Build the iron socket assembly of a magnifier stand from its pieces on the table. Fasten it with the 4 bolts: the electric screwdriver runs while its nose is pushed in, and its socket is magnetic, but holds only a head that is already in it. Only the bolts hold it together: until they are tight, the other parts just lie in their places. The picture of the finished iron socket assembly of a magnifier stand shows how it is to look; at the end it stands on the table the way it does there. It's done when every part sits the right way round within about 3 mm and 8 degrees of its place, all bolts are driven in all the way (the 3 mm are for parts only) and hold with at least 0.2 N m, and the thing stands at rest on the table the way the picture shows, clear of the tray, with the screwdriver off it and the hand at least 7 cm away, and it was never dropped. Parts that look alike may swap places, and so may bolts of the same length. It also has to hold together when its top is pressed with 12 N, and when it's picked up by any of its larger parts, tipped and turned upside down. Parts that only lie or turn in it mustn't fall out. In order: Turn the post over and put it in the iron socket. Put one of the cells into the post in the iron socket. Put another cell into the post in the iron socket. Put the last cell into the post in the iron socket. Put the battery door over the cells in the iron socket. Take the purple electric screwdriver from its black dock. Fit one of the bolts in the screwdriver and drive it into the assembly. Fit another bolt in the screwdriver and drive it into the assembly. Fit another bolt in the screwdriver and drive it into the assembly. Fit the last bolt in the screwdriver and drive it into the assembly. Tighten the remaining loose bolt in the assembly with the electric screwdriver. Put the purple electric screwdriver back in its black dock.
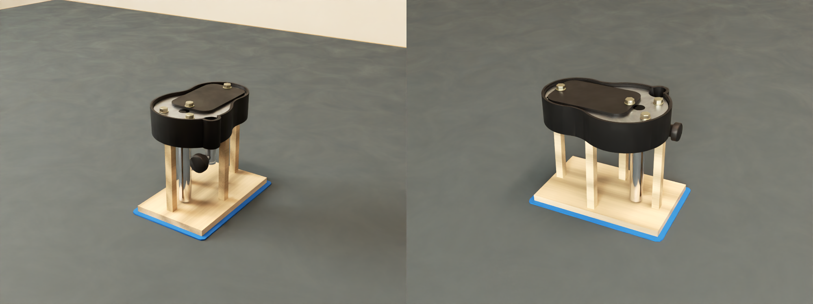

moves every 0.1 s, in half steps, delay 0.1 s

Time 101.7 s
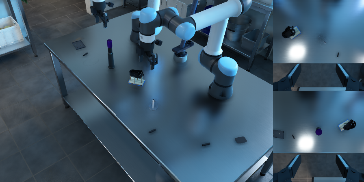C542 R445694617500600500562500422085 L512705527500600500562500421085

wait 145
L500502500
L502510498
L506522496500498500460
L509542489500494500460
L513560483500492500460
L517576479500492500466
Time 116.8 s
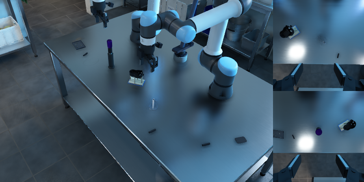C542 R445694617500600500562500422085 L513710526500600500564500423063

L519582479500490500500
L519588481498490500500
L517590481498490502500
L515592483498490502500
L515590487500490500500
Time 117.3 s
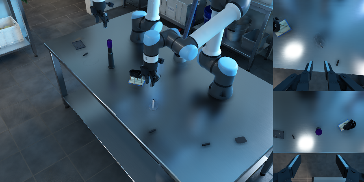C542 R445694617500600500562500422085 L518733520500600501570500429030

L513582489500492500500
L509570491498494502500
L506550494498496502500
L504530496
L502514498500498500500
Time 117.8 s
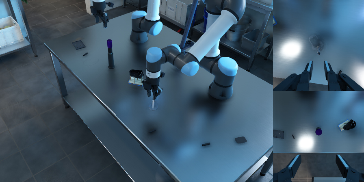C542 R445694617500600500562500422085 L521753517500600501575500434030

L500504500
L500500500
hold
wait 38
L502504504
L506508506498500500496
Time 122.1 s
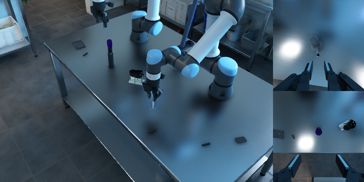C542 R445694617500600500562500422085 L521755517500600501575500434030

L509514509
L511520513
L509526515
L507530514
L505528508
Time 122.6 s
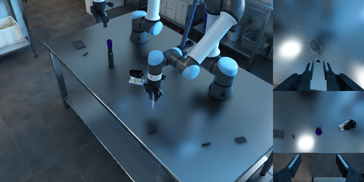C542 R445694617500600500562500422085 L524760520500600500575500434026

L502524504
L500518502
L500510498
L500504498
hold
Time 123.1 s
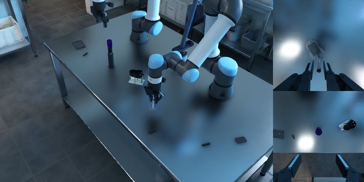C542 R445694617500600500562500422085 L524765521500600500575500434026

L500500500500500500474
hold
hold
hold
hold
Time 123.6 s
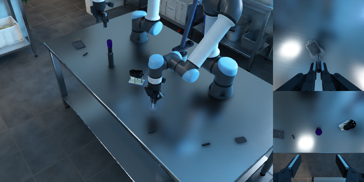C542 R445694617500600500562500422085 L524766521500600500575500434009

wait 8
R502500498498496500473 L498496500
R504498496494488502500 L498486500502500500500
R509498489486476507500 L498470504508496497500
R517498481477462512500 L497448508518490493500
R522498474471450514500 L491432517533484484500
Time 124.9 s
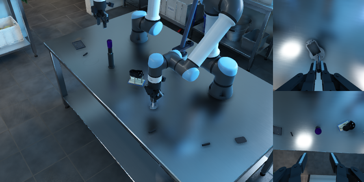C542 R445693616498600495569498428058 L524762521501600502576501435009

R524498470465440520500 L484420525548476477500
R526498468464436527500 L474418532562468472500
R528498470464434531500 L463418539570464469500
R528500470466436532500 L457422545572462467500
R528500470466438536500 L451426551574462467500
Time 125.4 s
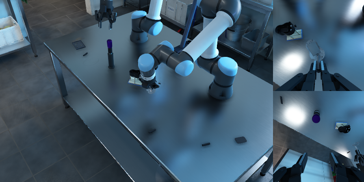C542 R452693608490592463597501476058 L518742529514587547590508458009

R528500470467438540500 L448432556576462467500
R526502472469440546500 L446436558576462469500
R526504472471444548500 L444438560574462469500
R526504474471446550500 L444442560574462469500
R526506474472448554500 L444450558568464471500
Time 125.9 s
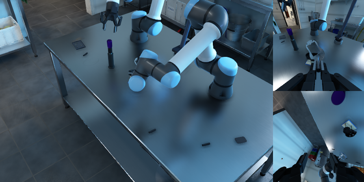C542 R459694600488573433588539527058 L504723544507536593600495495009

R526508474472450556500 L446456554556470476500
R526508474474452558500 L453466543541478483500
R524508474474454560500 L464478533525486490500
R522510474472456560500 L477490520514494495500
R522512476472458564500 L491496509
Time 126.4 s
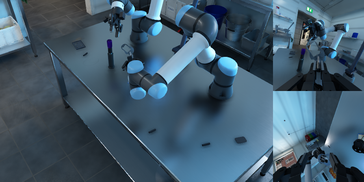C542 R467695593492548413537583542058 L491712557486494599596475512009

R524512476473460566500
R522510476472464564500 L500500500
R522512474473466566500
R524514474473468568500
R524516474474472562500
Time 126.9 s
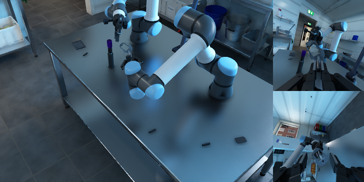C542 R473698587502523403467592521058 L490712558486492599596473512009

R524518474478476552500
R522516476483482537500
R519514481489488521500
R511508487495494508500
R504504494
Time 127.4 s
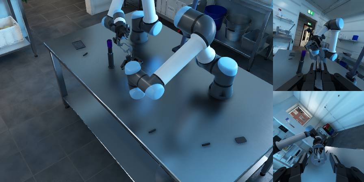C542 R479702581513510401430572498058 L490712558486492599596473512009

hold
hold
hold
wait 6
R500500500500500502500
hold
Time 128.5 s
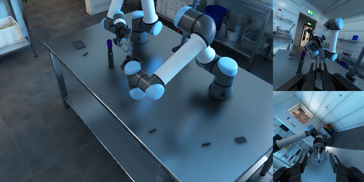C542 R480702580514509401430571496058 L490712558486492599596474512009

hold
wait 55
R500500500498500500492
R502502496
R503504490498502498500
R505506484496502498500
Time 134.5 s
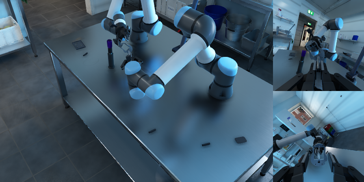C542 R480702580514508401429570496050 L490712558486492599596474512009

R505506480494502500500
R503504480494502500500
R503504480
R501502486498500500500
R501500490
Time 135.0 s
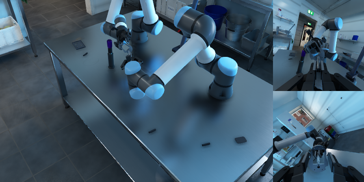C542 R481704574513505401429571494050 L490712558486492599596474512009

hold
hold
R498500500500500500460
R500500500500500500460
R500500500500500500490
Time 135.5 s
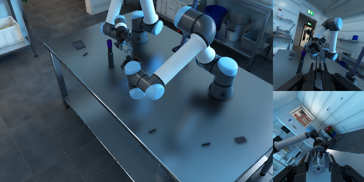C542 R481704574513504401429570494041 L490712558486492599596473512009

R500500500500500500490
R500500500500500500490
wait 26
L500500500500500500517
hold
hold
hold
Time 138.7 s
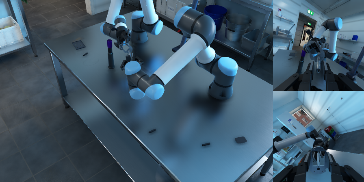C542 R481704574512504401429570494041 L490712558486492599596474511027

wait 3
L500500498
L501500488
L504500472
L511504451496502502493
L519512432491506509500
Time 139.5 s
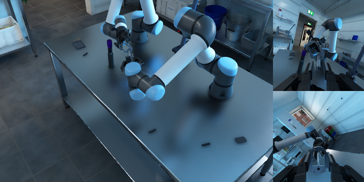C542 R481704574512504401429570494041 L490712555486492599596474512026

R502502500502502498500 L529520422481510515500
R508506499510508493500 L538526419469516522500
R514512499521516487500 L548530418460520529500
R520522501537524479500 L556534418456522533500
R528534504550532474500 L561536420454524533500
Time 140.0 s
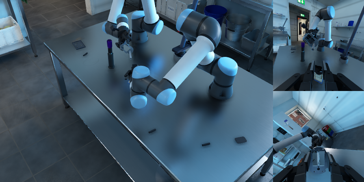C542 R482705573507511401433574503041 L500717534496512599600492504019

R537542507560540470500 L563540421452524535500
R539546511566544467500 L565540421450524536500
R537546513568544465500 L567538423450526536500
R535544516566544465500 L567536427452526533500
R537544515566544467500 L569540431450524534500
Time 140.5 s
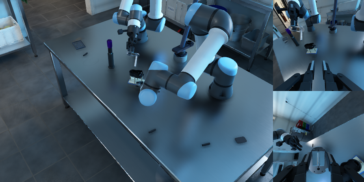C542 R491717574487560421466572561041 L517728513506552585596522480019

R535544516566542467500 L570542433450524536500
R533544514564542465500 L568544433450524534500
R533546510560540466500 L569546431450524534500
R531548508554534470500 L568542433450524536500
R526544506544528475500 L568540435450524534500
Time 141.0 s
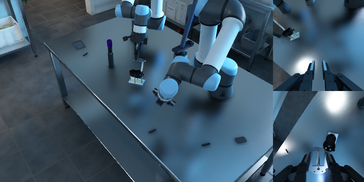C542 R500730578491596475515527595041 L536740494499584555578535449019

R521532507531520482500 L570542435450524534500
R512520503517510489500 L568544435452524533500
L568546435452524533500
R502502500 L568550433450524536500
L566550433450524536500
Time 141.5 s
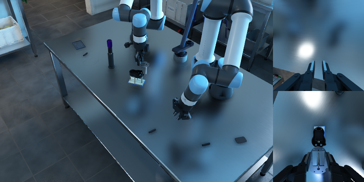C542 R505737579502600500532499595041 L554751476477596518553528420019

R500500500 L566552435454522533500
L560552436458518529500
L556554438464516525500
L552548446475512518500
L547540457485508511500
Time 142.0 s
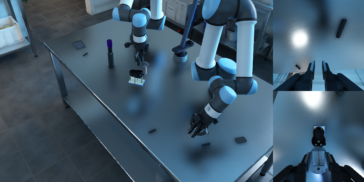C542 R505737579502600500532499595041 L571765458451586489531506405019

L532526470490502505500
L519514481
L507506491498500500500
R500500500
hold
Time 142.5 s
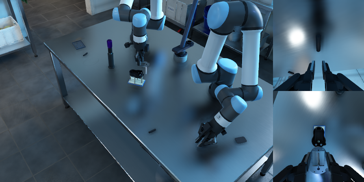C542 R505737579502600500532499595041 L579771450446583484528500404019

hold
L500500500
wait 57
R498500500500500502500
R494498502502500506500
R488498505507502512500
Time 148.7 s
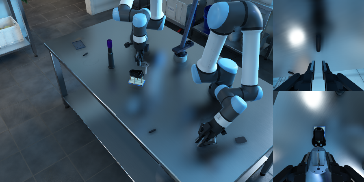C542 R505737579501600500532500595041 L579771450446583484528500404019

R480496505510502521500
R478498506512500527500
R482506505512500525500
R488512505509502519500
R496514504505502512500
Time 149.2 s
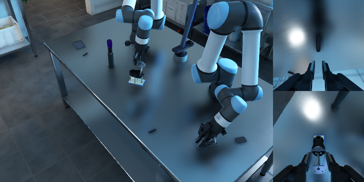C542 R500738581482598509533497594041 L579771450446583484528500404019

R500512502502500506500
hold
hold
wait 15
R500502500
R498506500
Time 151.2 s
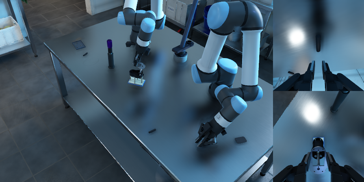C542 R500740581478597511534497594041 L579771450446583484528500404019

R496508502
R494508502
R496506500
R498504500
R500504500
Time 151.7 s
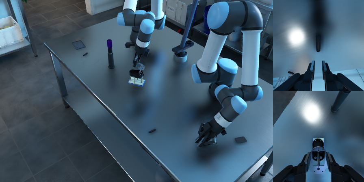C542 R499742581478597511534497594041 L579771450446583484528500404019

R502502498
R502502498
R502504498498500498500
R500506500498500496500
R496506502498500494500
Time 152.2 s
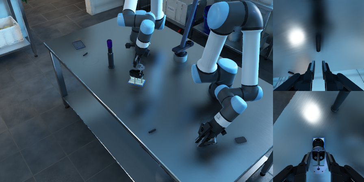C542 R499742581478597511534497594041 L579771450446583484528500404019

R494506502495500492500
R492504503495500490500
R492506501495500488500
R492506503495500488500
R492506503495500490500
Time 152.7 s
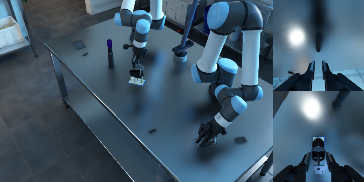C542 R498744582487599508533497594041 L579771450446583484528500404019

R492508503495500490500
R492508503497500490500
R494506502497500492500
R494508502497500492500
R494510502497500492500
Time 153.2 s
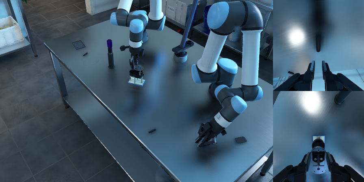C542 R496746582496600504533497594041 L579771450446583484528500404019

R496508500498500494500
R496508502498500494500
R496510502
R498512502
R500512502500500500500
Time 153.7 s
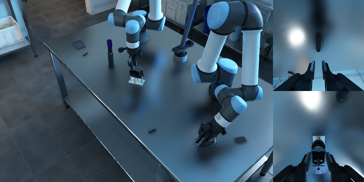C542 R494749583502600502533497594041 L579771450446583484528500404019

R500512502
R500510502
R500510502
R500512500
R500514500
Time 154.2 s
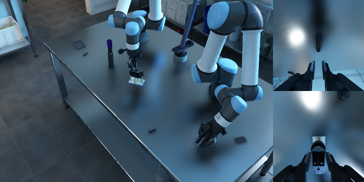C542 R494752583502600502533498594041 L579771450446583484528500404019

R500512500
R500510500
R500510500
R500510500
R500510500
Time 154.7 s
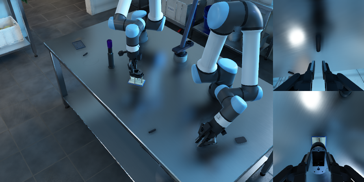C542 R494755583502600502533497594041 L579771450446583484528500404019

R500510500
R502510500
R502510500
R500500500
hold
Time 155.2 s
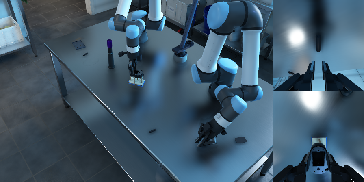C542 R494756583501600502533498594041 L579771450446583484528500404019

hold
hold
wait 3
R500500500500500498515
R500500500500500498509
R500500500500500500500
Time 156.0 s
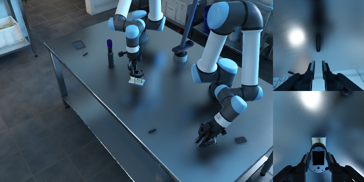C542 R494756583502600502533497594052 L579771450446583484528500404019

hold
hold
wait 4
R500496500
R502488498500500500510
R508476497
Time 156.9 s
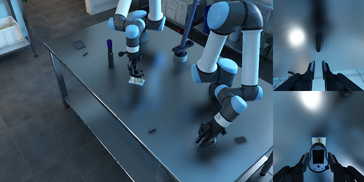C542 R494756583502600502533497594050 L579771450446583484528500404019

R514468495
R518464493
R517468491
R514476493
R510486495
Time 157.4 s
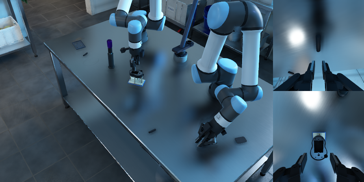C542 R498747581502600502533498594060 L579771450446583484528500404019

R504492498
hold
R500500500
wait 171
R496496498500502500500 L500494500500498500500
R490490495498504500460 L502490500500492500500
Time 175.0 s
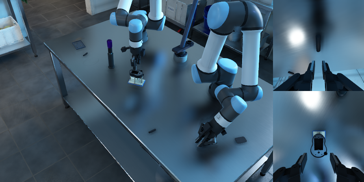C542 R499746581502600502533497594060 L579771450446583484528500404019

R473482490496510498460 L504484500500480500500
R455478485494518496462 L506480498500466500500
R432480481490528497500 L510480499500448500500
R417482482488534497500 L514484499500432500500
R407486486488534497500 L514486501500426500500
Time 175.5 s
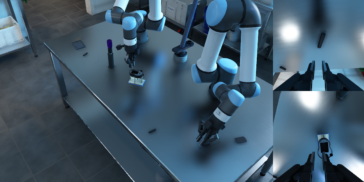C542 R489741578504600497546501589019 L581767450452583471552500415019

R401492495486534497500 L516486503500424500500
R402500505486536497500 L518488503498422498500
R405504517486538495500 L520490503498420498500
R408510528486536497500 L522494504500420500500
R412514536486536497500 L522496504500420498500
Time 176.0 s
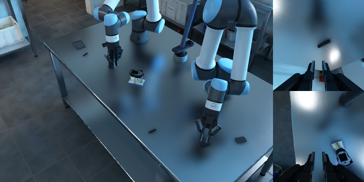C542 R463740577504598483573508568019 L586763451483583447595500470019

R417520542486536497500 L521498507500420498500
R417522546488536497500 L521498509500420498500
R417526548488536497500 L523500508500420498500
R417528552488536497500 L525500508502422498500
R424530557486536497500 L525502508502422498500
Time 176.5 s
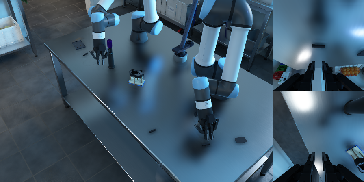C542 R439745589500595470592512537019 L592763452523583450590501543019

R430532563486536497500 L523504508502420498500
R436532565488536497500 L521506509502420498500
R436532567488536497500 L521506509502422498500
R438532566488536497500 L519508509502422498500
R440532566488536497500 L517510509502424500500
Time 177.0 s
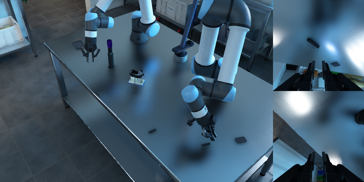C542 R420754606491591459599511502019 L598764454551583479537500593019

R445532570488536497500 L517514509502428500500
R451530574488536497500 L515518507502438500500
R451530580488536497500 L510522505502456500500
R452532586488534497500 L506524504502472500500
R458534587488530497500 L504518504
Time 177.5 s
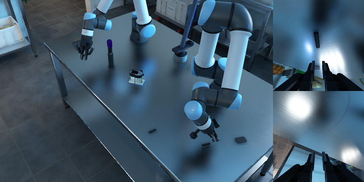C542 R405762626479586453594505468019 L602769457554583512478500598019

R466534585490526499500 L502512502500496500500
R471532580494520498500
R479528568498512498500
R485520547500506500500
R492514529
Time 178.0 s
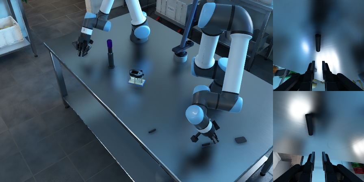C542 R396770648471583452585499448019 L603772457554583516472500596019

R495506514
hold
hold
hold
hold
hold
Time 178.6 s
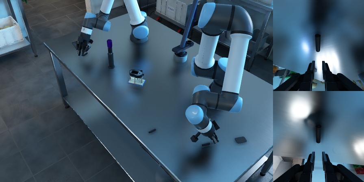C542 R395772652471583452585500447019 L602772457554583516472500596019

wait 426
R502500502502500498500 L500498500
R504500506508500495500 L500492500
R507500514515500491500 L494484500
R514502523529500482500 L482472505500498500500
R520504529538502475500 L467460512500496500500
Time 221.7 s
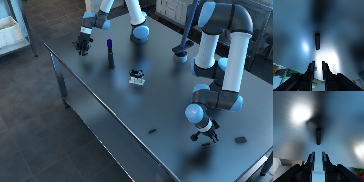C542 R396772654475588460585500447019 L601769457554583516472500596019

R522504535546502471500 L445456520500494502500
R524504534548500471500 L426460527500492500500
R520504529538500475500 L416472530502490500500
R513506519527500482500 L412490530502490500500
R507510510515500491500 L410502530502490500500
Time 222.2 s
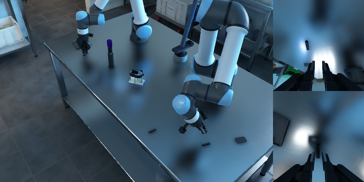C542 R402774663497600494585499447019 L584759464552583519466500594019

R504510502508500495500 L412508532502490500500
L412514534502490502500
R500502500 L412520534500490502500
L410522530500490500500
L410522528502490500500
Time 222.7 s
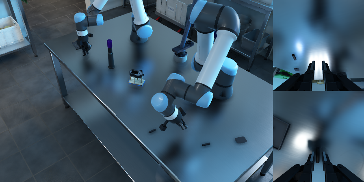C542 R402775663501600500585499447019 L559763472551583523458500591019

L410526528502490502500
L412530530500492502500
L422532527500494502500
L435528521
L455522515502496502500
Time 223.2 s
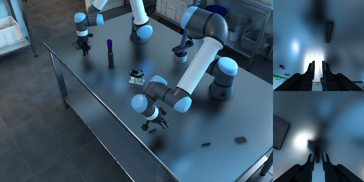C542 R402775663500600500585500447019 L537769480549583527452500588019

L475512510
L488506505
hold
hold
hold
hold
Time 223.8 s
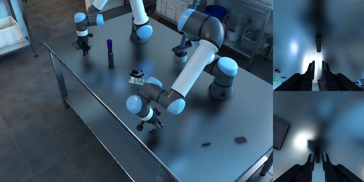C542 R402775663500600500585499447019 L531772482548583528451499587019

L500500500
R498504498
R498508498
R498510500
R500508500
R498508500
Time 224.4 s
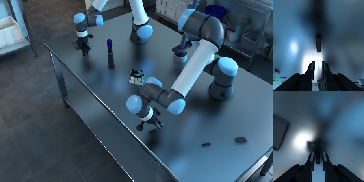C542 R402777663500600500585499447019 L531772482548583528451499587019

R500500500
hold
hold
hold
hold
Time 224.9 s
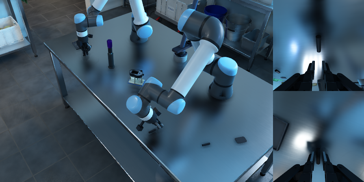C542 R402777663500600500585499447019 L531772482548583528451499587019

hold
hold
R500498500
R500494500
hold
R500498500500500500481
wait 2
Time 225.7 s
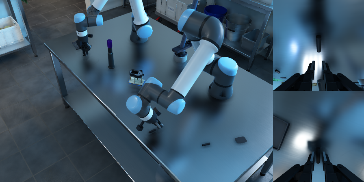C542 R402776663500600500585500447010 L531772482548583528451499587019

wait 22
R500498498
R500492496
R497482486500504500500
R494472470502510500500
R493462450504516502500
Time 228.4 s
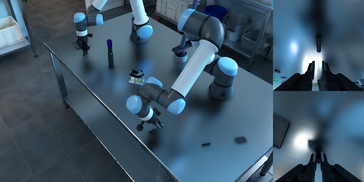C542 R402774662500600500584499446009 L532772482548583528451499587019

R497456432504522502500
R506454415504526502500
R518458409506528502500
R528460408506530502500
R536460413504530502500
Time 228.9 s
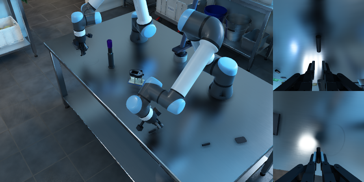C542 R403763642499600505570504429009 L531772482548583528451499587019

R542462417504528502500
R549466420504528500500
R554470418504528500500
R558474416504528502500
R565478419504530502500
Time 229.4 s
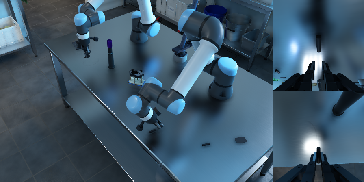C542 R415753619499599510548509413009 L532772482548583528451499587019

R571480425504530502500
R578482432504528500500
R582484440504528500500
R586484442504530500500
R586486442504528502500
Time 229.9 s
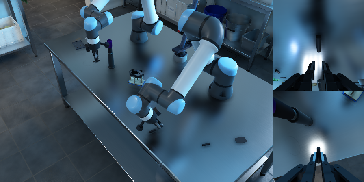C542 R435747599501599515522515404009 L531772482548583528451499587019

R586490446506528502500
R587492452506530500500
R591496458504530500500
R596502463504528500500
R600510469504528500500
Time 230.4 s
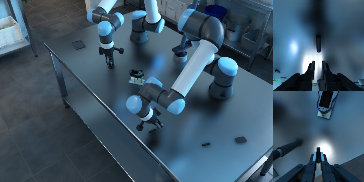C542 R460745585503598520494520402009 L531772482548583528451499587019

R603512479504528502500
R598512491504524502500
R592514504504518500500
R581518510502512498500
R563522514500506498500
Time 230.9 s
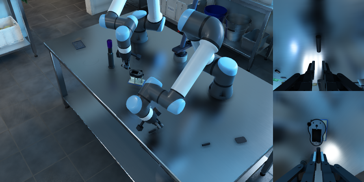C542 R487748581506597523471524407009 L531772482548583528451499587019

R543522513
R523516508
R508510501
hold
hold
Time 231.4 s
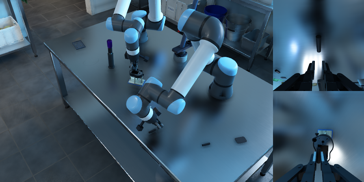C542 R497753584508597523469524408009 L532772482548583528451499587019

hold
hold
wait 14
R498502500500502500500
R498506500
R498508500
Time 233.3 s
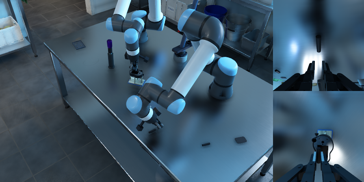C542 R497753584508597523468524408009 L531772482548583528451499587019

R498508500
R498508502
R500508502
R500506502
R502508502
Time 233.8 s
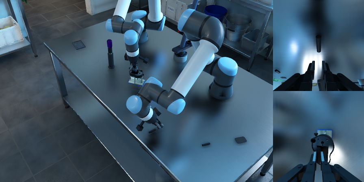C542 R497755584508597523468524408009 L531772482548583528451499587019

hold
R500504502
R500506500
R498508500
R500506500
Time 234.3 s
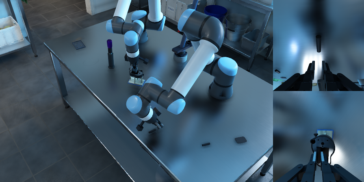C542 R497757584508597523468525408009 L531772482548583528451499587019

R500500500
hold
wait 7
R502500500500500500514
R502500500500500500506
R500502500
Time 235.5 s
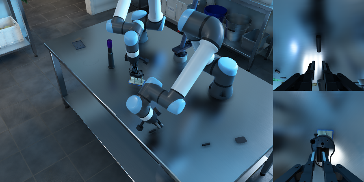C542 R497757584508597523468524408025 L531772482548583528451499587019

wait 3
R500500500
R500498500
R500498500500500502491
hold
R500500500500500500500
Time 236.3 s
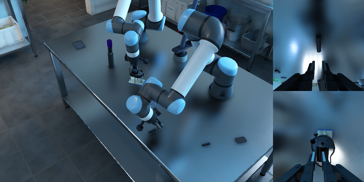C542 R497757584508597523468524408007 L531772482548583528451499587019

hold
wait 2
R498502500
R498504498
R496504498
hold
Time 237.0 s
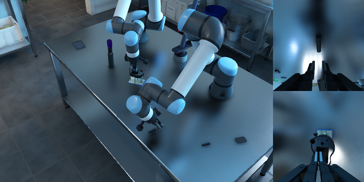C542 R497757584508597523468524408003 L531772482548583528451499587019

R498502498
R498502496
hold
hold
hold
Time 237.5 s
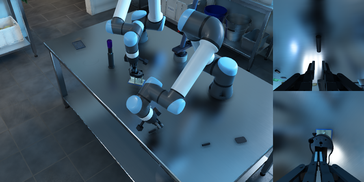C542 R496757584508597523468524408003 L531772482548583528451499587019

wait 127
R498498500 L498500498498500504500
R496492500 L494500496495500510500
R486484497500500500507 L485502491487500521500
R470474494498498500500 L477504486480498533500
R447468492498494500500 L471506482477498542500
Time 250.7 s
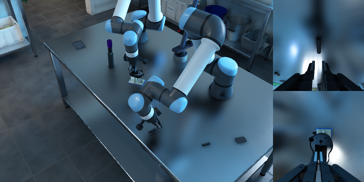C542 R495756583508597523468524408010 L530772480541588524451499587019

R427466493496492500500 L465508480473498548500
R414474502496492500500 L467510484473498546500
R406478509496492500500 L473508488479498538500
R403486515498490500500 L483508493486500525500
R403488523496490500500 L492510497493500513500
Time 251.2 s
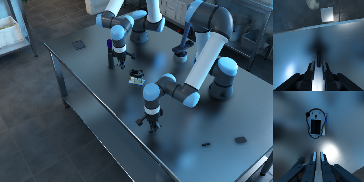C542 R475748583506598520474521406009 L522774476505600504449499586019

R406490533496490500500
R407490541496490502500 L500504500
R409494546496492502500
R409498546496492502500
R411502550496490502500
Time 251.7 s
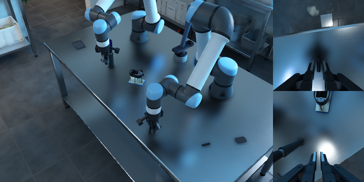C542 R449745592505599517483517403009 L521776475500600501449499586019

R416506558496490500500
R422508560496490500500
R422512562496492502500
R426512563496492502500
R430512565496490502500
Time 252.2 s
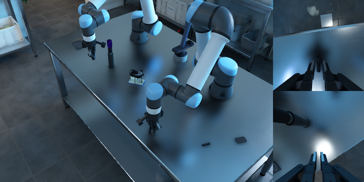C542 R426747607503599513492513401009 L521776475499600501449499586019

R433514569496490502500
R435518571496490502500
R435520573498490500500
R435516573498492500500
R435514575496492502500
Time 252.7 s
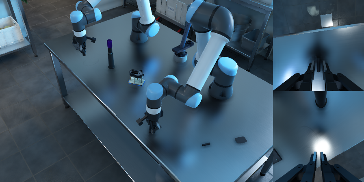C542 R407752626502600509501509400009 L521776475499600501449499586019

R439514578496490502500
R440516584496490500500
R440518584496492502500
R444522586496492502500
R448522590498490500500
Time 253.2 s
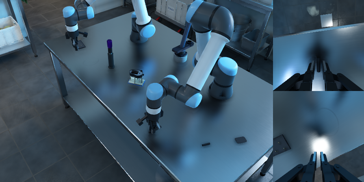C542 R390756648501600505509504401009 L521776475499600501449499586019

R450520592498490500500
R454520591496492502500
R456518593496492502500
R460514593498492500500
R464512587
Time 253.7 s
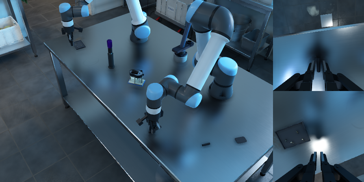C542 R376761674501600501518500402009 L521776475499600501449499586019

R471514578500498502500
R478512564
R485506545
R492502525
hold
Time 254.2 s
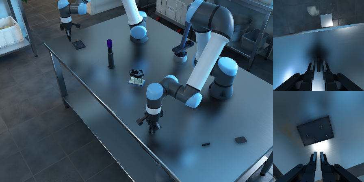C542 R369764693500600499521499402009 L521776475499600501449499586019

hold
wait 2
R500500500
hold
L500504500
L500506502
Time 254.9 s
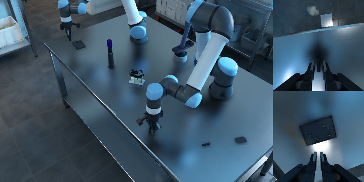C542 R369765694500600500520500402009 L521776475500600501449499586019

L502508502
L500510502
L500510502
L500508502
L500500500
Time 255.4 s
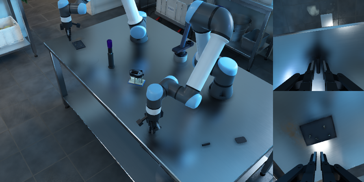C542 R369765694500600500520500402009 L521777476500600500449499586019

hold
hold
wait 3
L500498500
L500496500
L500496500
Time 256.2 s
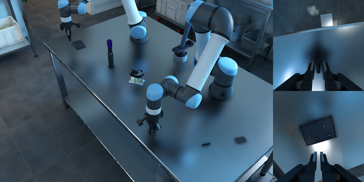C542 R369765694500600500520500402009 L521777476500600501449499586019

hold
L500498500500500500481
hold
hold
hold
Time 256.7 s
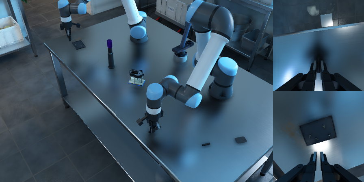C542 R369765694500600500520500402009 L521776476500600501449499586009

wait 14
L500498502
L498492504
L497482508498502500500
L496466522498508500500
L493452539496512498500
L488446557494518498500
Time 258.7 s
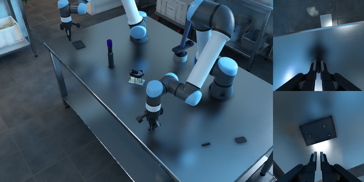C542 R369765694500600500520500402009 L520772478499600500452500588009

L483448571494522498500
L482454581494524498500
L480458588494524498500
L478460590494524498500
L476462594496524498500
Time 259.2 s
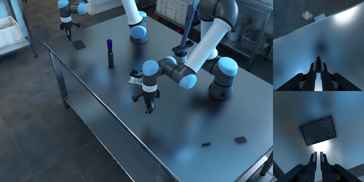C542 R369765694500600500520500402009 L516759498500600493470506595009

L477464596496524500500
L477466598494524500500
L479470600494524498500
L477476602494524498500
L475480606494524500500
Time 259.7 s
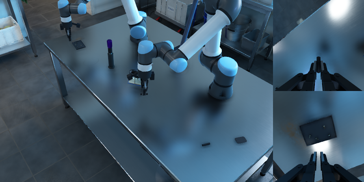C542 R369765694500600500520500402009 L509749525498599487493513599009

L477484602494524500500
L479486604494524500500
L481492602494524498500
L479498600494524498500
L477504596496524500500
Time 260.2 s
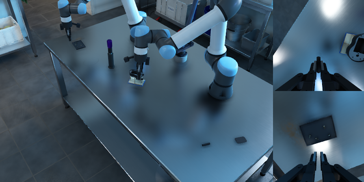C542 R369765694500600500520500402009 L503745553495598481516520597009

L476514594496520500500
L478524586496516500500
L483530569
L488530551500504502500
L494524526
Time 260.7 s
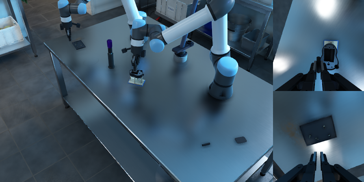C542 R369765694500600500520500402009 L497749577493597477531524592009

L497516508
L498508500502500500500
hold
hold
hold
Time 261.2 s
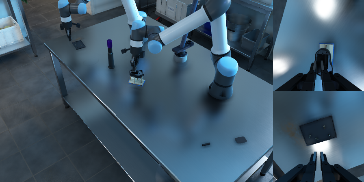C542 R369765694500600500520500402009 L496753581492597478532524592009

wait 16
L500504500
L500508498
L500508498
L498506498
L498506500
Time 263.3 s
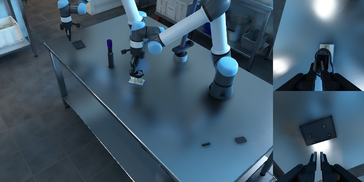C542 R369765694500600500520500402009 L496754581492597478532524592009

L498508500
L498508500
L498508500
L500506500
L500504500
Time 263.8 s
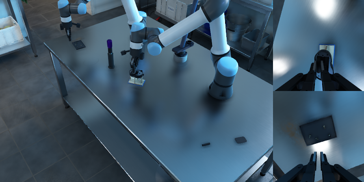C542 R369765694500600500520500402009 L495756581492597478532524592009

L500506500
L500508500
L500500500
hold
hold
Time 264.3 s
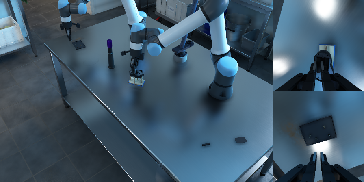C542 R369765694500600500520500402009 L496757581492597477532524592009

hold
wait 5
L502500498500498500514
L502500498500498500507
hold
L500500500
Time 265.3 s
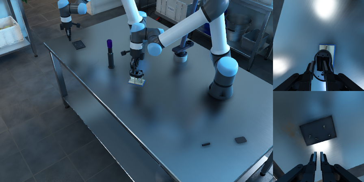C542 R369765694500600500520500402009 L496757580492597478531524592015

L500498502500500500490
hold
L500498500
hold
L500500500
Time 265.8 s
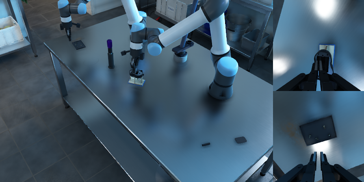C542 R369765694500600500520500402009 L496756580492597478531524592002

L498504502
hold
L498504502
L498502504
L498502504
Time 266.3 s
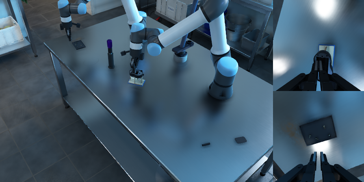C542 R369765694500600500520500402009 L495757581492597478531524592002

L498502502
hold
L498500500
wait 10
L500496498
L502488496500500498517
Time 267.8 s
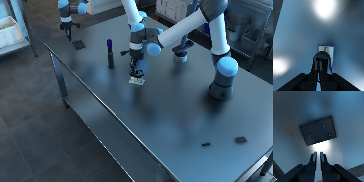C542 R369765694500600500520500402009 L495757581492597478531524592002

L511476485502498498500
L526468470502496496500
L543468451503492492500
L556472436503488490500
L563478425503488488500
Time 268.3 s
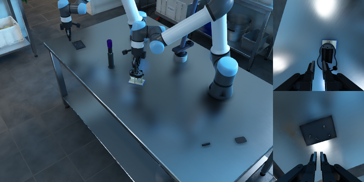C542 R369765694500600500520500402009 L500751575496598479529521593019

L567482421503488486500
L571492419505486486500
L571500421505486486500
L569506423503486486500
L571510419503486486500
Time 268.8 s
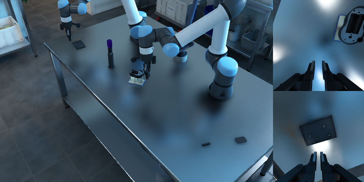C542 R369765694500600500520500402009 L518747554509598484520514597019

L573512419503486486500
L571512419503488486500
L569510419503488486500
L571510419503486486500
L569514419501486486500
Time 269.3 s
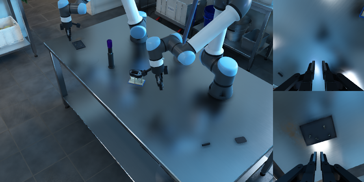C542 R369765694500600500520500402009 L538750532522597490509508599019

L571518421503488486500
L569520423503488486500
L565522423503488486500
L565524421503488486500
L569526421503486486500
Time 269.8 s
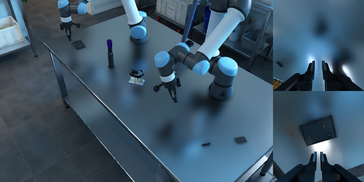C542 R369765694500600500520500402009 L556755511534594497497504600019

L567526421503486488500
L565524421501488488500
L565524421501488486500
L565524423503488486500
L565524421503488486500
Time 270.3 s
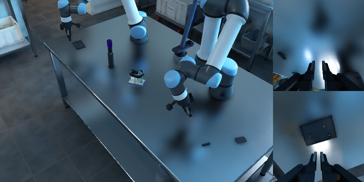C542 R369765694500600500520500402009 L574762490544590506485501599019

L564524417503488486500
L566526417503490488500
L569526419501490490500
L563524425499494492500
L554522436500498494500
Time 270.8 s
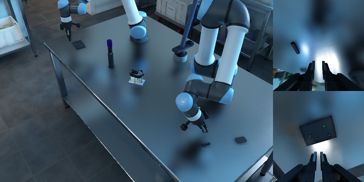C542 R369765694500600500520500402009 L592768468552584515474499596019

L541518451500498496500
L528512466
L515506481
hold
hold
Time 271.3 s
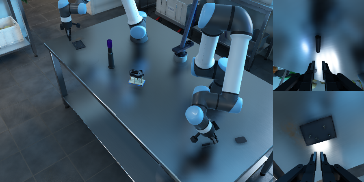C542 R369765694500600500520500402009 L602772457553583517472499596019

hold
hold
hold
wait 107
L500500500500500502500
L494502500499500508500
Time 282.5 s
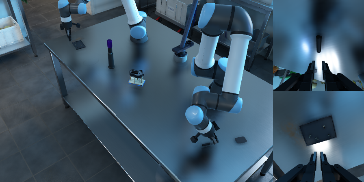C542 R369765694500600500520500402009 L602772457553583516472500596019

L488502499495500516500
L480502495492500529500
L471504492489500543500
L465506488486500551500
L461506489484500553500
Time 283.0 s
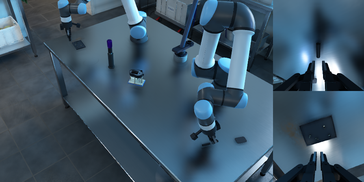C542 R369765694500600500520500402009 L597773455530595510472499596019

L465508490485500545500
L476510494490500533500
L488510497495500520500
L496508498497500510500
hold
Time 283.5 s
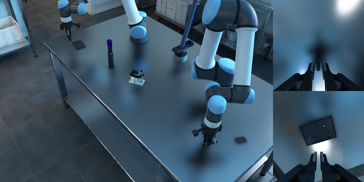C542 R369765694500600500520500402009 L590775453501600501472499596019

L500502500
hold
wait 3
L500504500
L500506500
L500508500
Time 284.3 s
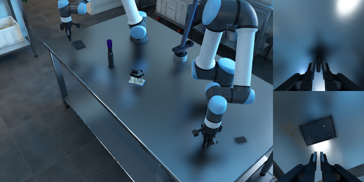C542 R369765694500600500520500402009 L590776453500600500472500596019

L500508500
L500508500
L500500500
hold
hold
hold
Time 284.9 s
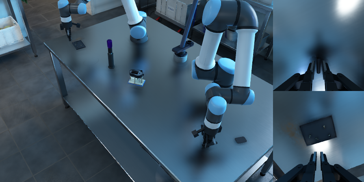C542 R369765694500600500520500402009 L590777453500600500472500596019

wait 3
L502496500
L502492498
L500494498
L500498500500500500481
hold
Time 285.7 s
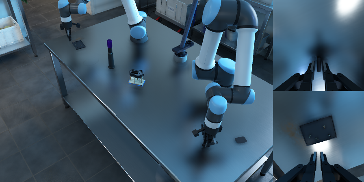C542 R369765694500600500520500402009 L590776453500600500472500596019

L500500500
hold
hold
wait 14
L498496502500502500500
L496490504500504500500
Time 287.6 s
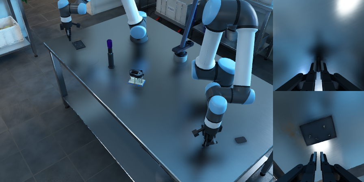C542 R369765694500600500520500402009 L590776453500600500473500596008

L491478513500514500500
L482468525500526500500
L469458542500542500500
L458456559500558500500
L453454567500566500500
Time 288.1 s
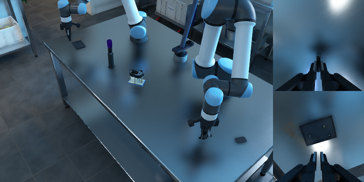C542 R369765694500600500520500402009 L585768461500600499498501600008

L449454570500570500500
L445460572502572500500
L441470576502572502500
L439476578500572502500
L441478578500570502500
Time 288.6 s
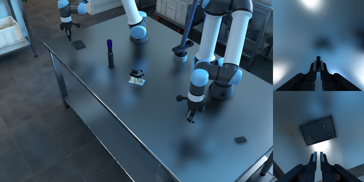C542 R369765694500600500520500402009 L570757481499600499561501579008

L441476578502572500500
L441476578502572500500
L443476580500572502500
L443478580500572502500
L441482580500572502500
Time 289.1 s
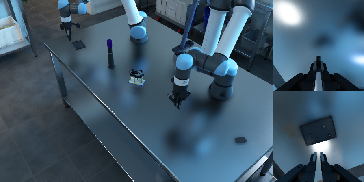C542 R369765694500600500520500402009 L554751502498600498597502523008

L438486583500572502500
L440490584500570502500
L442492584502572500500
L442490582500572500500
L440488582500572502500
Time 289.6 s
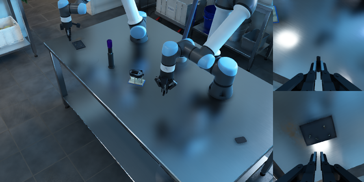C542 R369765694500600500520500402009 L538748525498600499590501456008

L435490581500572502500
L436494583500572502500
L438494583500572502500
L439492580500572502500
L441496580500572502500
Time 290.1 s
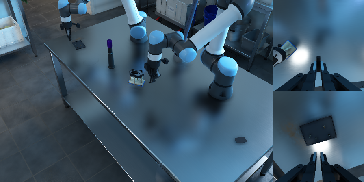C542 R369765694500600500520500402009 L521745548497600499542501409008

L442502582502572502500
L440506582502568504500
L438508583500562504500
L441516578500550502500
L445524576500536502500
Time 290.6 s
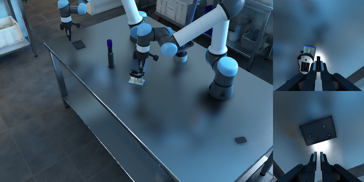C542 R369765694500600500520500402009 L505746570496600501481500402008

L456528563502520502500
L467528546502508502500
L480522527
L489516513
hold
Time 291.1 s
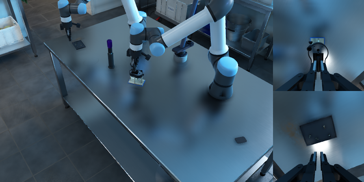C542 R369765694500600500520500402009 L496752583495600502468500405008

hold
L500500500
hold
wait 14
L500502500500502500500
L498506498
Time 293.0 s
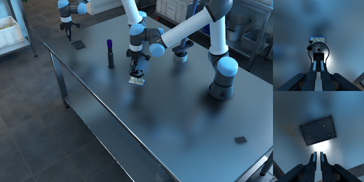C542 R369765694500600500520500402009 L496753583495600502468500405008

L498508498
L500508500
L500508502
L500508500
L500508500
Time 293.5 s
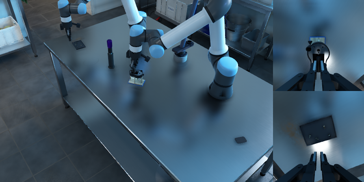C542 R369765694500600500520500402009 L496755583495600502467500406008

L500508500
L500500500
hold
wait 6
L502500500
L506500498
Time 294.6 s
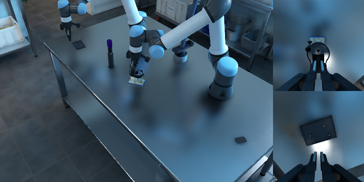C542 R369765694500600500520500402009 L496756583495600502467500406008

L508500495
L508500495
hold
L500500500500500500500
hold
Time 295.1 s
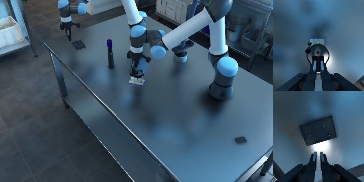C542 R369765694500600500520500402009 L497756582495600502467500406008

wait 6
L502502500
L502504500
L500504500
L500504500
hold
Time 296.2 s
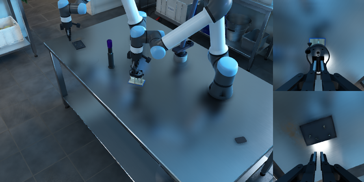C542 R369765694500600500520500402009 L497756582495600502467500406008

L500502500
hold
hold
L500502500
hold
hold
L500502500500500500514
L500502500500500500507
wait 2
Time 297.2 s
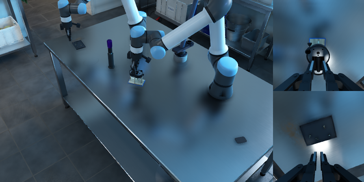C542 R369765694500600500520500402009 L497757582495600502467500406014

hold
hold
L500498500
L500496500
L500492500
L500488500500500498500
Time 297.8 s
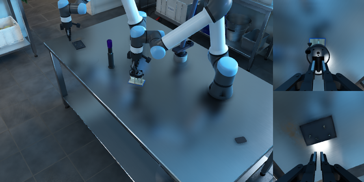C542 R369765694500600500520500402009 L497756582495600502467500406016

L500488502498500496500
L500490504498500494500
L500494504498500494490
L498498504500500496500
L498502504500500496500
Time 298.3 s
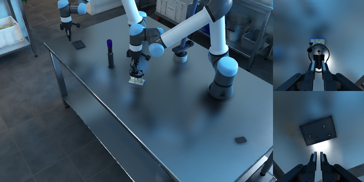C542 R369765694500600500520500402009 L497754583498600501467500406015

hold
hold
hold
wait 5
L500504502
L500508502
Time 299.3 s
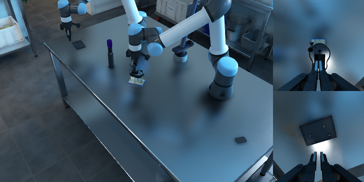C542 R369765694500600500520500402009 L497754583500600501467501406001

L500510502
L500510500
L500500500
hold
hold
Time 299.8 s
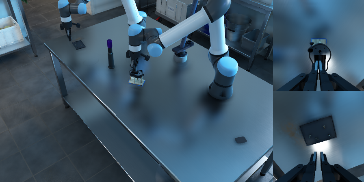C542 R369765694500600500520500402009 L497755584500600501467501406001

hold
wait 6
L500502498
L500502496
L500502494
L500504494
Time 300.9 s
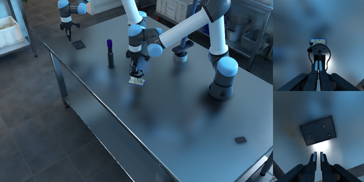C542 R369765694500600500520500402009 L497755583500600501467501406001

L500504494
L498500496
L496500496
L498502496
hold
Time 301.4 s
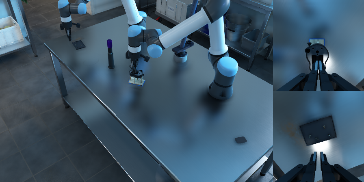C542 R369765694500600500520500402009 L496756582500600501467501406001

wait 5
L500502500
L500506500
L500508500
L500508500
L500506500
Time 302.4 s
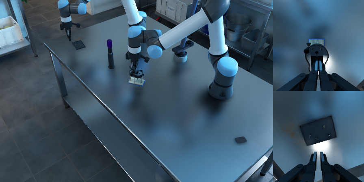C542 R369765694500600500520500402009 L496757582500600501467501406001

hold
hold
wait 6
L502498498
L502492498
L509482491500498500540
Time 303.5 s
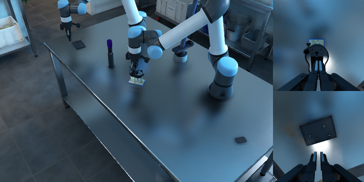C542 R369765694500600500520500402009 L497757581500600501467501406001

L523470480500496500540
L538464465500496500540
L555464450500494500519
L568472441500492500500
L572478439500490500500
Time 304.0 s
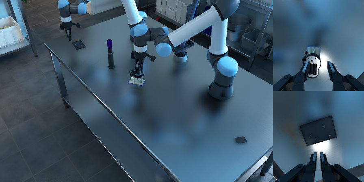C542 R369765694500600500520500402009 L507749572499600501471501404047

L576486437500490498500
L578492432498490498500
L579498430498490498500
L575502431500490498500
L571502431500490498500
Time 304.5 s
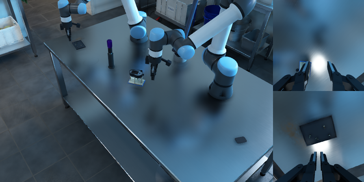C542 R369765694500600500520500402009 L528747554499600501480501402047

L569502431498490498500
L572502433498492498500
L574504433498492498500
L576506435498490498500
L579508432498490498500
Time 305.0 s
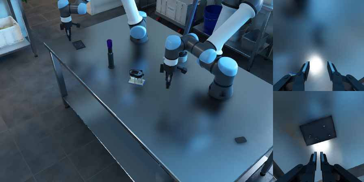C542 R369765694500600500520500402009 L547747536499600501489501401047

L577508430500490498500
L577508430500490498500
L575510431498490498500
L577516426498490498500
L575518429498490496500
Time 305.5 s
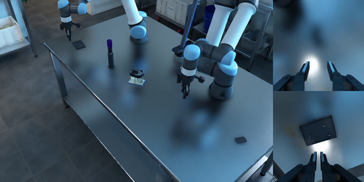C542 R369765694500600500520500402009 L569750517498600501498501400047

L574520433498490496500
L572518435498492498500
L574514433498492498500
L575512429498490498500
L577514428500490498500
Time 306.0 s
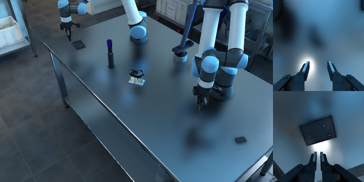C542 R369765694500600500520500402009 L589755499499600501507501400047

L579516428500490498500
L577518426498490498500
L575520427498490498500
L575522429498490498500
L575522429498492498500
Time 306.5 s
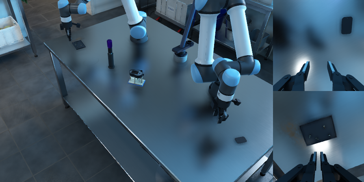C542 R369765694500600500520500402009 L610760480498600501516501401047

L573522429498494498500
L570520433498494498500
L562520442
L549516454
L536510467
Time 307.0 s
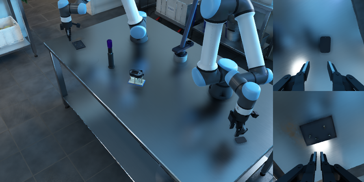C542 R369765694500600500520500402009 L628765463499600501521501402047

L521504481
hold
hold
L500500498
hold
hold
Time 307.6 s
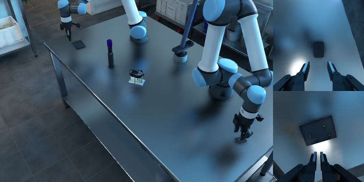C542 R369765694500600500520500402009 L632766459499600500521500402047

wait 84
L502502500
L504510500
L504520500500498500500
L506530502
L508534501
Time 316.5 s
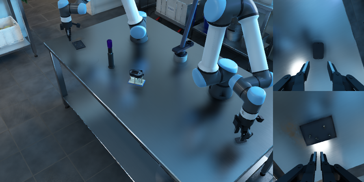C542 R369765694500600500520500402009 L632768459499600500521500402047

L506534502
L504526500
L504518500
L502508500
hold
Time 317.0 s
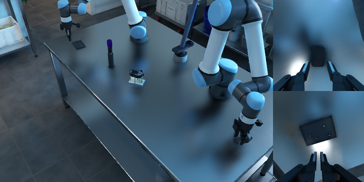C542 R369765694500600500520500402009 L634776459499600500522500402047

L500500500
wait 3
L500502500
L500504500
L500506500
L502508500
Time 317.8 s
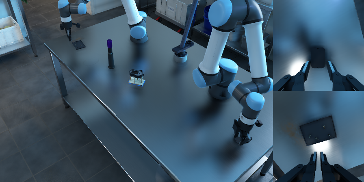C542 R369765694500600500520500402009 L634777459499600500522500402047

L502508502
L500508502
L500500500
hold
hold
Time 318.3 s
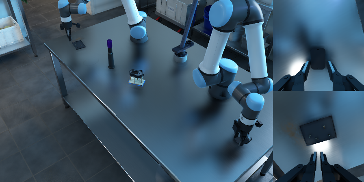C542 R369765694500600500520500402009 L634778460499600500522500402047

hold
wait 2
L500498500
L500494500
L500494500
L500496500
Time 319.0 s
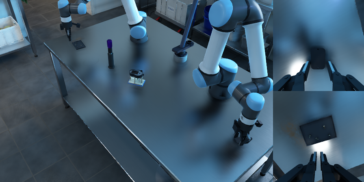C542 R369765694500600500520500402009 L634777460499600500522500402047

L500498500500498500484
hold
hold
hold
hold
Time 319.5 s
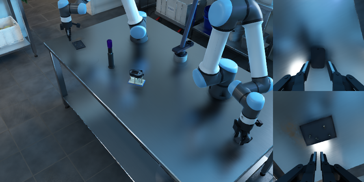C542 R369765694500600500520500402009 L634777459499600500522500403047

L500500500500500500494
hold
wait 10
L498494502
L494484504500498500500
L487468513500488500500
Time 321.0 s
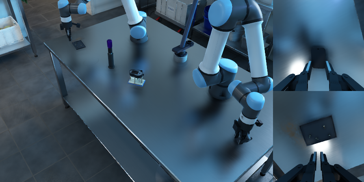C542 R369765694500600500520500402009 L634776460499600500522500403035

L476454524500478500500
L460444537498468500500
L445440548498460500500
L436444557500456500500
L432454563500454502500
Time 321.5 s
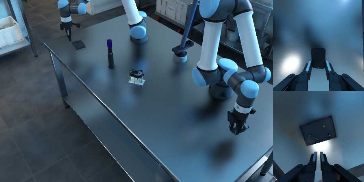C542 R369765694500600500520500402009 L625764467500600497545498411035

L430462563498454502500
L426468565498454502500
L423472570500452502500
L419472570500452502500
L417476570498454502500
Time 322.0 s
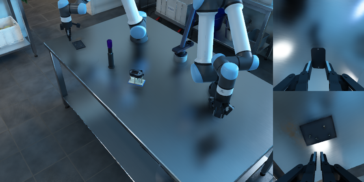C542 R369765694500600500520500402009 L606753485501600495579496439035

L421482570498454502500
L425484569500454502500
L427484571500454502500
L427486573498452502500
L427492573498452502500
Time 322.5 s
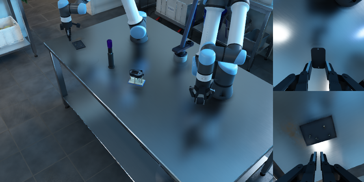C542 R369765694500600500520500402009 L585748504504600494598495479035

L425496573500454502500
L421494572498454502500
L421496572498454502500
L423498572498454502500
L423502574500452502500
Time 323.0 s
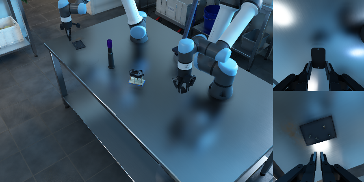C542 R369765694500600500520500402009 L564746524507599492597495523035

L421502576500452502500
L421502576498454502500
L421504578498454502500
L421508576498452504500
L423510572498452504500
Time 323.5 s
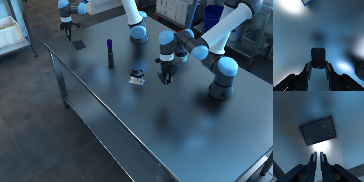C542 R369765694500600500520500402009 L543746544510599493578497563035

L423510574500454502500
L423510576500454502500
L423512576500458502500
L423512574500466502500
L429512569500476502500
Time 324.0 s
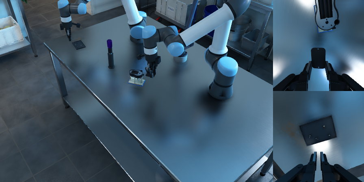C542 R369765694500600500520500402009 L523748564512599495544499590035

L436512563500486502500
L451510548
L466508532
L483506515
L494504504
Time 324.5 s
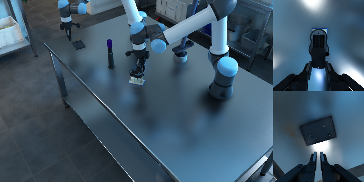C542 R369765694500600500520500402009 L508751579512599496533500594035

hold
hold
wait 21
L498500500
L492502501
L486506503500500498500
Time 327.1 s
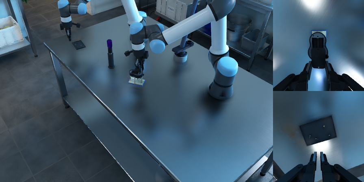C542 R369765694500600500520500402009 L507751579512599496533500594035

L480510505
L476512506
L476514506500500500500
L480512505
L488508503
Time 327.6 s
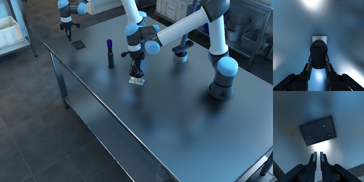C542 R369765694500600500520500402009 L501754581513599496533500594035

L494504502
hold
hold
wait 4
L500504500
L500508500
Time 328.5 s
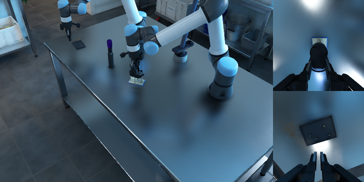C542 R369765694500600500520500402009 L500755581513599496533500594035

L502510500
L502510500
L500500500
hold
hold
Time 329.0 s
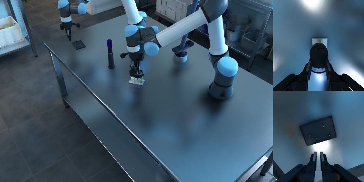C542 R369765694500600500520500402009 L500756581512599496533500594035

hold
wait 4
L500500500500500500515
L500500500500500500507
hold
hold
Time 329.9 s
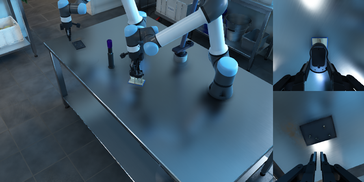C542 R369765694500600500520500402009 L500756581513599496533500594041

hold
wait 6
L500494500
L500488498500500500518
L504476498
L508468497
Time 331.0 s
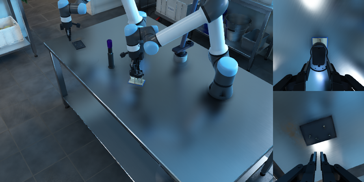C542 R369765694500600500520500402009 L500754581513599496533500594055

L508472497
L508480497
hold
hold
L500500500
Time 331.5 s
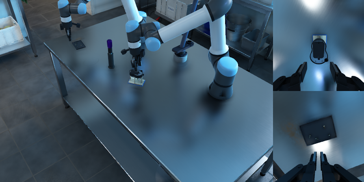C542 R369765694500600500520500402009 L502749580512599496533500594060

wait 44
L500498500
L500492502500504500500
L496484504502512500506
L491472509504528500500
L485462513506544502500
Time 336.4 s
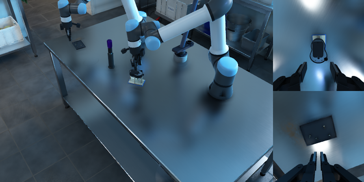C542 R369765694500600500520500402009 L502747581512599496537499593067

L479454521506560502500
L474454526508572499500
L470456526508578499500
L466462526508578499500
L462464531508580499500
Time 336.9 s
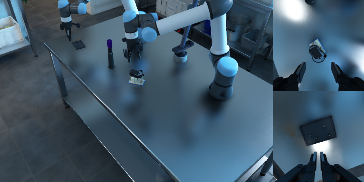C542 R369765694500600500520500402009 L495735586509599496582495557066

L458470533508580499500
L456472535508580499500
L458474537508580499500
L460476537508578499500
L461480539506580502500
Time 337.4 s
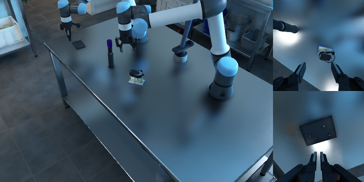C542 R369765694500600500520500402009 L484727596507600497598493483066

L457482541506580502500
L455484541506580502500
L453486543506580502500
L453488543504580502500
L451490542504580502500
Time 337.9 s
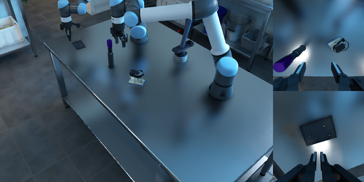C542 R369765694500600500520500402009 L472721607504600499559496419066

L449488542504578502500
L447492542504576502500
L447494542504574502500
L449492542502562504500
L454490537502544504500
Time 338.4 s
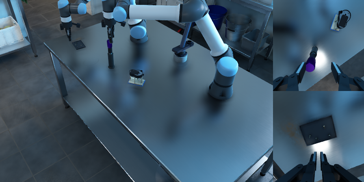C542 R369765694500600500520500402009 L458719619502600500488500401066

L466494528500526502500
L477498518500512500500
hold
L498500502
hold
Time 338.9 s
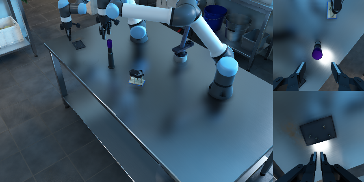C542 R369765694500600500520500402009 L450717625501600500466500406066

hold
hold
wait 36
R502500498500498500500
R504498494498492504500
R509498487497482508500
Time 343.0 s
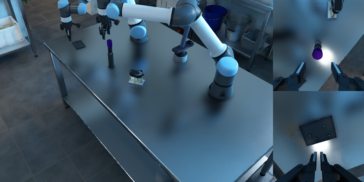C542 R369765694499600500522500402009 L450717625501600500466500406066

R514500477495470512500
R518500469493462517500
R522500466491458519500
R522500468491462517500
R516502475493472513500
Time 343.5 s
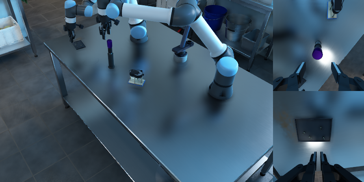C542 R374764686487599492551499414009 L450717625501600500466500406066

R509502483497484508500
R504502494
R502502500500498500500
hold
R500500500
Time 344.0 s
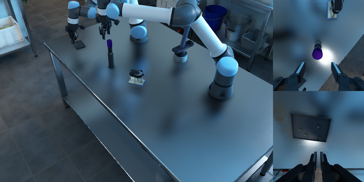C542 R376765684483598488561500420009 L450717625501600500466500406066

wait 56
L500500500500500500490
R504502504 L502504500
R509506507498502500500 L506510498
R517510513498504500500 L510520497
R525516518500506500500 L514528497
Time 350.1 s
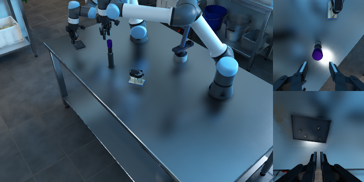C542 R376765684483598487560500420009 L451718625501600500466500406056

R528520522500506500500 L516536497498500500500
R530522522500506500500 L514538497
R527524518500506500500 L510538499
R521526515 L504534500
R513524509 L502528500
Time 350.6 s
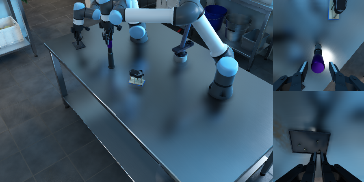C542 R384771690482598488555500417009 L454728624501600499466500406056

R506520506 L502518500
R504516502 L500508500
R502510500
R500504500
hold
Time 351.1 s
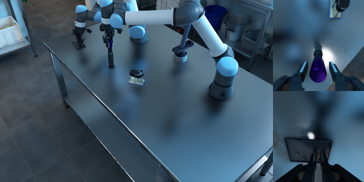C542 R386776691483598488555500417009 L454732624501600499466500406056

L500500500500500500460
R498502502 L500500500500500500460
R498504502 L500500500500500500460
L500502500500500498490
L500502500500500498490
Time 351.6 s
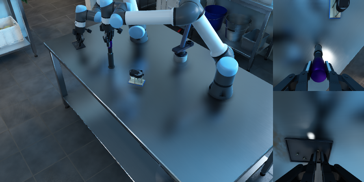C542 R386776691483598488555500417009 L454732624501600499466500406035

L502502500500500500490
hold
hold
L500502500
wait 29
R500502502
R500498504
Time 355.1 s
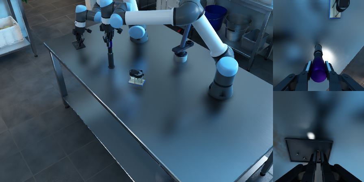C542 R386776691483598488555500417009 L454732624501600499466500406035

hold
R500504502
hold
hold
R500504500
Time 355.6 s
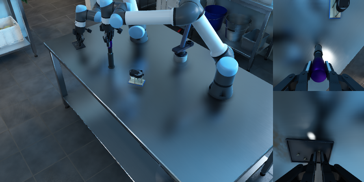C542 R386776692483598488555500417009 L454732624501600499466500406035

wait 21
R500504500500500500497
hold
hold
R500504500500500500505
hold
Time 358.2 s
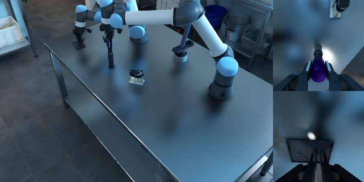C542 R386776692483598488555500417009 L454732624501600499466500406035

R500504500500500500514
R500504500500500500497
R500504500500500500485
hold
R500504498500500500497
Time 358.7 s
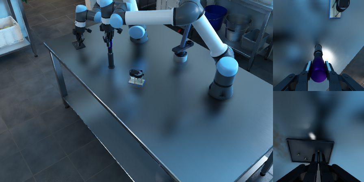C542 R386776692483598489555500417002 L454732624501600499466500406035

hold
hold
hold
hold
hold
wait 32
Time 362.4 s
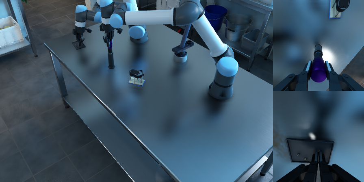C542 R385776692483598489555500417002 L454732624501600499466500406035

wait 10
R500500500 L500498500
R502494500 L500486500
R504480498500502498500 L502466500
R509460491501504492500 L502432500
R519444483501508486500 L502410500
R532432470503510480500 L500400502
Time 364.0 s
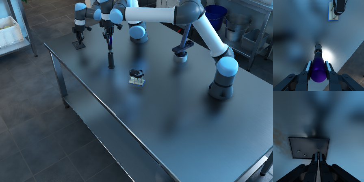C542 R387770691486598489553498415002 L455722624501600499466500406035

R543428459504512476500 L500402500500494500500
R554426446504514472500 L507402491500480500500
R562434438504516470500 L519412481500464500500
R566442433504516470500 L532424468500444500500
R566452435504516468500 L543438459500430500500
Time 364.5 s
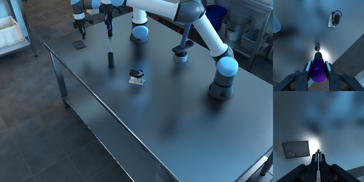C542 R401751677508599494540491409002 L458697622501600499486499401035

R570458435504516468500 L553450448500424500500
R572462433502516468500 L558462438500420500500
R571472431502516468500 L562474434498420500500
R571482429504516468500 L564486433498420500500
R573484425504516470500 L564500435498420500500
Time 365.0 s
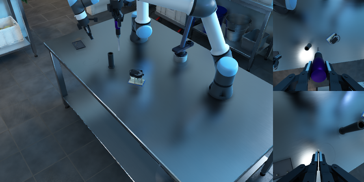C542 R420742659534594494523486404002 L473687606501600499556499417035

R575484423502516470500 L562514436500422500500
R575490425502516468500 L554530444500434500500
R575496425502516468500 L547540455498446500500
R573500425502516468500 L534542470498464500500
R571504423502516470500 L521536483498482500500
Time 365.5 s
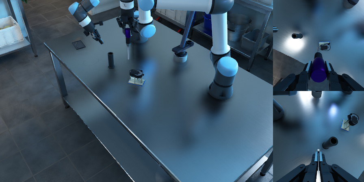C542 R440739639557582491504486401002 L488694591501600500594499466035

R571508425504516470500 L509524491500492500500
R573512425504518468500 L504512496500498500500
R575516423502518468500
R577520422502518470500
R575520425502516472500
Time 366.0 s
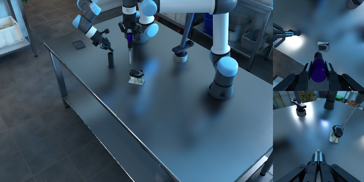C542 R461742618575564484486492401002 L490699589501600499596499471035

R573522427502516472500
R573530431502516472500
R570534435500514478500
R564532435499510484500
R552524442499508490500
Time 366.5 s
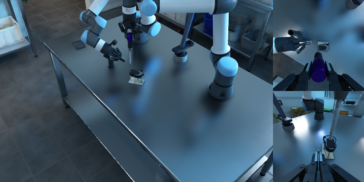C542 R480749600585546477474500404002 L490699589501600499596499471035

R535518459
R520510477
R509504489
hold
hold
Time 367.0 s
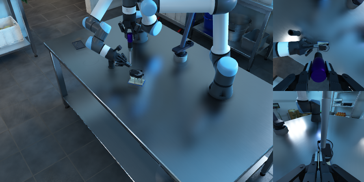C542 R487752592586544475471501404002 L490699589501600499596499471035

hold
hold
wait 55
L500500504
L502504506
L502506506
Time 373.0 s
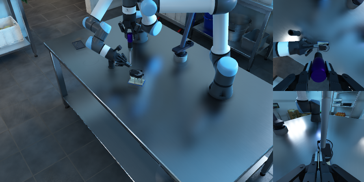C542 R487752592586544474471500404002 L490699590501600500596499471035

L502504506
L503504508
L503502508
L500504506
L500506504
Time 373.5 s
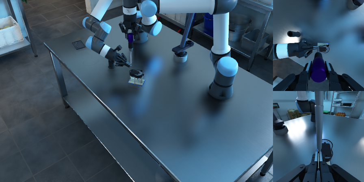C542 R487752592586544474471500404002 L491701591501600499596499471035

L502508500
L502506500
hold
L500500500
hold
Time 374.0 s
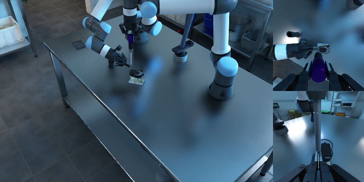C542 R487753592586544474471500404002 L491703592501600499596499471035

L500502498
L500504498
L500498500
hold
hold
hold
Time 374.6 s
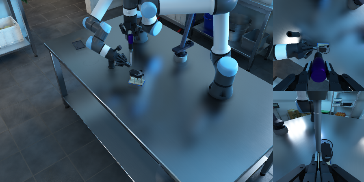C542 R487753592586544474471500404002 L491703592501600500596499471035

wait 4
L500500500500510500500
L500500500502524498500
L500502498502534498500
L500502498502536500500
L502502498502536500500
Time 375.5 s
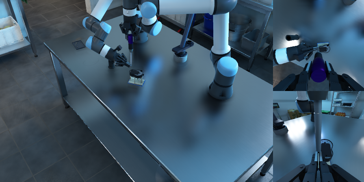C542 R487753592586544474471500404002 L491703592502600500590499456035

L502502498500536500500
L502502500500536498500
L502502502500536498500
L500502502500536498500
L500502502500536498500
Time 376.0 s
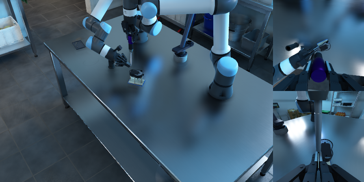C542 R487753592586544474471500404002 L491703591501600500570499428035

L498502500502536498500
L498500500502536500500
L496502500502536500500
L498502500500536500500
L498502498500536500500
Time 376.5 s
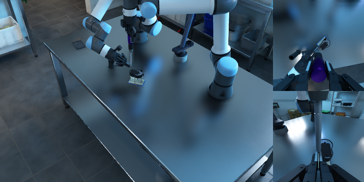C542 R487753592586544474471500404002 L491703591502600499541498409035

L500500496502536500500
L500500496500536500500
L502500498500538502500
L502502498500536502500
L500502500500536500500
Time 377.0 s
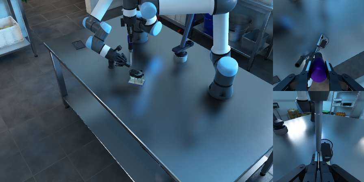C542 R487753592586544474471500404002 L491703591501600499507499400035

L500502500498536500500
L500502500498536500500
L498502498500536500500
L498502498500536500500
L500502498498522500500
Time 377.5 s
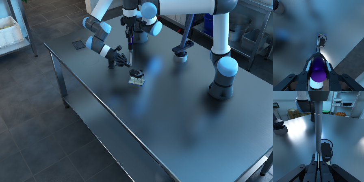C542 R487753592586544474471500404002 L491703591501600499473500404035

L500502500498500500500
L500502500498490500500
hold
hold
hold
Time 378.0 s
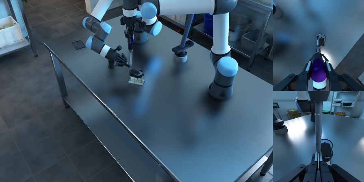C542 R487753592586544474471500404002 L490703591501600499467500406035

hold
hold
L500500498
L500498498
hold
L500498500
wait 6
L500500498498492500500
L500500498498478500500
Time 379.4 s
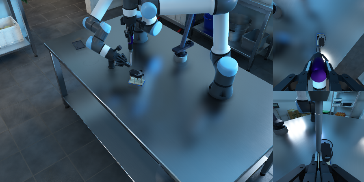C542 R487753592586544474471500404002 L490703591501600499467500405035

L502502498498468500500
L502502500498464500500
L502500500498462500500
L502500502498464500500
L502500502498464500500
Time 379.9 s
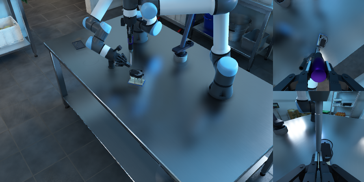C542 R487753592586544474471500404002 L491703591501600500496500400035

L500500502498464500500
L498500502500464498500
L498500500500464498500
L498500500500464500500
L498500498500464500500
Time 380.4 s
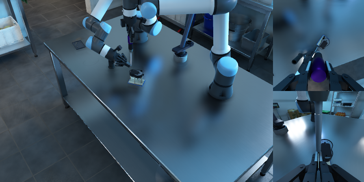C542 R487753592586544474471500404002 L491703591502600499530499405035

L498500498500464500500
L500500498500464500500
L502500498498464500500
L502500500498464500500
L502500500498464500500
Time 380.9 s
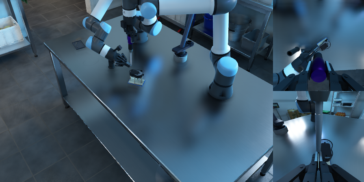C542 R487753592586544474471500404002 L490703591502600500561499420035

L500500502498464500500
L500500502498464500500
L498500502500464500500
L496500500500464500500
L496500500500464500500
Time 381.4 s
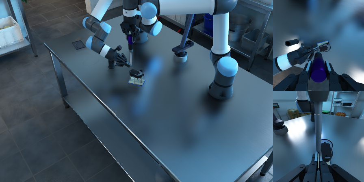C542 R487753592586544474471500404002 L491703591502600500584499446035

L496500500500464500500
L498500500500464502500
L500502500500474502500
L502498498500496502500
L502500498500508502500
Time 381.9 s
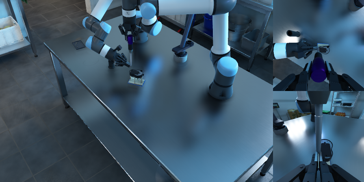C542 R487752592586544474471500404002 L490704591502600501597498475035

hold
hold
L500498500498502500500
hold
hold
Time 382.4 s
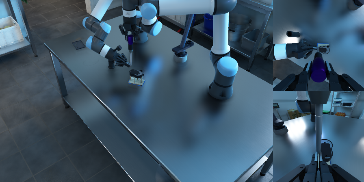C542 R487753592586544474471500404002 L490704591502600501596499471035

hold
hold
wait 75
R500500500500500500504
hold
hold
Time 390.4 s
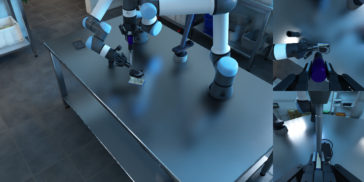C542 R487753592586544474471500404010 L490704591502600501596499471035

hold
hold
hold
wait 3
R490496505
R479488510 L498498502
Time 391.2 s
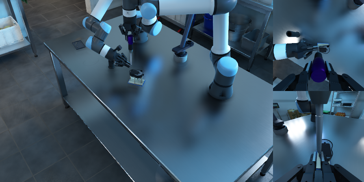C542 R487752592586544474471500404010 L490704591502600500596499471035

R461480519500500504500
R444476528503500508500 L500498500
R428472537505498514500 L502496498
R421472546505498520500 L504496496
R419476552508498524500 L513498489500496500500
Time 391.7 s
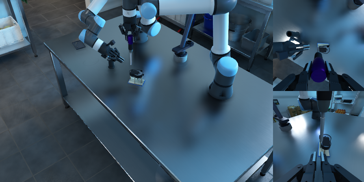C542 R473746600582551475471500404010 L490703591502600500596499471035

R416482558508498528500 L523502478500494500500
R418486566508498530500 L534506468500490500500
R423488570508498530500 L541510459500488500500
R425492573510498527500 L543512455500488500500
R427494573510498527500 L539510459500488500500
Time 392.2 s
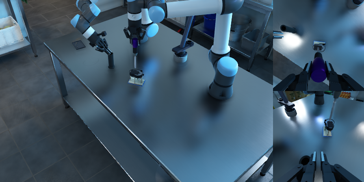C542 R451742617567571479472499404010 L499705583501600501598499479035

R425498575510498529500 L532512468500490500500
R421504576510498529500 L525514480498492500500
R425510575510498529500 L513512491498496498500
R425510579510498529500 L506508496
R425510581508498530500 L502504498
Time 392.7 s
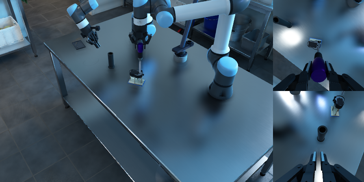C542 R430743637547587486473499404010 L505709577501600501599499486035

R421510582508498530500
R425514579510498529500
R429518573510498529500
R429518573510498531500
R431518575510498531500
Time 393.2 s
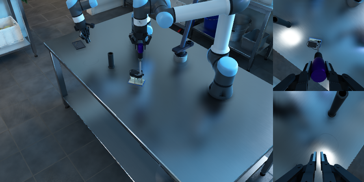C542 R410747658524597492475499403010 L505710576502600501599498486035

R429518577510500529500
R427518577508500530500
R427520575508498530500
R431524575510498529500
R431528571510500529500
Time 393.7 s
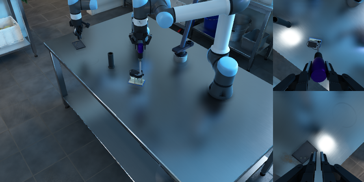C542 R390752679498600499476499403010 L505710576502600501599499486035

R429532569508500530500
R427536569508498528500
R425534571508498524500
R432534567505500518500
R444532560503500512500
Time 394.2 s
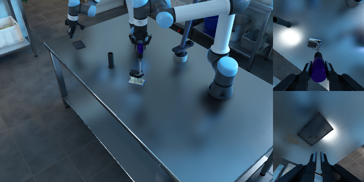C542 R371760698476597506477500403010 L505710576502600501599499486035

R459524545503500508500
R472516530
R485508515
hold
hold
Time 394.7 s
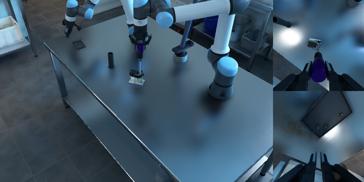C542 R363765707472596507477500403010 L505710576502600501599498486035

hold
hold
hold
hold
hold
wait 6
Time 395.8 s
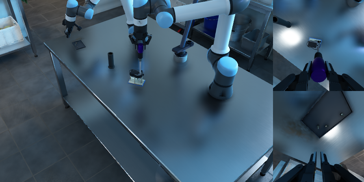C542 R363765707472596507477500403010 L505710576502600501599498486035

hold
hold
hold
hold
hold
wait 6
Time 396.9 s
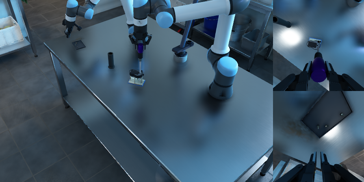C542 R363765707472596507477500403010 L505710576502600501599498486035

hold
hold
hold
hold
hold
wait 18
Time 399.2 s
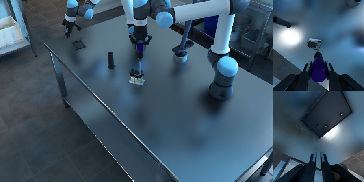C542 R363765707472596507477500403010 L505710576502600501599498486035

hold
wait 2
L500500500
L500502500
L500504500
L500504500
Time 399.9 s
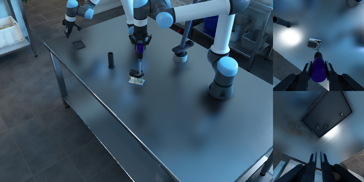C542 R363765707472596507477500403010 L505710576502600501599498486035

L500506500
L500506500
L500508500
L500506500
L502504500
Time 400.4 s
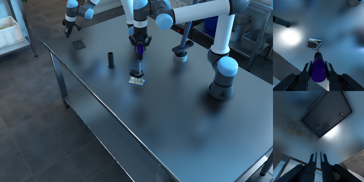C542 R363765707472596507477500403010 L505712576502600501599498486035

L500498500
hold
hold
hold
hold
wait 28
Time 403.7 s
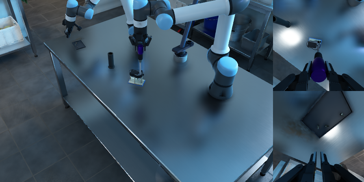C542 R363765707472596507477500403010 L505712576502600501599498486035

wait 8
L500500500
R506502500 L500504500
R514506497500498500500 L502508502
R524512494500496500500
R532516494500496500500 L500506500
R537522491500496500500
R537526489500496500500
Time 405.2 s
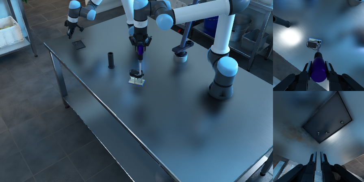C542 R368767706471596506479500402010 L505712577502600501599499486035

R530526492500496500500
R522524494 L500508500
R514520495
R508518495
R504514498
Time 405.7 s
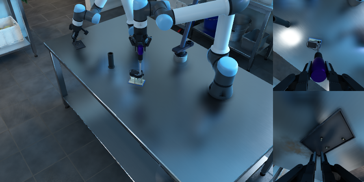C542 R375774704471596505481500402010 L505713576502600501599498486035

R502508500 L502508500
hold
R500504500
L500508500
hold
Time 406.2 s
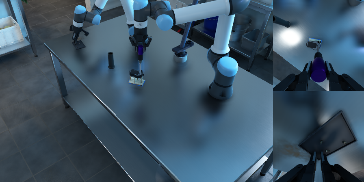C542 R375776703471596505481500402010 L505713576501600501599499486035

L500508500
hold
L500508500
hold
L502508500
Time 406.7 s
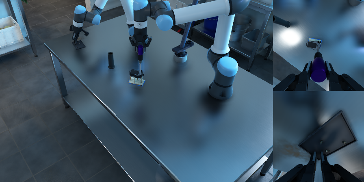C542 R375776703471596506481500402010 L505713576502600501599498486035

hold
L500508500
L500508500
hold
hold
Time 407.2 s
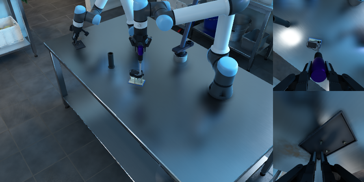C542 R375776703471596506481500402010 L505713576502600501599499486035

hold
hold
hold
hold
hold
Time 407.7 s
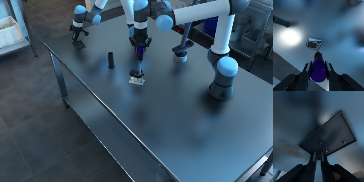C542 R375776703471596506481500402010 L505714576501600501599499486035

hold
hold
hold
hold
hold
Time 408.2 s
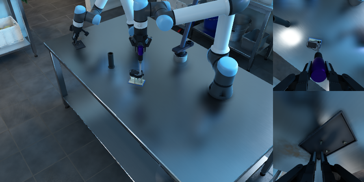C542 R375776703471596506481500402010 L505714576501600501599499486035

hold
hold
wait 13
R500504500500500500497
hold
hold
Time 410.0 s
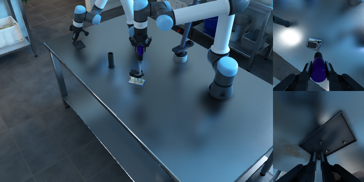C542 R375776703471596506481500402003 L505714576501600501599499486035

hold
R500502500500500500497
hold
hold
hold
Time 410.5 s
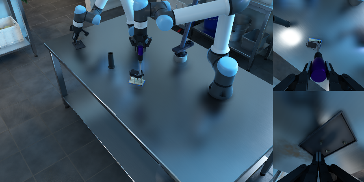C542 R375776703471596505481500402000 L505714576501600501599499486035

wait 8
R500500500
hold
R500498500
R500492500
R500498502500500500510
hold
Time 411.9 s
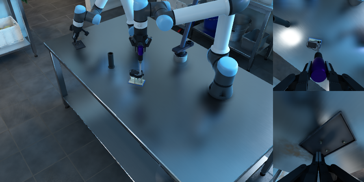C542 R375775703471595506481500402000 L505714576501600501599499486035

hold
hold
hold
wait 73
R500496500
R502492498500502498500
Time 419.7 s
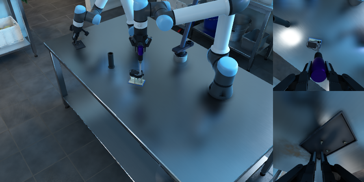C542 R376775704471596505481500402010 L505714576501600501599499486035

R508490495500508496500
R516492493498512494500
R524496492497516490500
R525502490497518490500
R520506493497516492500
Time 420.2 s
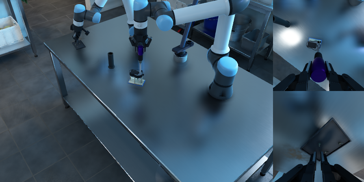C542 R379773702477597507471500404010 L505714576501600501599499486035

R514510495500510494500
R508510495
R504510498
R500508500
hold
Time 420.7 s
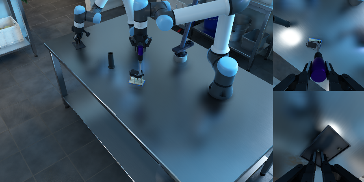C542 R382776701481598508465500406010 L505714576501600501599499486035

R500504500
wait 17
R500504500500500500497
hold
hold
hold
R500504502500500500497
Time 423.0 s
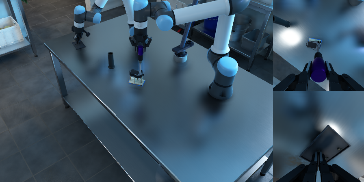C542 R382776701480598507465500406003 L505714576501600501599499486035

hold
hold
R500504500
hold
hold
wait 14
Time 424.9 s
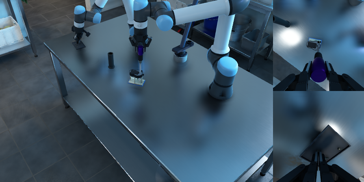C542 R382776701480598507465500406002 L505714576501600501599499486035

hold
hold
hold
hold
hold
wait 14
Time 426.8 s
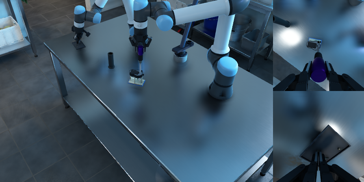C542 R382776701480598507465500406002 L505714576501600501599499486035

hold
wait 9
R500498500 L500502500
R502488498 L500496500
R507470489498500496500 L502496500
R517454481497500490500
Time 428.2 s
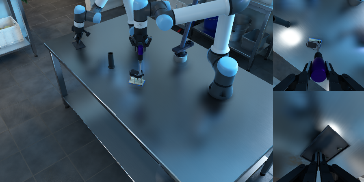C542 R382775701481598507465500406002 L505713576502600501599499486035

R532444468495498484500
R545440455493498480500
R552442446492500476500
R560446438492500474500
R563454431492500474500
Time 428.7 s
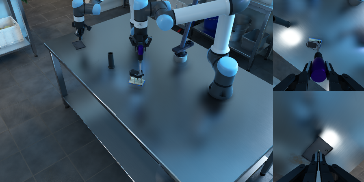C542 R392760691495600502466500406002 L506713576501600501599499486035

R561458430490498475500
R563462429490498473500
R567466429490500473500
R571472427490500473500
R575476423490498473500
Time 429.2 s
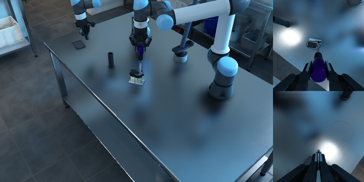C542 R409749672517598495467501406002 L506713576501600501599499486035

R575480421490498473500
R573482423490500473500
R571484425490500473500
R569486425490500473500
R569488425490500473500
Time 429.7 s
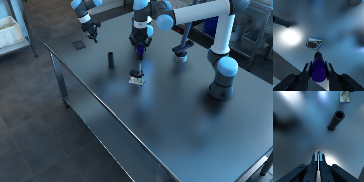C542 R430744652539591488468502405002 L506713576501600501599499486035

R571486425490498473500
R571488425490498475500
R569492429490500475500
R569496429488500473500
R571500427488500473500
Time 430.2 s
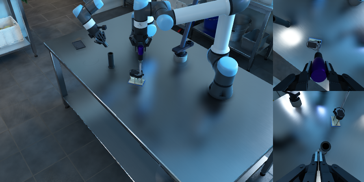C542 R449740632559579483470502405002 L506713576501600501599499486035

R573502425490500473500
R571502425490500475500
R571504425490500475500
R571508427490502473500
R571512429490502475500
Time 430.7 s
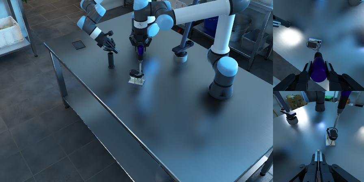C542 R468740612576561478471501404002 L506713576501600501599499486035

R571516429490500477500
R572522433493500482500
R572530439495502486500
R567536451495502492500
R554538468
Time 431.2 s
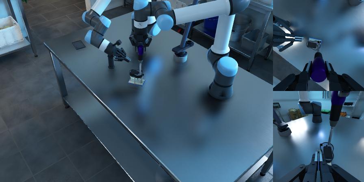C542 R488746594586545476472501404002 L506713576501600501599499486035

R543534481
R529528488
R518522495
R508518499
R502512500 L500496500
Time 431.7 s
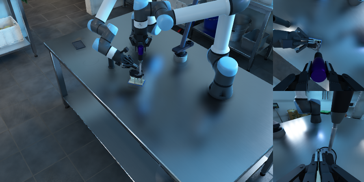C542 R499754588586544475472501404002 L506713576501600501599499486035

R502508498 L500492500
L500486498
R500502500 L500478498
L498472500
L498468500
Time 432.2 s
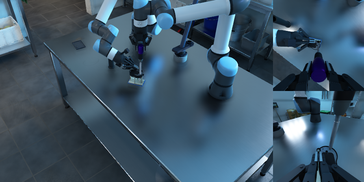C542 R499756588586544474471500404002 L506710576502600501599499486035

R500500500 L498466500
R500496502 L498468502
R496492502 L492472507500502500500
R488488503 L485474513500504500500
R478490508 L473482520500508500500
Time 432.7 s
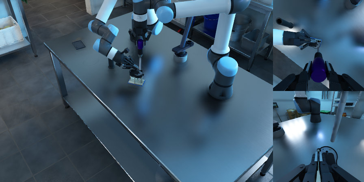C542 R499755588586544474471500404002 L505702577501600501599499485035

R469492512 L464492527500510500500
R461494513 L462496531502510500500
R459498511 L462496533502510500500
R466500508 L462494531500510500500
R478500504 L466494526500510500500
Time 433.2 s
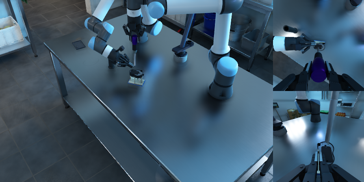C542 R490753591586544474471500404002 L495699584502600501597498477035

R488500501 L475492520
L487496511500504502500
L494496506
hold
hold
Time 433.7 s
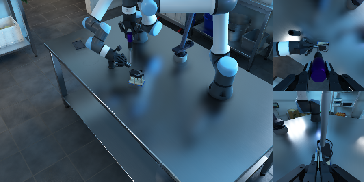C542 R487753592586544474471500404002 L490698589501600500596499471035

L500498500
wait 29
L500502502
L502506504
L504508506
L504506506
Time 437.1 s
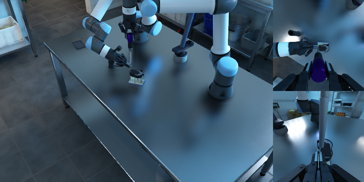C542 R487753592586544474471500404002 L490700589501600501596499471035

L502506506
L500506506
L500506504
R500498500 L500508502
L500508500
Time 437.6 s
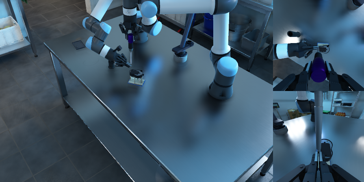C542 R487753592586544474471500404002 L491702591501600501596499471035

L500504500
L500502500
L500504500
L500504498
R500498500 L500498500
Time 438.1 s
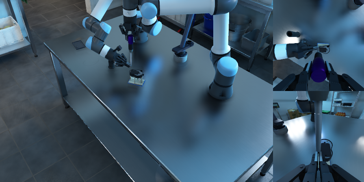C542 R487753592586544474471500404002 L491703591501600501596499471035

hold
hold
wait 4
L500500498500504500500
L500500498500518500500
L500500498500530498500
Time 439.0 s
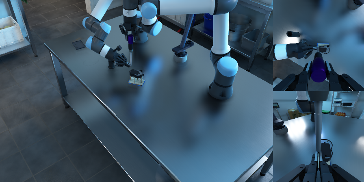C542 R487753592586544474471500404002 L490703591501600501595499470035

L502500500500536498500
L502500500500536500500
L504502500498536500500
L502502500500536498500
L502500500500536498500
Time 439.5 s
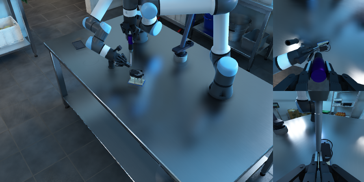C542 R487753592586544474471500404002 L491703591501600500581499442035

L502500500500536498500
L500500502500536498500
L500500500500536498500
L500498500500536498500
L500498500500536498500
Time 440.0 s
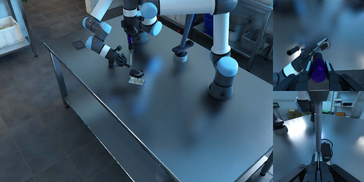C542 R487753592586544474471500404002 L491703591501600500556499417035

L498498498500538498500
L500498496500538498500
L500496496500536500500
L502496498498536500500
L502496500498536500500
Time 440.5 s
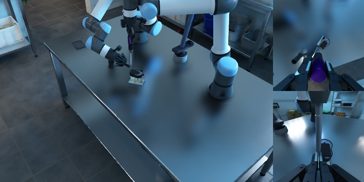C542 R487752592586544474471500404002 L491703590501600500524500403035

L502496500498536500500
L500498500498536498500
L500498502498536498500
L500498502498536500500
L498498500498536500500
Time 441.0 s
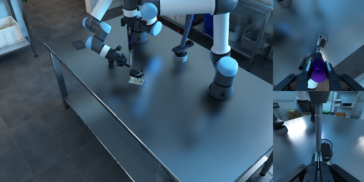C542 R487753592586544474471500404002 L491703591501600499490499401035

L498498498500536500500
L498498498500530500500
L500498500498510500500
L500500500498492500500
hold
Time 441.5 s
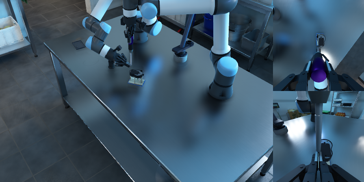C542 R487753592586544474471500404002 L491704591501600499464499407035

hold
L500498500
hold
hold
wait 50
R500502500500500500504
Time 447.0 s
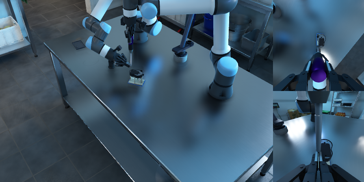C542 R487753592586544474471500404001 L491704591501600499467499405035

hold
hold
hold
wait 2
R500498500
R490494503
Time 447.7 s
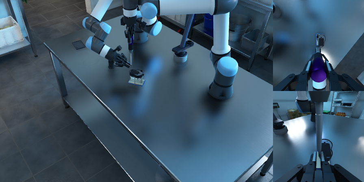C542 R487753592586544474471500404010 L491704590501600498467499405035

R478488508500500500503
R457476519498496504503 L500496500
R438466530495490510500
R425466539491484519496 L502496500
R419470546488478525500 L502496500500502500500
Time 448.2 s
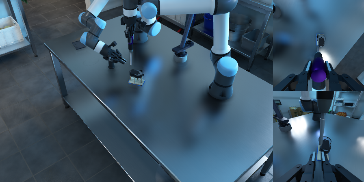C542 R476747597585548476475496403013 L491703590501600498467499405035

R417476552486474529500 L506498496500516500500
R416480556484472531500 L510500493500530500500
R416484562484470533500 L515500491500548500500
R419490568484470535500 L521502488500566500500
R419494570486470535500 L523504486500576500500
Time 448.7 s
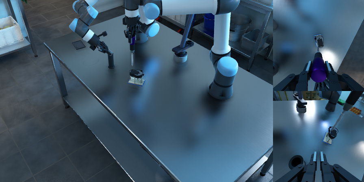C542 R453741612573567487503478403008 L494703589500600498441499419035

R417498570486470535500 L523504486500580500500
R417502570484470535500 L525504488500580500500
R417506570484470535500 L527504488500582500500
R419510570484470535500 L527504484500584500500
R419512570484470535500 L527504482500582500500
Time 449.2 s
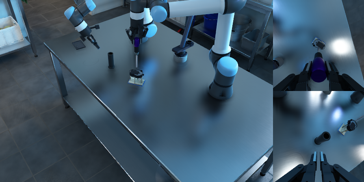C542 R431742631551585491537469412008 L501705585499600499402499483035

R423514572485470537500 L525506484498578500500
R427516571485472537500 L523506486498570500500
R425518569484472535500 L517510489500554500500
R421520568484472535500 L512512493500538500500
R419524572485470537500 L508512495500522500500
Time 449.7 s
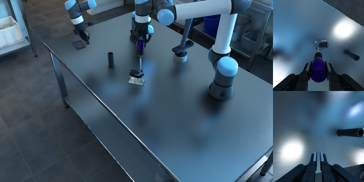C542 R410746650526596487567472431008 L506708581498600500410498544035

R421526574485472537500 L504508498
R425530569484472535500
R424534567484472535500
R426542565486474533500
R428544563488478531500
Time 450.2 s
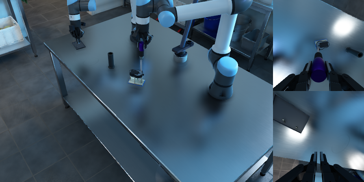C542 R389754669500597475589488455008 L507709581498600500413498550035

R432542559490482525500
R439538552493488517500
R455528539497494510500
R472516526
R487506513
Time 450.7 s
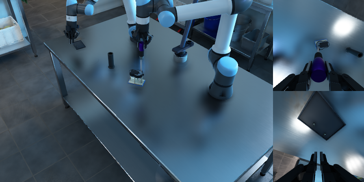C542 R374764682489594467594499467008 L507709581498600500413498550035

hold
hold
hold
hold
hold
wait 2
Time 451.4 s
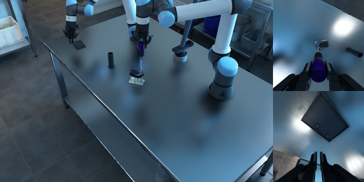C542 R373764683489594467594500467008 L507709581498600500413498550035

hold
hold
hold
hold
hold
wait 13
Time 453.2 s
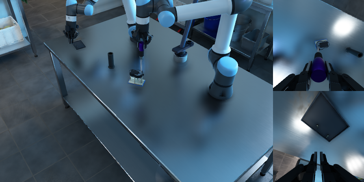C542 R373764683489594467594500467008 L507709581498600500413498550035

hold
hold
hold
hold
hold
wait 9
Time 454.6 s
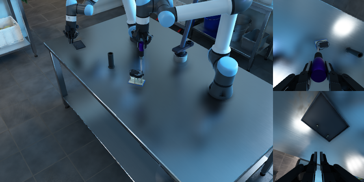C542 R373764683489594467594500467008 L507709581498600500413498550035

hold
hold
hold
hold
hold
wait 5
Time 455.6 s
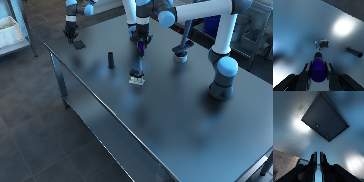C542 R373764683489594467594500467008 L507709581498600500413498550035

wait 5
L502500502
L504502504
L504504502
L504506500
L502508500
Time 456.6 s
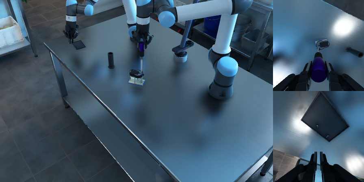C542 R373764683489594467594500467008 L508710581498600500413498550035

L500508500
L500498500
hold
hold
hold
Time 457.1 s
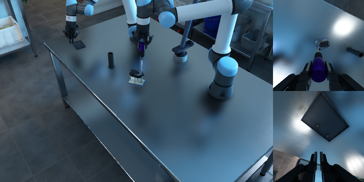C542 R373764683489594467594500467008 L508711581498600500413498550035

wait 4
L498500502
hold
L498500500
L500500498
L502500496
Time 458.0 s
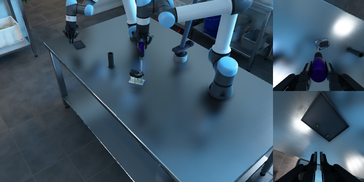C542 R373764683489594467594500467008 L508711582498600500413498550035

L504500498
L504498500
L504498502498500498500
L502498504
hold
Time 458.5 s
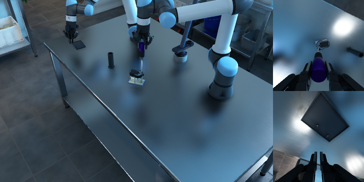C542 R373764683489594467594500467008 L508711581498600500413498550035

L498498500
hold
L498498498
hold
L500502500
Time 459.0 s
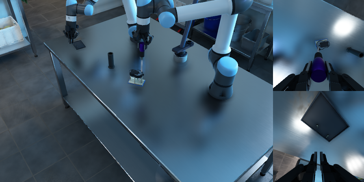C542 R373764683489594467594500467008 L508711581498600500413498550035

L500504500
L502504500
L502504500
L502504500
L502504500
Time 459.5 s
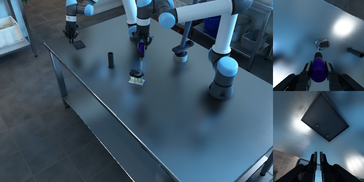C542 R373764683489594467594500467008 L508712581498600500413498550035

hold
hold
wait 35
R500500500500500500503
R502500500500506500503
R506502502500516500497
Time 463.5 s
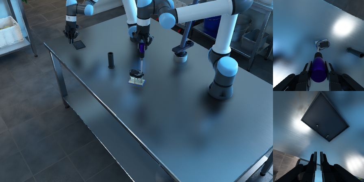C542 R373764683489594467594500466011 L508712581497600500413498550035

R512504503500532500500
R519506507500550500500
R523512508500562500500
R523518508500568500500
R516524505500560500500
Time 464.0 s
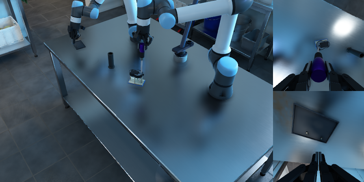C542 R377766684477594475572499431001 L508712581497600500413498550035

R508528499500544500500
R502532498502526500500 L500504500
R498528498
R498520500500502500500
R502512502
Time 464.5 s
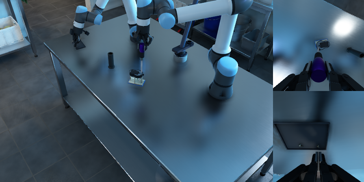C542 R378773685470594483549500413001 L508712581498600500413498550035

R506506504
R508504505
R510502505
R510502505
R508502505
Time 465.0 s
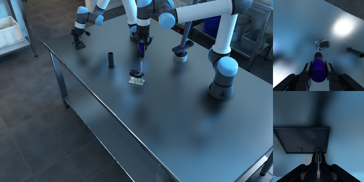C542 R380775686470594483549500413000 L508712581498600500413498550035

R510504505
R510504505500500500497
R508502505
R506502504
hold
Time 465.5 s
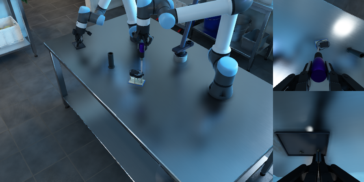C542 R382775687470594483549500413000 L508712581498600500413498550035

R500498502
R498494502
R490490507500500500506
R483488513
R502502498 L500498500
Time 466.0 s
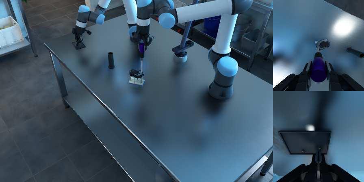C542 R381773688470594483549500413002 L508712581498600500413498550035

R509506491
hold
L500500500500500500500
hold
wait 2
R498500502
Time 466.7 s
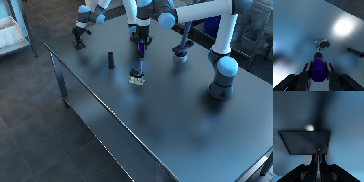C542 R382774688470594483549500413002 L508712581498600500413498550035

R481494521
R465488543
R463494541
R474504526
R485510511
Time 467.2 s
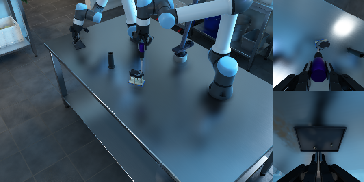C542 R375773695470594483549500413002 L508712581498600500413498550035

R490512503
R498512500
R504506502
R506502504
R506502506
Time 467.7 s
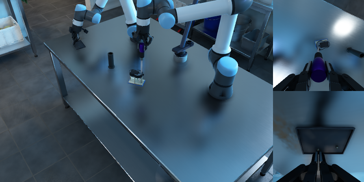C542 R374775696470594483549500413002 L508712581498600500413498550035

R508502505
R510500503
R510500505
R510500505
R508502505
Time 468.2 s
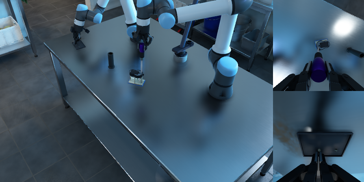C542 R377775697470594483549500413002 L508712581498600500413498550035

R506502504
R502500502
R500496498
R500490496502496498500
R499486492502488498508
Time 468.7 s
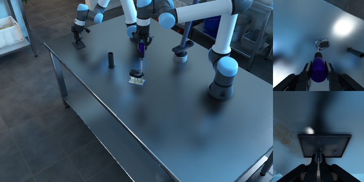C542 R378775698470594483550500413002 L508712581498600500413498550035

R501484486504472498500
R505482480506456498500
R506480474506440498500
R508480469508428495500
R510480467510422495500
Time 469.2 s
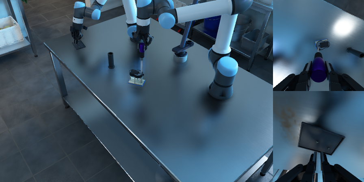C542 R379770692480595478579502439010 L508712581498600500413498550035

R510480467510420495500
R510482471508428493500
R508484475506436494500
R505488482504452496500
R503492486504470498500
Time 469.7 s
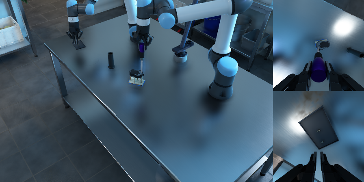C542 R381765685500598478600501502010 L508712581498600500413498550035

R501496492502484500500
hold
hold
hold
hold
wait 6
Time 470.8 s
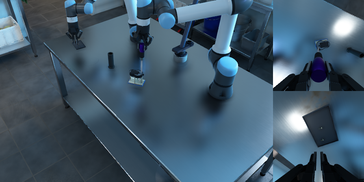C542 R382765683502598479599500512010 L508712581498600500413498550035

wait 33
R498500500500504500500
R496500502500512500500
R490498505500524500500
R485498509500538500500
R481496511500552500500
R477496514500564500500
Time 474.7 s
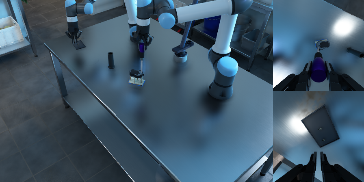C542 R380764684499598479600500494010 L508712581498600500413498550035

R473496516500574500500
R471502516500576500500
R471504516500572500500
R473506514500562500500
R477506512500552502500
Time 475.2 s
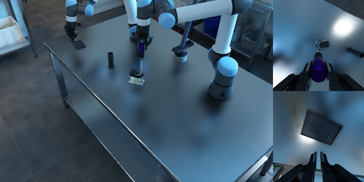C542 R372764688487598484575499434010 L508712581498600500413498550035

R483506509500536502500
R488502507500520500500
R494500504500508500500
hold
hold
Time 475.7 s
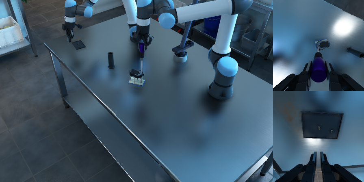C542 R368765691483598489552499415010 L508712581498600500413498550035

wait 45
R502502500
R506504504500502500500 L502502500
R513508509 L502504502
R523512514500504500500
R533518518
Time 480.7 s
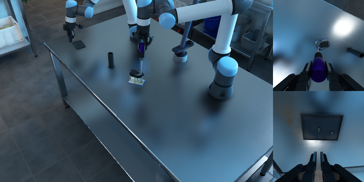C542 R370766692482598489552500414010 L508712582497600500413498550035

R537522519502504500500 L502504500
R533526518
R523526514500502500500
R515522509
R508518505 L500506500
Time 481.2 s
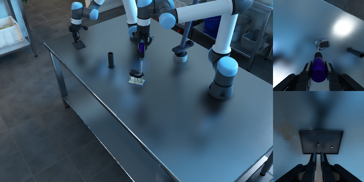C542 R378772696482598490549500413010 L508712582497600500413498550035

R504516504
R502512502 L500506500
R500508500 L502508500
hold
L500508500
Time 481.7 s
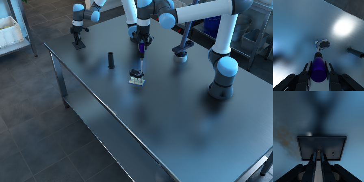C542 R379776697482598490549500413010 L508713582497600500413498550035

hold
L502508500
hold
L502508500
L502508500
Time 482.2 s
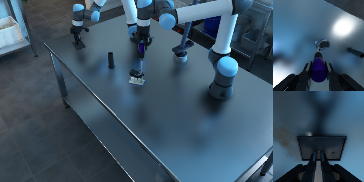C542 R379776697482598490549500413010 L508713581497600500413498550035

hold
L502508500
hold
hold
hold
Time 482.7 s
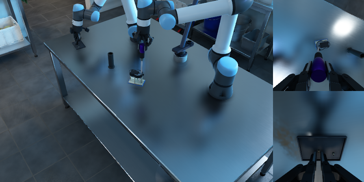C542 R379776697482598490549500413010 L508713581497600500413498550035

hold
hold
hold
hold
hold
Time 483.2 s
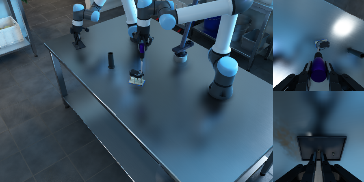C542 R379776697482598490549500413010 L508713581497600500413497550035

hold
hold
hold
hold
hold
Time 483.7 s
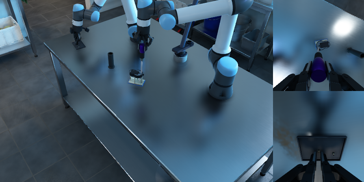C542 R379776697482598490549500413010 L508713581497600500413497550035

hold
hold
hold
hold
L500504502
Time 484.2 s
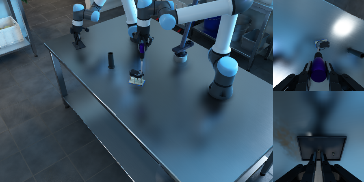C542 R379776697482598490549500413010 L508713581497600500413497550035

hold
hold
L500506500
hold
L502506498
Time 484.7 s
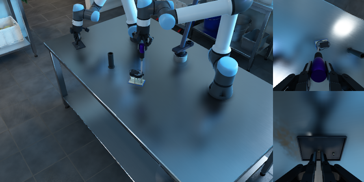C542 R379776697482598490549500413010 L508713582497600500413498550035

hold
hold
hold
hold
hold
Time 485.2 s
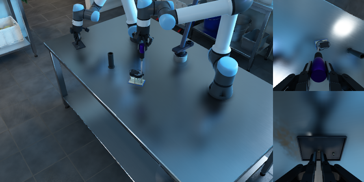C542 R379776697482598490549500413010 L508713581497600500413498549035

hold
hold
hold
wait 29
R500504500500500500497
hold
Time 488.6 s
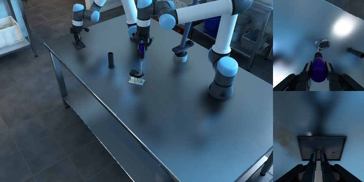C542 R379776697482598490549500413010 L508713581497600500413498550035

hold
hold
R502504498500500500497
hold
hold
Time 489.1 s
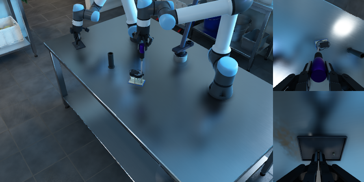C542 R379776697482598490549500413002 L508713581497600500413498550035

hold
hold
hold
hold
hold
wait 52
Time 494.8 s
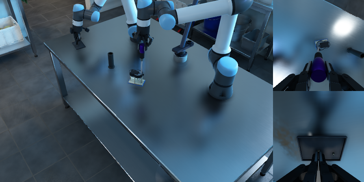C542 R379776697482598490549500413002 L508713581497600500413498550035

hold
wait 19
R500504500
hold
hold
L500506500
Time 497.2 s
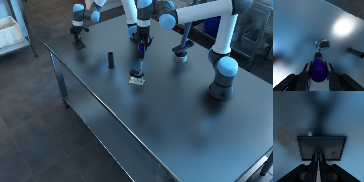C542 R379776697482598490549500413002 L508713581497600500413498550035

L500508500
L500510500
hold
L500510500
hold
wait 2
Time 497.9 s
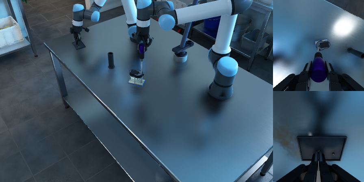C542 R379776697482598490549500413002 L508714581498600500413498550035

hold
hold
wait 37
R500502500 L502506500
R502494498 L502500498
R506484494500502498500 L502496498
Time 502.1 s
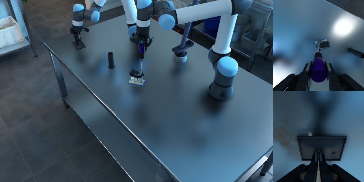C542 R379776697482598490549500413002 L508714581498600500413498550035

R511466487500504494500 L502498500
R523454478501506488500
R538446465503508482500
R549446452502510478500
R556446444502512476500
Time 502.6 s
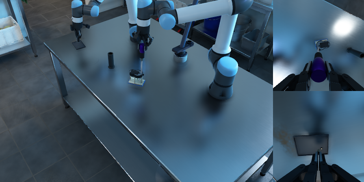C542 R386765691491599492544496410002 L508713581497600500413498550035

R562448438502512472500
R564452435502514472500
R564460435502514472500
R566466433502512472500
R568470433502512470500
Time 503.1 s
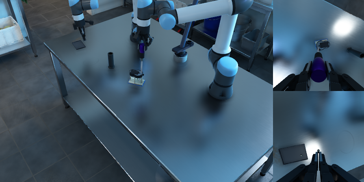C542 R403752674514599494531490405002 L508713581497600500413498550035

R569474431502514470500
R571476429502514472500
R571476431502512472500
R574478433502512470500
R575486431502514470500
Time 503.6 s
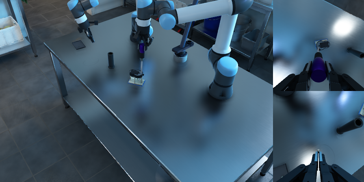C542 R422745655537593494516487402002 L508713581497600500413498550035

R575490427500514472500
R573490425500514472500
R571486423502514472500
R573488427502514472500
R575490431500514472500
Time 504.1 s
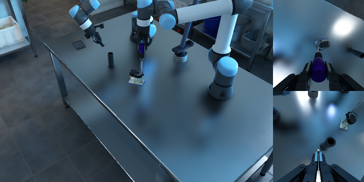C542 R442742635558581491501488401002 L508713581497600500413498550035

R577494428500514470500
R575498431502514470500
R574500433502514472500
R572502433500514472500
R575504431500516472500
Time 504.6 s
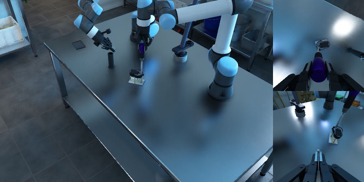C542 R463740617575565485486493401002 L508713581497600500413497550035

R577510430502516472500
R579514432502514474500
R580522434500512476500
R576528439499510482500
R568534447499508488500
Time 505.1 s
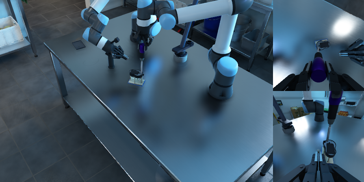C542 R484744599585547477474500403002 L508713581497600500413498550035

R565538455
R554538466
R541534477
R525528488
R512520495
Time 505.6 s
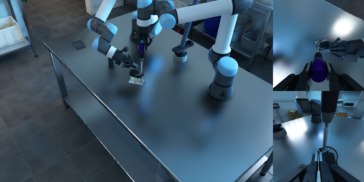C542 R499754590587543475472501404002 L508713581497600500413498550035

R506516498 L500500500
R502510498 L500498498
R502510498 L500492498
L500482500
L500472502
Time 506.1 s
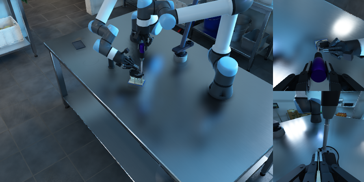C542 R499756589587543474472500404002 L508712581497600500413497550035

R504510498 L498468502
L498466502
R504506498 L500464502
R502500500 L496466502500498500500
R498496500 L488470507500496500500
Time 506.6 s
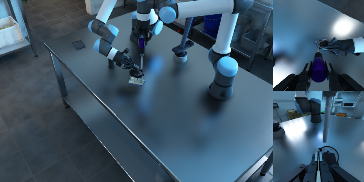C542 R499755589587543474472500404002 L508704582498600500413498550035

R488492501 L481478511500492498500
R474490506 L471484518500488498500
R465492510 L462490525500486500500
R459496511 L460494529500484500500
R461500511 L460498531502484500500
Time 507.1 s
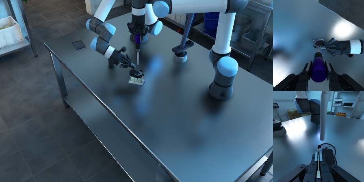C542 R494754591586544474471500404002 L501699586499600499409499541035

R469502510 L460498529502484502500
R482500505 L465496522500486502500
L477496514500490500500
L486498507
hold
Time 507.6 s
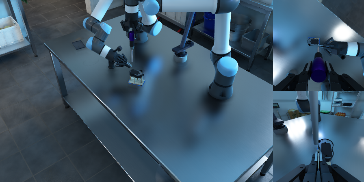C542 R488754592586543474471500404002 L492699592499600499404499529035

R500500500
hold
L500498500500498502500
hold
L500498500500500500500
hold
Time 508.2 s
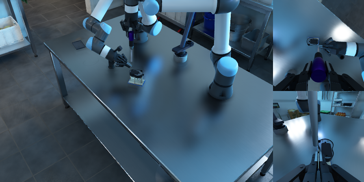C542 R488754592586543474471500404002 L492699592498600500404498528035

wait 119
L500500500
L500502498
L500504498
L500506496
L500506496
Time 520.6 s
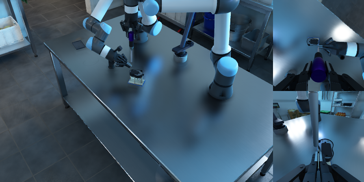C542 R488754592586543474471500404002 L492699592498600500404499528035

L500506496
L500506496
L502506496
L502506496
L502506498
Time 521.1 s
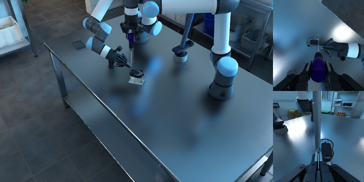C542 R488754592586543474471500404002 L492701591498600500404499529035

L500508498
hold
L500504498
hold
L500502500
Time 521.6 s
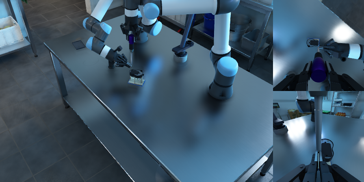C542 R488754592586543474471500404002 L492703591498600500404498528035

L500502502
L500504502
L500498500
R500498500
hold
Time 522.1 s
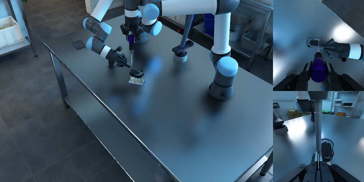C542 R488754592586544474471500404002 L492704591498600499404499528035

hold
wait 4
L500500500500490500500
L500500502500476500500
L498502500500466500500
L498500498500464500500
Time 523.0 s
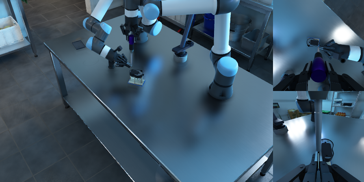C542 R488754592586544474471500404002 L492704591498600499402498520035

L500500498500464498500
L502500498500464500500
L504500498498464500500
L504500500498464498500
L502500502498464498500
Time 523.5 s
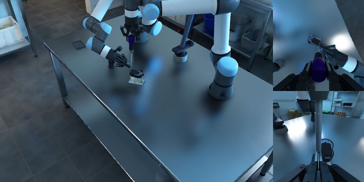C542 R488754592586544474471500404002 L492704591498600500401498485035

L502500502498464498500
L502500502500464498500
L500498502500464498500
L500498504500464498500
L498500502500464498500
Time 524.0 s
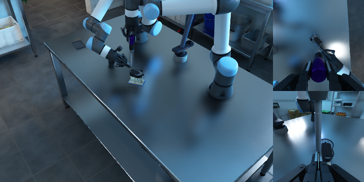C542 R488754592586544474471500404002 L492704591499600499412498452035

L498500500500464498500
L498498498500464498500
L500498498500464498500
L500498498500464500500
L502498500500464500500
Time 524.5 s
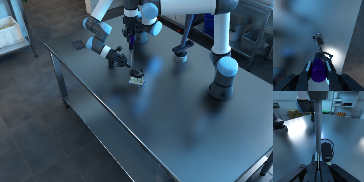C542 R488754592586544474471500404002 L492704591500600498434499425035

L502498500500464498500
L500498502500464498500
L500498504500464500500
L500498504500466500500
L498500500500466500500
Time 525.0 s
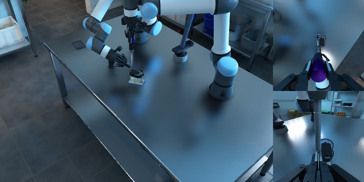C542 R488754592586544474471500404002 L492704591501600499464499407035

L498500498500478500500
L500500498500500500500
L502500500500510500500
hold
hold
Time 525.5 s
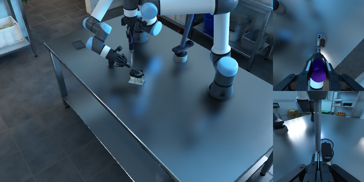C542 R488754592586544474471500404002 L492704591501600499476499403035

hold
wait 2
L500500500500508500500
L498500500500522500500
L498498500500532500500
L500498498500536500500
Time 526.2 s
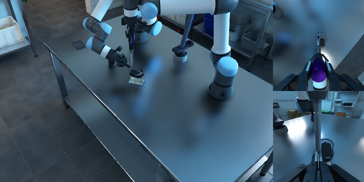C542 R488754592586544474471500404002 L492704591501600499464499407035

L502500498500536500500
L502500498500536500500
L502500500500536500500
L502500500500536500500
L502500502500536500500
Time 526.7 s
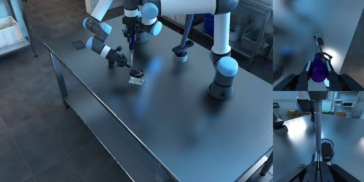C542 R488754592586544474471500404002 L492704591500600498435499424035

L500500502500536500500
L498500502500536500500
L496500500500536500500
L496500500500536500500
L498498498500536500500
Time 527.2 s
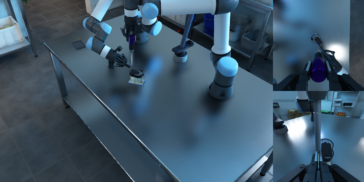C542 R488754592586544474471500404002 L492704591500600498413499451035

L498498498500536500500
L500500496500536500500
L502500496500536500500
L502498498500536500500
L502500500500536500500
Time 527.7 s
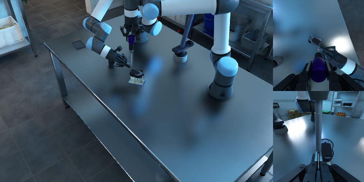C542 R488754592586544474471500404002 L492704591499600499401499484035

L502500502498536500500
L500500502498536498500
L498500502500536498500
L498500502500536498500
L498500500500536500500
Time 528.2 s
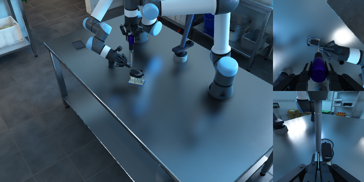C542 R488754592586544474471500404002 L491704591499600499402499519035

L500500498500524500500
L500500498500504500500
L502500500500492500500
L500502500500492500500
hold
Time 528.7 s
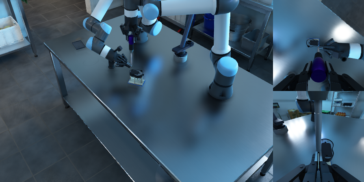C542 R488754592586544474471500404002 L491704591498600500404499529035

L500500500
hold
hold
hold
L500498500
L500496500
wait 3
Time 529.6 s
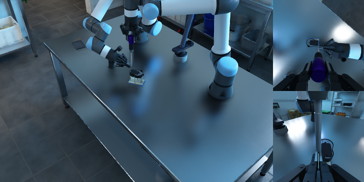C542 R488754592586543474471500404002 L491704591499600499404499528035

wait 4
L500498500500498500500
L498500500500484500500
L498502500500470500500
L498500500500466500500
L500500498500464500500
L502500498500464500500
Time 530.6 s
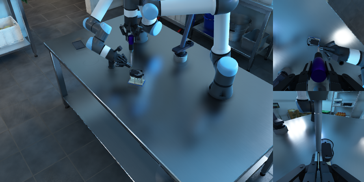C542 R488754592586544474471500404002 L491704591499600499401499511035

L504500498500464502500
L506498500498464500500
L504498500498464500500
L504500502500464498500
L502502504500464498500
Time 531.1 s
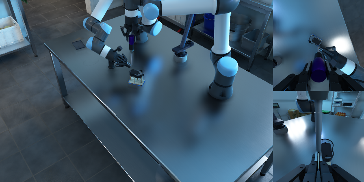C542 R488754592586544474471500404002 L492704591499600499403498476035

L498500504500464500500
L496500502500464500500
L496500500500464500500
L498502498500464500500
L498500498500464500500
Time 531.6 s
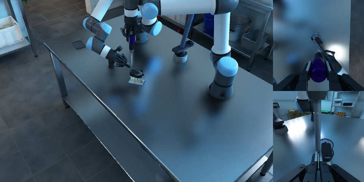C542 R488754592586544474471500404002 L492704591500600498417499444035

L498500496500464500500
L500500496500464500500
L504502498500464500500
L504500500498464500500
L504500502498464500500
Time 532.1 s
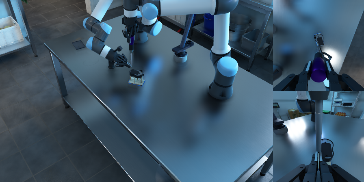C542 R488754592586544474471500404002 L492704591500600499441500419035

L502500504500462500500
L500500504500464500500
L498500502500464498500
L496500500500468500500
L498500500500486500500
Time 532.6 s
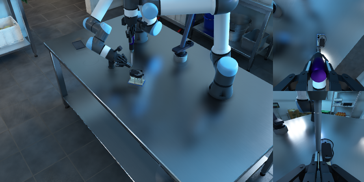C542 R488754592586544474471500404002 L492704591501600498472499404035

L500500500500506500500
L500500500500510500500
hold
hold
hold
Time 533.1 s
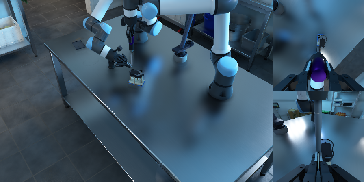C542 R488754592586544474471500404002 L492704591501600498475499403035

hold
hold
L500498500
L500496500
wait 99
L498496502
L498492502
L498494500
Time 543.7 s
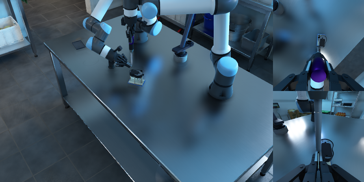C542 R488754592586543474471500404002 L491704591501600498475499403035

L498496498
hold
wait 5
L500500502
hold
L500502500
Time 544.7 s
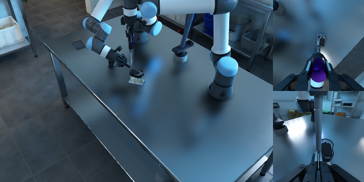C542 R488754592586543474471500404002 L491703591501600498475499403035

hold
hold
L500500500
L500502500
L500502500
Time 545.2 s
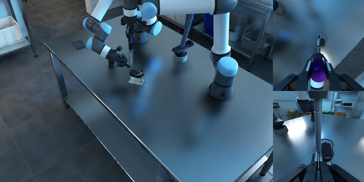C542 R488754592586543474471500404002 L491704591501600498475499403035

L502502500
L502502500
hold
L500498500
hold
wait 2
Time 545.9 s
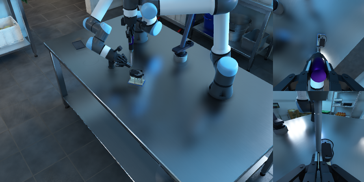C542 R488754592586544474471500404002 L491704591501600498475499403035

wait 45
L500500500500492500500
L500502500500478500500
L500502500500468500500
L500502502500464500500
L500500502500462500500
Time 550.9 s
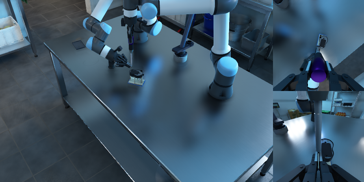C542 R488754592586544474471500404002 L491704591501600499493499400035

L500500502500464500500
L500502500502464500500
L498502500502464500500
L498502500502464500500
L498500502500464500500
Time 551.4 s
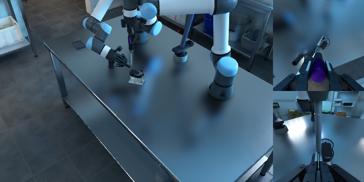C542 R488754592586544474471500404002 L491704592502600499527498404035

L498500500500464500500
L500500500502464500500
L500500500502464502500
L500500500500464500500
L500500500502464500500
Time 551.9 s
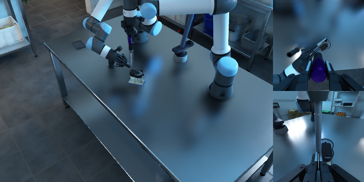C542 R488754592586544474471500404002 L491704592502600499559498419035

L500500500502464500500
L500500502500464500500
L500500502500464500500
L500500500502474500500
L500500500502496500500
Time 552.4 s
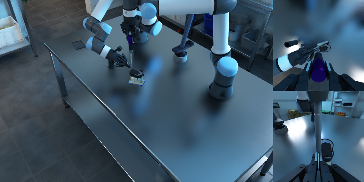C542 R488754592586544474471500404002 L491704592502600500582498443035

L500500500502508500500
hold
L500500500502502500500
hold
hold
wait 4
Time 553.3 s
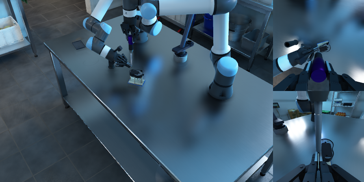C542 R488754592586544474471500404002 L491704592502600500581498441035

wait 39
R500500500500500500504
hold
hold
hold
hold
hold
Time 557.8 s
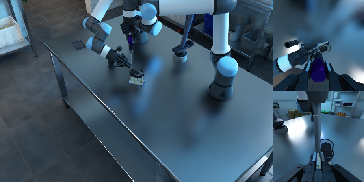C542 R488754592586544474471500404010 L491705592502600501581499441035

hold
R494496502
R486492505 L502498500
R467486512500498502500
R447478520498494506500 L500496500
R432472529495490512500
R426472537493484521500 L500498500500498500500
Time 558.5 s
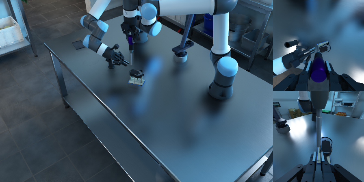C542 R481751595586545475473499404010 L491704592502600501581499441035

R423472547492480527500 L506498496500488500500
R424474555490476531500 L513498489500474500500
R422478564490474533500 L523500480500456500500
R419484568490474535500 L532502470498438500500
R417490568490474535500 L536504465498430500500
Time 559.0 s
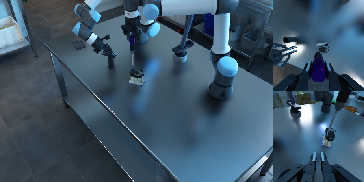C542 R460744608576563485492486401010 L494704589502600501591499458035

R414498566492474533500 L538506465500430500500
R414502566492474533500 L532510472500440500500
R416504564490474535500 L521514481500458500500
R418506562491474537500 L511514491500476500500
R418510564490476535500 L504508498
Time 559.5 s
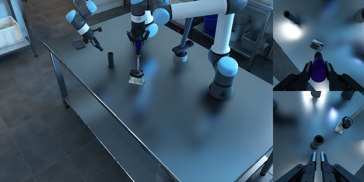C542 R437743626556582493520478405010 L502707581501600502599499514035

R417512568490476535500 L502504500
R419514570490474535500
R421518568491474537500
R422524566493476537500
R424526563492476535500
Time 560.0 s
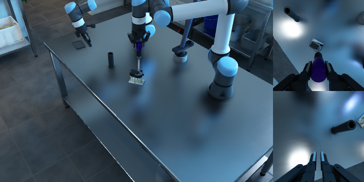C542 R415746644530595493548479415010 L503709581501600502598499518035

R422530562490476535500
R424532561490476535500
R428532563491476537500
R428534563490478535500
R428540563492480531500
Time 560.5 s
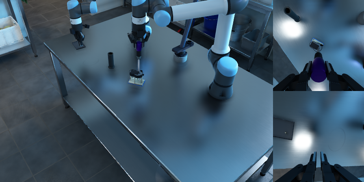C542 R395754661502599487570489430010 L503709581501600502598499518035

R436540557494484523500
R441538550495488516500
R455530539499494512500
R472520526500498506500
R485510513
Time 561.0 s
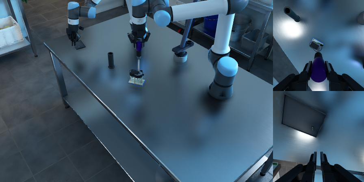C542 R378764675487597481580499440010 L503709581501600502598499518035

R494504504500500502500
hold
R500500500
hold
hold
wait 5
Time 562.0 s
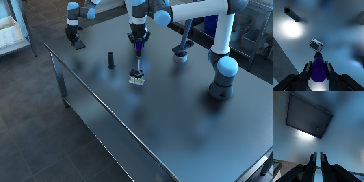C542 R376766676486597481580500440010 L503709581501600502598499518035

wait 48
L498500498
L498502498
L498502496
L498502496
L500504496
L500506498
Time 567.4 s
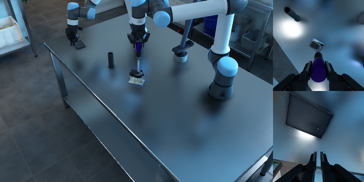C542 R376766677486597481580500440010 L502710580501600502598499518035

L500506498
L500506500
L500506500
L500506500
hold
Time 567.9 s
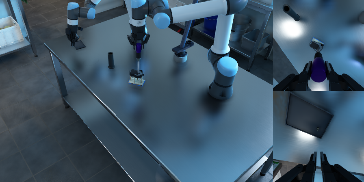C542 R376766677486597481580500440010 L502712580501600502598499518035

hold
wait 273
R500500502
R502502506500502500500
R507508512500506500500
R511512519500510500500
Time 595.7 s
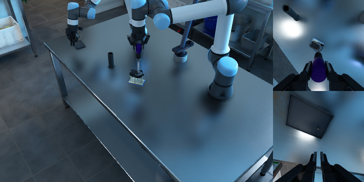C542 R376766677485597481580500440010 L502712580501600502598499518035

R518518527500514500500
R520522531500514500500
R520526531500512500500
R513524521500508500500
R507524512
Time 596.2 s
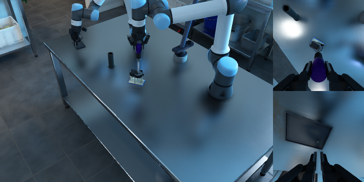C542 R381771684483597482573500431010 L502712580501600502598499518035

R504520504
R502516502
R500510500
R498506500500502500500
R498504500
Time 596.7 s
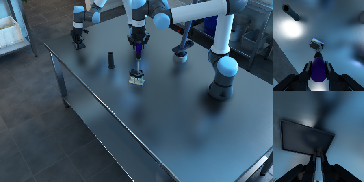C542 R382776686483597482572500430010 L502712580501600502598499518035

hold
hold
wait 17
R502502502
R504498504
R504500506
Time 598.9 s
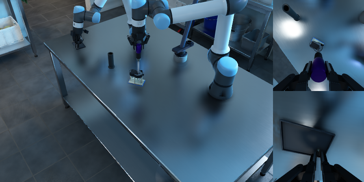C542 R382776686483597483571500430010 L502712580501600502598499518035

hold
R500502502
hold
R500502500
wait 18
R500502500500500500497
hold
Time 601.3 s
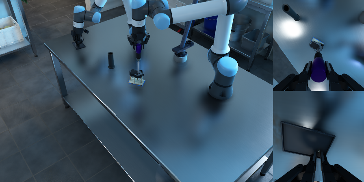C542 R383776687483597483571500430010 L502712580501600502598499518035

R500502500500500500505
hold
R500502500500500500497
hold
hold
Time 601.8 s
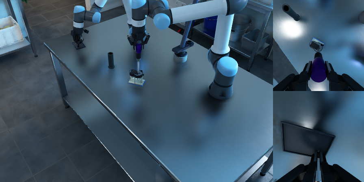C542 R383776687483597483571500430002 L502712580501600502598499518035

hold
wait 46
R500496498 L500492500
R500488496 L498484500
R503474484502502496500 L494470500500508500500
R506464470503506490500 L488460499500518498500
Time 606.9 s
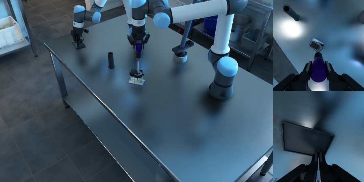C542 R383775686483597483571500430002 L502711580501600502598499518035

R512454449505512482500 L474448494500530500500
R521450430506516476500 L459440491500540500500
R532452420506518474500 L449450490500542500500
R542460415506518472500 L445468488500542500500
R550468414506518470500 L455490489500532500500
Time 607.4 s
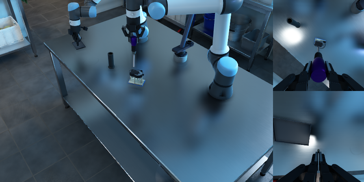C542 R387763671498599489561492421002 L494698578501600501599499488035

R554474416506520470500 L467504492500520500500
R556478418506520470500 L484512495500510500500
R558478416506518470500 L494510496
R564482413506518470500 L500504500
R568488415506520470500
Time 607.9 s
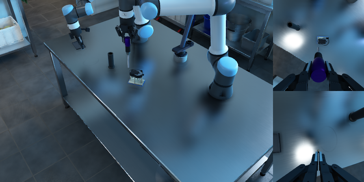C542 R402755648523597494543484411002 L486698576502600501596498471035

R570490417506520470500 L500498500
R569488421506520468500
R571490425506520468500
R573492429506520470500
R577496428506520470500
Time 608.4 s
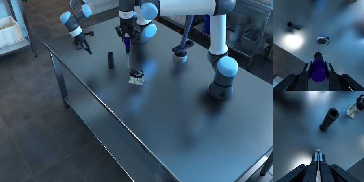C542 R421752627547588494521482404002 L486698576502600501596499471035

R575498431506520470500
R577498428506520470500
R579494426504520470500
R579498430504520470500
R579504432506520470500
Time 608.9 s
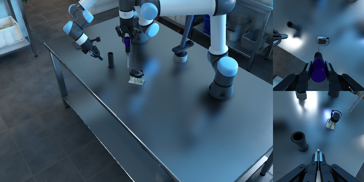C542 R443751607567573489499486401002 L486698576502600501596499471035

R580508434506520468500
R582508434506522470500
R584508436504520472500
R586508440502516476500
R584508446503514482500
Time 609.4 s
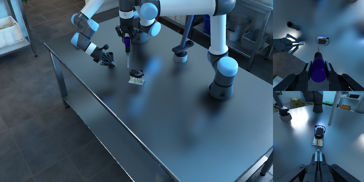C542 R465752590581554480479496402002 L486698576502600501596499471035

R579506450501510488500
R558506464
R537502477
R517500489500502498500
hold
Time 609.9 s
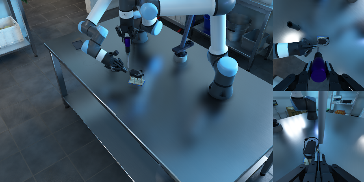C542 R483753579585547476472500404002 L486698576502600501596499471035

hold
hold
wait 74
L500500500
L500504500
L500506502
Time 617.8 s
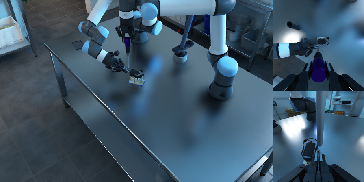C542 R483753578585546475472501404002 L486699576502600501596499471035

L500508502
L500508502
L500508502
L500506504
L500506502
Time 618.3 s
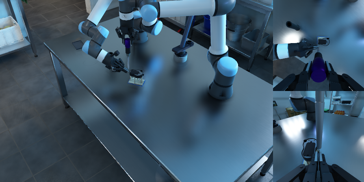C542 R483753578585546475472501404002 L486701577502600501596499471035

L500506500
L500506500
L502504502
L502504500
L500502500
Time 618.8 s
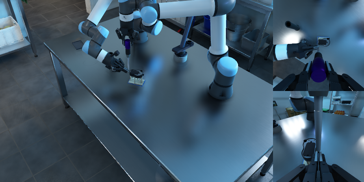C542 R483753578585546475472501404002 L487703577502600501596499471035

L498502498
L498502500
L500504500
L500498500
hold
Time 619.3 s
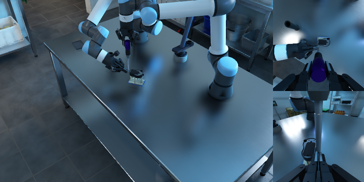C542 R483754578585547475472501404002 L486704577502600501596498471035

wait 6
L500498500
L500496500
hold
hold
hold
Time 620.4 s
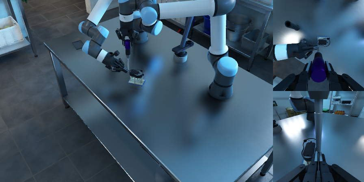C542 R483753578585546475472501404002 L486703577502600501596499471035

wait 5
L502500500500512500500
L502502502500528500500
L502500502500536500500
L500500502500536500500
L498500500500536500500
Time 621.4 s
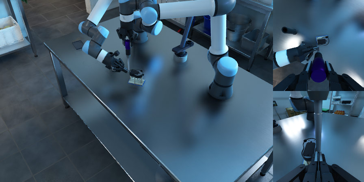C542 R483753578585546475472501404002 L487704577501600500588499452035

L496500500500536500500
L496500498500536500500
R500498500 L498500498500536500500
L500502496500536502500
L502502498500536502500
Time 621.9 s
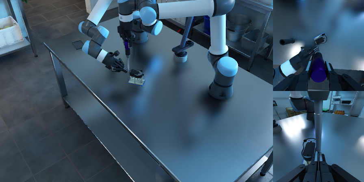C542 R483753578585547475472501404002 L486704577503600500566498425035

L502500498500536502500
L504500498498536500500
L504500500498536500500
L502500500498536500500
L500500502498536500500
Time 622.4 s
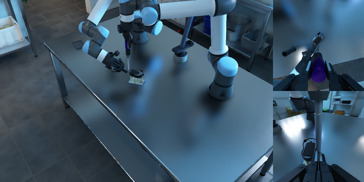C542 R483753578585547475472501404002 L487704577501600500537500407035

L500500502500536498500
L498500500500536500500
L498500498500536500500
L498500498500536500500
L498502498498536500500
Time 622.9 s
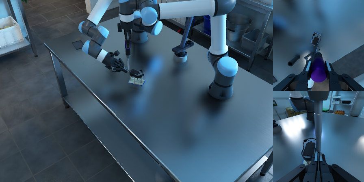C542 R483753578585547475472501404002 L487704577501600500502500400035

L498502498498536500500
L500500498498536500500
L502500498498536502500
L502500500498534502500
hold
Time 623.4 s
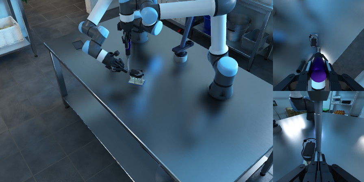C542 R483753578585547475472501404002 L487704577501600500468500405035

L500502500498496500500
L502502500498490500500
hold
hold
hold
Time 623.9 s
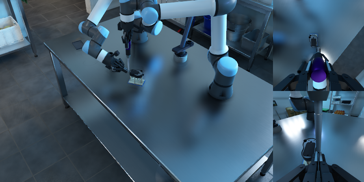C542 R483753578585547475472501404002 L487704577501600499468499405035

hold
hold
L500498498
L498496498
hold
L500496500
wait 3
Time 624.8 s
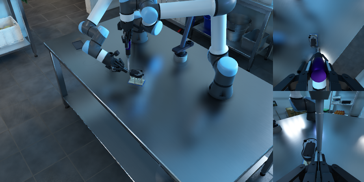C542 R483753578585546475472501404002 L487703576501600499468499405035

hold
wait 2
L500500500500492500500
L500502502500476500500
L498502502500466500500
L498502502500464500500
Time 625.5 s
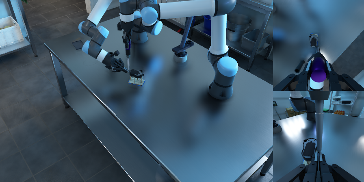C542 R483753578585546475472501404002 L487704577501600498479499402035

L498502500502464500500
L498502498502464500500
L500502498500464500500
L504500498500464502500
L504500498500464502500
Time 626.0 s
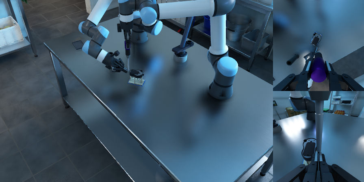C542 R483754578585547475472501404002 L487704577502600499514499401035

L502500500500464500500
L502502502498464498500
L500502504498464500500
L498500502500464500500
L496500502500464500500
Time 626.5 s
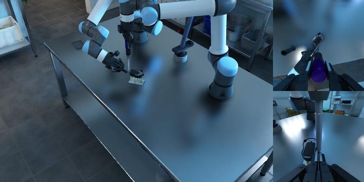C542 R483753578585547475472501404002 L487704577502600499547499412035

L496502502500464500500
L498502500500464500500
L498502498500464502500
L500502498500464502500
L500502498500464500500
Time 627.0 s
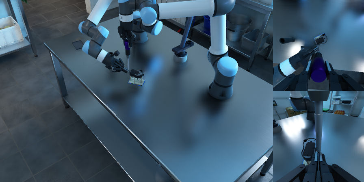C542 R483753578585547475472501404002 L486704577502600500574499433035

L502500498500464500500
L502500498500464500500
L500500502498464500500
L498500502498464500500
L498500502500464500500
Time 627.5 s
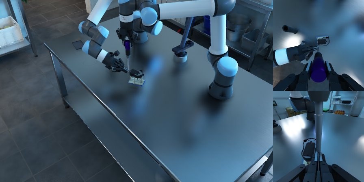C542 R483753578585547475472501404002 L486704577502600501593499462035

L498500500500476500500
L500500502500498500500
L502500500500508500500
L502500500500506500500
hold
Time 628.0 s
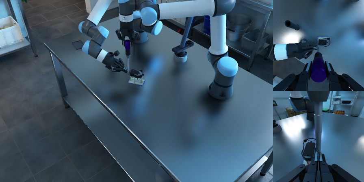C542 R483753578585547475472501404002 L486704577502600501596499472035

hold
hold
hold
L500498500
L500496500500500500500
L500494500
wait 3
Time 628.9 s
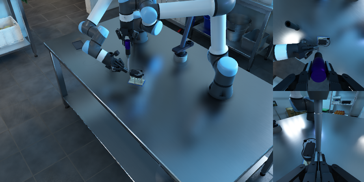C542 R483753578585546475472501404002 L486703577502600501596499471035

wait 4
L500500500500504500500
L500502498500518500500
L502502498500532500500
L502502500500536500500
L502500502500536500500
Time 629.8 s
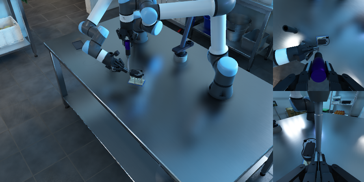C542 R483753578585546475472501404002 L487704577501600501590499456035

L502500502500536498500
L500498502500536498500
L500498502500536498500
L498498500500536498500
L498498498500536500500
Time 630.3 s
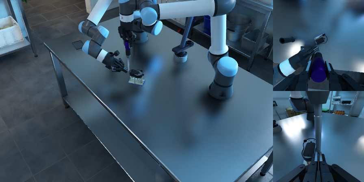C542 R483753578585546475472501404002 L487704577502600500570499428035

L498498496502536500500
L500498496500536500500
L500498496500538500500
L502498496498536500500
L504498498498536500500
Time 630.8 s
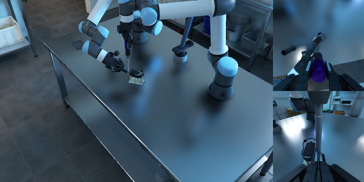C542 R483753578585546475472501404002 L486704577502600501540500408035

L504496500498536500500
L502496502498536500500
L500498502498536500500
L498498502498536500500
L496496502498536498500
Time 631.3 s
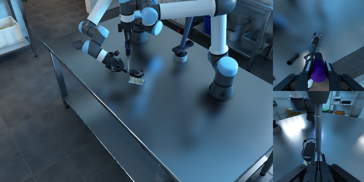C542 R483753578585546475472501404002 L487704577501600500507499400035

L496496500498536500500
L498496498500536500500
L498496498500536502500
L500496498498536502500
L502496498498530502500
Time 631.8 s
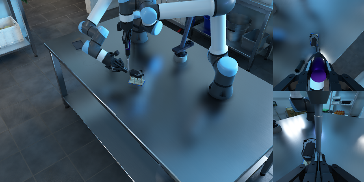C542 R483753578585546475472501404002 L486704577501600499472500404035

L502498498498508500500
L502498500498492500500
L502498500498492500500
hold
hold
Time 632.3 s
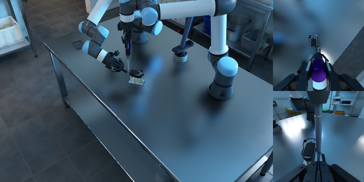C542 R483753578585546475472501404002 L487704577501600499468499405035

hold
hold
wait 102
R500500500500500500511
R500502500
hold
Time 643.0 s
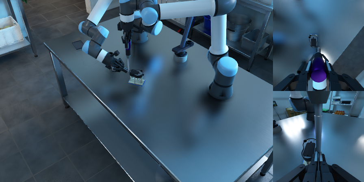C542 R483753578585546475472501404016 L487704577501600499468499405035

hold
hold
hold
hold
hold
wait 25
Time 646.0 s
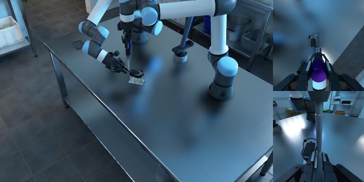C542 R483753578585546475472501404017 L487704577501600498468499405035

hold
hold
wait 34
R496498502
R490496503 L500496500500498500500
R484494507500500502500 L504494500500488500500
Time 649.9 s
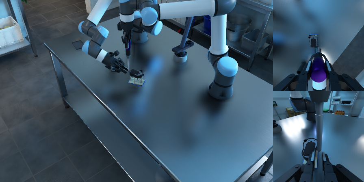C542 R483753578585546475472501404017 L487704577501600498468499405035

R481492513 L508492499500474500500
R483498521502504506500 L512494503500454500500
R490508529505508512500 L516498505500436500500
R501516536507510516500 L518500505500426500500
R509526541507512520500 L520500505500420500500
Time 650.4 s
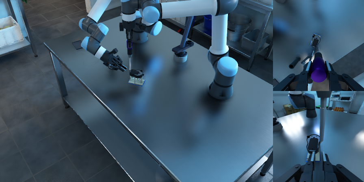C542 R479753584581552473468501405017 L490703577502600499509499400035

R515530543508514522500 L520502505500420500500
R517532543508514522500 L521504507500418500500
R516532535507512518500 L520504505500418500500
R516532525507510514500 L522502504500418500500
R513528513505506510500 L522502504500418500500
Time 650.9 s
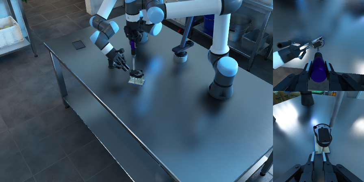C542 R483762594567567469457501410017 L496705579502600500576499435035

R510524503 L520502505500418500500
R508518499500500502500 L520506505500422500500
R506512498 L518508505500424500500
R502506498 L514508503500440500500
L510512503500458500500
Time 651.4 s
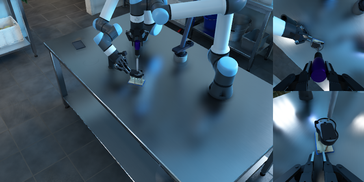C542 R485767595565569468455501411017 L501706580501600501600499503035

L506512504500476500500
L502508502500490500500
L502504500
hold
hold
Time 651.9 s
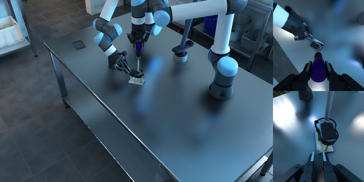C542 R485767595565569468455501411017 L502709580501600502598499519035

hold
hold
hold
hold
hold
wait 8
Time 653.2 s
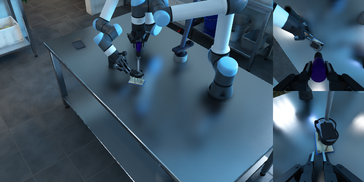C542 R485767595565569468455501411017 L502709580501600502598499519035

hold
hold
hold
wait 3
L500502500
L498504498
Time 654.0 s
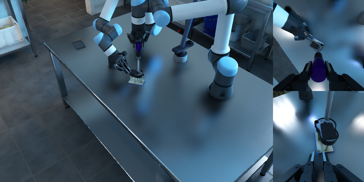C542 R485767595565569468455501411017 L502709580501600502598499519035

L498504498
L500504498
L500506500
L500508500
L500508500
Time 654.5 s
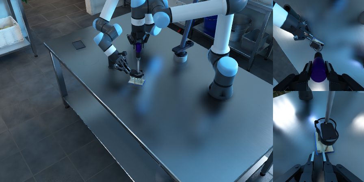C542 R485767595565569468455501411017 L502711580501600502598499519035

L500506500
L500498500
hold
hold
hold
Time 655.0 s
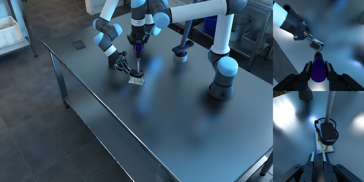C542 R485767595565569468455501411017 L502711580501600502598499519035

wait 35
L502500498
hold
L502500502
L502500506
L503500508
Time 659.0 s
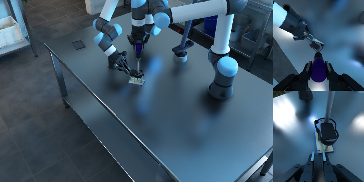C542 R485767595565569468455501411017 L502711580501600501598499519035

L502500506
L504500502
hold
L502500498
L500500496
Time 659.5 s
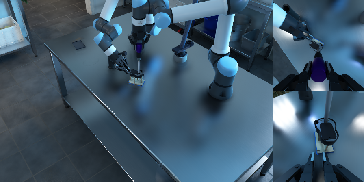C542 R485767595565569468455501411017 L503712581500600501598500519035

L498500494
L498500494
L498498498
hold
L500498504
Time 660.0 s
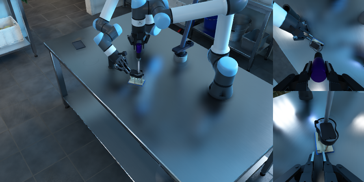C542 R485767595565569468455501411017 L503712580501600502598499519035

L502500504
L502500506
hold
L502500502
L502500498
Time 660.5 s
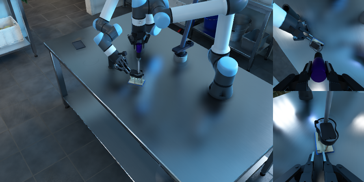C542 R485767595565569468455501411017 L503712581501600501598499519035

L500500496
L498500496
L498502500
hold
hold
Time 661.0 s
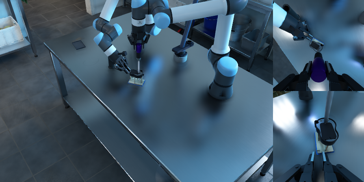C542 R485767595565569468455501411017 L503712580501600502598499519035

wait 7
L500504500
L500508498
L500510500
hold
hold
L498508500
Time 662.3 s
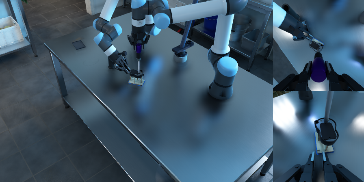C542 R485767595565569468455501411017 L503712580501600501598499519035

hold
hold
L500508500
hold
hold
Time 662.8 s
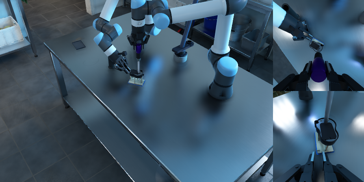C542 R485767595565569468455501411017 L502713580501600502598498519035

hold
L500506500
hold
L500502500
L500498500
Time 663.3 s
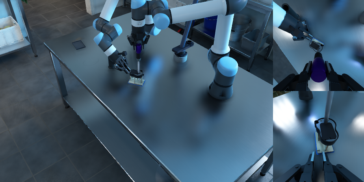C542 R485767595565569468455501411017 L502713580501600502598498519035

L500496500
hold
hold
hold
hold
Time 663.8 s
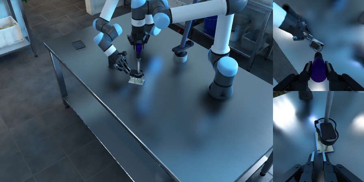C542 R485767595565569468455501411017 L502712580501600502598498519035

hold
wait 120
R502502500498498500500
R504502500494496502500
R506504500490494505500
R506506498488494505500
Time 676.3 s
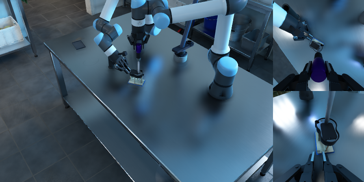C542 R486768595565569468457499410017 L502712580501600502598498519035

R508510497490494505500
R508510499490494505500
R508508499490494505500
R508506499492494505500
R510506497
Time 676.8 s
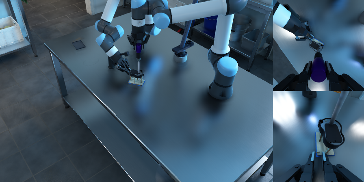C542 R488770595563569465463488408017 L502712580501600502598498519035

R510508497498498500500
R508508497498500500500
R508508495498500500500
R508508495
R506508496
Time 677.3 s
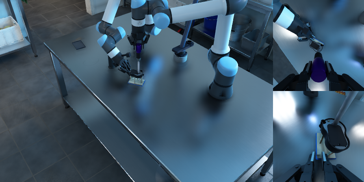C542 R490772594563569465464485408017 L502712580501600502598498519035

R508508497
R508506497
R504504498
R502504498
hold
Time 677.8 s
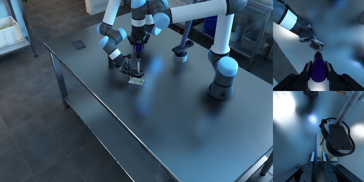C542 R492774593563569465465485408017 L502712580501600502598498519035

R500500500
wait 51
R500502500
hold
R500504500
hold
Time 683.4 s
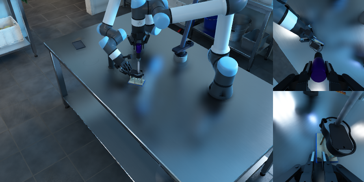C542 R492774593563569465464485408017 L502712580501600502598498519035

R500502500
R500502498
R498504498
R498504500
R500500500 L500498500
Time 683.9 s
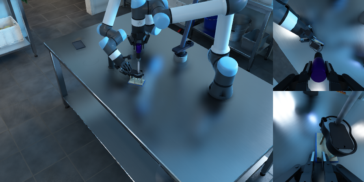C542 R492775593563569465465485408017 L502712580501600502598498519035

hold
hold
hold
hold
hold
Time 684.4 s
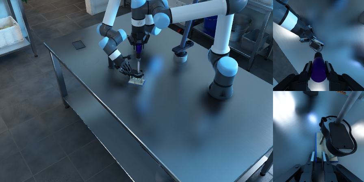C542 R492775593563569464464485408017 L502712580501600502598499519035

hold
hold
hold
hold
hold
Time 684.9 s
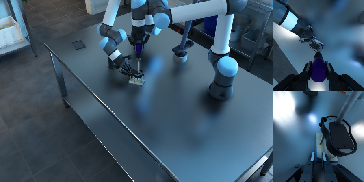C542 R492775593563569464464485408017 L502712580501600502598499519035

hold
hold
hold
hold
hold
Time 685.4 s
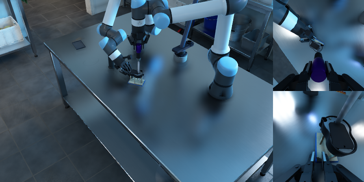C542 R492775593563569464464485408017 L502712580501600502598499519035

hold
hold
hold
hold
hold
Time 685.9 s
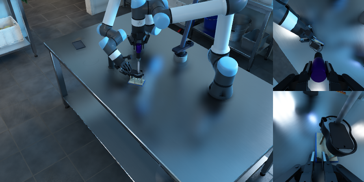C542 R492775593563569464464485408017 L502712580501600502598499519035

hold
hold
hold
hold
hold
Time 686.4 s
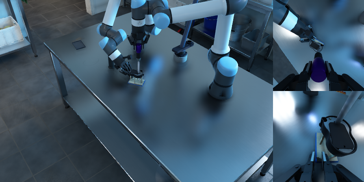C542 R492775593563569464464485408017 L502712580501600502598499519035

hold
R500500500500500500496
hold
hold
R500500500500500500496
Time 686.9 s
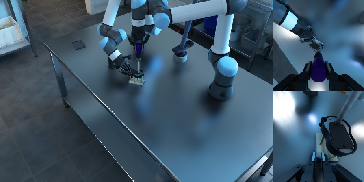C542 R492775593563569464464485408013 L502712580501600502598499519035

hold
R500500500500500500497
R500500500500500500497
hold
hold
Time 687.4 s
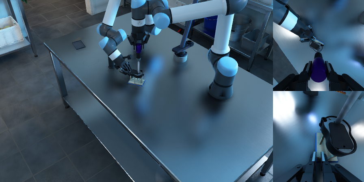C542 R492775593563569464464485408012 L502712580501600502598499519035

hold
hold
hold
hold
hold
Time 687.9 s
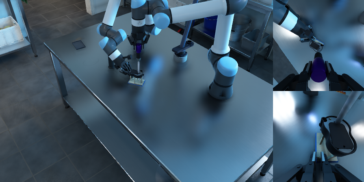C542 R492775593563569464464485408012 L502712580501600502598499519035

hold
hold
hold
hold
hold
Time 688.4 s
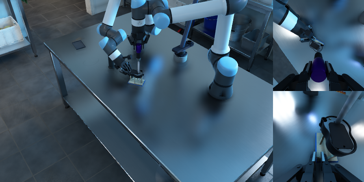C542 R492775593563569464464485408012 L502712580501600502598499519035

hold
hold
hold
hold
hold
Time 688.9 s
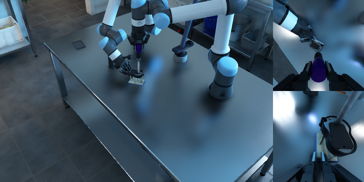C542 R492775593563569464464485408012 L502712580501600502598499519035

hold
hold
hold
hold
hold
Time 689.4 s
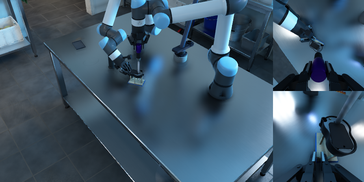C542 R492775593563569464464485408012 L502712580501600502598499519035

hold
hold
hold
hold
hold
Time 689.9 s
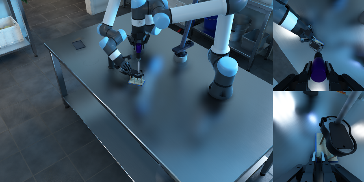C542 R492775593563569464464485408012 L502712580501600502598499519035

hold
hold
hold
hold
hold
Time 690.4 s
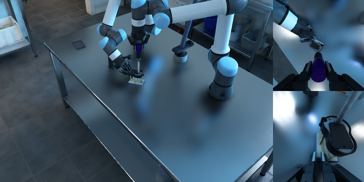C542 R492775593563569464464485408012 L502712580501600502598499519035

hold
hold
hold
hold
hold
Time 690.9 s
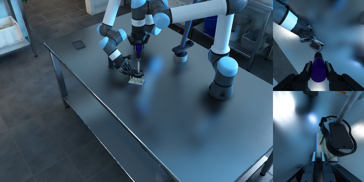C542 R492775593563569464464485408012 L502712580501600502598499519035

hold
hold
hold
hold
hold
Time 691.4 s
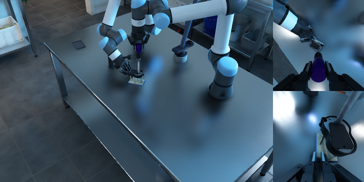C542 R492775593563569464464485408012 L502712580501600502598499519035

hold
hold
hold
hold
hold
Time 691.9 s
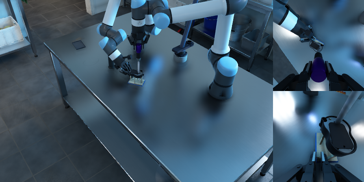C542 R492775593563569464464485408012 L502712580501600502598499519035

hold
hold
hold
hold
hold
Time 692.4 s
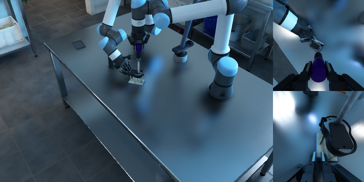C542 R492775593563569464464485408012 L502712580501600502598499519035

hold
hold
hold
R500498502
R496494504
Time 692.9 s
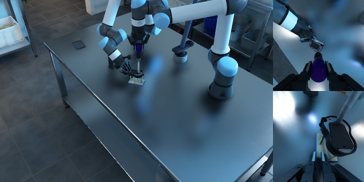C542 R492775593563569464464485408012 L502712580501600502598499519035

R492488505
R488482505
R483476509
R477476512500498504500
R471480510503494508500
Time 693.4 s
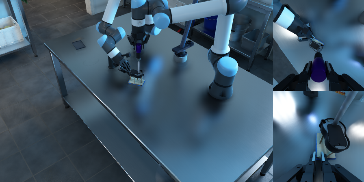C542 R489771594563569464464485408012 L502712580501600502598499519035

R466486506505488516500
R466492502508480528500
R464500499508474535500
R462506497511472541500
R462508495511470545500
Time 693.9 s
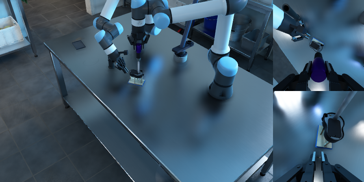C542 R480768596553581476481483403012 L502712580501600502598499519035

R459506493511470547500
R458506495511470545500
R458504495511470545500
R464506495509472543500
R472512494506476536500
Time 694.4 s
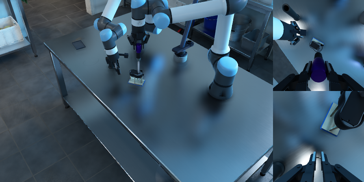C542 R469770594520598495514492401012 L502712580501600502598499519035

R480518495506484526500
R490522497503492514500
R498520498500496506500
R500516500
R500510502500500502500
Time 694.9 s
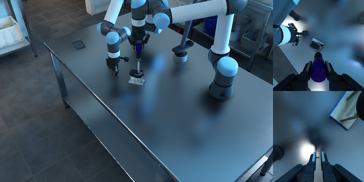C542 R464774593501600500528500404012 L502712580501600502598499519035

hold
hold
hold
hold
hold
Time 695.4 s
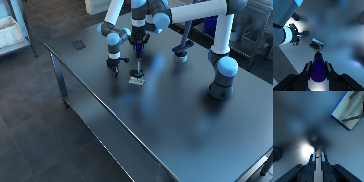C542 R464775594500600500528500404012 L502712580501600502598499519035

hold
hold
R500502500
R500504500
R500504502
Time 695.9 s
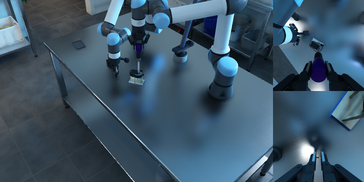C542 R464775594500600500528500404012 L502712580501600502598499519035

R502504502
R502506500
R502506500
R500504500
R500500500
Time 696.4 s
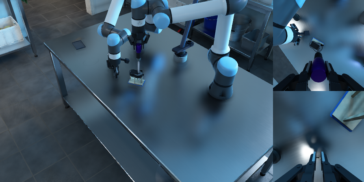C542 R464777594500600500528500404012 L502712580501600502598499519035

hold
hold
hold
hold
hold
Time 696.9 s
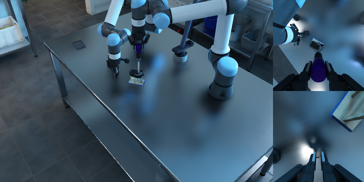C542 R464777594500600500528500404012 L502712580501600502598499519035

hold
hold
R500500502500500500505
hold
R500500500
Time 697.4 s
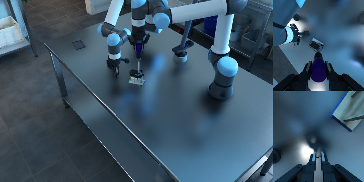C542 R464777594500600500528500404012 L502712580501600502598499519035

hold
hold
hold
hold
hold
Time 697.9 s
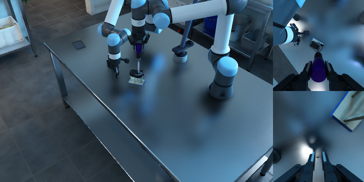C542 R464777594500600500528500404017 L502712580501600502598499519035

hold
hold
hold
hold
hold
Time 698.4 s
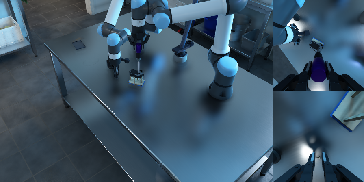C542 R464777594500600500528500404017 L502712580501600502598499519035

hold
hold
hold
hold
hold
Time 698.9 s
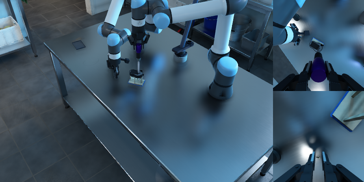C542 R464777594500600500528500404017 L502712580501600502598499519035

hold
hold
hold
hold
hold
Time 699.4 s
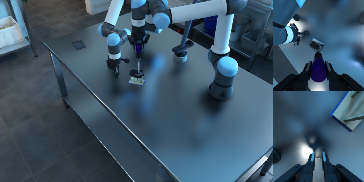C542 R464777594500600500528500404017 L502712580501600502598499519035

hold
hold
hold
hold
hold
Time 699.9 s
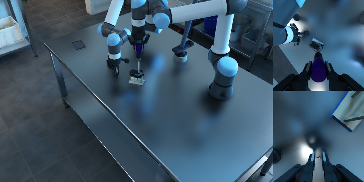C542 R464777594500600500528500404017 L502712580501600502598499519035

hold
hold
hold
hold
hold
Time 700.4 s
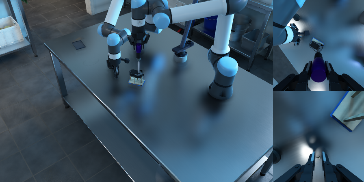C542 R464777594500600500528500404017 L502712580501600502598499519035

hold
hold
hold
hold
hold
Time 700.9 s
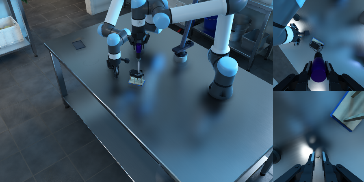C542 R464777594500600500528500404017 L502712580501600502598499519035

hold
hold
hold
hold
hold
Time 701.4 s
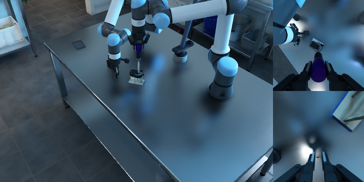C542 R464777594500600500528500404017 L502712580501600502598499519035

hold
hold
hold
hold
hold
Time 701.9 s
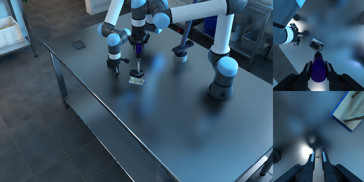C542 R464777594500600500528500404017 L502712580501600502598499519035

hold
hold
hold
hold
R500498500
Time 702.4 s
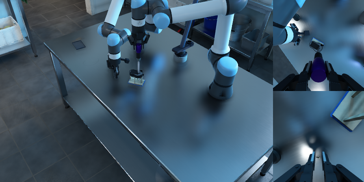C542 R464777594500600500528500404017 L502712580501600502598499519035

R502492498500504500500
R500484498502512502493
R498474502502528504500
R494470506502546506500
R491474515505562508500
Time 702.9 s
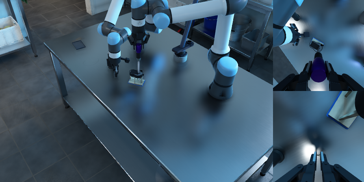C542 R464773594498600501517501402010 L502712580501600502598498519035

R487478521507574510500
R488480523507582512500
R486484525507582512500
R486486527507584512500
R486490527507580512500
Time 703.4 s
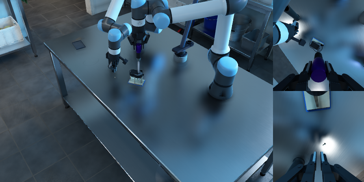C542 R461767599493599509450504414010 L502712580501600502598499519035

R486494529507574512500
R486498529505562510500
R488498523504544506500
R493500517502526502500
R497500508502512502500
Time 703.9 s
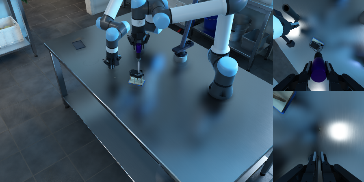C542 R457766607493598519409501460010 L502712580501600502598499519035

R500500502
hold
hold
hold
hold
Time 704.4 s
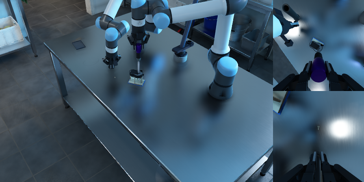C542 R457766608493598520406501465010 L502712580501600502598499519035

hold
hold
hold
hold
hold
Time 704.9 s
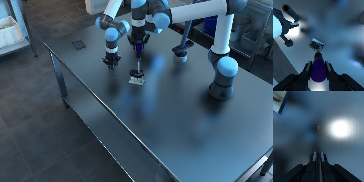C542 R457766608493598520407501464010 L502712580501600502598499519035

hold
hold
hold
hold
hold
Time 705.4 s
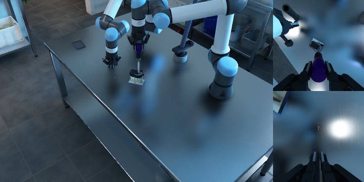C542 R457766608493598520407501464010 L502712580501600502598499519035

hold
hold
hold
hold
hold
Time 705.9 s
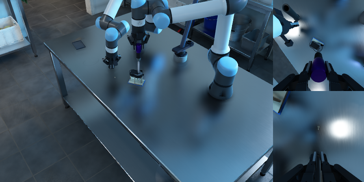C542 R457766608493598520407501464010 L502712580501600502598499519035

hold
hold
hold
hold
hold
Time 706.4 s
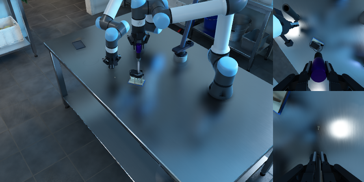C542 R457766608493598520407501464010 L502712580501600502598499519035

hold
hold
hold
hold
hold
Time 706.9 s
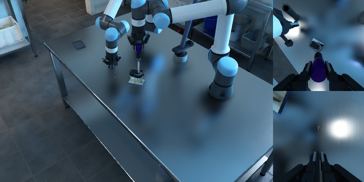C542 R457766608493598520407501464010 L502712580501600502598499519035

hold
hold
hold
hold
hold
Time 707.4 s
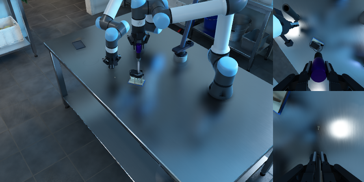C542 R457766608493598520407501464010 L502712580501600502598499519035

hold
hold
hold
hold
hold
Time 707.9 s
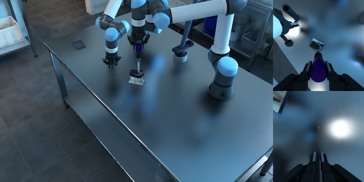C542 R457766608493598520407501464010 L502712580501600502598499519035

hold
hold
hold
hold
hold
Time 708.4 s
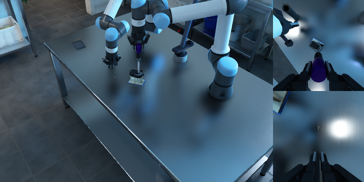C542 R457766608493598520407501464010 L502712580501600502598499519035

R502502494
R505506488500502500500
R510512477500504500500
R514516467498506500500
R515520463498506500500
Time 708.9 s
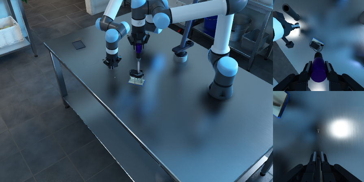C542 R458767605493598520406501466010 L502712580501600502598499519035

R515524463500504500500
R512526469500504500500
R507526479
R503522488
R502516494
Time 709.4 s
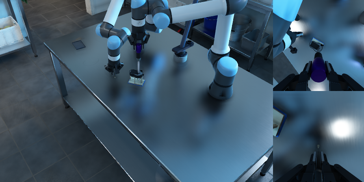C542 R461774596494598521405501470010 L502712580501600502598499519035

R500512498
R498508500
R500504500
R500502500
hold
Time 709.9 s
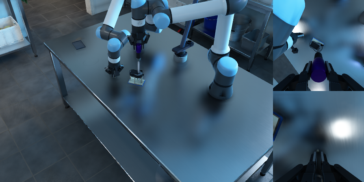C542 R461776595494598520405500470010 L502712580501600502598499519035

hold
hold
hold
hold
hold
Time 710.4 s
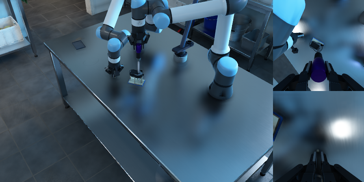C542 R461776595494598520405500470009 L502712580501600502598499519035

hold
hold
hold
hold
hold
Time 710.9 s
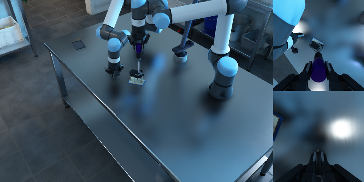C542 R461776595494598520405500470009 L502712580501600502598499519035

hold
hold
hold
hold
hold
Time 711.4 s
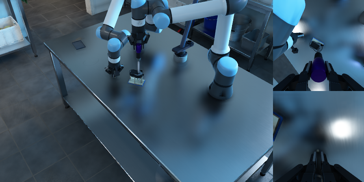C542 R461776595494598520405500470009 L502712580501600502598499519035

hold
hold
hold
hold
hold
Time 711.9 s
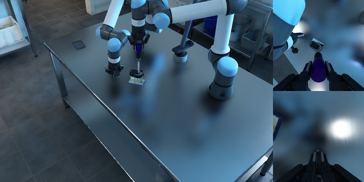C542 R461776595494598520405500470009 L502712580501600502598499519035

hold
R500500500
R502500502
R502502502
R502504500
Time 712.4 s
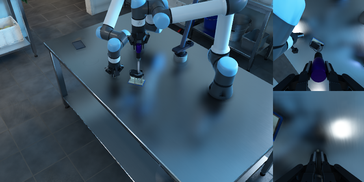C542 R461776595494598520405500470010 L502712580501600502598499519035

R502504500
hold
hold
hold
hold
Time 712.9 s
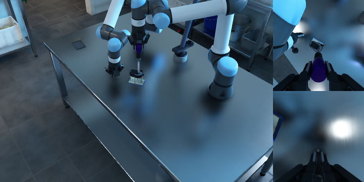C542 R462776595494598520405500470010 L502712580501600502598499519035

hold
hold
hold
hold
hold
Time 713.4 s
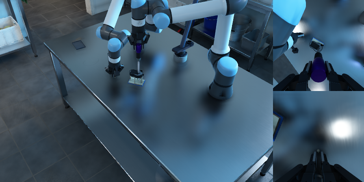C542 R462776595494598520405500470010 L502712580501600502598499519035

hold
hold
hold
hold
hold
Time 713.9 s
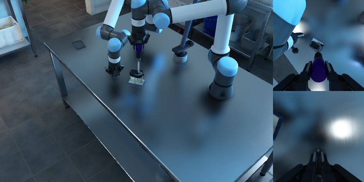C542 R462776595494598520405500470010 L502712580501600502598499519035

hold
hold
hold
hold
hold
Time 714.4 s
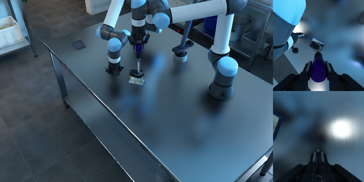C542 R462776595494598520405500470010 L502712580501600502598499519035

R502504500500500500497
hold
hold
R500504500500500498505
R500504500500500500503
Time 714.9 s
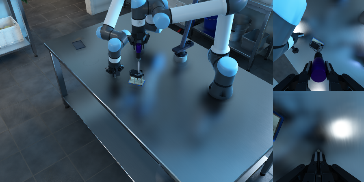C542 R462776595494598520405500470003 L502712580501600502598499519035

hold
R500504500500500500500
hold
hold
hold
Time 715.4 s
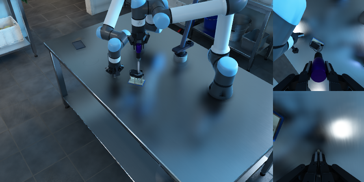C542 R462776595494598520405500470002 L502712580501600502598499519035

hold
hold
hold
hold
hold
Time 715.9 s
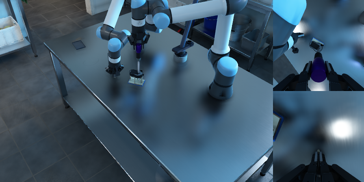C542 R462776595494598520405500470002 L502712580501600502598499519035

hold
hold
hold
hold
hold
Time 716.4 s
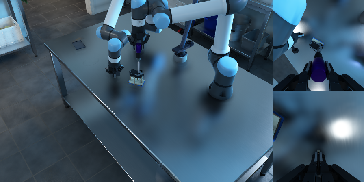C542 R462776595494598520405500470002 L502712580501600502598499519035

hold
hold
hold
hold
hold
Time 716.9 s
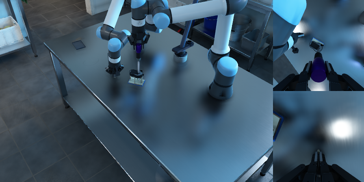C542 R462776595494598520405500470002 L502712580501600502598499519035

hold
hold
hold
hold
hold
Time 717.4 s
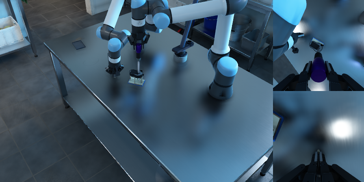C542 R462776595494598520405500470002 L502712580501600502598499519035

hold
hold
hold
hold
hold
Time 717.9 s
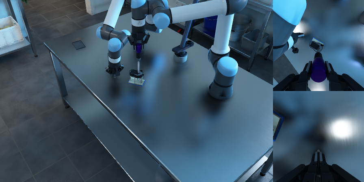C542 R462776595494598520405500470002 L502712580501600502598499519035

hold
hold
hold
hold
hold
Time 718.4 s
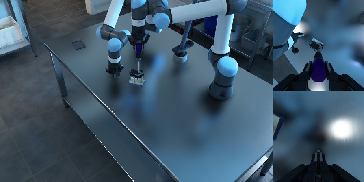C542 R462776595494598520405500470002 L502712580501600502598499519035

hold
hold
hold
hold
hold
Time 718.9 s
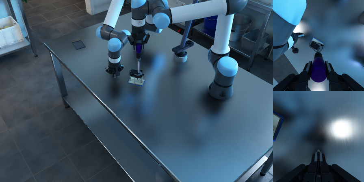C542 R462776595494598520405500470002 L502712580501600502598499519035

hold
hold
hold
hold
hold
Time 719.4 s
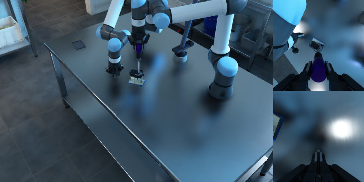C542 R462776595494598520405500470002 L502712580501600502598499519035

hold
hold
hold
hold
hold
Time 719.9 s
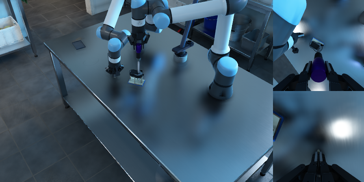C542 R462776595494598520405500470002 L502712580501600502598499519035

hold
hold
hold
hold
hold
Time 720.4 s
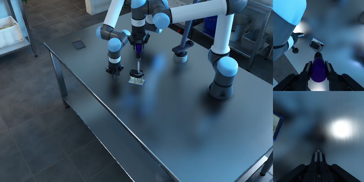C542 R462776595494598520405500470002 L502712580501600502598499519035

hold
hold
hold
hold
hold
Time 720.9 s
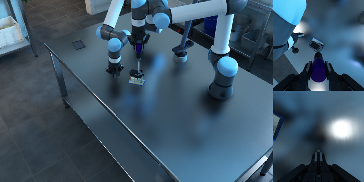C542 R462776595494598520405500470002 L502712580501600502598499519035

hold
hold
hold
hold
hold
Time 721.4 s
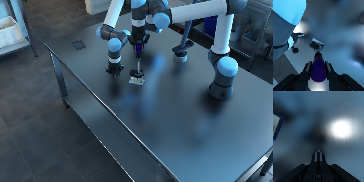C542 R462776595494598520405500470002 L502712580501600502598499519035

hold
hold
hold
hold
hold
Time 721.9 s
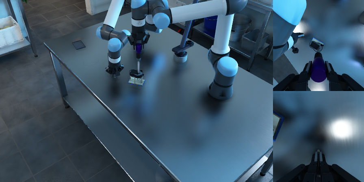C542 R462776595494598520405500470002 L502712580501600502598499519035

hold
hold
hold
hold
hold
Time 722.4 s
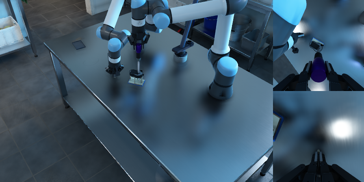C542 R462776595494598520405500470002 L502712580501600502598499519035

hold
hold
hold
hold
hold
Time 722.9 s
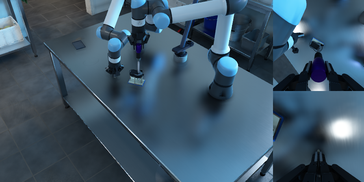C542 R462776595494598520405500470002 L502712580501600502598499519035

hold
hold
hold
hold
hold
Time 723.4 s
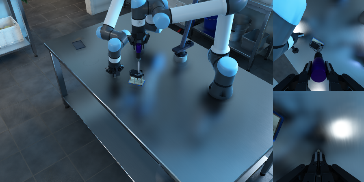C542 R462776595494598520405500470002 L502712580501600502598499519035

hold
hold
hold
hold
hold
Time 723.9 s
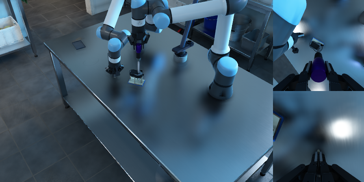C542 R462776595494598520405500470002 L502712580501600502598499519035

hold
hold
hold
hold
hold
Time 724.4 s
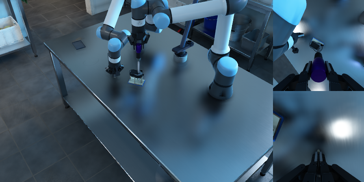C542 R462776595494598520405500470002 L502712580501600502598499519035

hold
R500500500
R500494500500500498500
R502478498493494492500 L498500500
R506462494485488487500
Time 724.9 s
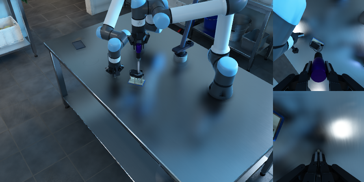C542 R462776595494598520405501470002 L502712580501600502598499519035

R513452489476480476500
R521444487467472464500
R529442482459466457500
R532444476455462453500
R538446471452460451500
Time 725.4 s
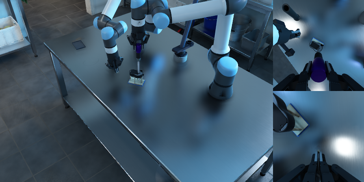C542 R467763592518598496416513448002 L502712580502600502598498519035

R542450469452460451500
R546456467452460449500
R550464466452460447500
R554474466454464451500
R556488468459466455500
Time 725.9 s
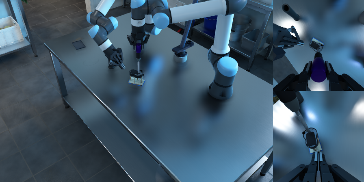C542 R479750584564573474449514415002 L502712580502600502598498519035

R556502472467474464500
R554514476476482474500
R547522481485488485500
R533524488493494492500
R518520493
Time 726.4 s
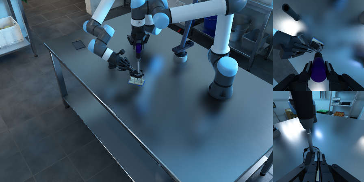C542 R493751577586545474471500404002 L502712580502600502598498519035

R508518495
R502514498 L500498500
R500510498 L500494500
L500488500
L502480500
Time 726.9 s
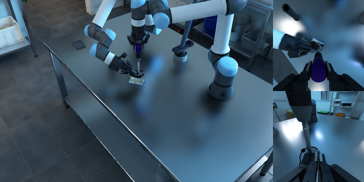C542 R496755576587543475472500404002 L502712580501600502598498519035

L500474498
L498472496
L498470498
R500496500 L500468500
R496492500 L496468498500506500500
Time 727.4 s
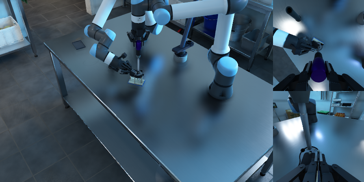C542 R496756576587543474472500404002 L502706580501600502598499519035

R492490503 L488474497500512500500
R482490505 L478482496500520500500
R471490510 L468488494500528500500
R461492513 L461492493500532498500
R457496513 L457494493500534500500
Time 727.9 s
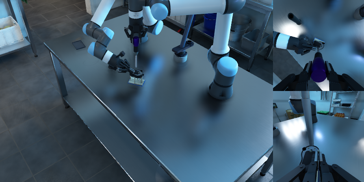C542 R492753577586543474472500404002 L498700579501600501600499504035

R463500509 L457494491500534500500
R476500506 L461494491500530500500
R488498503 L469496492500524500500
L480498495500516502500
L490498497500510502500
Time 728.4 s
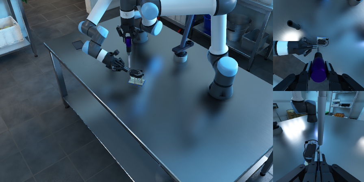C542 R484752579587543474472500404002 L487698577502600501597498475035

hold
hold
R500500500
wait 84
L500500502
L500504506
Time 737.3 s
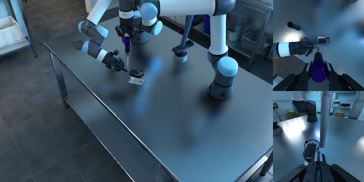C542 R484752579587543474472500404002 L486698576501600501596499471035

L500506506
L502506506
L504506506
L504508506
L502508504
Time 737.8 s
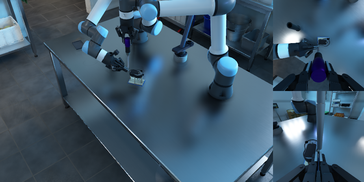C542 R484752579587543474472500404002 L486700578501600501596499471035

L500506502
L500506500
L500506498
L498504498
hold
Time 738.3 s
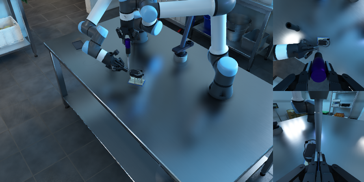C542 R484752579587543474472500404002 L487703578501600501596499471035

L500498500
hold
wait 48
L500500500500510500500
L502502502500526500500
L502502502500534500500
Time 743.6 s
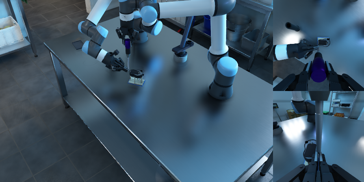C542 R484752579587543475472500404002 L486703578501600501595499468035

R500498500 L500500502500536500500
L498500500500536500500
L498500500500536500500
L500500498500536500500
L500500496500536500500
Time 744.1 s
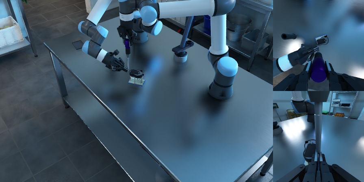C542 R484752579586543475472500404002 L486703578502600500579499438035

L502500496500536500500
L502500498500536500500
L502500500498538500500
L502500500498538500500
L502500500500536500500
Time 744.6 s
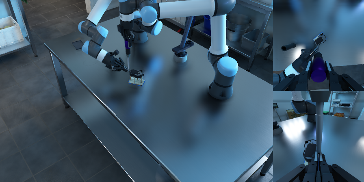C542 R484752579586543474472500404002 L487703578502600500552499415035

L500500502500534500500
L498500502498536500500
L500500502500536500500
L500500500500536500500
L500500500500536500500
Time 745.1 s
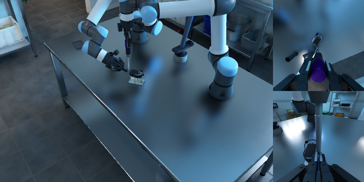C542 R484752579586543474472500404002 L487703578502600499520499402035

L498500498500536500500
L498500498500536500500
L500498498500536502500
L502498498500536502500
L502498500500536502500
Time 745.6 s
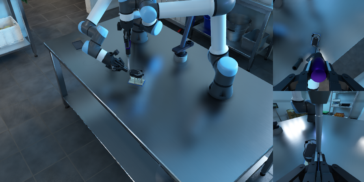C542 R484752579586543474472500404002 L487703578502600499485500401035

L500498500498536500500
L498498502
L498498502500496500500
L500498500500490500500
L500498500
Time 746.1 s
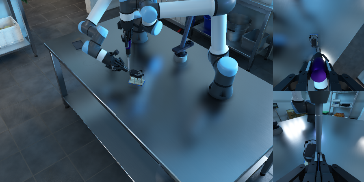C542 R484752579587543474472500404002 L487703578501600499465499406035

hold
hold
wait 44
L500500500500494500500
L500500502500482500500
L500500502500472502500
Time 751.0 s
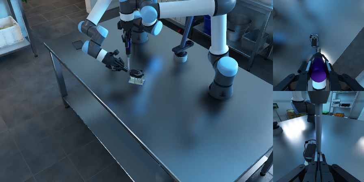C542 R484752579587543474472500404002 L487703578501600499471499404035

L500500502500468502500
L500500500500466500500
L500502500500464500500
L500500500500474502500
L498500498500496502500
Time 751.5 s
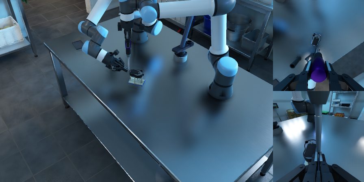C542 R484752579587543475472500404001 L487704578502600499502499400035

R500500500500500500495
L498500500502504500500
hold
L500500500
hold
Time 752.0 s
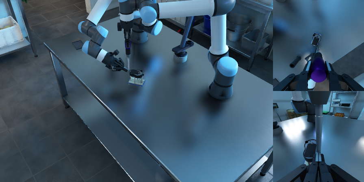C542 R484752579586543475472500404000 L487704578502600499500499400035

L500500500500500502500
hold
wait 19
L500498500
L498496500
hold
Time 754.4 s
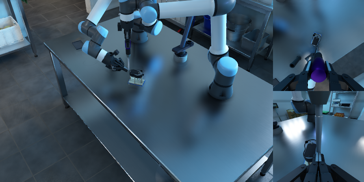C542 R484752579586543475472500404000 L487704578502600499500499400035

L500496500
L500498500
L500498500
hold
hold
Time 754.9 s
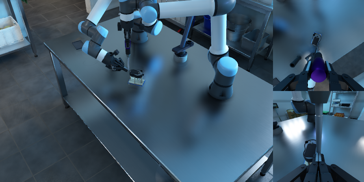C542 R484752579587543475472500404000 L487703578501600499500499400035

hold
hold
hold
hold
hold
hold
hold
L500496500
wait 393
L500496500
L502494500500496500500
R498500500 L510492501500484500500
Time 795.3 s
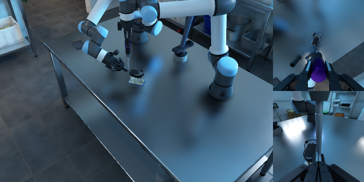C542 R484752579587543475472500404000 L487703578501600499500499400035

R496500502500500500514 L518492501500470500500
R488504505500500500506 L528494502500452500500
R478508508 L538498505500434500500
R474516506502496506500 L547502507500424500500
R476526502503492514500 L551504507500422500500
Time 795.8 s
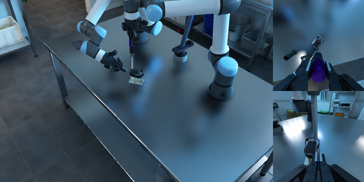C542 R480754580586544475472500404002 L494702579501600500543499410035

R486538495504488522500 L548504505500426500500
R493548488506484530500 L542502503500432500500
R499550484506482534500 L532500502500448498500
R503546484506482532500 L522498500500466498500
R505534486504486526500 L510500499500482500500
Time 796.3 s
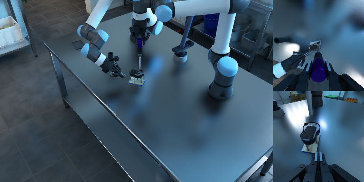C542 R477765578576564489486499401002 L505703580502600500587499450035

R503522490503492518500
R502512496501496510500 L500498500
hold
R500500500500500502500
hold
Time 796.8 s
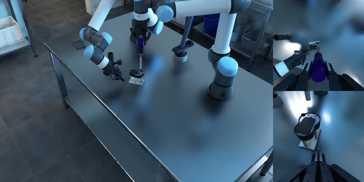C542 R478770576569572494492500400002 L506703580501600500589499455035

hold
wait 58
R502500498
R508500497500502496500
R514502497499504492500
R522504494499504490500
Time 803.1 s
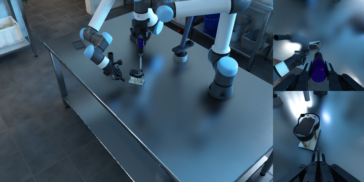C542 R479770576570571494491500400002 L506703580501600500589499455035

R526506494499504488500
R524510494499504490500
R522512496497504492500
R520512497
R518512497
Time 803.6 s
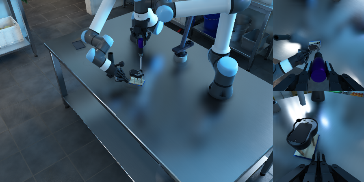C542 R485772575576565491488500401002 L506703580501600500589499455035

R516514497
R512514499
R510512499
R506508498
hold
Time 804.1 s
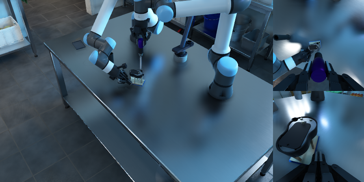C542 R489775574576564490487500401002 L506703580501600500589499455035

R498502500
R494502500
R490500501
R488498501
R486500501
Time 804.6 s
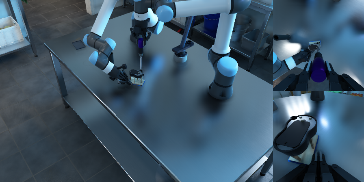C542 R488776574576564490487500401002 L506703580501600500589499455035

R486500503
R484500503
R480500503
R478502504
R476502506
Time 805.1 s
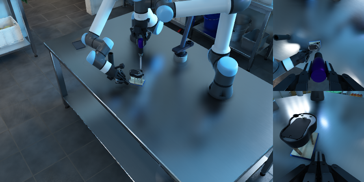C542 R484775574576564490487500401002 L506703580501600500589499455035

R472504508
R472506508
R476506506
R476500502
R474500502
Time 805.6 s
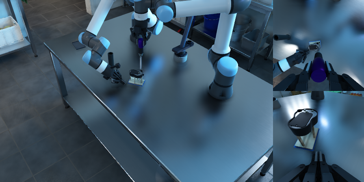C542 R478776576576564490487500401002 L506703580501600500589499455035

R474500504
R474500504
R476500504
R476500504
R474500504
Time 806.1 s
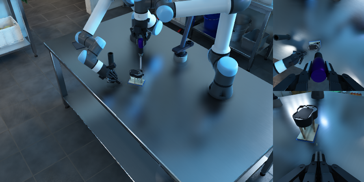C542 R471776577576564490487500401002 L506703580501600500589499455035

R474500504
R478500504
R482500501
R486500501
hold
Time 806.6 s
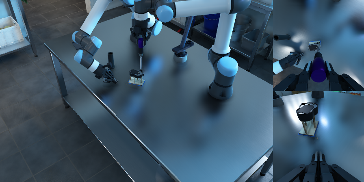C542 R464776577576564490487500401002 L506703580501600500589499455035

R500496500
R506492500
R510490499
R510492499
R506494500
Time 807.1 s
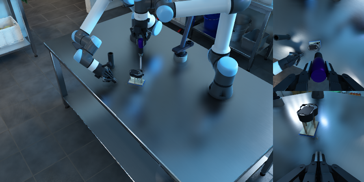C542 R465774577576564490487500401002 L506703580501600500589499455035

R504496500
hold
hold
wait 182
R502498500500500500511
R506498500
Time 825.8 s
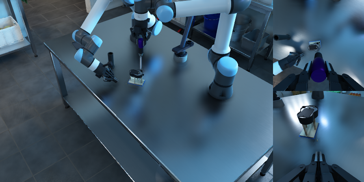C542 R466773577576564490487500401002 L506703580501600500589499455035

R514498499
R528498498
R538496497
R544498499
R542498497
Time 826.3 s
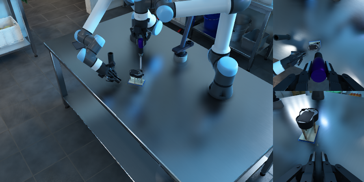C542 R471773577576564490487500401013 L506703580501600500589499455035

R538500497
R528504498
R518506501
R512506499
R508504499
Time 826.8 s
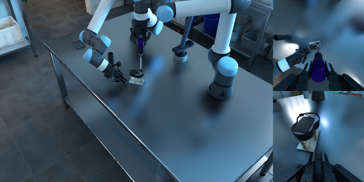C542 R480773577576564490487500401013 L506703580501600500589499455035

R504504500
hold
hold
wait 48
R500500500500500500497
R500500500500500500506
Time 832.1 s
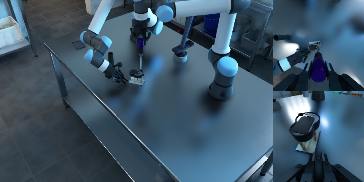C542 R481774577576564490487500401013 L506703580501600500589499455035

R500502498500500500507
hold
hold
hold
R500498500500500500494
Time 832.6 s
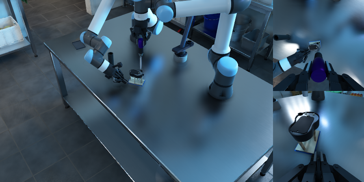C542 R481774576576564490487500401006 L506703580501600500589499455035

hold
R500500500
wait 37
R498498500
R492494501502502502500
R486490501505506508500
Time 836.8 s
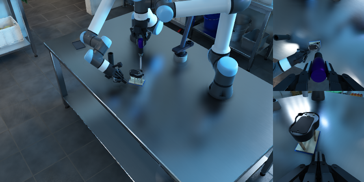C542 R481774576576564490487500401001 L506703580501600500589499455035

R478486502509512515500
R468486502514518525500
R462490503518524533500
R460492503521528539500
R462496503523530541500
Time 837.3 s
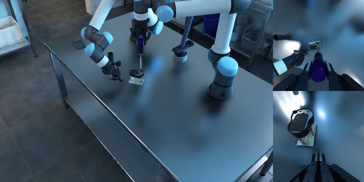C542 R474771577562577488473507404001 L506703580501600500589499455035

R466498500523530543500
R472500500523530543500
R474504500523530543500
R476506502525528540500
R478506502525528542500
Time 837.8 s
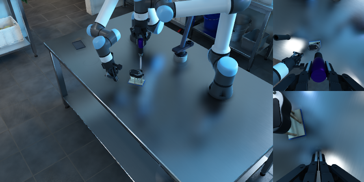C542 R465771577527596494444511418001 L506703580501600500589499455035

R482506501523528541500
R484508501521526537500
R486510501516520529500
R492512501512514521500
R496512500507508512500
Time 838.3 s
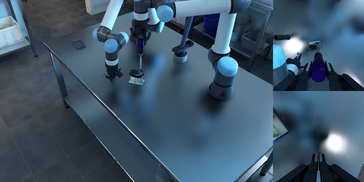C542 R460773577495599511424503435001 L506703580501600500589499455035

R500510500
R500504500500500502500
R500502500
hold
hold
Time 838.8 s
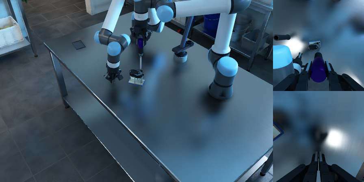C542 R459775577489598514421500438001 L506703580501600500589499455035

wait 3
R500502500
R500504500
R502506500
hold
R500504500
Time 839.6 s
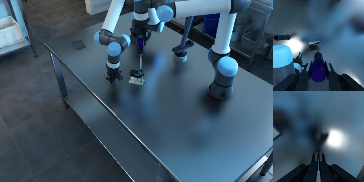C542 R460776577489598514421500438001 L506703580501600500589499455035

R498504500
R498504500
R500500500
hold
hold
hold
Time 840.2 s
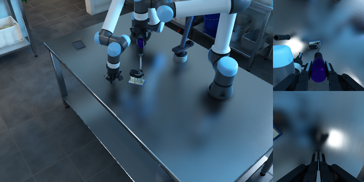C542 R460776577489598514421500438002 L506703580501600500589499455035

hold
hold
R498500500
hold
R500500500500500500514
R500500500500500500508
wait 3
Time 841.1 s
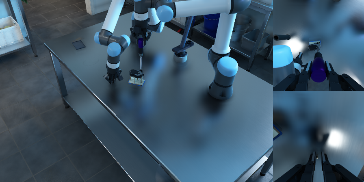C542 R459776577489598514421500438014 L506703580501600500589499455035

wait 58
R500498500
R500494500500498500500
R496490498500492498496
R490484495500480496500
R483484487499464492500
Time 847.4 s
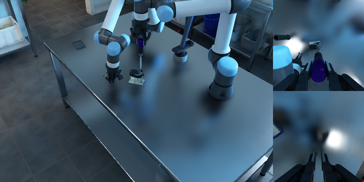C542 R459774577490599514424501435010 L506703580501600500589499455035

R476486478499446490500
R470492470499434488500
R466492468499426488500
R466494470497424488500
R466492468495422488500
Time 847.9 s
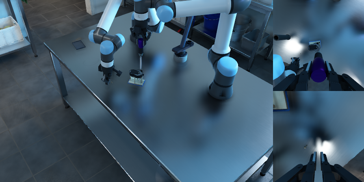C542 R451771570494599508473506404010 L506703580501600500589499455035

R466492470495422490500
R468492468495422492500
R474492466493422492500
R479490463491422493500
R490490469492422495500
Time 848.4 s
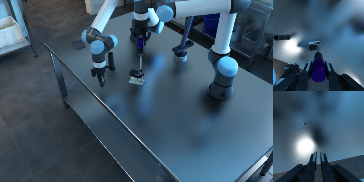C542 R443769561500600501546501411010 L506703580501600500589499455035

R506490477490422497500
R523490486490422499500
R536492499488422499500
R545492511488422499500
R545496519488424501500
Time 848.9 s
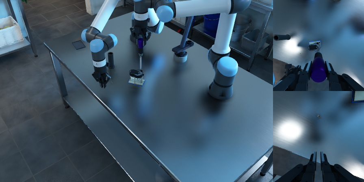C542 R448766558505600493594493466010 L506703580501600500589499455035

R546498521486422503500
R544500523486424503500
R546498523486426503500
R544498525488436505500
R540498525490448505500
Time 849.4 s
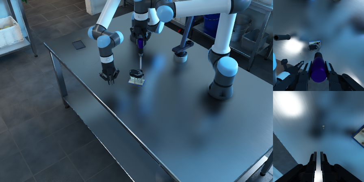C542 R460766564510598485593496536010 L506703580501600501589499455035

R533500520492464503500
R523502512496478500500
R513500507
hold
hold
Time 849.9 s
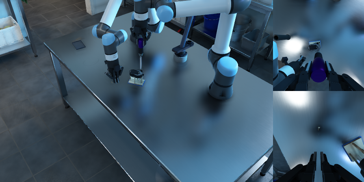C542 R467766568512598483582500558010 L506703580501600500589499455035

hold
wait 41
R496502502
R493504509500502500500
R487510517500508500500
R482516525500510500500
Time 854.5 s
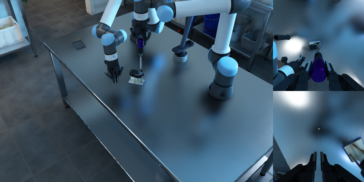C542 R466766568512598483582500557010 L506703580501600500589499455035

R478522532500510500500
R476524532500512500500
R482524525500510500500
R487522519
R493522513500502500500
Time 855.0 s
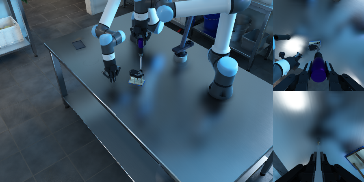C542 R461772576510598482587500549010 L506703580501600500589499455035

R496520506
R500514502
R500508500
R500504500
R500504502
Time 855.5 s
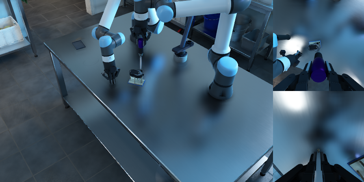C542 R459776578510598482588500548010 L506703580501600500589499455035

hold
hold
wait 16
R500504502500500500503
hold
R500504500502500500497
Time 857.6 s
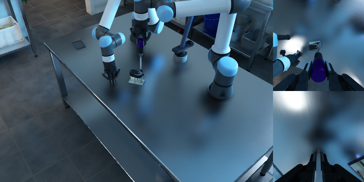C542 R459776578510598481588500548011 L506703580501600500589499455035

R502504500502500500494
hold
R502502502500500500497
hold
hold
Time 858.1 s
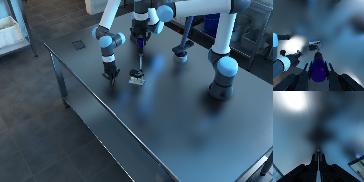C542 R459776578510598482588500548002 L506703580501600500589499455035

hold
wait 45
R500500500
R500494500502502498500
R500484500506510494500 L492494501
R500476500513520489500 L482490499500498500500
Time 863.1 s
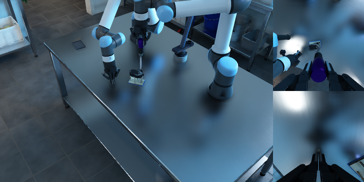C542 R460776578510598483588499547002 L506703580501600500589499455035

R502476504523532482500 L466482498500494500500
R504476504530546476500 L446474500500492500500
R504478504536556469500 L428466501500490500500
R502480504540560467500 L418464500500490500500
R502482504542560465500 L412470498500490500500
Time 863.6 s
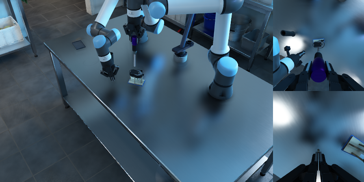C542 R460770579525597498596476512002 L494697580501600500592499460035

R502482502542560465500 L408482498502488500500
R502482502540560465500 L416500498502488500500
R502480502540562465500 L424516497500492502500
R504482504542562465500 L442526498500494502500
R502482504542562465500 L462528499
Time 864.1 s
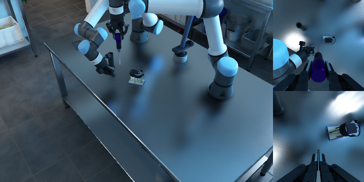C542 R461764579556582509573457447002 L471695579502600501595499469035

R502484506540560463500 L482522497
R500482506540560465500 L494514498
R502482504540562465500 L498506500
R502482502540562465500
R502482504536558467500
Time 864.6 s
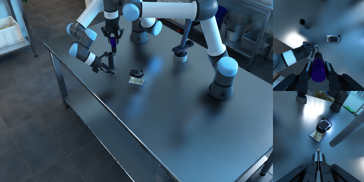C542 R462759580581559496516472405002 L466700579501600501596499471035

R502482504532550472500
R502486504523536478500
R502490504515524485500
R502492502508512493500
R500498500502504498500
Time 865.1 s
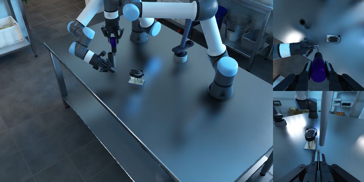C542 R463755581587544476473499404002 L466700579501600501596499471035

hold
hold
hold
hold
hold
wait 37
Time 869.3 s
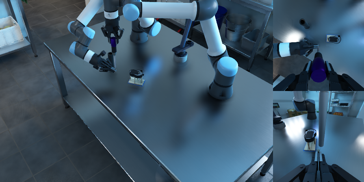C542 R463755581587543475472500404002 L466700579501600501596499471035

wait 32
L500500500
L500504502
L500506502
L502508504
L502508504
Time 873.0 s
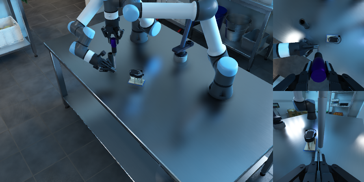C542 R463755581587543475472500404002 L466702579501600501596499471035

L502506504
L502506504
R500498500 L502508504
L500508502
L500504498
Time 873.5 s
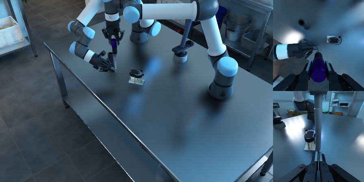C542 R463755581587543475472500404002 L466704580501600501596499471035

L498502498
L498502498
L500504500
L500504500
L500498500
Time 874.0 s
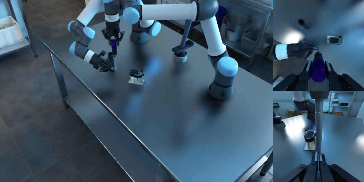C542 R463755581587543475472500404002 L466705580501600501596499471035

hold
hold
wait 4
L500500500500506500500
L502500502500520500500
L502502502500532500500
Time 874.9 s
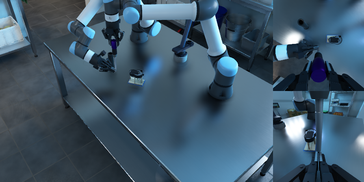C542 R463755581587543475472500404002 L466705580501600501594499467035

L500500502500536500500
L498500500500536500500
L496500498500536500500
L498502496500536500500
L500500496500536500500
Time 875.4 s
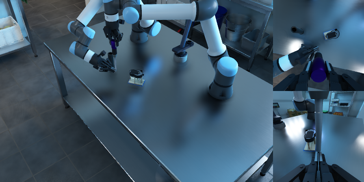C542 R463755581587543475472500404002 L466705580502600500578499437035

L502500498500536500500
L502500498500538500500
L504500498498538500500
L504500500498536500500
L502500500498536500500
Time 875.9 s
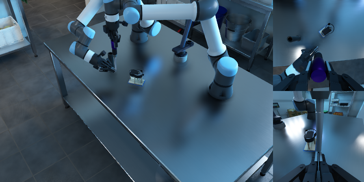C542 R463755581587543475472500404002 L466705580501600500551499414035

L500500502500536500500
L500500502500536500500
L498500502500536500500
L496500500500534498500
L496502498500536498500
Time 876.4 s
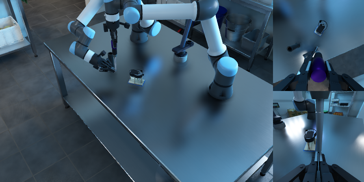C542 R463755581587543475472500404002 L466705580501600499519499402035

L498502498500536500500
L500502496500536500500
L500500496500536500500
L502500496500536500500
L502500500500536500500
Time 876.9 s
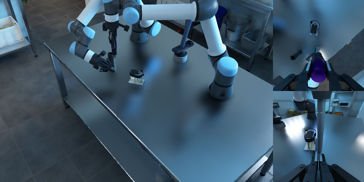C542 R463755581587543475472500404002 L466705579501600500484500401035

L500502502500536500500
L500502502500526500500
L500502502500504500500
L502500500500490500500
hold
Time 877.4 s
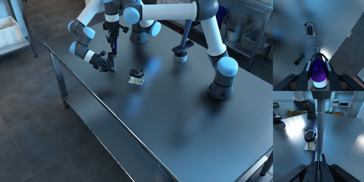C542 R463755581587543475472500404002 L466705579501600499465499406035

L500500500
hold
hold
hold
L500502500500496500500
L502502502500482500500
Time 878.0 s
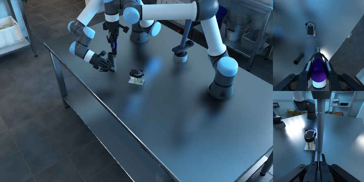C542 R463755581587543475472500404002 L466705579501600499467499405035

L500500504500468500500
L498500504500464500500
L496500500500464500500
L496500498502464500500
L498500498500464502500
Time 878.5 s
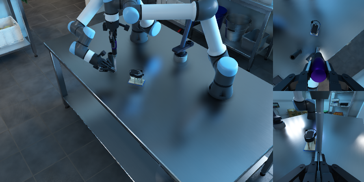C542 R463755581587543475472500404002 L466705580501600499493499400035

L500500498500462502500
L502500498500462500500
R500500500 L502500498500464500500
L504500500500464500500
L502500502500464500500
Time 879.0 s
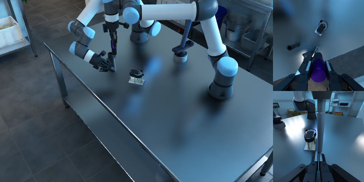C542 R463755581587543475472500404002 L466705579501600500529499404035

L502500502500464500500
L500498504500464500500
R500498500 L498498504500464500500
L496498504500464500500
L496500502500464500500
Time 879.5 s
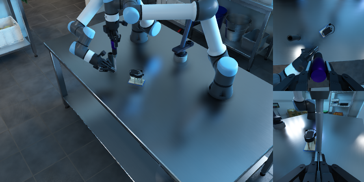C542 R463755581587543475472500404002 L466705580501600500560499420035

L496500500500464500500
L496500498500464500500
L498498496500464502500
L500500496500464502500
L502500498500464500500
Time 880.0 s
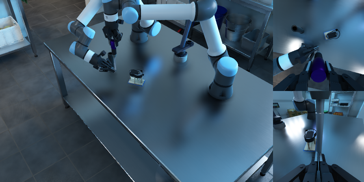C542 R463755581587543475472500404002 L465705580502600500584499445035

L502500500500464500500
L500500502500466500500
L498500502500472500500
L500500502500492500500
L500500500502506500500
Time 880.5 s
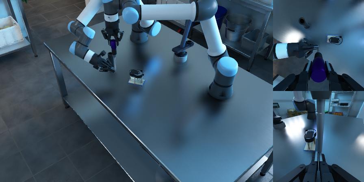C542 R463755581587543475472500404002 L465705580501600500597499474035

L500500500502508500500
hold
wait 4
L500498500
L500496498
hold
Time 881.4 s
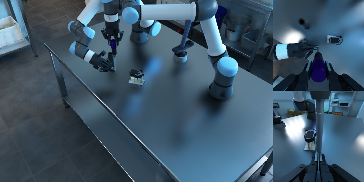C542 R463755581587543475472500404002 L465705580501600501596499471035

hold
hold
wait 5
L502500502500514500500
L504502504500528500500
L502502504498534500500
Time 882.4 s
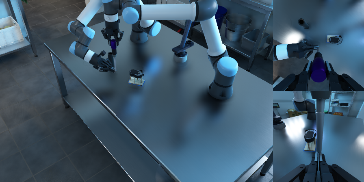C542 R463755581587543475472500404002 L466705580502600501594499467035

L498500502500536500500
L496500498500538500500
L498500496500536500500
L500502496500536500500
L500502496500536500500
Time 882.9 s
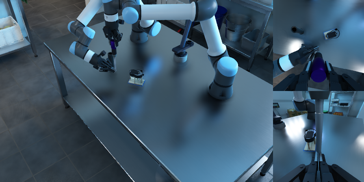C542 R463755581587543475472500404002 L465705580502600500577499437035

L502500498500536500500
L504500498498536500500
L504500498498536500500
L504500500500536500500
L502500502500536500500
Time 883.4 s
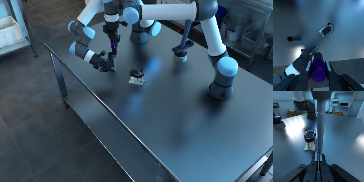C542 R463755581587543475472500404002 L466705580501600500551499414035

L500500504500536500500
L498500504500536500500
L496500502500536500500
L496500500500536500500
L498502498500536500500
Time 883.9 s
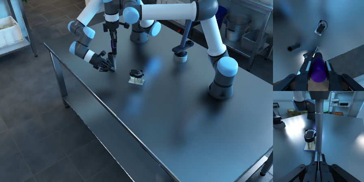C542 R463755581587543475472500404002 L466705580501600499519499402035

L500502496500536500500
L500502496500536500500
L500500496500536500500
L500500498498536500500
L500500500498536500500
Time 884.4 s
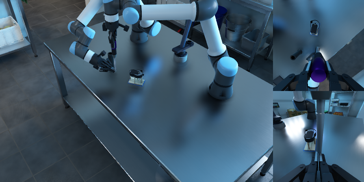C542 R463755581587543475472500404002 L466705579501600500484500401035

L500502504500534500500
L500502502500514500500
L502500502500494500500
hold
L500500500500496500500
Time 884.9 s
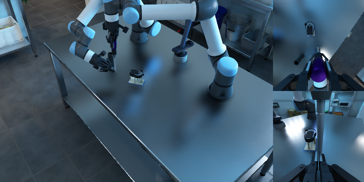C542 R463755581587543475472500404002 L466705580501600499466499406035

hold
hold
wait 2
L502500500
L502498500
hold
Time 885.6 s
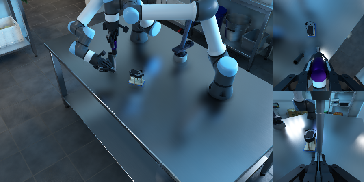C542 R463755581587543475472500404002 L466705580500600499467499405035

L500498500
hold
L500498500
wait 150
L500494500
L500490500
L502488502
L504488504
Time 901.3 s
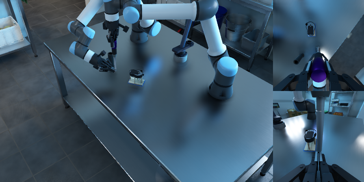C542 R463755581587543475472500404002 L466704580501600499467499405035

L504490502
L502492500
hold
hold
hold
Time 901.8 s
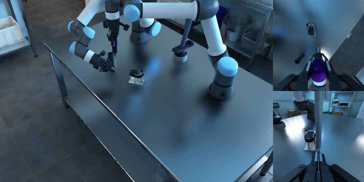C542 R463755581587543475472500404002 L467702580501600499467499405035

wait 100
L498502500
L498506500
L498508500
L500506500
L500504500
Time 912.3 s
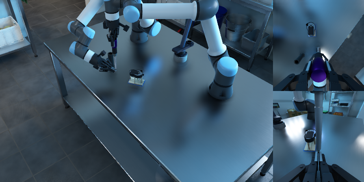C542 R463755581587543475472500404002 L466704580501600499467499405035

L500502500
L500502500
hold
L500502500
L500502500
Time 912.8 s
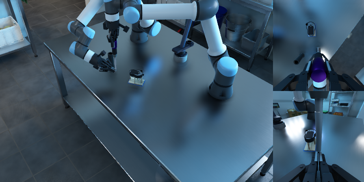C542 R463755581587543475472500404002 L466705580501600499467499405035

L500502500
L500504500
L500498500
hold
hold
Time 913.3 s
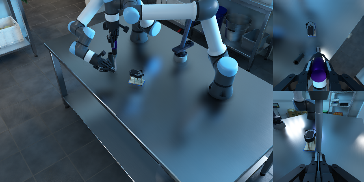C542 R463755581587543475472500404002 L466705580501600499467499405035

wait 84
L500496500
hold
L502496500
L502498500
L500500502
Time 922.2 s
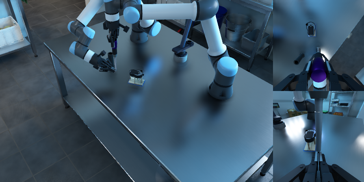C542 R463755581587543475472500404002 L467705580501600499467499405035

hold
L500502500
hold
L500500500
hold
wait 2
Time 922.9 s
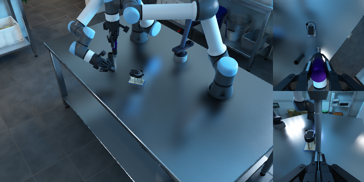C542 R463755581587543475472500404002 L466705580501600499467499405035

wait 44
L500500500500490500500
L500500500500478500500
L500500500500470500500
L502500500500466500500
L502500500500464500500
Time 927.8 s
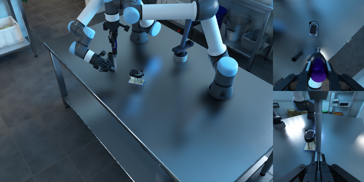C542 R463755581587543475472500404002 L466705580501600499484499401035

L502500500500462500500
L500500500500464500500
L502500500500464500500
L502500500500468500500
L500500500500476500500
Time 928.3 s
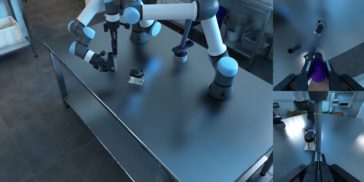C542 R463755581587543475472500404002 L467705580501600499519499402035

L500500500500486500500
hold
L500498500
hold
hold
hold
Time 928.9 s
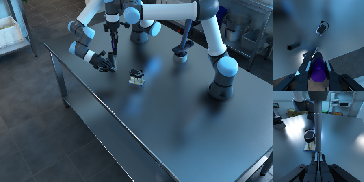C542 R463755581587543475472500404002 L467705580501600499528499404035

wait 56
L500500500500502500500
L500500500500512500500
L498498500500522500500
L498498498500530500500
L500500498500534500500
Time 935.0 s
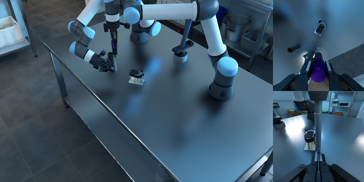C542 R463755581587543475472500404002 L467705580501600499516499401035

L500500500500536500500
L500500500500536500500
L500500500500536500500
L500500502500536500500
L500500502500536500500
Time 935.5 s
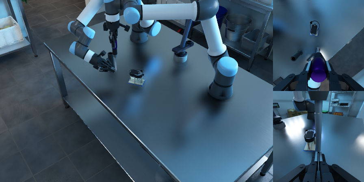C542 R463755581587543475472500404002 L467705580501600499482499402035

L500500500500538500500
L500500500500538500500
L498500500500536500500
L500500500500536500500
L500500500502536500500
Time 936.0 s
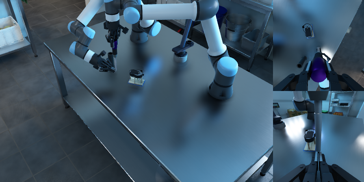C542 R463755581587543475472500404002 L467705580501600498449499414035

L500500500502536500500
L500500500500534500500
L500500500500532500500
L500500500500528500500
L500500500500516500500
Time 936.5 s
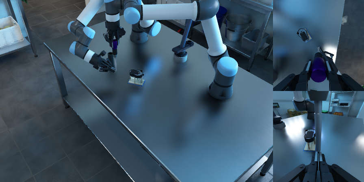C542 R463755581587543475472500404002 L467705580500600499424499435035

hold
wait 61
L500498500
L500496500
hold
L500496500
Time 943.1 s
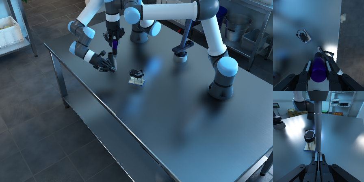C542 R463755581587543475472500404002 L467705580500600499421499439035

hold
L498496498
hold
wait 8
L500496500
L500494502
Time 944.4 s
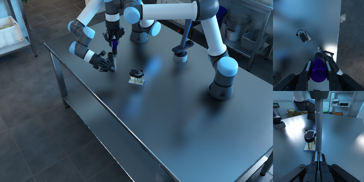C542 R463755581587543475472500404002 L466705580500600499421499439035

L502490502
L502486500
L500484500
L500486500
L500490500
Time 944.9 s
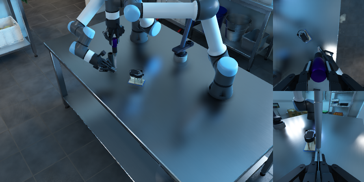C542 R463755581587543475472500404002 L467702580500600499421499439035

L500494498
hold
L500498500
hold
hold
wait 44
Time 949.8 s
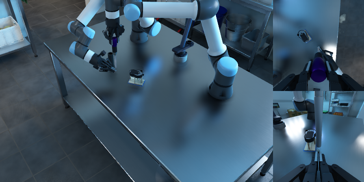C542 R463755581587543475472500404002 L467701580500600499421499439035

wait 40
L500500500
L500504502
L500508502
L500508502
L498510500
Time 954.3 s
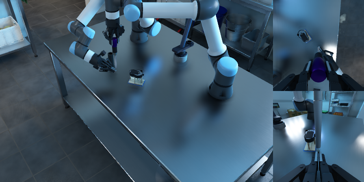C542 R463755581587543475472500404002 L467702580500600499421499439035

L498510500
L500508500
hold
L502500500
L500500502
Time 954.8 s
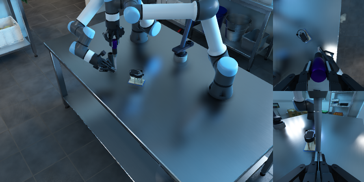C542 R463755581587543475472500404002 L466705580500600499421499439035

L500500502
hold
hold
hold
hold
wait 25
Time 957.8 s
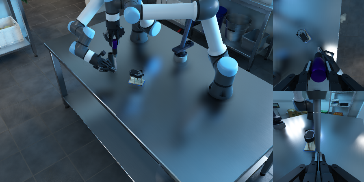C542 R463755581587543475472500404002 L467705581500600499421499439035

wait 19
L500500498
hold
L500500498500496500500
L500500500500484500500
L500502500500472500500
L500500500502468500500
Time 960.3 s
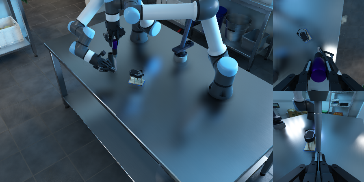C542 R463755581587543475472500404002 L467705580500600498426499432035

L500500500502468500500
L500500502500468500500
L498500502500468500500
L498500502502468500500
L498500500502470502500
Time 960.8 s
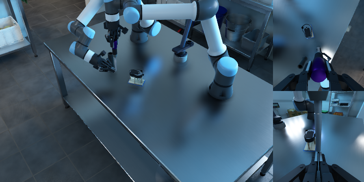C542 R463755581587543475472500404002 L466705580501600498451499413035

L500500500500468502500
L500500498500468502500
L500500498502468502500
L502500498500468500500
L502500500500468500500
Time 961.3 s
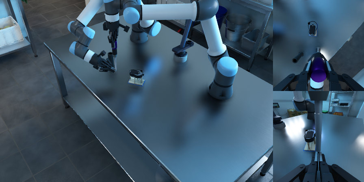C542 R463755581587543475472500404002 L466705580501600499479500402035

L502500500500468500500
L500500502500470500500
L500502502500470500500
L500500502500468500500
L498500502500468500500
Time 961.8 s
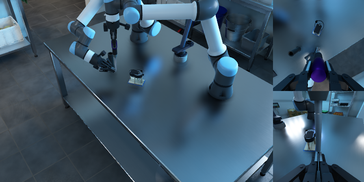C542 R463755581587543475472500404002 L467705580501600499509499400035

L498500502500468500500
L498500500502468500500
L500500500502468500500
L500500500500468502500
L500500500500468502500
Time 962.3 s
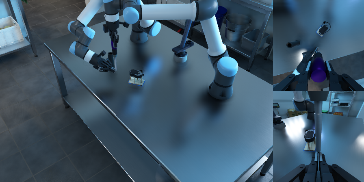C542 R463755581587543475472500404002 L466705581502600499539499408035

L500500500502476500500
L500500500502496500500
L500500500500510500500
hold
hold
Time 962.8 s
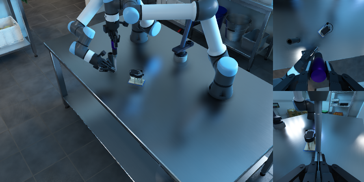C542 R463755581587543475472500404002 L466705581502600499547499412035

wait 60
L500500500500502500500
L500500500500506500500
L500500500500510500500
L500500500500510500500
L500500500500508500500
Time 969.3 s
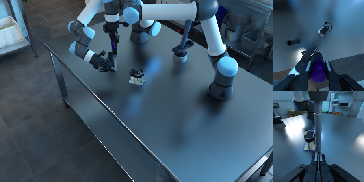C542 R463755581587543475472500404002 L466705580502600500542499409035

L500500500500508500500
L500500498500506500500
hold
L500500500500498500500
L500500500
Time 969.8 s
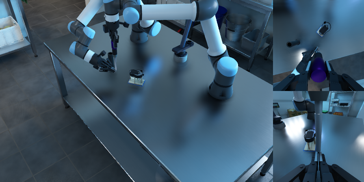C542 R463755581587543475472500404002 L466705580502600500538499408035

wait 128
L500498500
hold
hold
L500498500
hold
hold
hold
hold
hold
hold
hold
hold
hold
hold
hold
hold
hold
hold
hold
hold
hold
hold
hold
hold
hold
hold
hold
hold
hold
hold
hold
hold
hold
hold
hold
hold
hold
hold
hold
hold
hold
hold
hold
hold
hold
hold
hold
hold
hold
hold
hold
hold
hold
hold
hold
hold
hold
hold
hold
hold
hold
L500498500
L500496500
hold
hold
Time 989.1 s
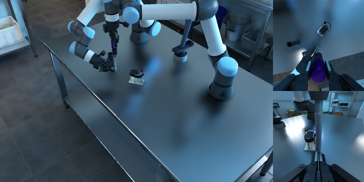C542 R463755581587543475472500404002 L466705580502600500539499408035

L502498502
hold
L500496500
hold
hold
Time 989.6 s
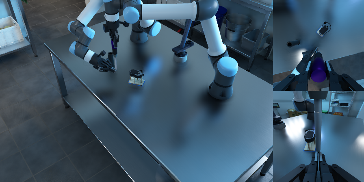C542 R463755581587543475472500404002 L467705580502600500539499408035

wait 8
L500496500
L500492500
L500488500
L500486500
L500486500
L502488500
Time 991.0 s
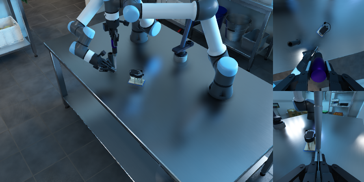C542 R463755581587543475472500404002 L466703580501600500539499408035

L500492500
hold
L500498500
hold
hold
hold
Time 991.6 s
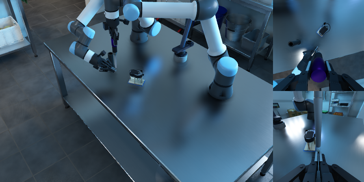C542 R463755581587543475472500404002 L467701580502600500539499408035

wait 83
L500500500500502500500
L500502500500504500500
L500504500500508500500
L498508500500512500500
L498510500500512500500
L500512500500510500500
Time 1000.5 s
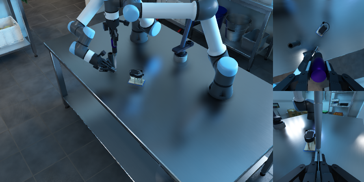C542 R463755581587543475472500404002 L466703580502600500532499405035

L502508502500508502500
L500504502
L500502500500502500500
hold
L500500500
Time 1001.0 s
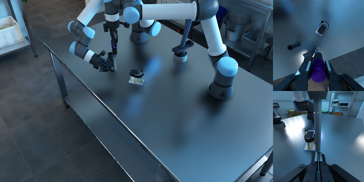C542 R463755581587543475472500404002 L466705581501600499527499404035

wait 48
L500498498
hold
L502500500
L502500500500496500500
L500500500500492500500
L500500500500486500500
L500498500500482500500
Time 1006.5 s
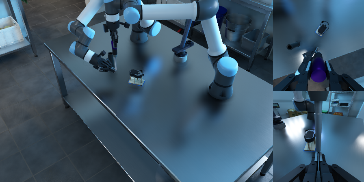C542 R463755581587543475472500404002 L467705580501600500530499405035

L500498500500482500500
L500498500500482500500
L500498500500482500500
L502498500500482500500
L502498500500482500500
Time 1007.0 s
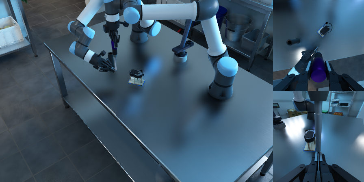C542 R463755581587543475472500404002 L467705580501600500546499411035

L500498500500482500500
L498498500500482498500
L498500498500482498500
L500500498500482500500
L500500500500482500500
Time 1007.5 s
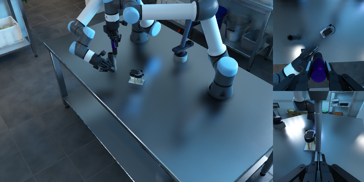C542 R463755581587543475472500404002 L467705580502600500561499421035

L500498500500482500500
L500500502500482500500
L500500502500482500500
L500502502500482500500
hold
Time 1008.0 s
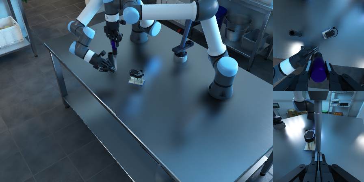C542 R463755581587543475472500404002 L467705580502600500574499432035

L500500498500500500500
L500500498500506500500
hold
hold
hold
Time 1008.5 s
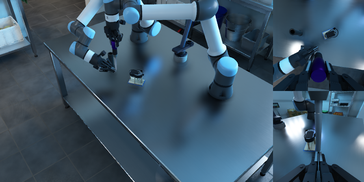C542 R463755581587543475472500404002 L467705580502600500575499434035

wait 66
L498500500
L498498500
L498498500500502500500
L498500500500504502500
L498500500500506502500
L500498500500508500500
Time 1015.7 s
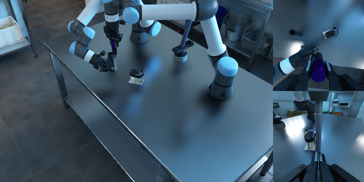C542 R463755581587543475472500404002 L466705580502600500574499432035

L500498500500510500500
L500498500500510500500
L500498500500508500500
L500498500500508500500
L502498500500510502500
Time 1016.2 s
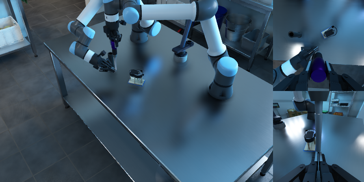C542 R463755581587543475472500404002 L466705580502600500568499426035

L502498500500510500500
L502498500500508500500
L502500500500508500500
L500498500500510500500
L498498500500510500500
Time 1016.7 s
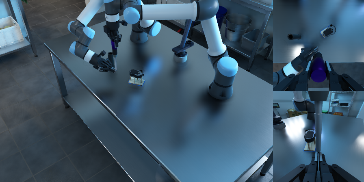C542 R463755581587543475472500404002 L467705580501600500561499421035

L500498500500508500500
L500498502500508500500
L500498502500510500500
L500500502500508500500
L500500500
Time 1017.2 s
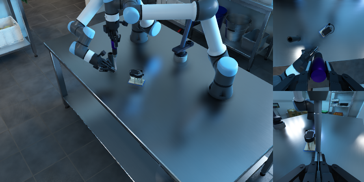C542 R463755581587543475472500404002 L466705581501600500553499415035

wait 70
L498500500
hold
hold
L500500500
hold
hold
hold
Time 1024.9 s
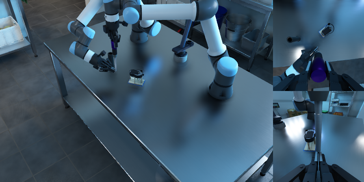C542 R463755581587543475472500404002 L466706580502600500553499415035

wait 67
L498500500502498500500
L498502500502494500500
L500502500500490502500
L502500500500490502500
L502498498502492500500
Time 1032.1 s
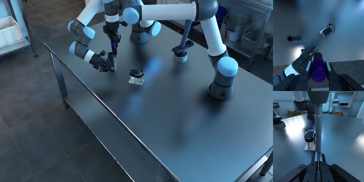C542 R463755581587543475472500404002 L466706580501600500557499418035

L500498500502492500500
L500498502500490500500
L498498502500490500500
L498498500502490500500
L500498500502492500500
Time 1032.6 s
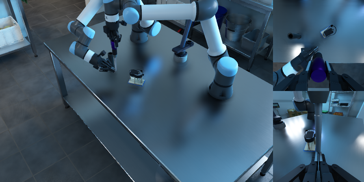C542 R463755581587543475472500404002 L466706580502600500564499423035

L500498500
L500500500500502502500
hold
hold
hold
hold
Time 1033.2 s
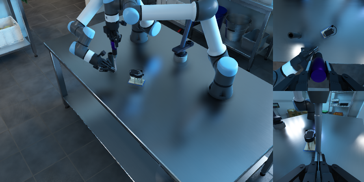C542 R463755581587543475472500404002 L466706580502600500565499424035

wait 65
L500498500
L500496500
hold
hold
hold
hold
hold
hold
hold
hold
hold
hold
hold
hold
hold
hold
hold
hold
hold
hold
hold
hold
hold
hold
hold
hold
hold
hold
hold
hold
hold
hold
hold
hold
hold
hold
hold
hold
hold
hold
hold
hold
hold
hold
hold
hold
hold
hold
hold
hold
hold
hold
hold
hold
hold
hold
hold
hold
hold
hold
hold
R500502500500500500511
hold
R500500500
hold
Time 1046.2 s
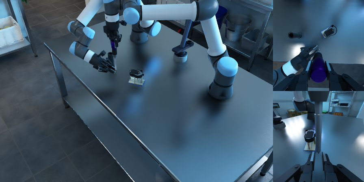C542 R463755581587543475472500404017 L466706580501600500565500424035

hold
hold
hold
hold
hold
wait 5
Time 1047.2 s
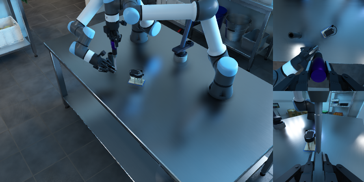C542 R463755581587543475472500404017 L466706580501600500565500424035

hold
hold
hold
hold
hold
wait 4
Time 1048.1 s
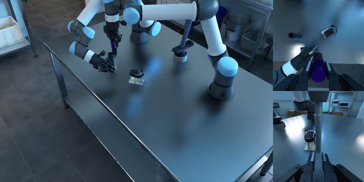C542 R463755581587543475472500404017 L466706580501600500565500424035

hold
hold
hold
hold
hold
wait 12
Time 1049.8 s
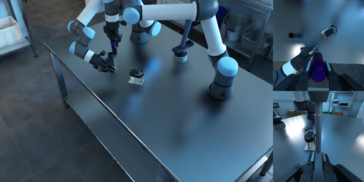C542 R463755581587543475472500404017 L466706580501600500565500424035

hold
hold
hold
hold
hold
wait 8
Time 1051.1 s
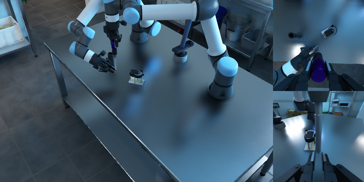C542 R463755581587543475472500404017 L466706580501600500565500424035

hold
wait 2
L500496500
L506494502
R498498500 L516494505
R494496502 L531494508
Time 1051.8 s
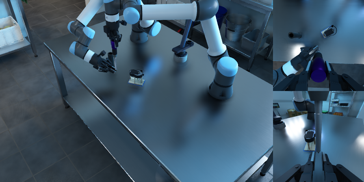C542 R463755581587543475472500404017 L467705580501600500565500424035

R486494505 L547494507
R486492505500496500493 L559498508
R492488501500492500500 L563500510500500498500
R503488492500484502500 L561504510
R519488483500474502500 L553506506
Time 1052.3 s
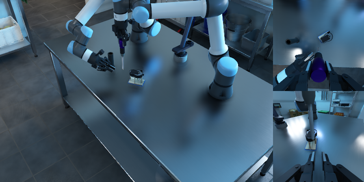C542 R460753582587543477474500403017 L480705583501600500565500424035

R532488476500468502500 L542510503
R542488471500462502500 L532512504
R544488469500460502500 L520512505
R546488469500460502500 L508510503
R546488469500460502500 L502506500
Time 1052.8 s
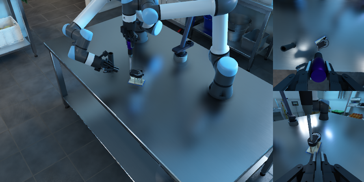C542 R469749575589546504504499400010 L490708584502600500565499424035

R546490471500460502500
R542492475500462502500
R538492475500466502500
R533494478500472500500
R523496484500480500500
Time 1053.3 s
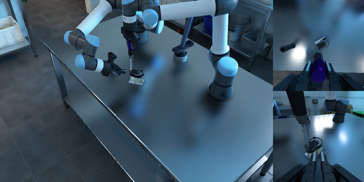C542 R480746568581548534539500408010 L490709584502600500565499424035

R513500491502490500500
hold
hold
hold
hold
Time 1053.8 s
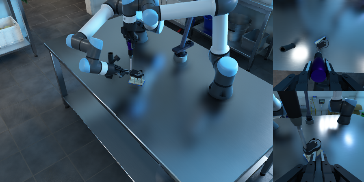C542 R484746566577548542548500412010 L490709584502600500565499424035

hold
hold
hold
hold
hold
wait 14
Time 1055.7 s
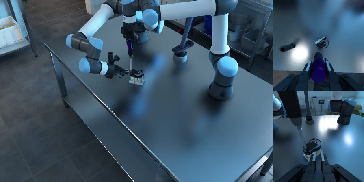C542 R484746566577548542547500412010 L490709584502600500565499424035

hold
hold
hold
hold
hold
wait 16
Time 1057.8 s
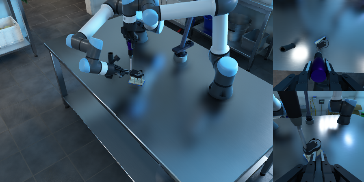C542 R484746566577548542547500412010 L490709584502600500565499424035

hold
hold
hold
hold
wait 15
L500500502
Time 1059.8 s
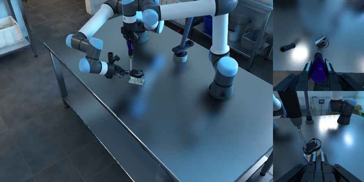C542 R484746566577548542547500412010 L490709584502600500565499424035

L502502504
L500504504
L500504502
L500506502
L500506502
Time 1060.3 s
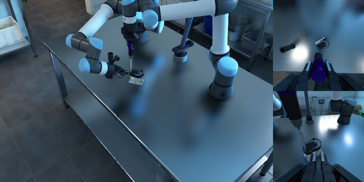C542 R484746566577548542547500412010 L491710585502600500565499424035

L500498500
hold
hold
hold
hold
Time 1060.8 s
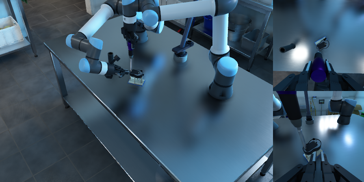C542 R484746566577548542547500412010 L491710585502600500565499424035

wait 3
L498500500
L498500498
L500500498
L502498498
L504498500
hold
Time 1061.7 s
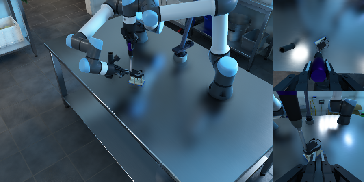C542 R484746566577548542547500412010 L491711585502600500565499424035

L500498504
hold
L498500502
L496500500
hold
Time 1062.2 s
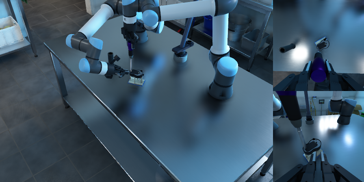C542 R484746566577548542547500412010 L491711585502600500565499424035

L498498498
L502500498
hold
L502500500
L502502500
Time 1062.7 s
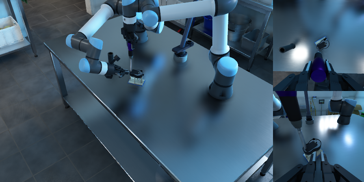C542 R484746566577548542547500412010 L491711585502600500565499424035

L500504500
L500504500
L500504500
L500498500
hold
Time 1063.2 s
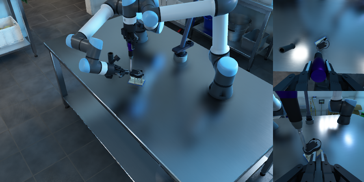C542 R484746566577548542547500412010 L491711585502600500565499424035

hold
hold
hold
hold
hold
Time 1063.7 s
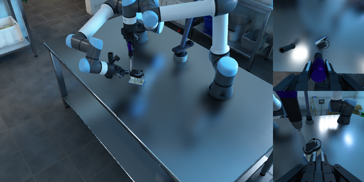C542 R484746566577548542547500412010 L491711585502600500565499424035

hold
hold
hold
hold
hold
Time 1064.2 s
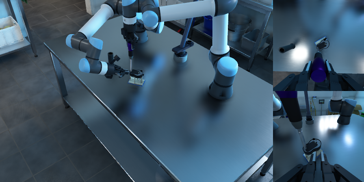C542 R484746566577548542547500412010 L491711585502600500565499424035

hold
hold
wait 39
L500500502
L500500504
L500500502
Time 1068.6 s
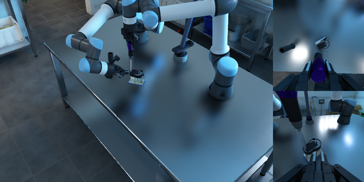C542 R484746566577548542547500412010 L491711585502600500565499424035

L500500496
L498500494
L498500494
L498500496
hold
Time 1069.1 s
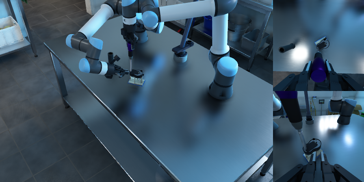C542 R484746566577548542547500412010 L490712584502600501565499424035

L498498500
L500500504
L500500506
L502498506
L502498504
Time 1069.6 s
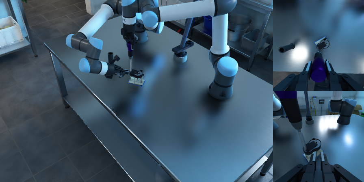C542 R484746566577548542547500412010 L490712585502600500565499424035

hold
L502500498
L502498496
L500498494
L498500494
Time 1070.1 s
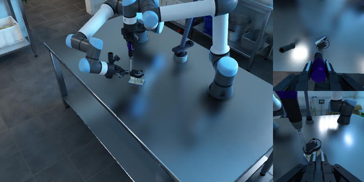C542 R484746566577548542547500412010 L491712585501600500565499424035

hold
hold
L500500502
L500500504
hold
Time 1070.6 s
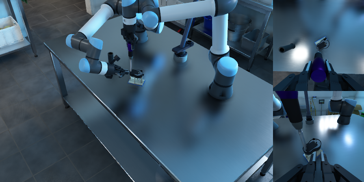C542 R484746566577548542547500412010 L490712584502600501565500424035

hold
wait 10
L500504498
L500508498
L500510498
L500508500
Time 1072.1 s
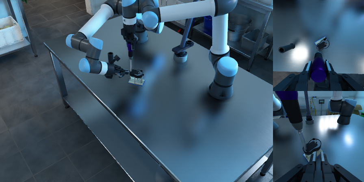C542 R484746566577548542547500412010 L490712584502600501565499424035

hold
L500508500
hold
L502508500
hold
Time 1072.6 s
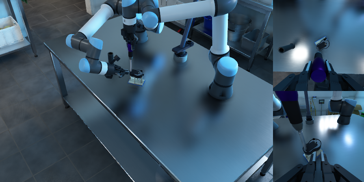C542 R484746566577548542547500412010 L490712584502600501565499424035

hold
hold
L500506502
hold
L500508500
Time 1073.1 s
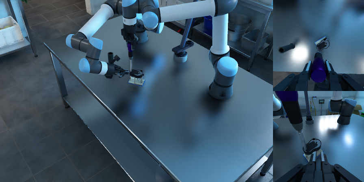C542 R484746566577548542547500412010 L490712585502600500565499424035

hold
L500508500
L500508500
hold
L500510500
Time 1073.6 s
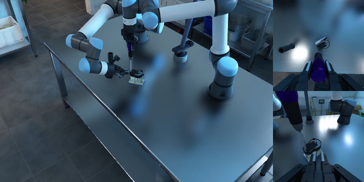C542 R484746566577548542547500412010 L490713585502600500565499424035

hold
hold
hold
hold
hold
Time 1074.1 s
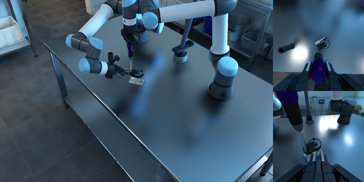C542 R484746566577548542547500412010 L490713585502600500565499424035

hold
hold
hold
hold
hold
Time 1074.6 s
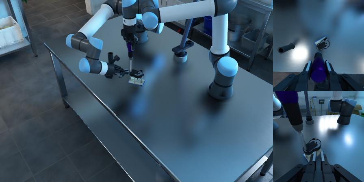C542 R484746566577548542547500412010 L490713585502600500565499424035

hold
hold
hold
hold
hold
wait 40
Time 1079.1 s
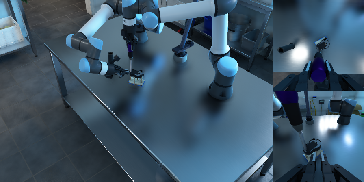C542 R484746566577548542547500412010 L490713585502600500565499424035

hold
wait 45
R504500504 L500504500
R513500509 L500500500
R527502516500500500497 L500498500
R540508521
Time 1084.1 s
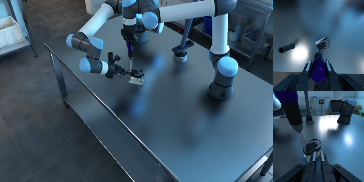C542 R485746567577548542547500412010 L490713585502600500565499424035

R546516525
R544524527
R538526523
R525526512
R514522505
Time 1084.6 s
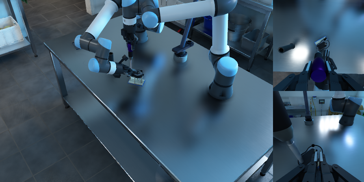C542 R496751573577548542548500412004 L490713585502600500565499424035

R506518504
R500512500
R498508498 L500498500
R500504498 L502494500
L504490498
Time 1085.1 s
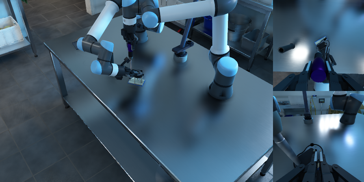C542 R498755574577548542547500412004 L490713585502600500565499424035

L510484495
L518484493
L525488488
R500502500 L533492486
L535492486
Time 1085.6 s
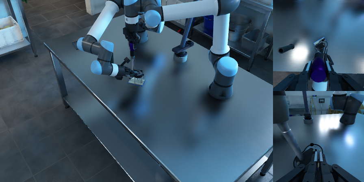C542 R498755574577548542547500412004 L494710583502600500565499424035

R498500500 L533492488
L525494490
L518496495
L510498497
hold
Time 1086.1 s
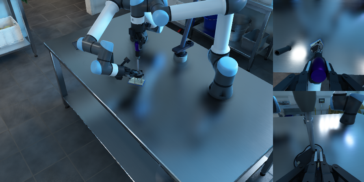C542 R498755574577548542547500412004 L502709580501600500565499424035

L500498498
hold
hold
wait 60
L500500502
L502504504
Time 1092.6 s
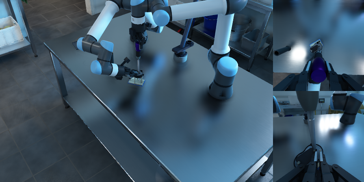C542 R498755574577548542547500412004 L502709580502600500565499424035

L502508504
L500510502
L500508502
L500508500
L500508500
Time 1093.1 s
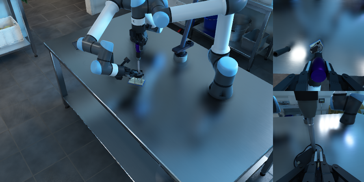C542 R498755574577548542547500412004 L503711581502600500565499424035

L500510500
R500500500 L500498500
hold
hold
hold
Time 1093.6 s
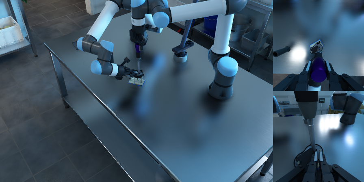C542 R498755574577548542547500412004 L502711581502600500565499424035

hold
hold
hold
hold
hold
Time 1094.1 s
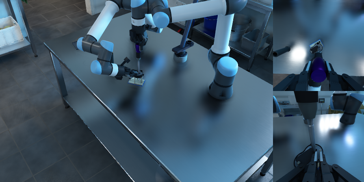C542 R498755574577548542547500412004 L502711581502600500565499424035

hold
hold
hold
hold
hold
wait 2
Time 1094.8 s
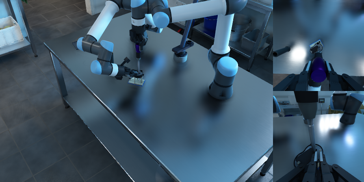C542 R498755574577548542547500412004 L502711581502600500565499424035

hold
hold
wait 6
L500502500
L498506500
L498508500
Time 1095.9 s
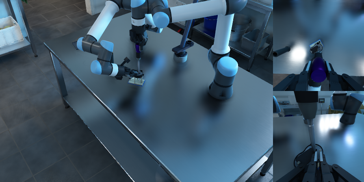C542 R498755574577548542547500412004 L502711581502600500565499424035

L500508500
L502506502
L504506502
L504506504
hold
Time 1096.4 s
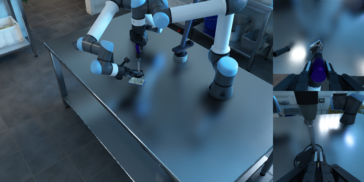C542 R498755574577548542547500412004 L503712581501600500565499424035

hold
L500504500
L500506500
hold
L502504500
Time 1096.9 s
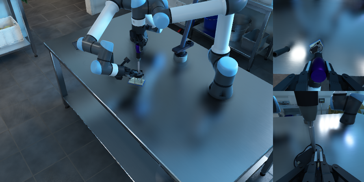C542 R498755574577548542547500412004 L503712581501600500565499424035

hold
hold
hold
L500506500
hold
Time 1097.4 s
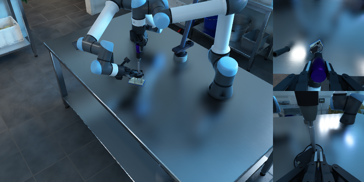C542 R498755574577548542547500412004 L503712581501600500565499424035

L500506500
L500506500
hold
L500506500
L500508500
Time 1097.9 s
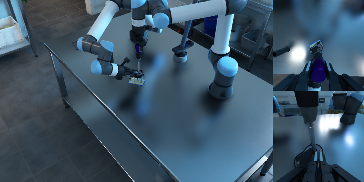C542 R498755574577548542547500412004 L503713581502600500565499424035

hold
L500508498
hold
hold
hold
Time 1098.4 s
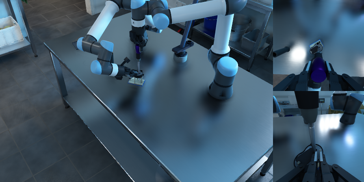C542 R498755574577548542547500412004 L502713580502600500565499424035

hold
hold
hold
hold
hold
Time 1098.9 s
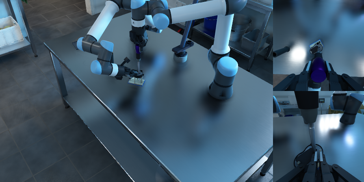C542 R498755574577548542547500412004 L503713580502600501566499425035

hold
hold
hold
hold
hold
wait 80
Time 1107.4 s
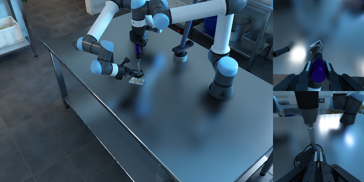C542 R498755574577548542547500412004 L502713580502600500565499424035

hold
hold
hold
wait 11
L500502500
R500502500 L500496502
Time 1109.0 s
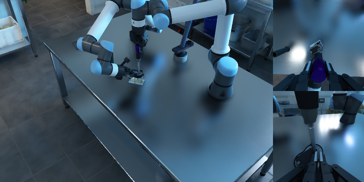C542 R498755574577548542547500412004 L502713580502600500565499424035

L500494502
L502494500
L500484500
L500472500
L500464500
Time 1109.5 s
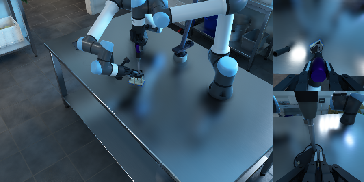C542 R498755574577548542547500412004 L503711581502600500565499424035

R500502500 L500458500
L500460500
L500470500
L500484500
L500492500
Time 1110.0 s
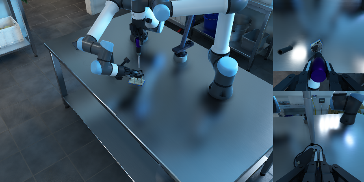C542 R498755574577548542547500412004 L503702581502600500565499424035

hold
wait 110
R500498500
R498492500
R492482497
R479472493500502500536 L500496502
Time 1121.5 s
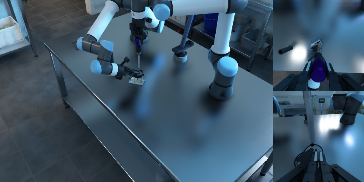C542 R498754574577548542547500412004 L503701581502600500565499424035

R466464494500506500500 L500488502
R450456499500512500500 L496476504500504500500
R437454510500518500500 L489462511500512500500
R428452527500522500500 L475450522500520500500
R429456543500526498500 L460444535500530500500
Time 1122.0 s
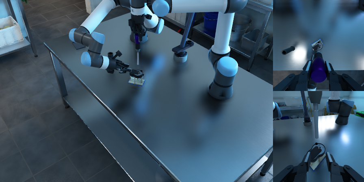C542 R484743575581549533538500407040 L501695583502600500560499420035

R432462553500528498500 L447448548502536498500
R430468561500530500500 L436458559502542498500
R434472567500530500500 L428470563500544500500
R439474572500528500500 L426482565500544500500
R441478578500528502500 L426492565502544500500
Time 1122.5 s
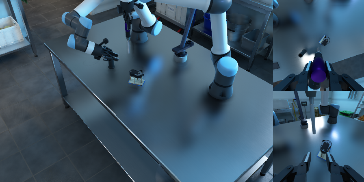C542 R466734590587548509511500401040 L485684597502600499527499404035

R443482580500528502500 L426504563502542500500
R445484578502528500500 L428514563502542500500
R441486578502528500500 L430526565502544500500
R441488574500528502500 L436534561502542500500
R441488574500528502500 L442544554500536500500
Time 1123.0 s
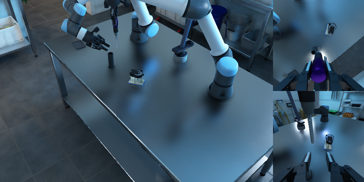C542 R450729612587548485483500401040 L465687615503600500486500401035

R441490574500528500500 L453552543500528502500
R439496574500528500500 L464554535502520502500
R439500576502526500500 L476552524502512500500
R441500576502524500500 L487552513
R445502572500520500500 L494554502
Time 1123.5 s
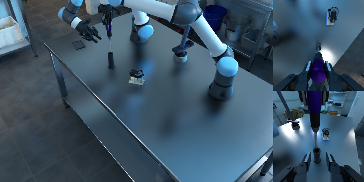C542 R433728633579548462457501410040 L455702624503600500466501406035

R450502566500516502500 L498554500500500502500
R458502555502510502500 L500556500
R471502538 L504556500
R481502519 L504554498
L502550498
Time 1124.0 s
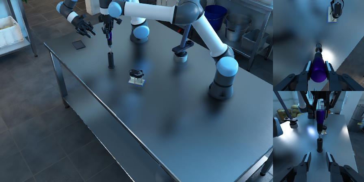C542 R422728648574548454447500415040 L455718625503600500466501406035

R498500500 L500544498
L500532500
L502516500
R502500500 L502506500
hold
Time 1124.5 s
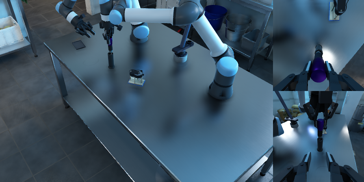C542 R421728648575548454448501415040 L455727625502600500466501406035

R500500500
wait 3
L498500500
L498502498
L498506498
L500508498
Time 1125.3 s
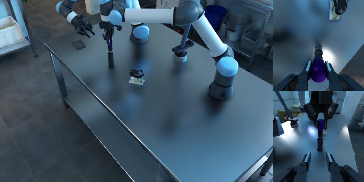C542 R421728648575548454448501415040 L455727624503600500466500406035

L500508500
L500508500
L500508500
L498508500
L498508500
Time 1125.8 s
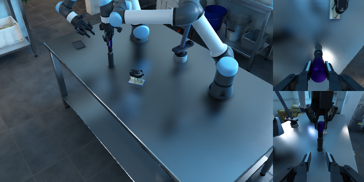C542 R421728648575548454448501415040 L455730624502600500466501406035

L500508500
L500506500
hold
hold
hold
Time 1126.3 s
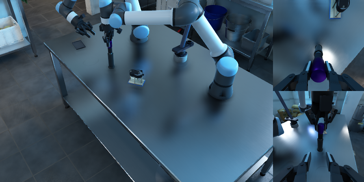C542 R421728648575548454448501415040 L454732624502600500466501406035

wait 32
L502502500498500498527
hold
hold
L500498500500500500500
hold
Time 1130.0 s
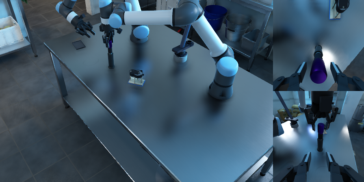C542 R421728648575548454448501415040 L454732624503600499466500406062

L498500500
hold
L500500500
L500496500
L500490502
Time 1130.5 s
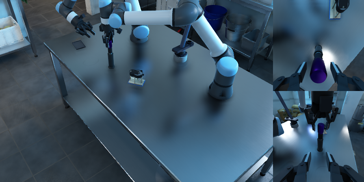C542 R421728648575548454448501415040 L454732624503600499466500406062

L500480502
L500464500
L500448496
L500442498
L500444500
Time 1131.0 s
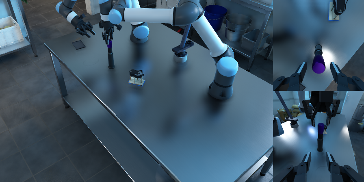C542 R421728648575548454448501415040 L454724624503600499466500406062

L498460502
L498476500
L500490500
hold
hold
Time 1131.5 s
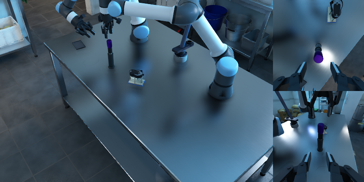C542 R421728648575548454448501415040 L454715624503600499466500406062

hold
hold
hold
hold
hold
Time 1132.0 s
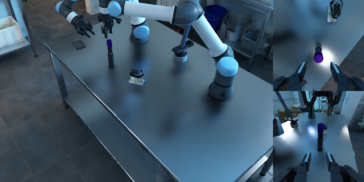C542 R421728648575548454448501415040 L454715624503600499466500406062

hold
hold
hold
hold
hold
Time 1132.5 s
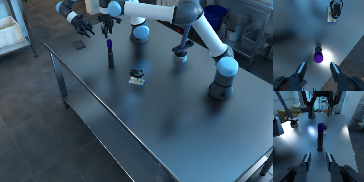C542 R421728648575548454448501415040 L454715624503600499466500406062

done
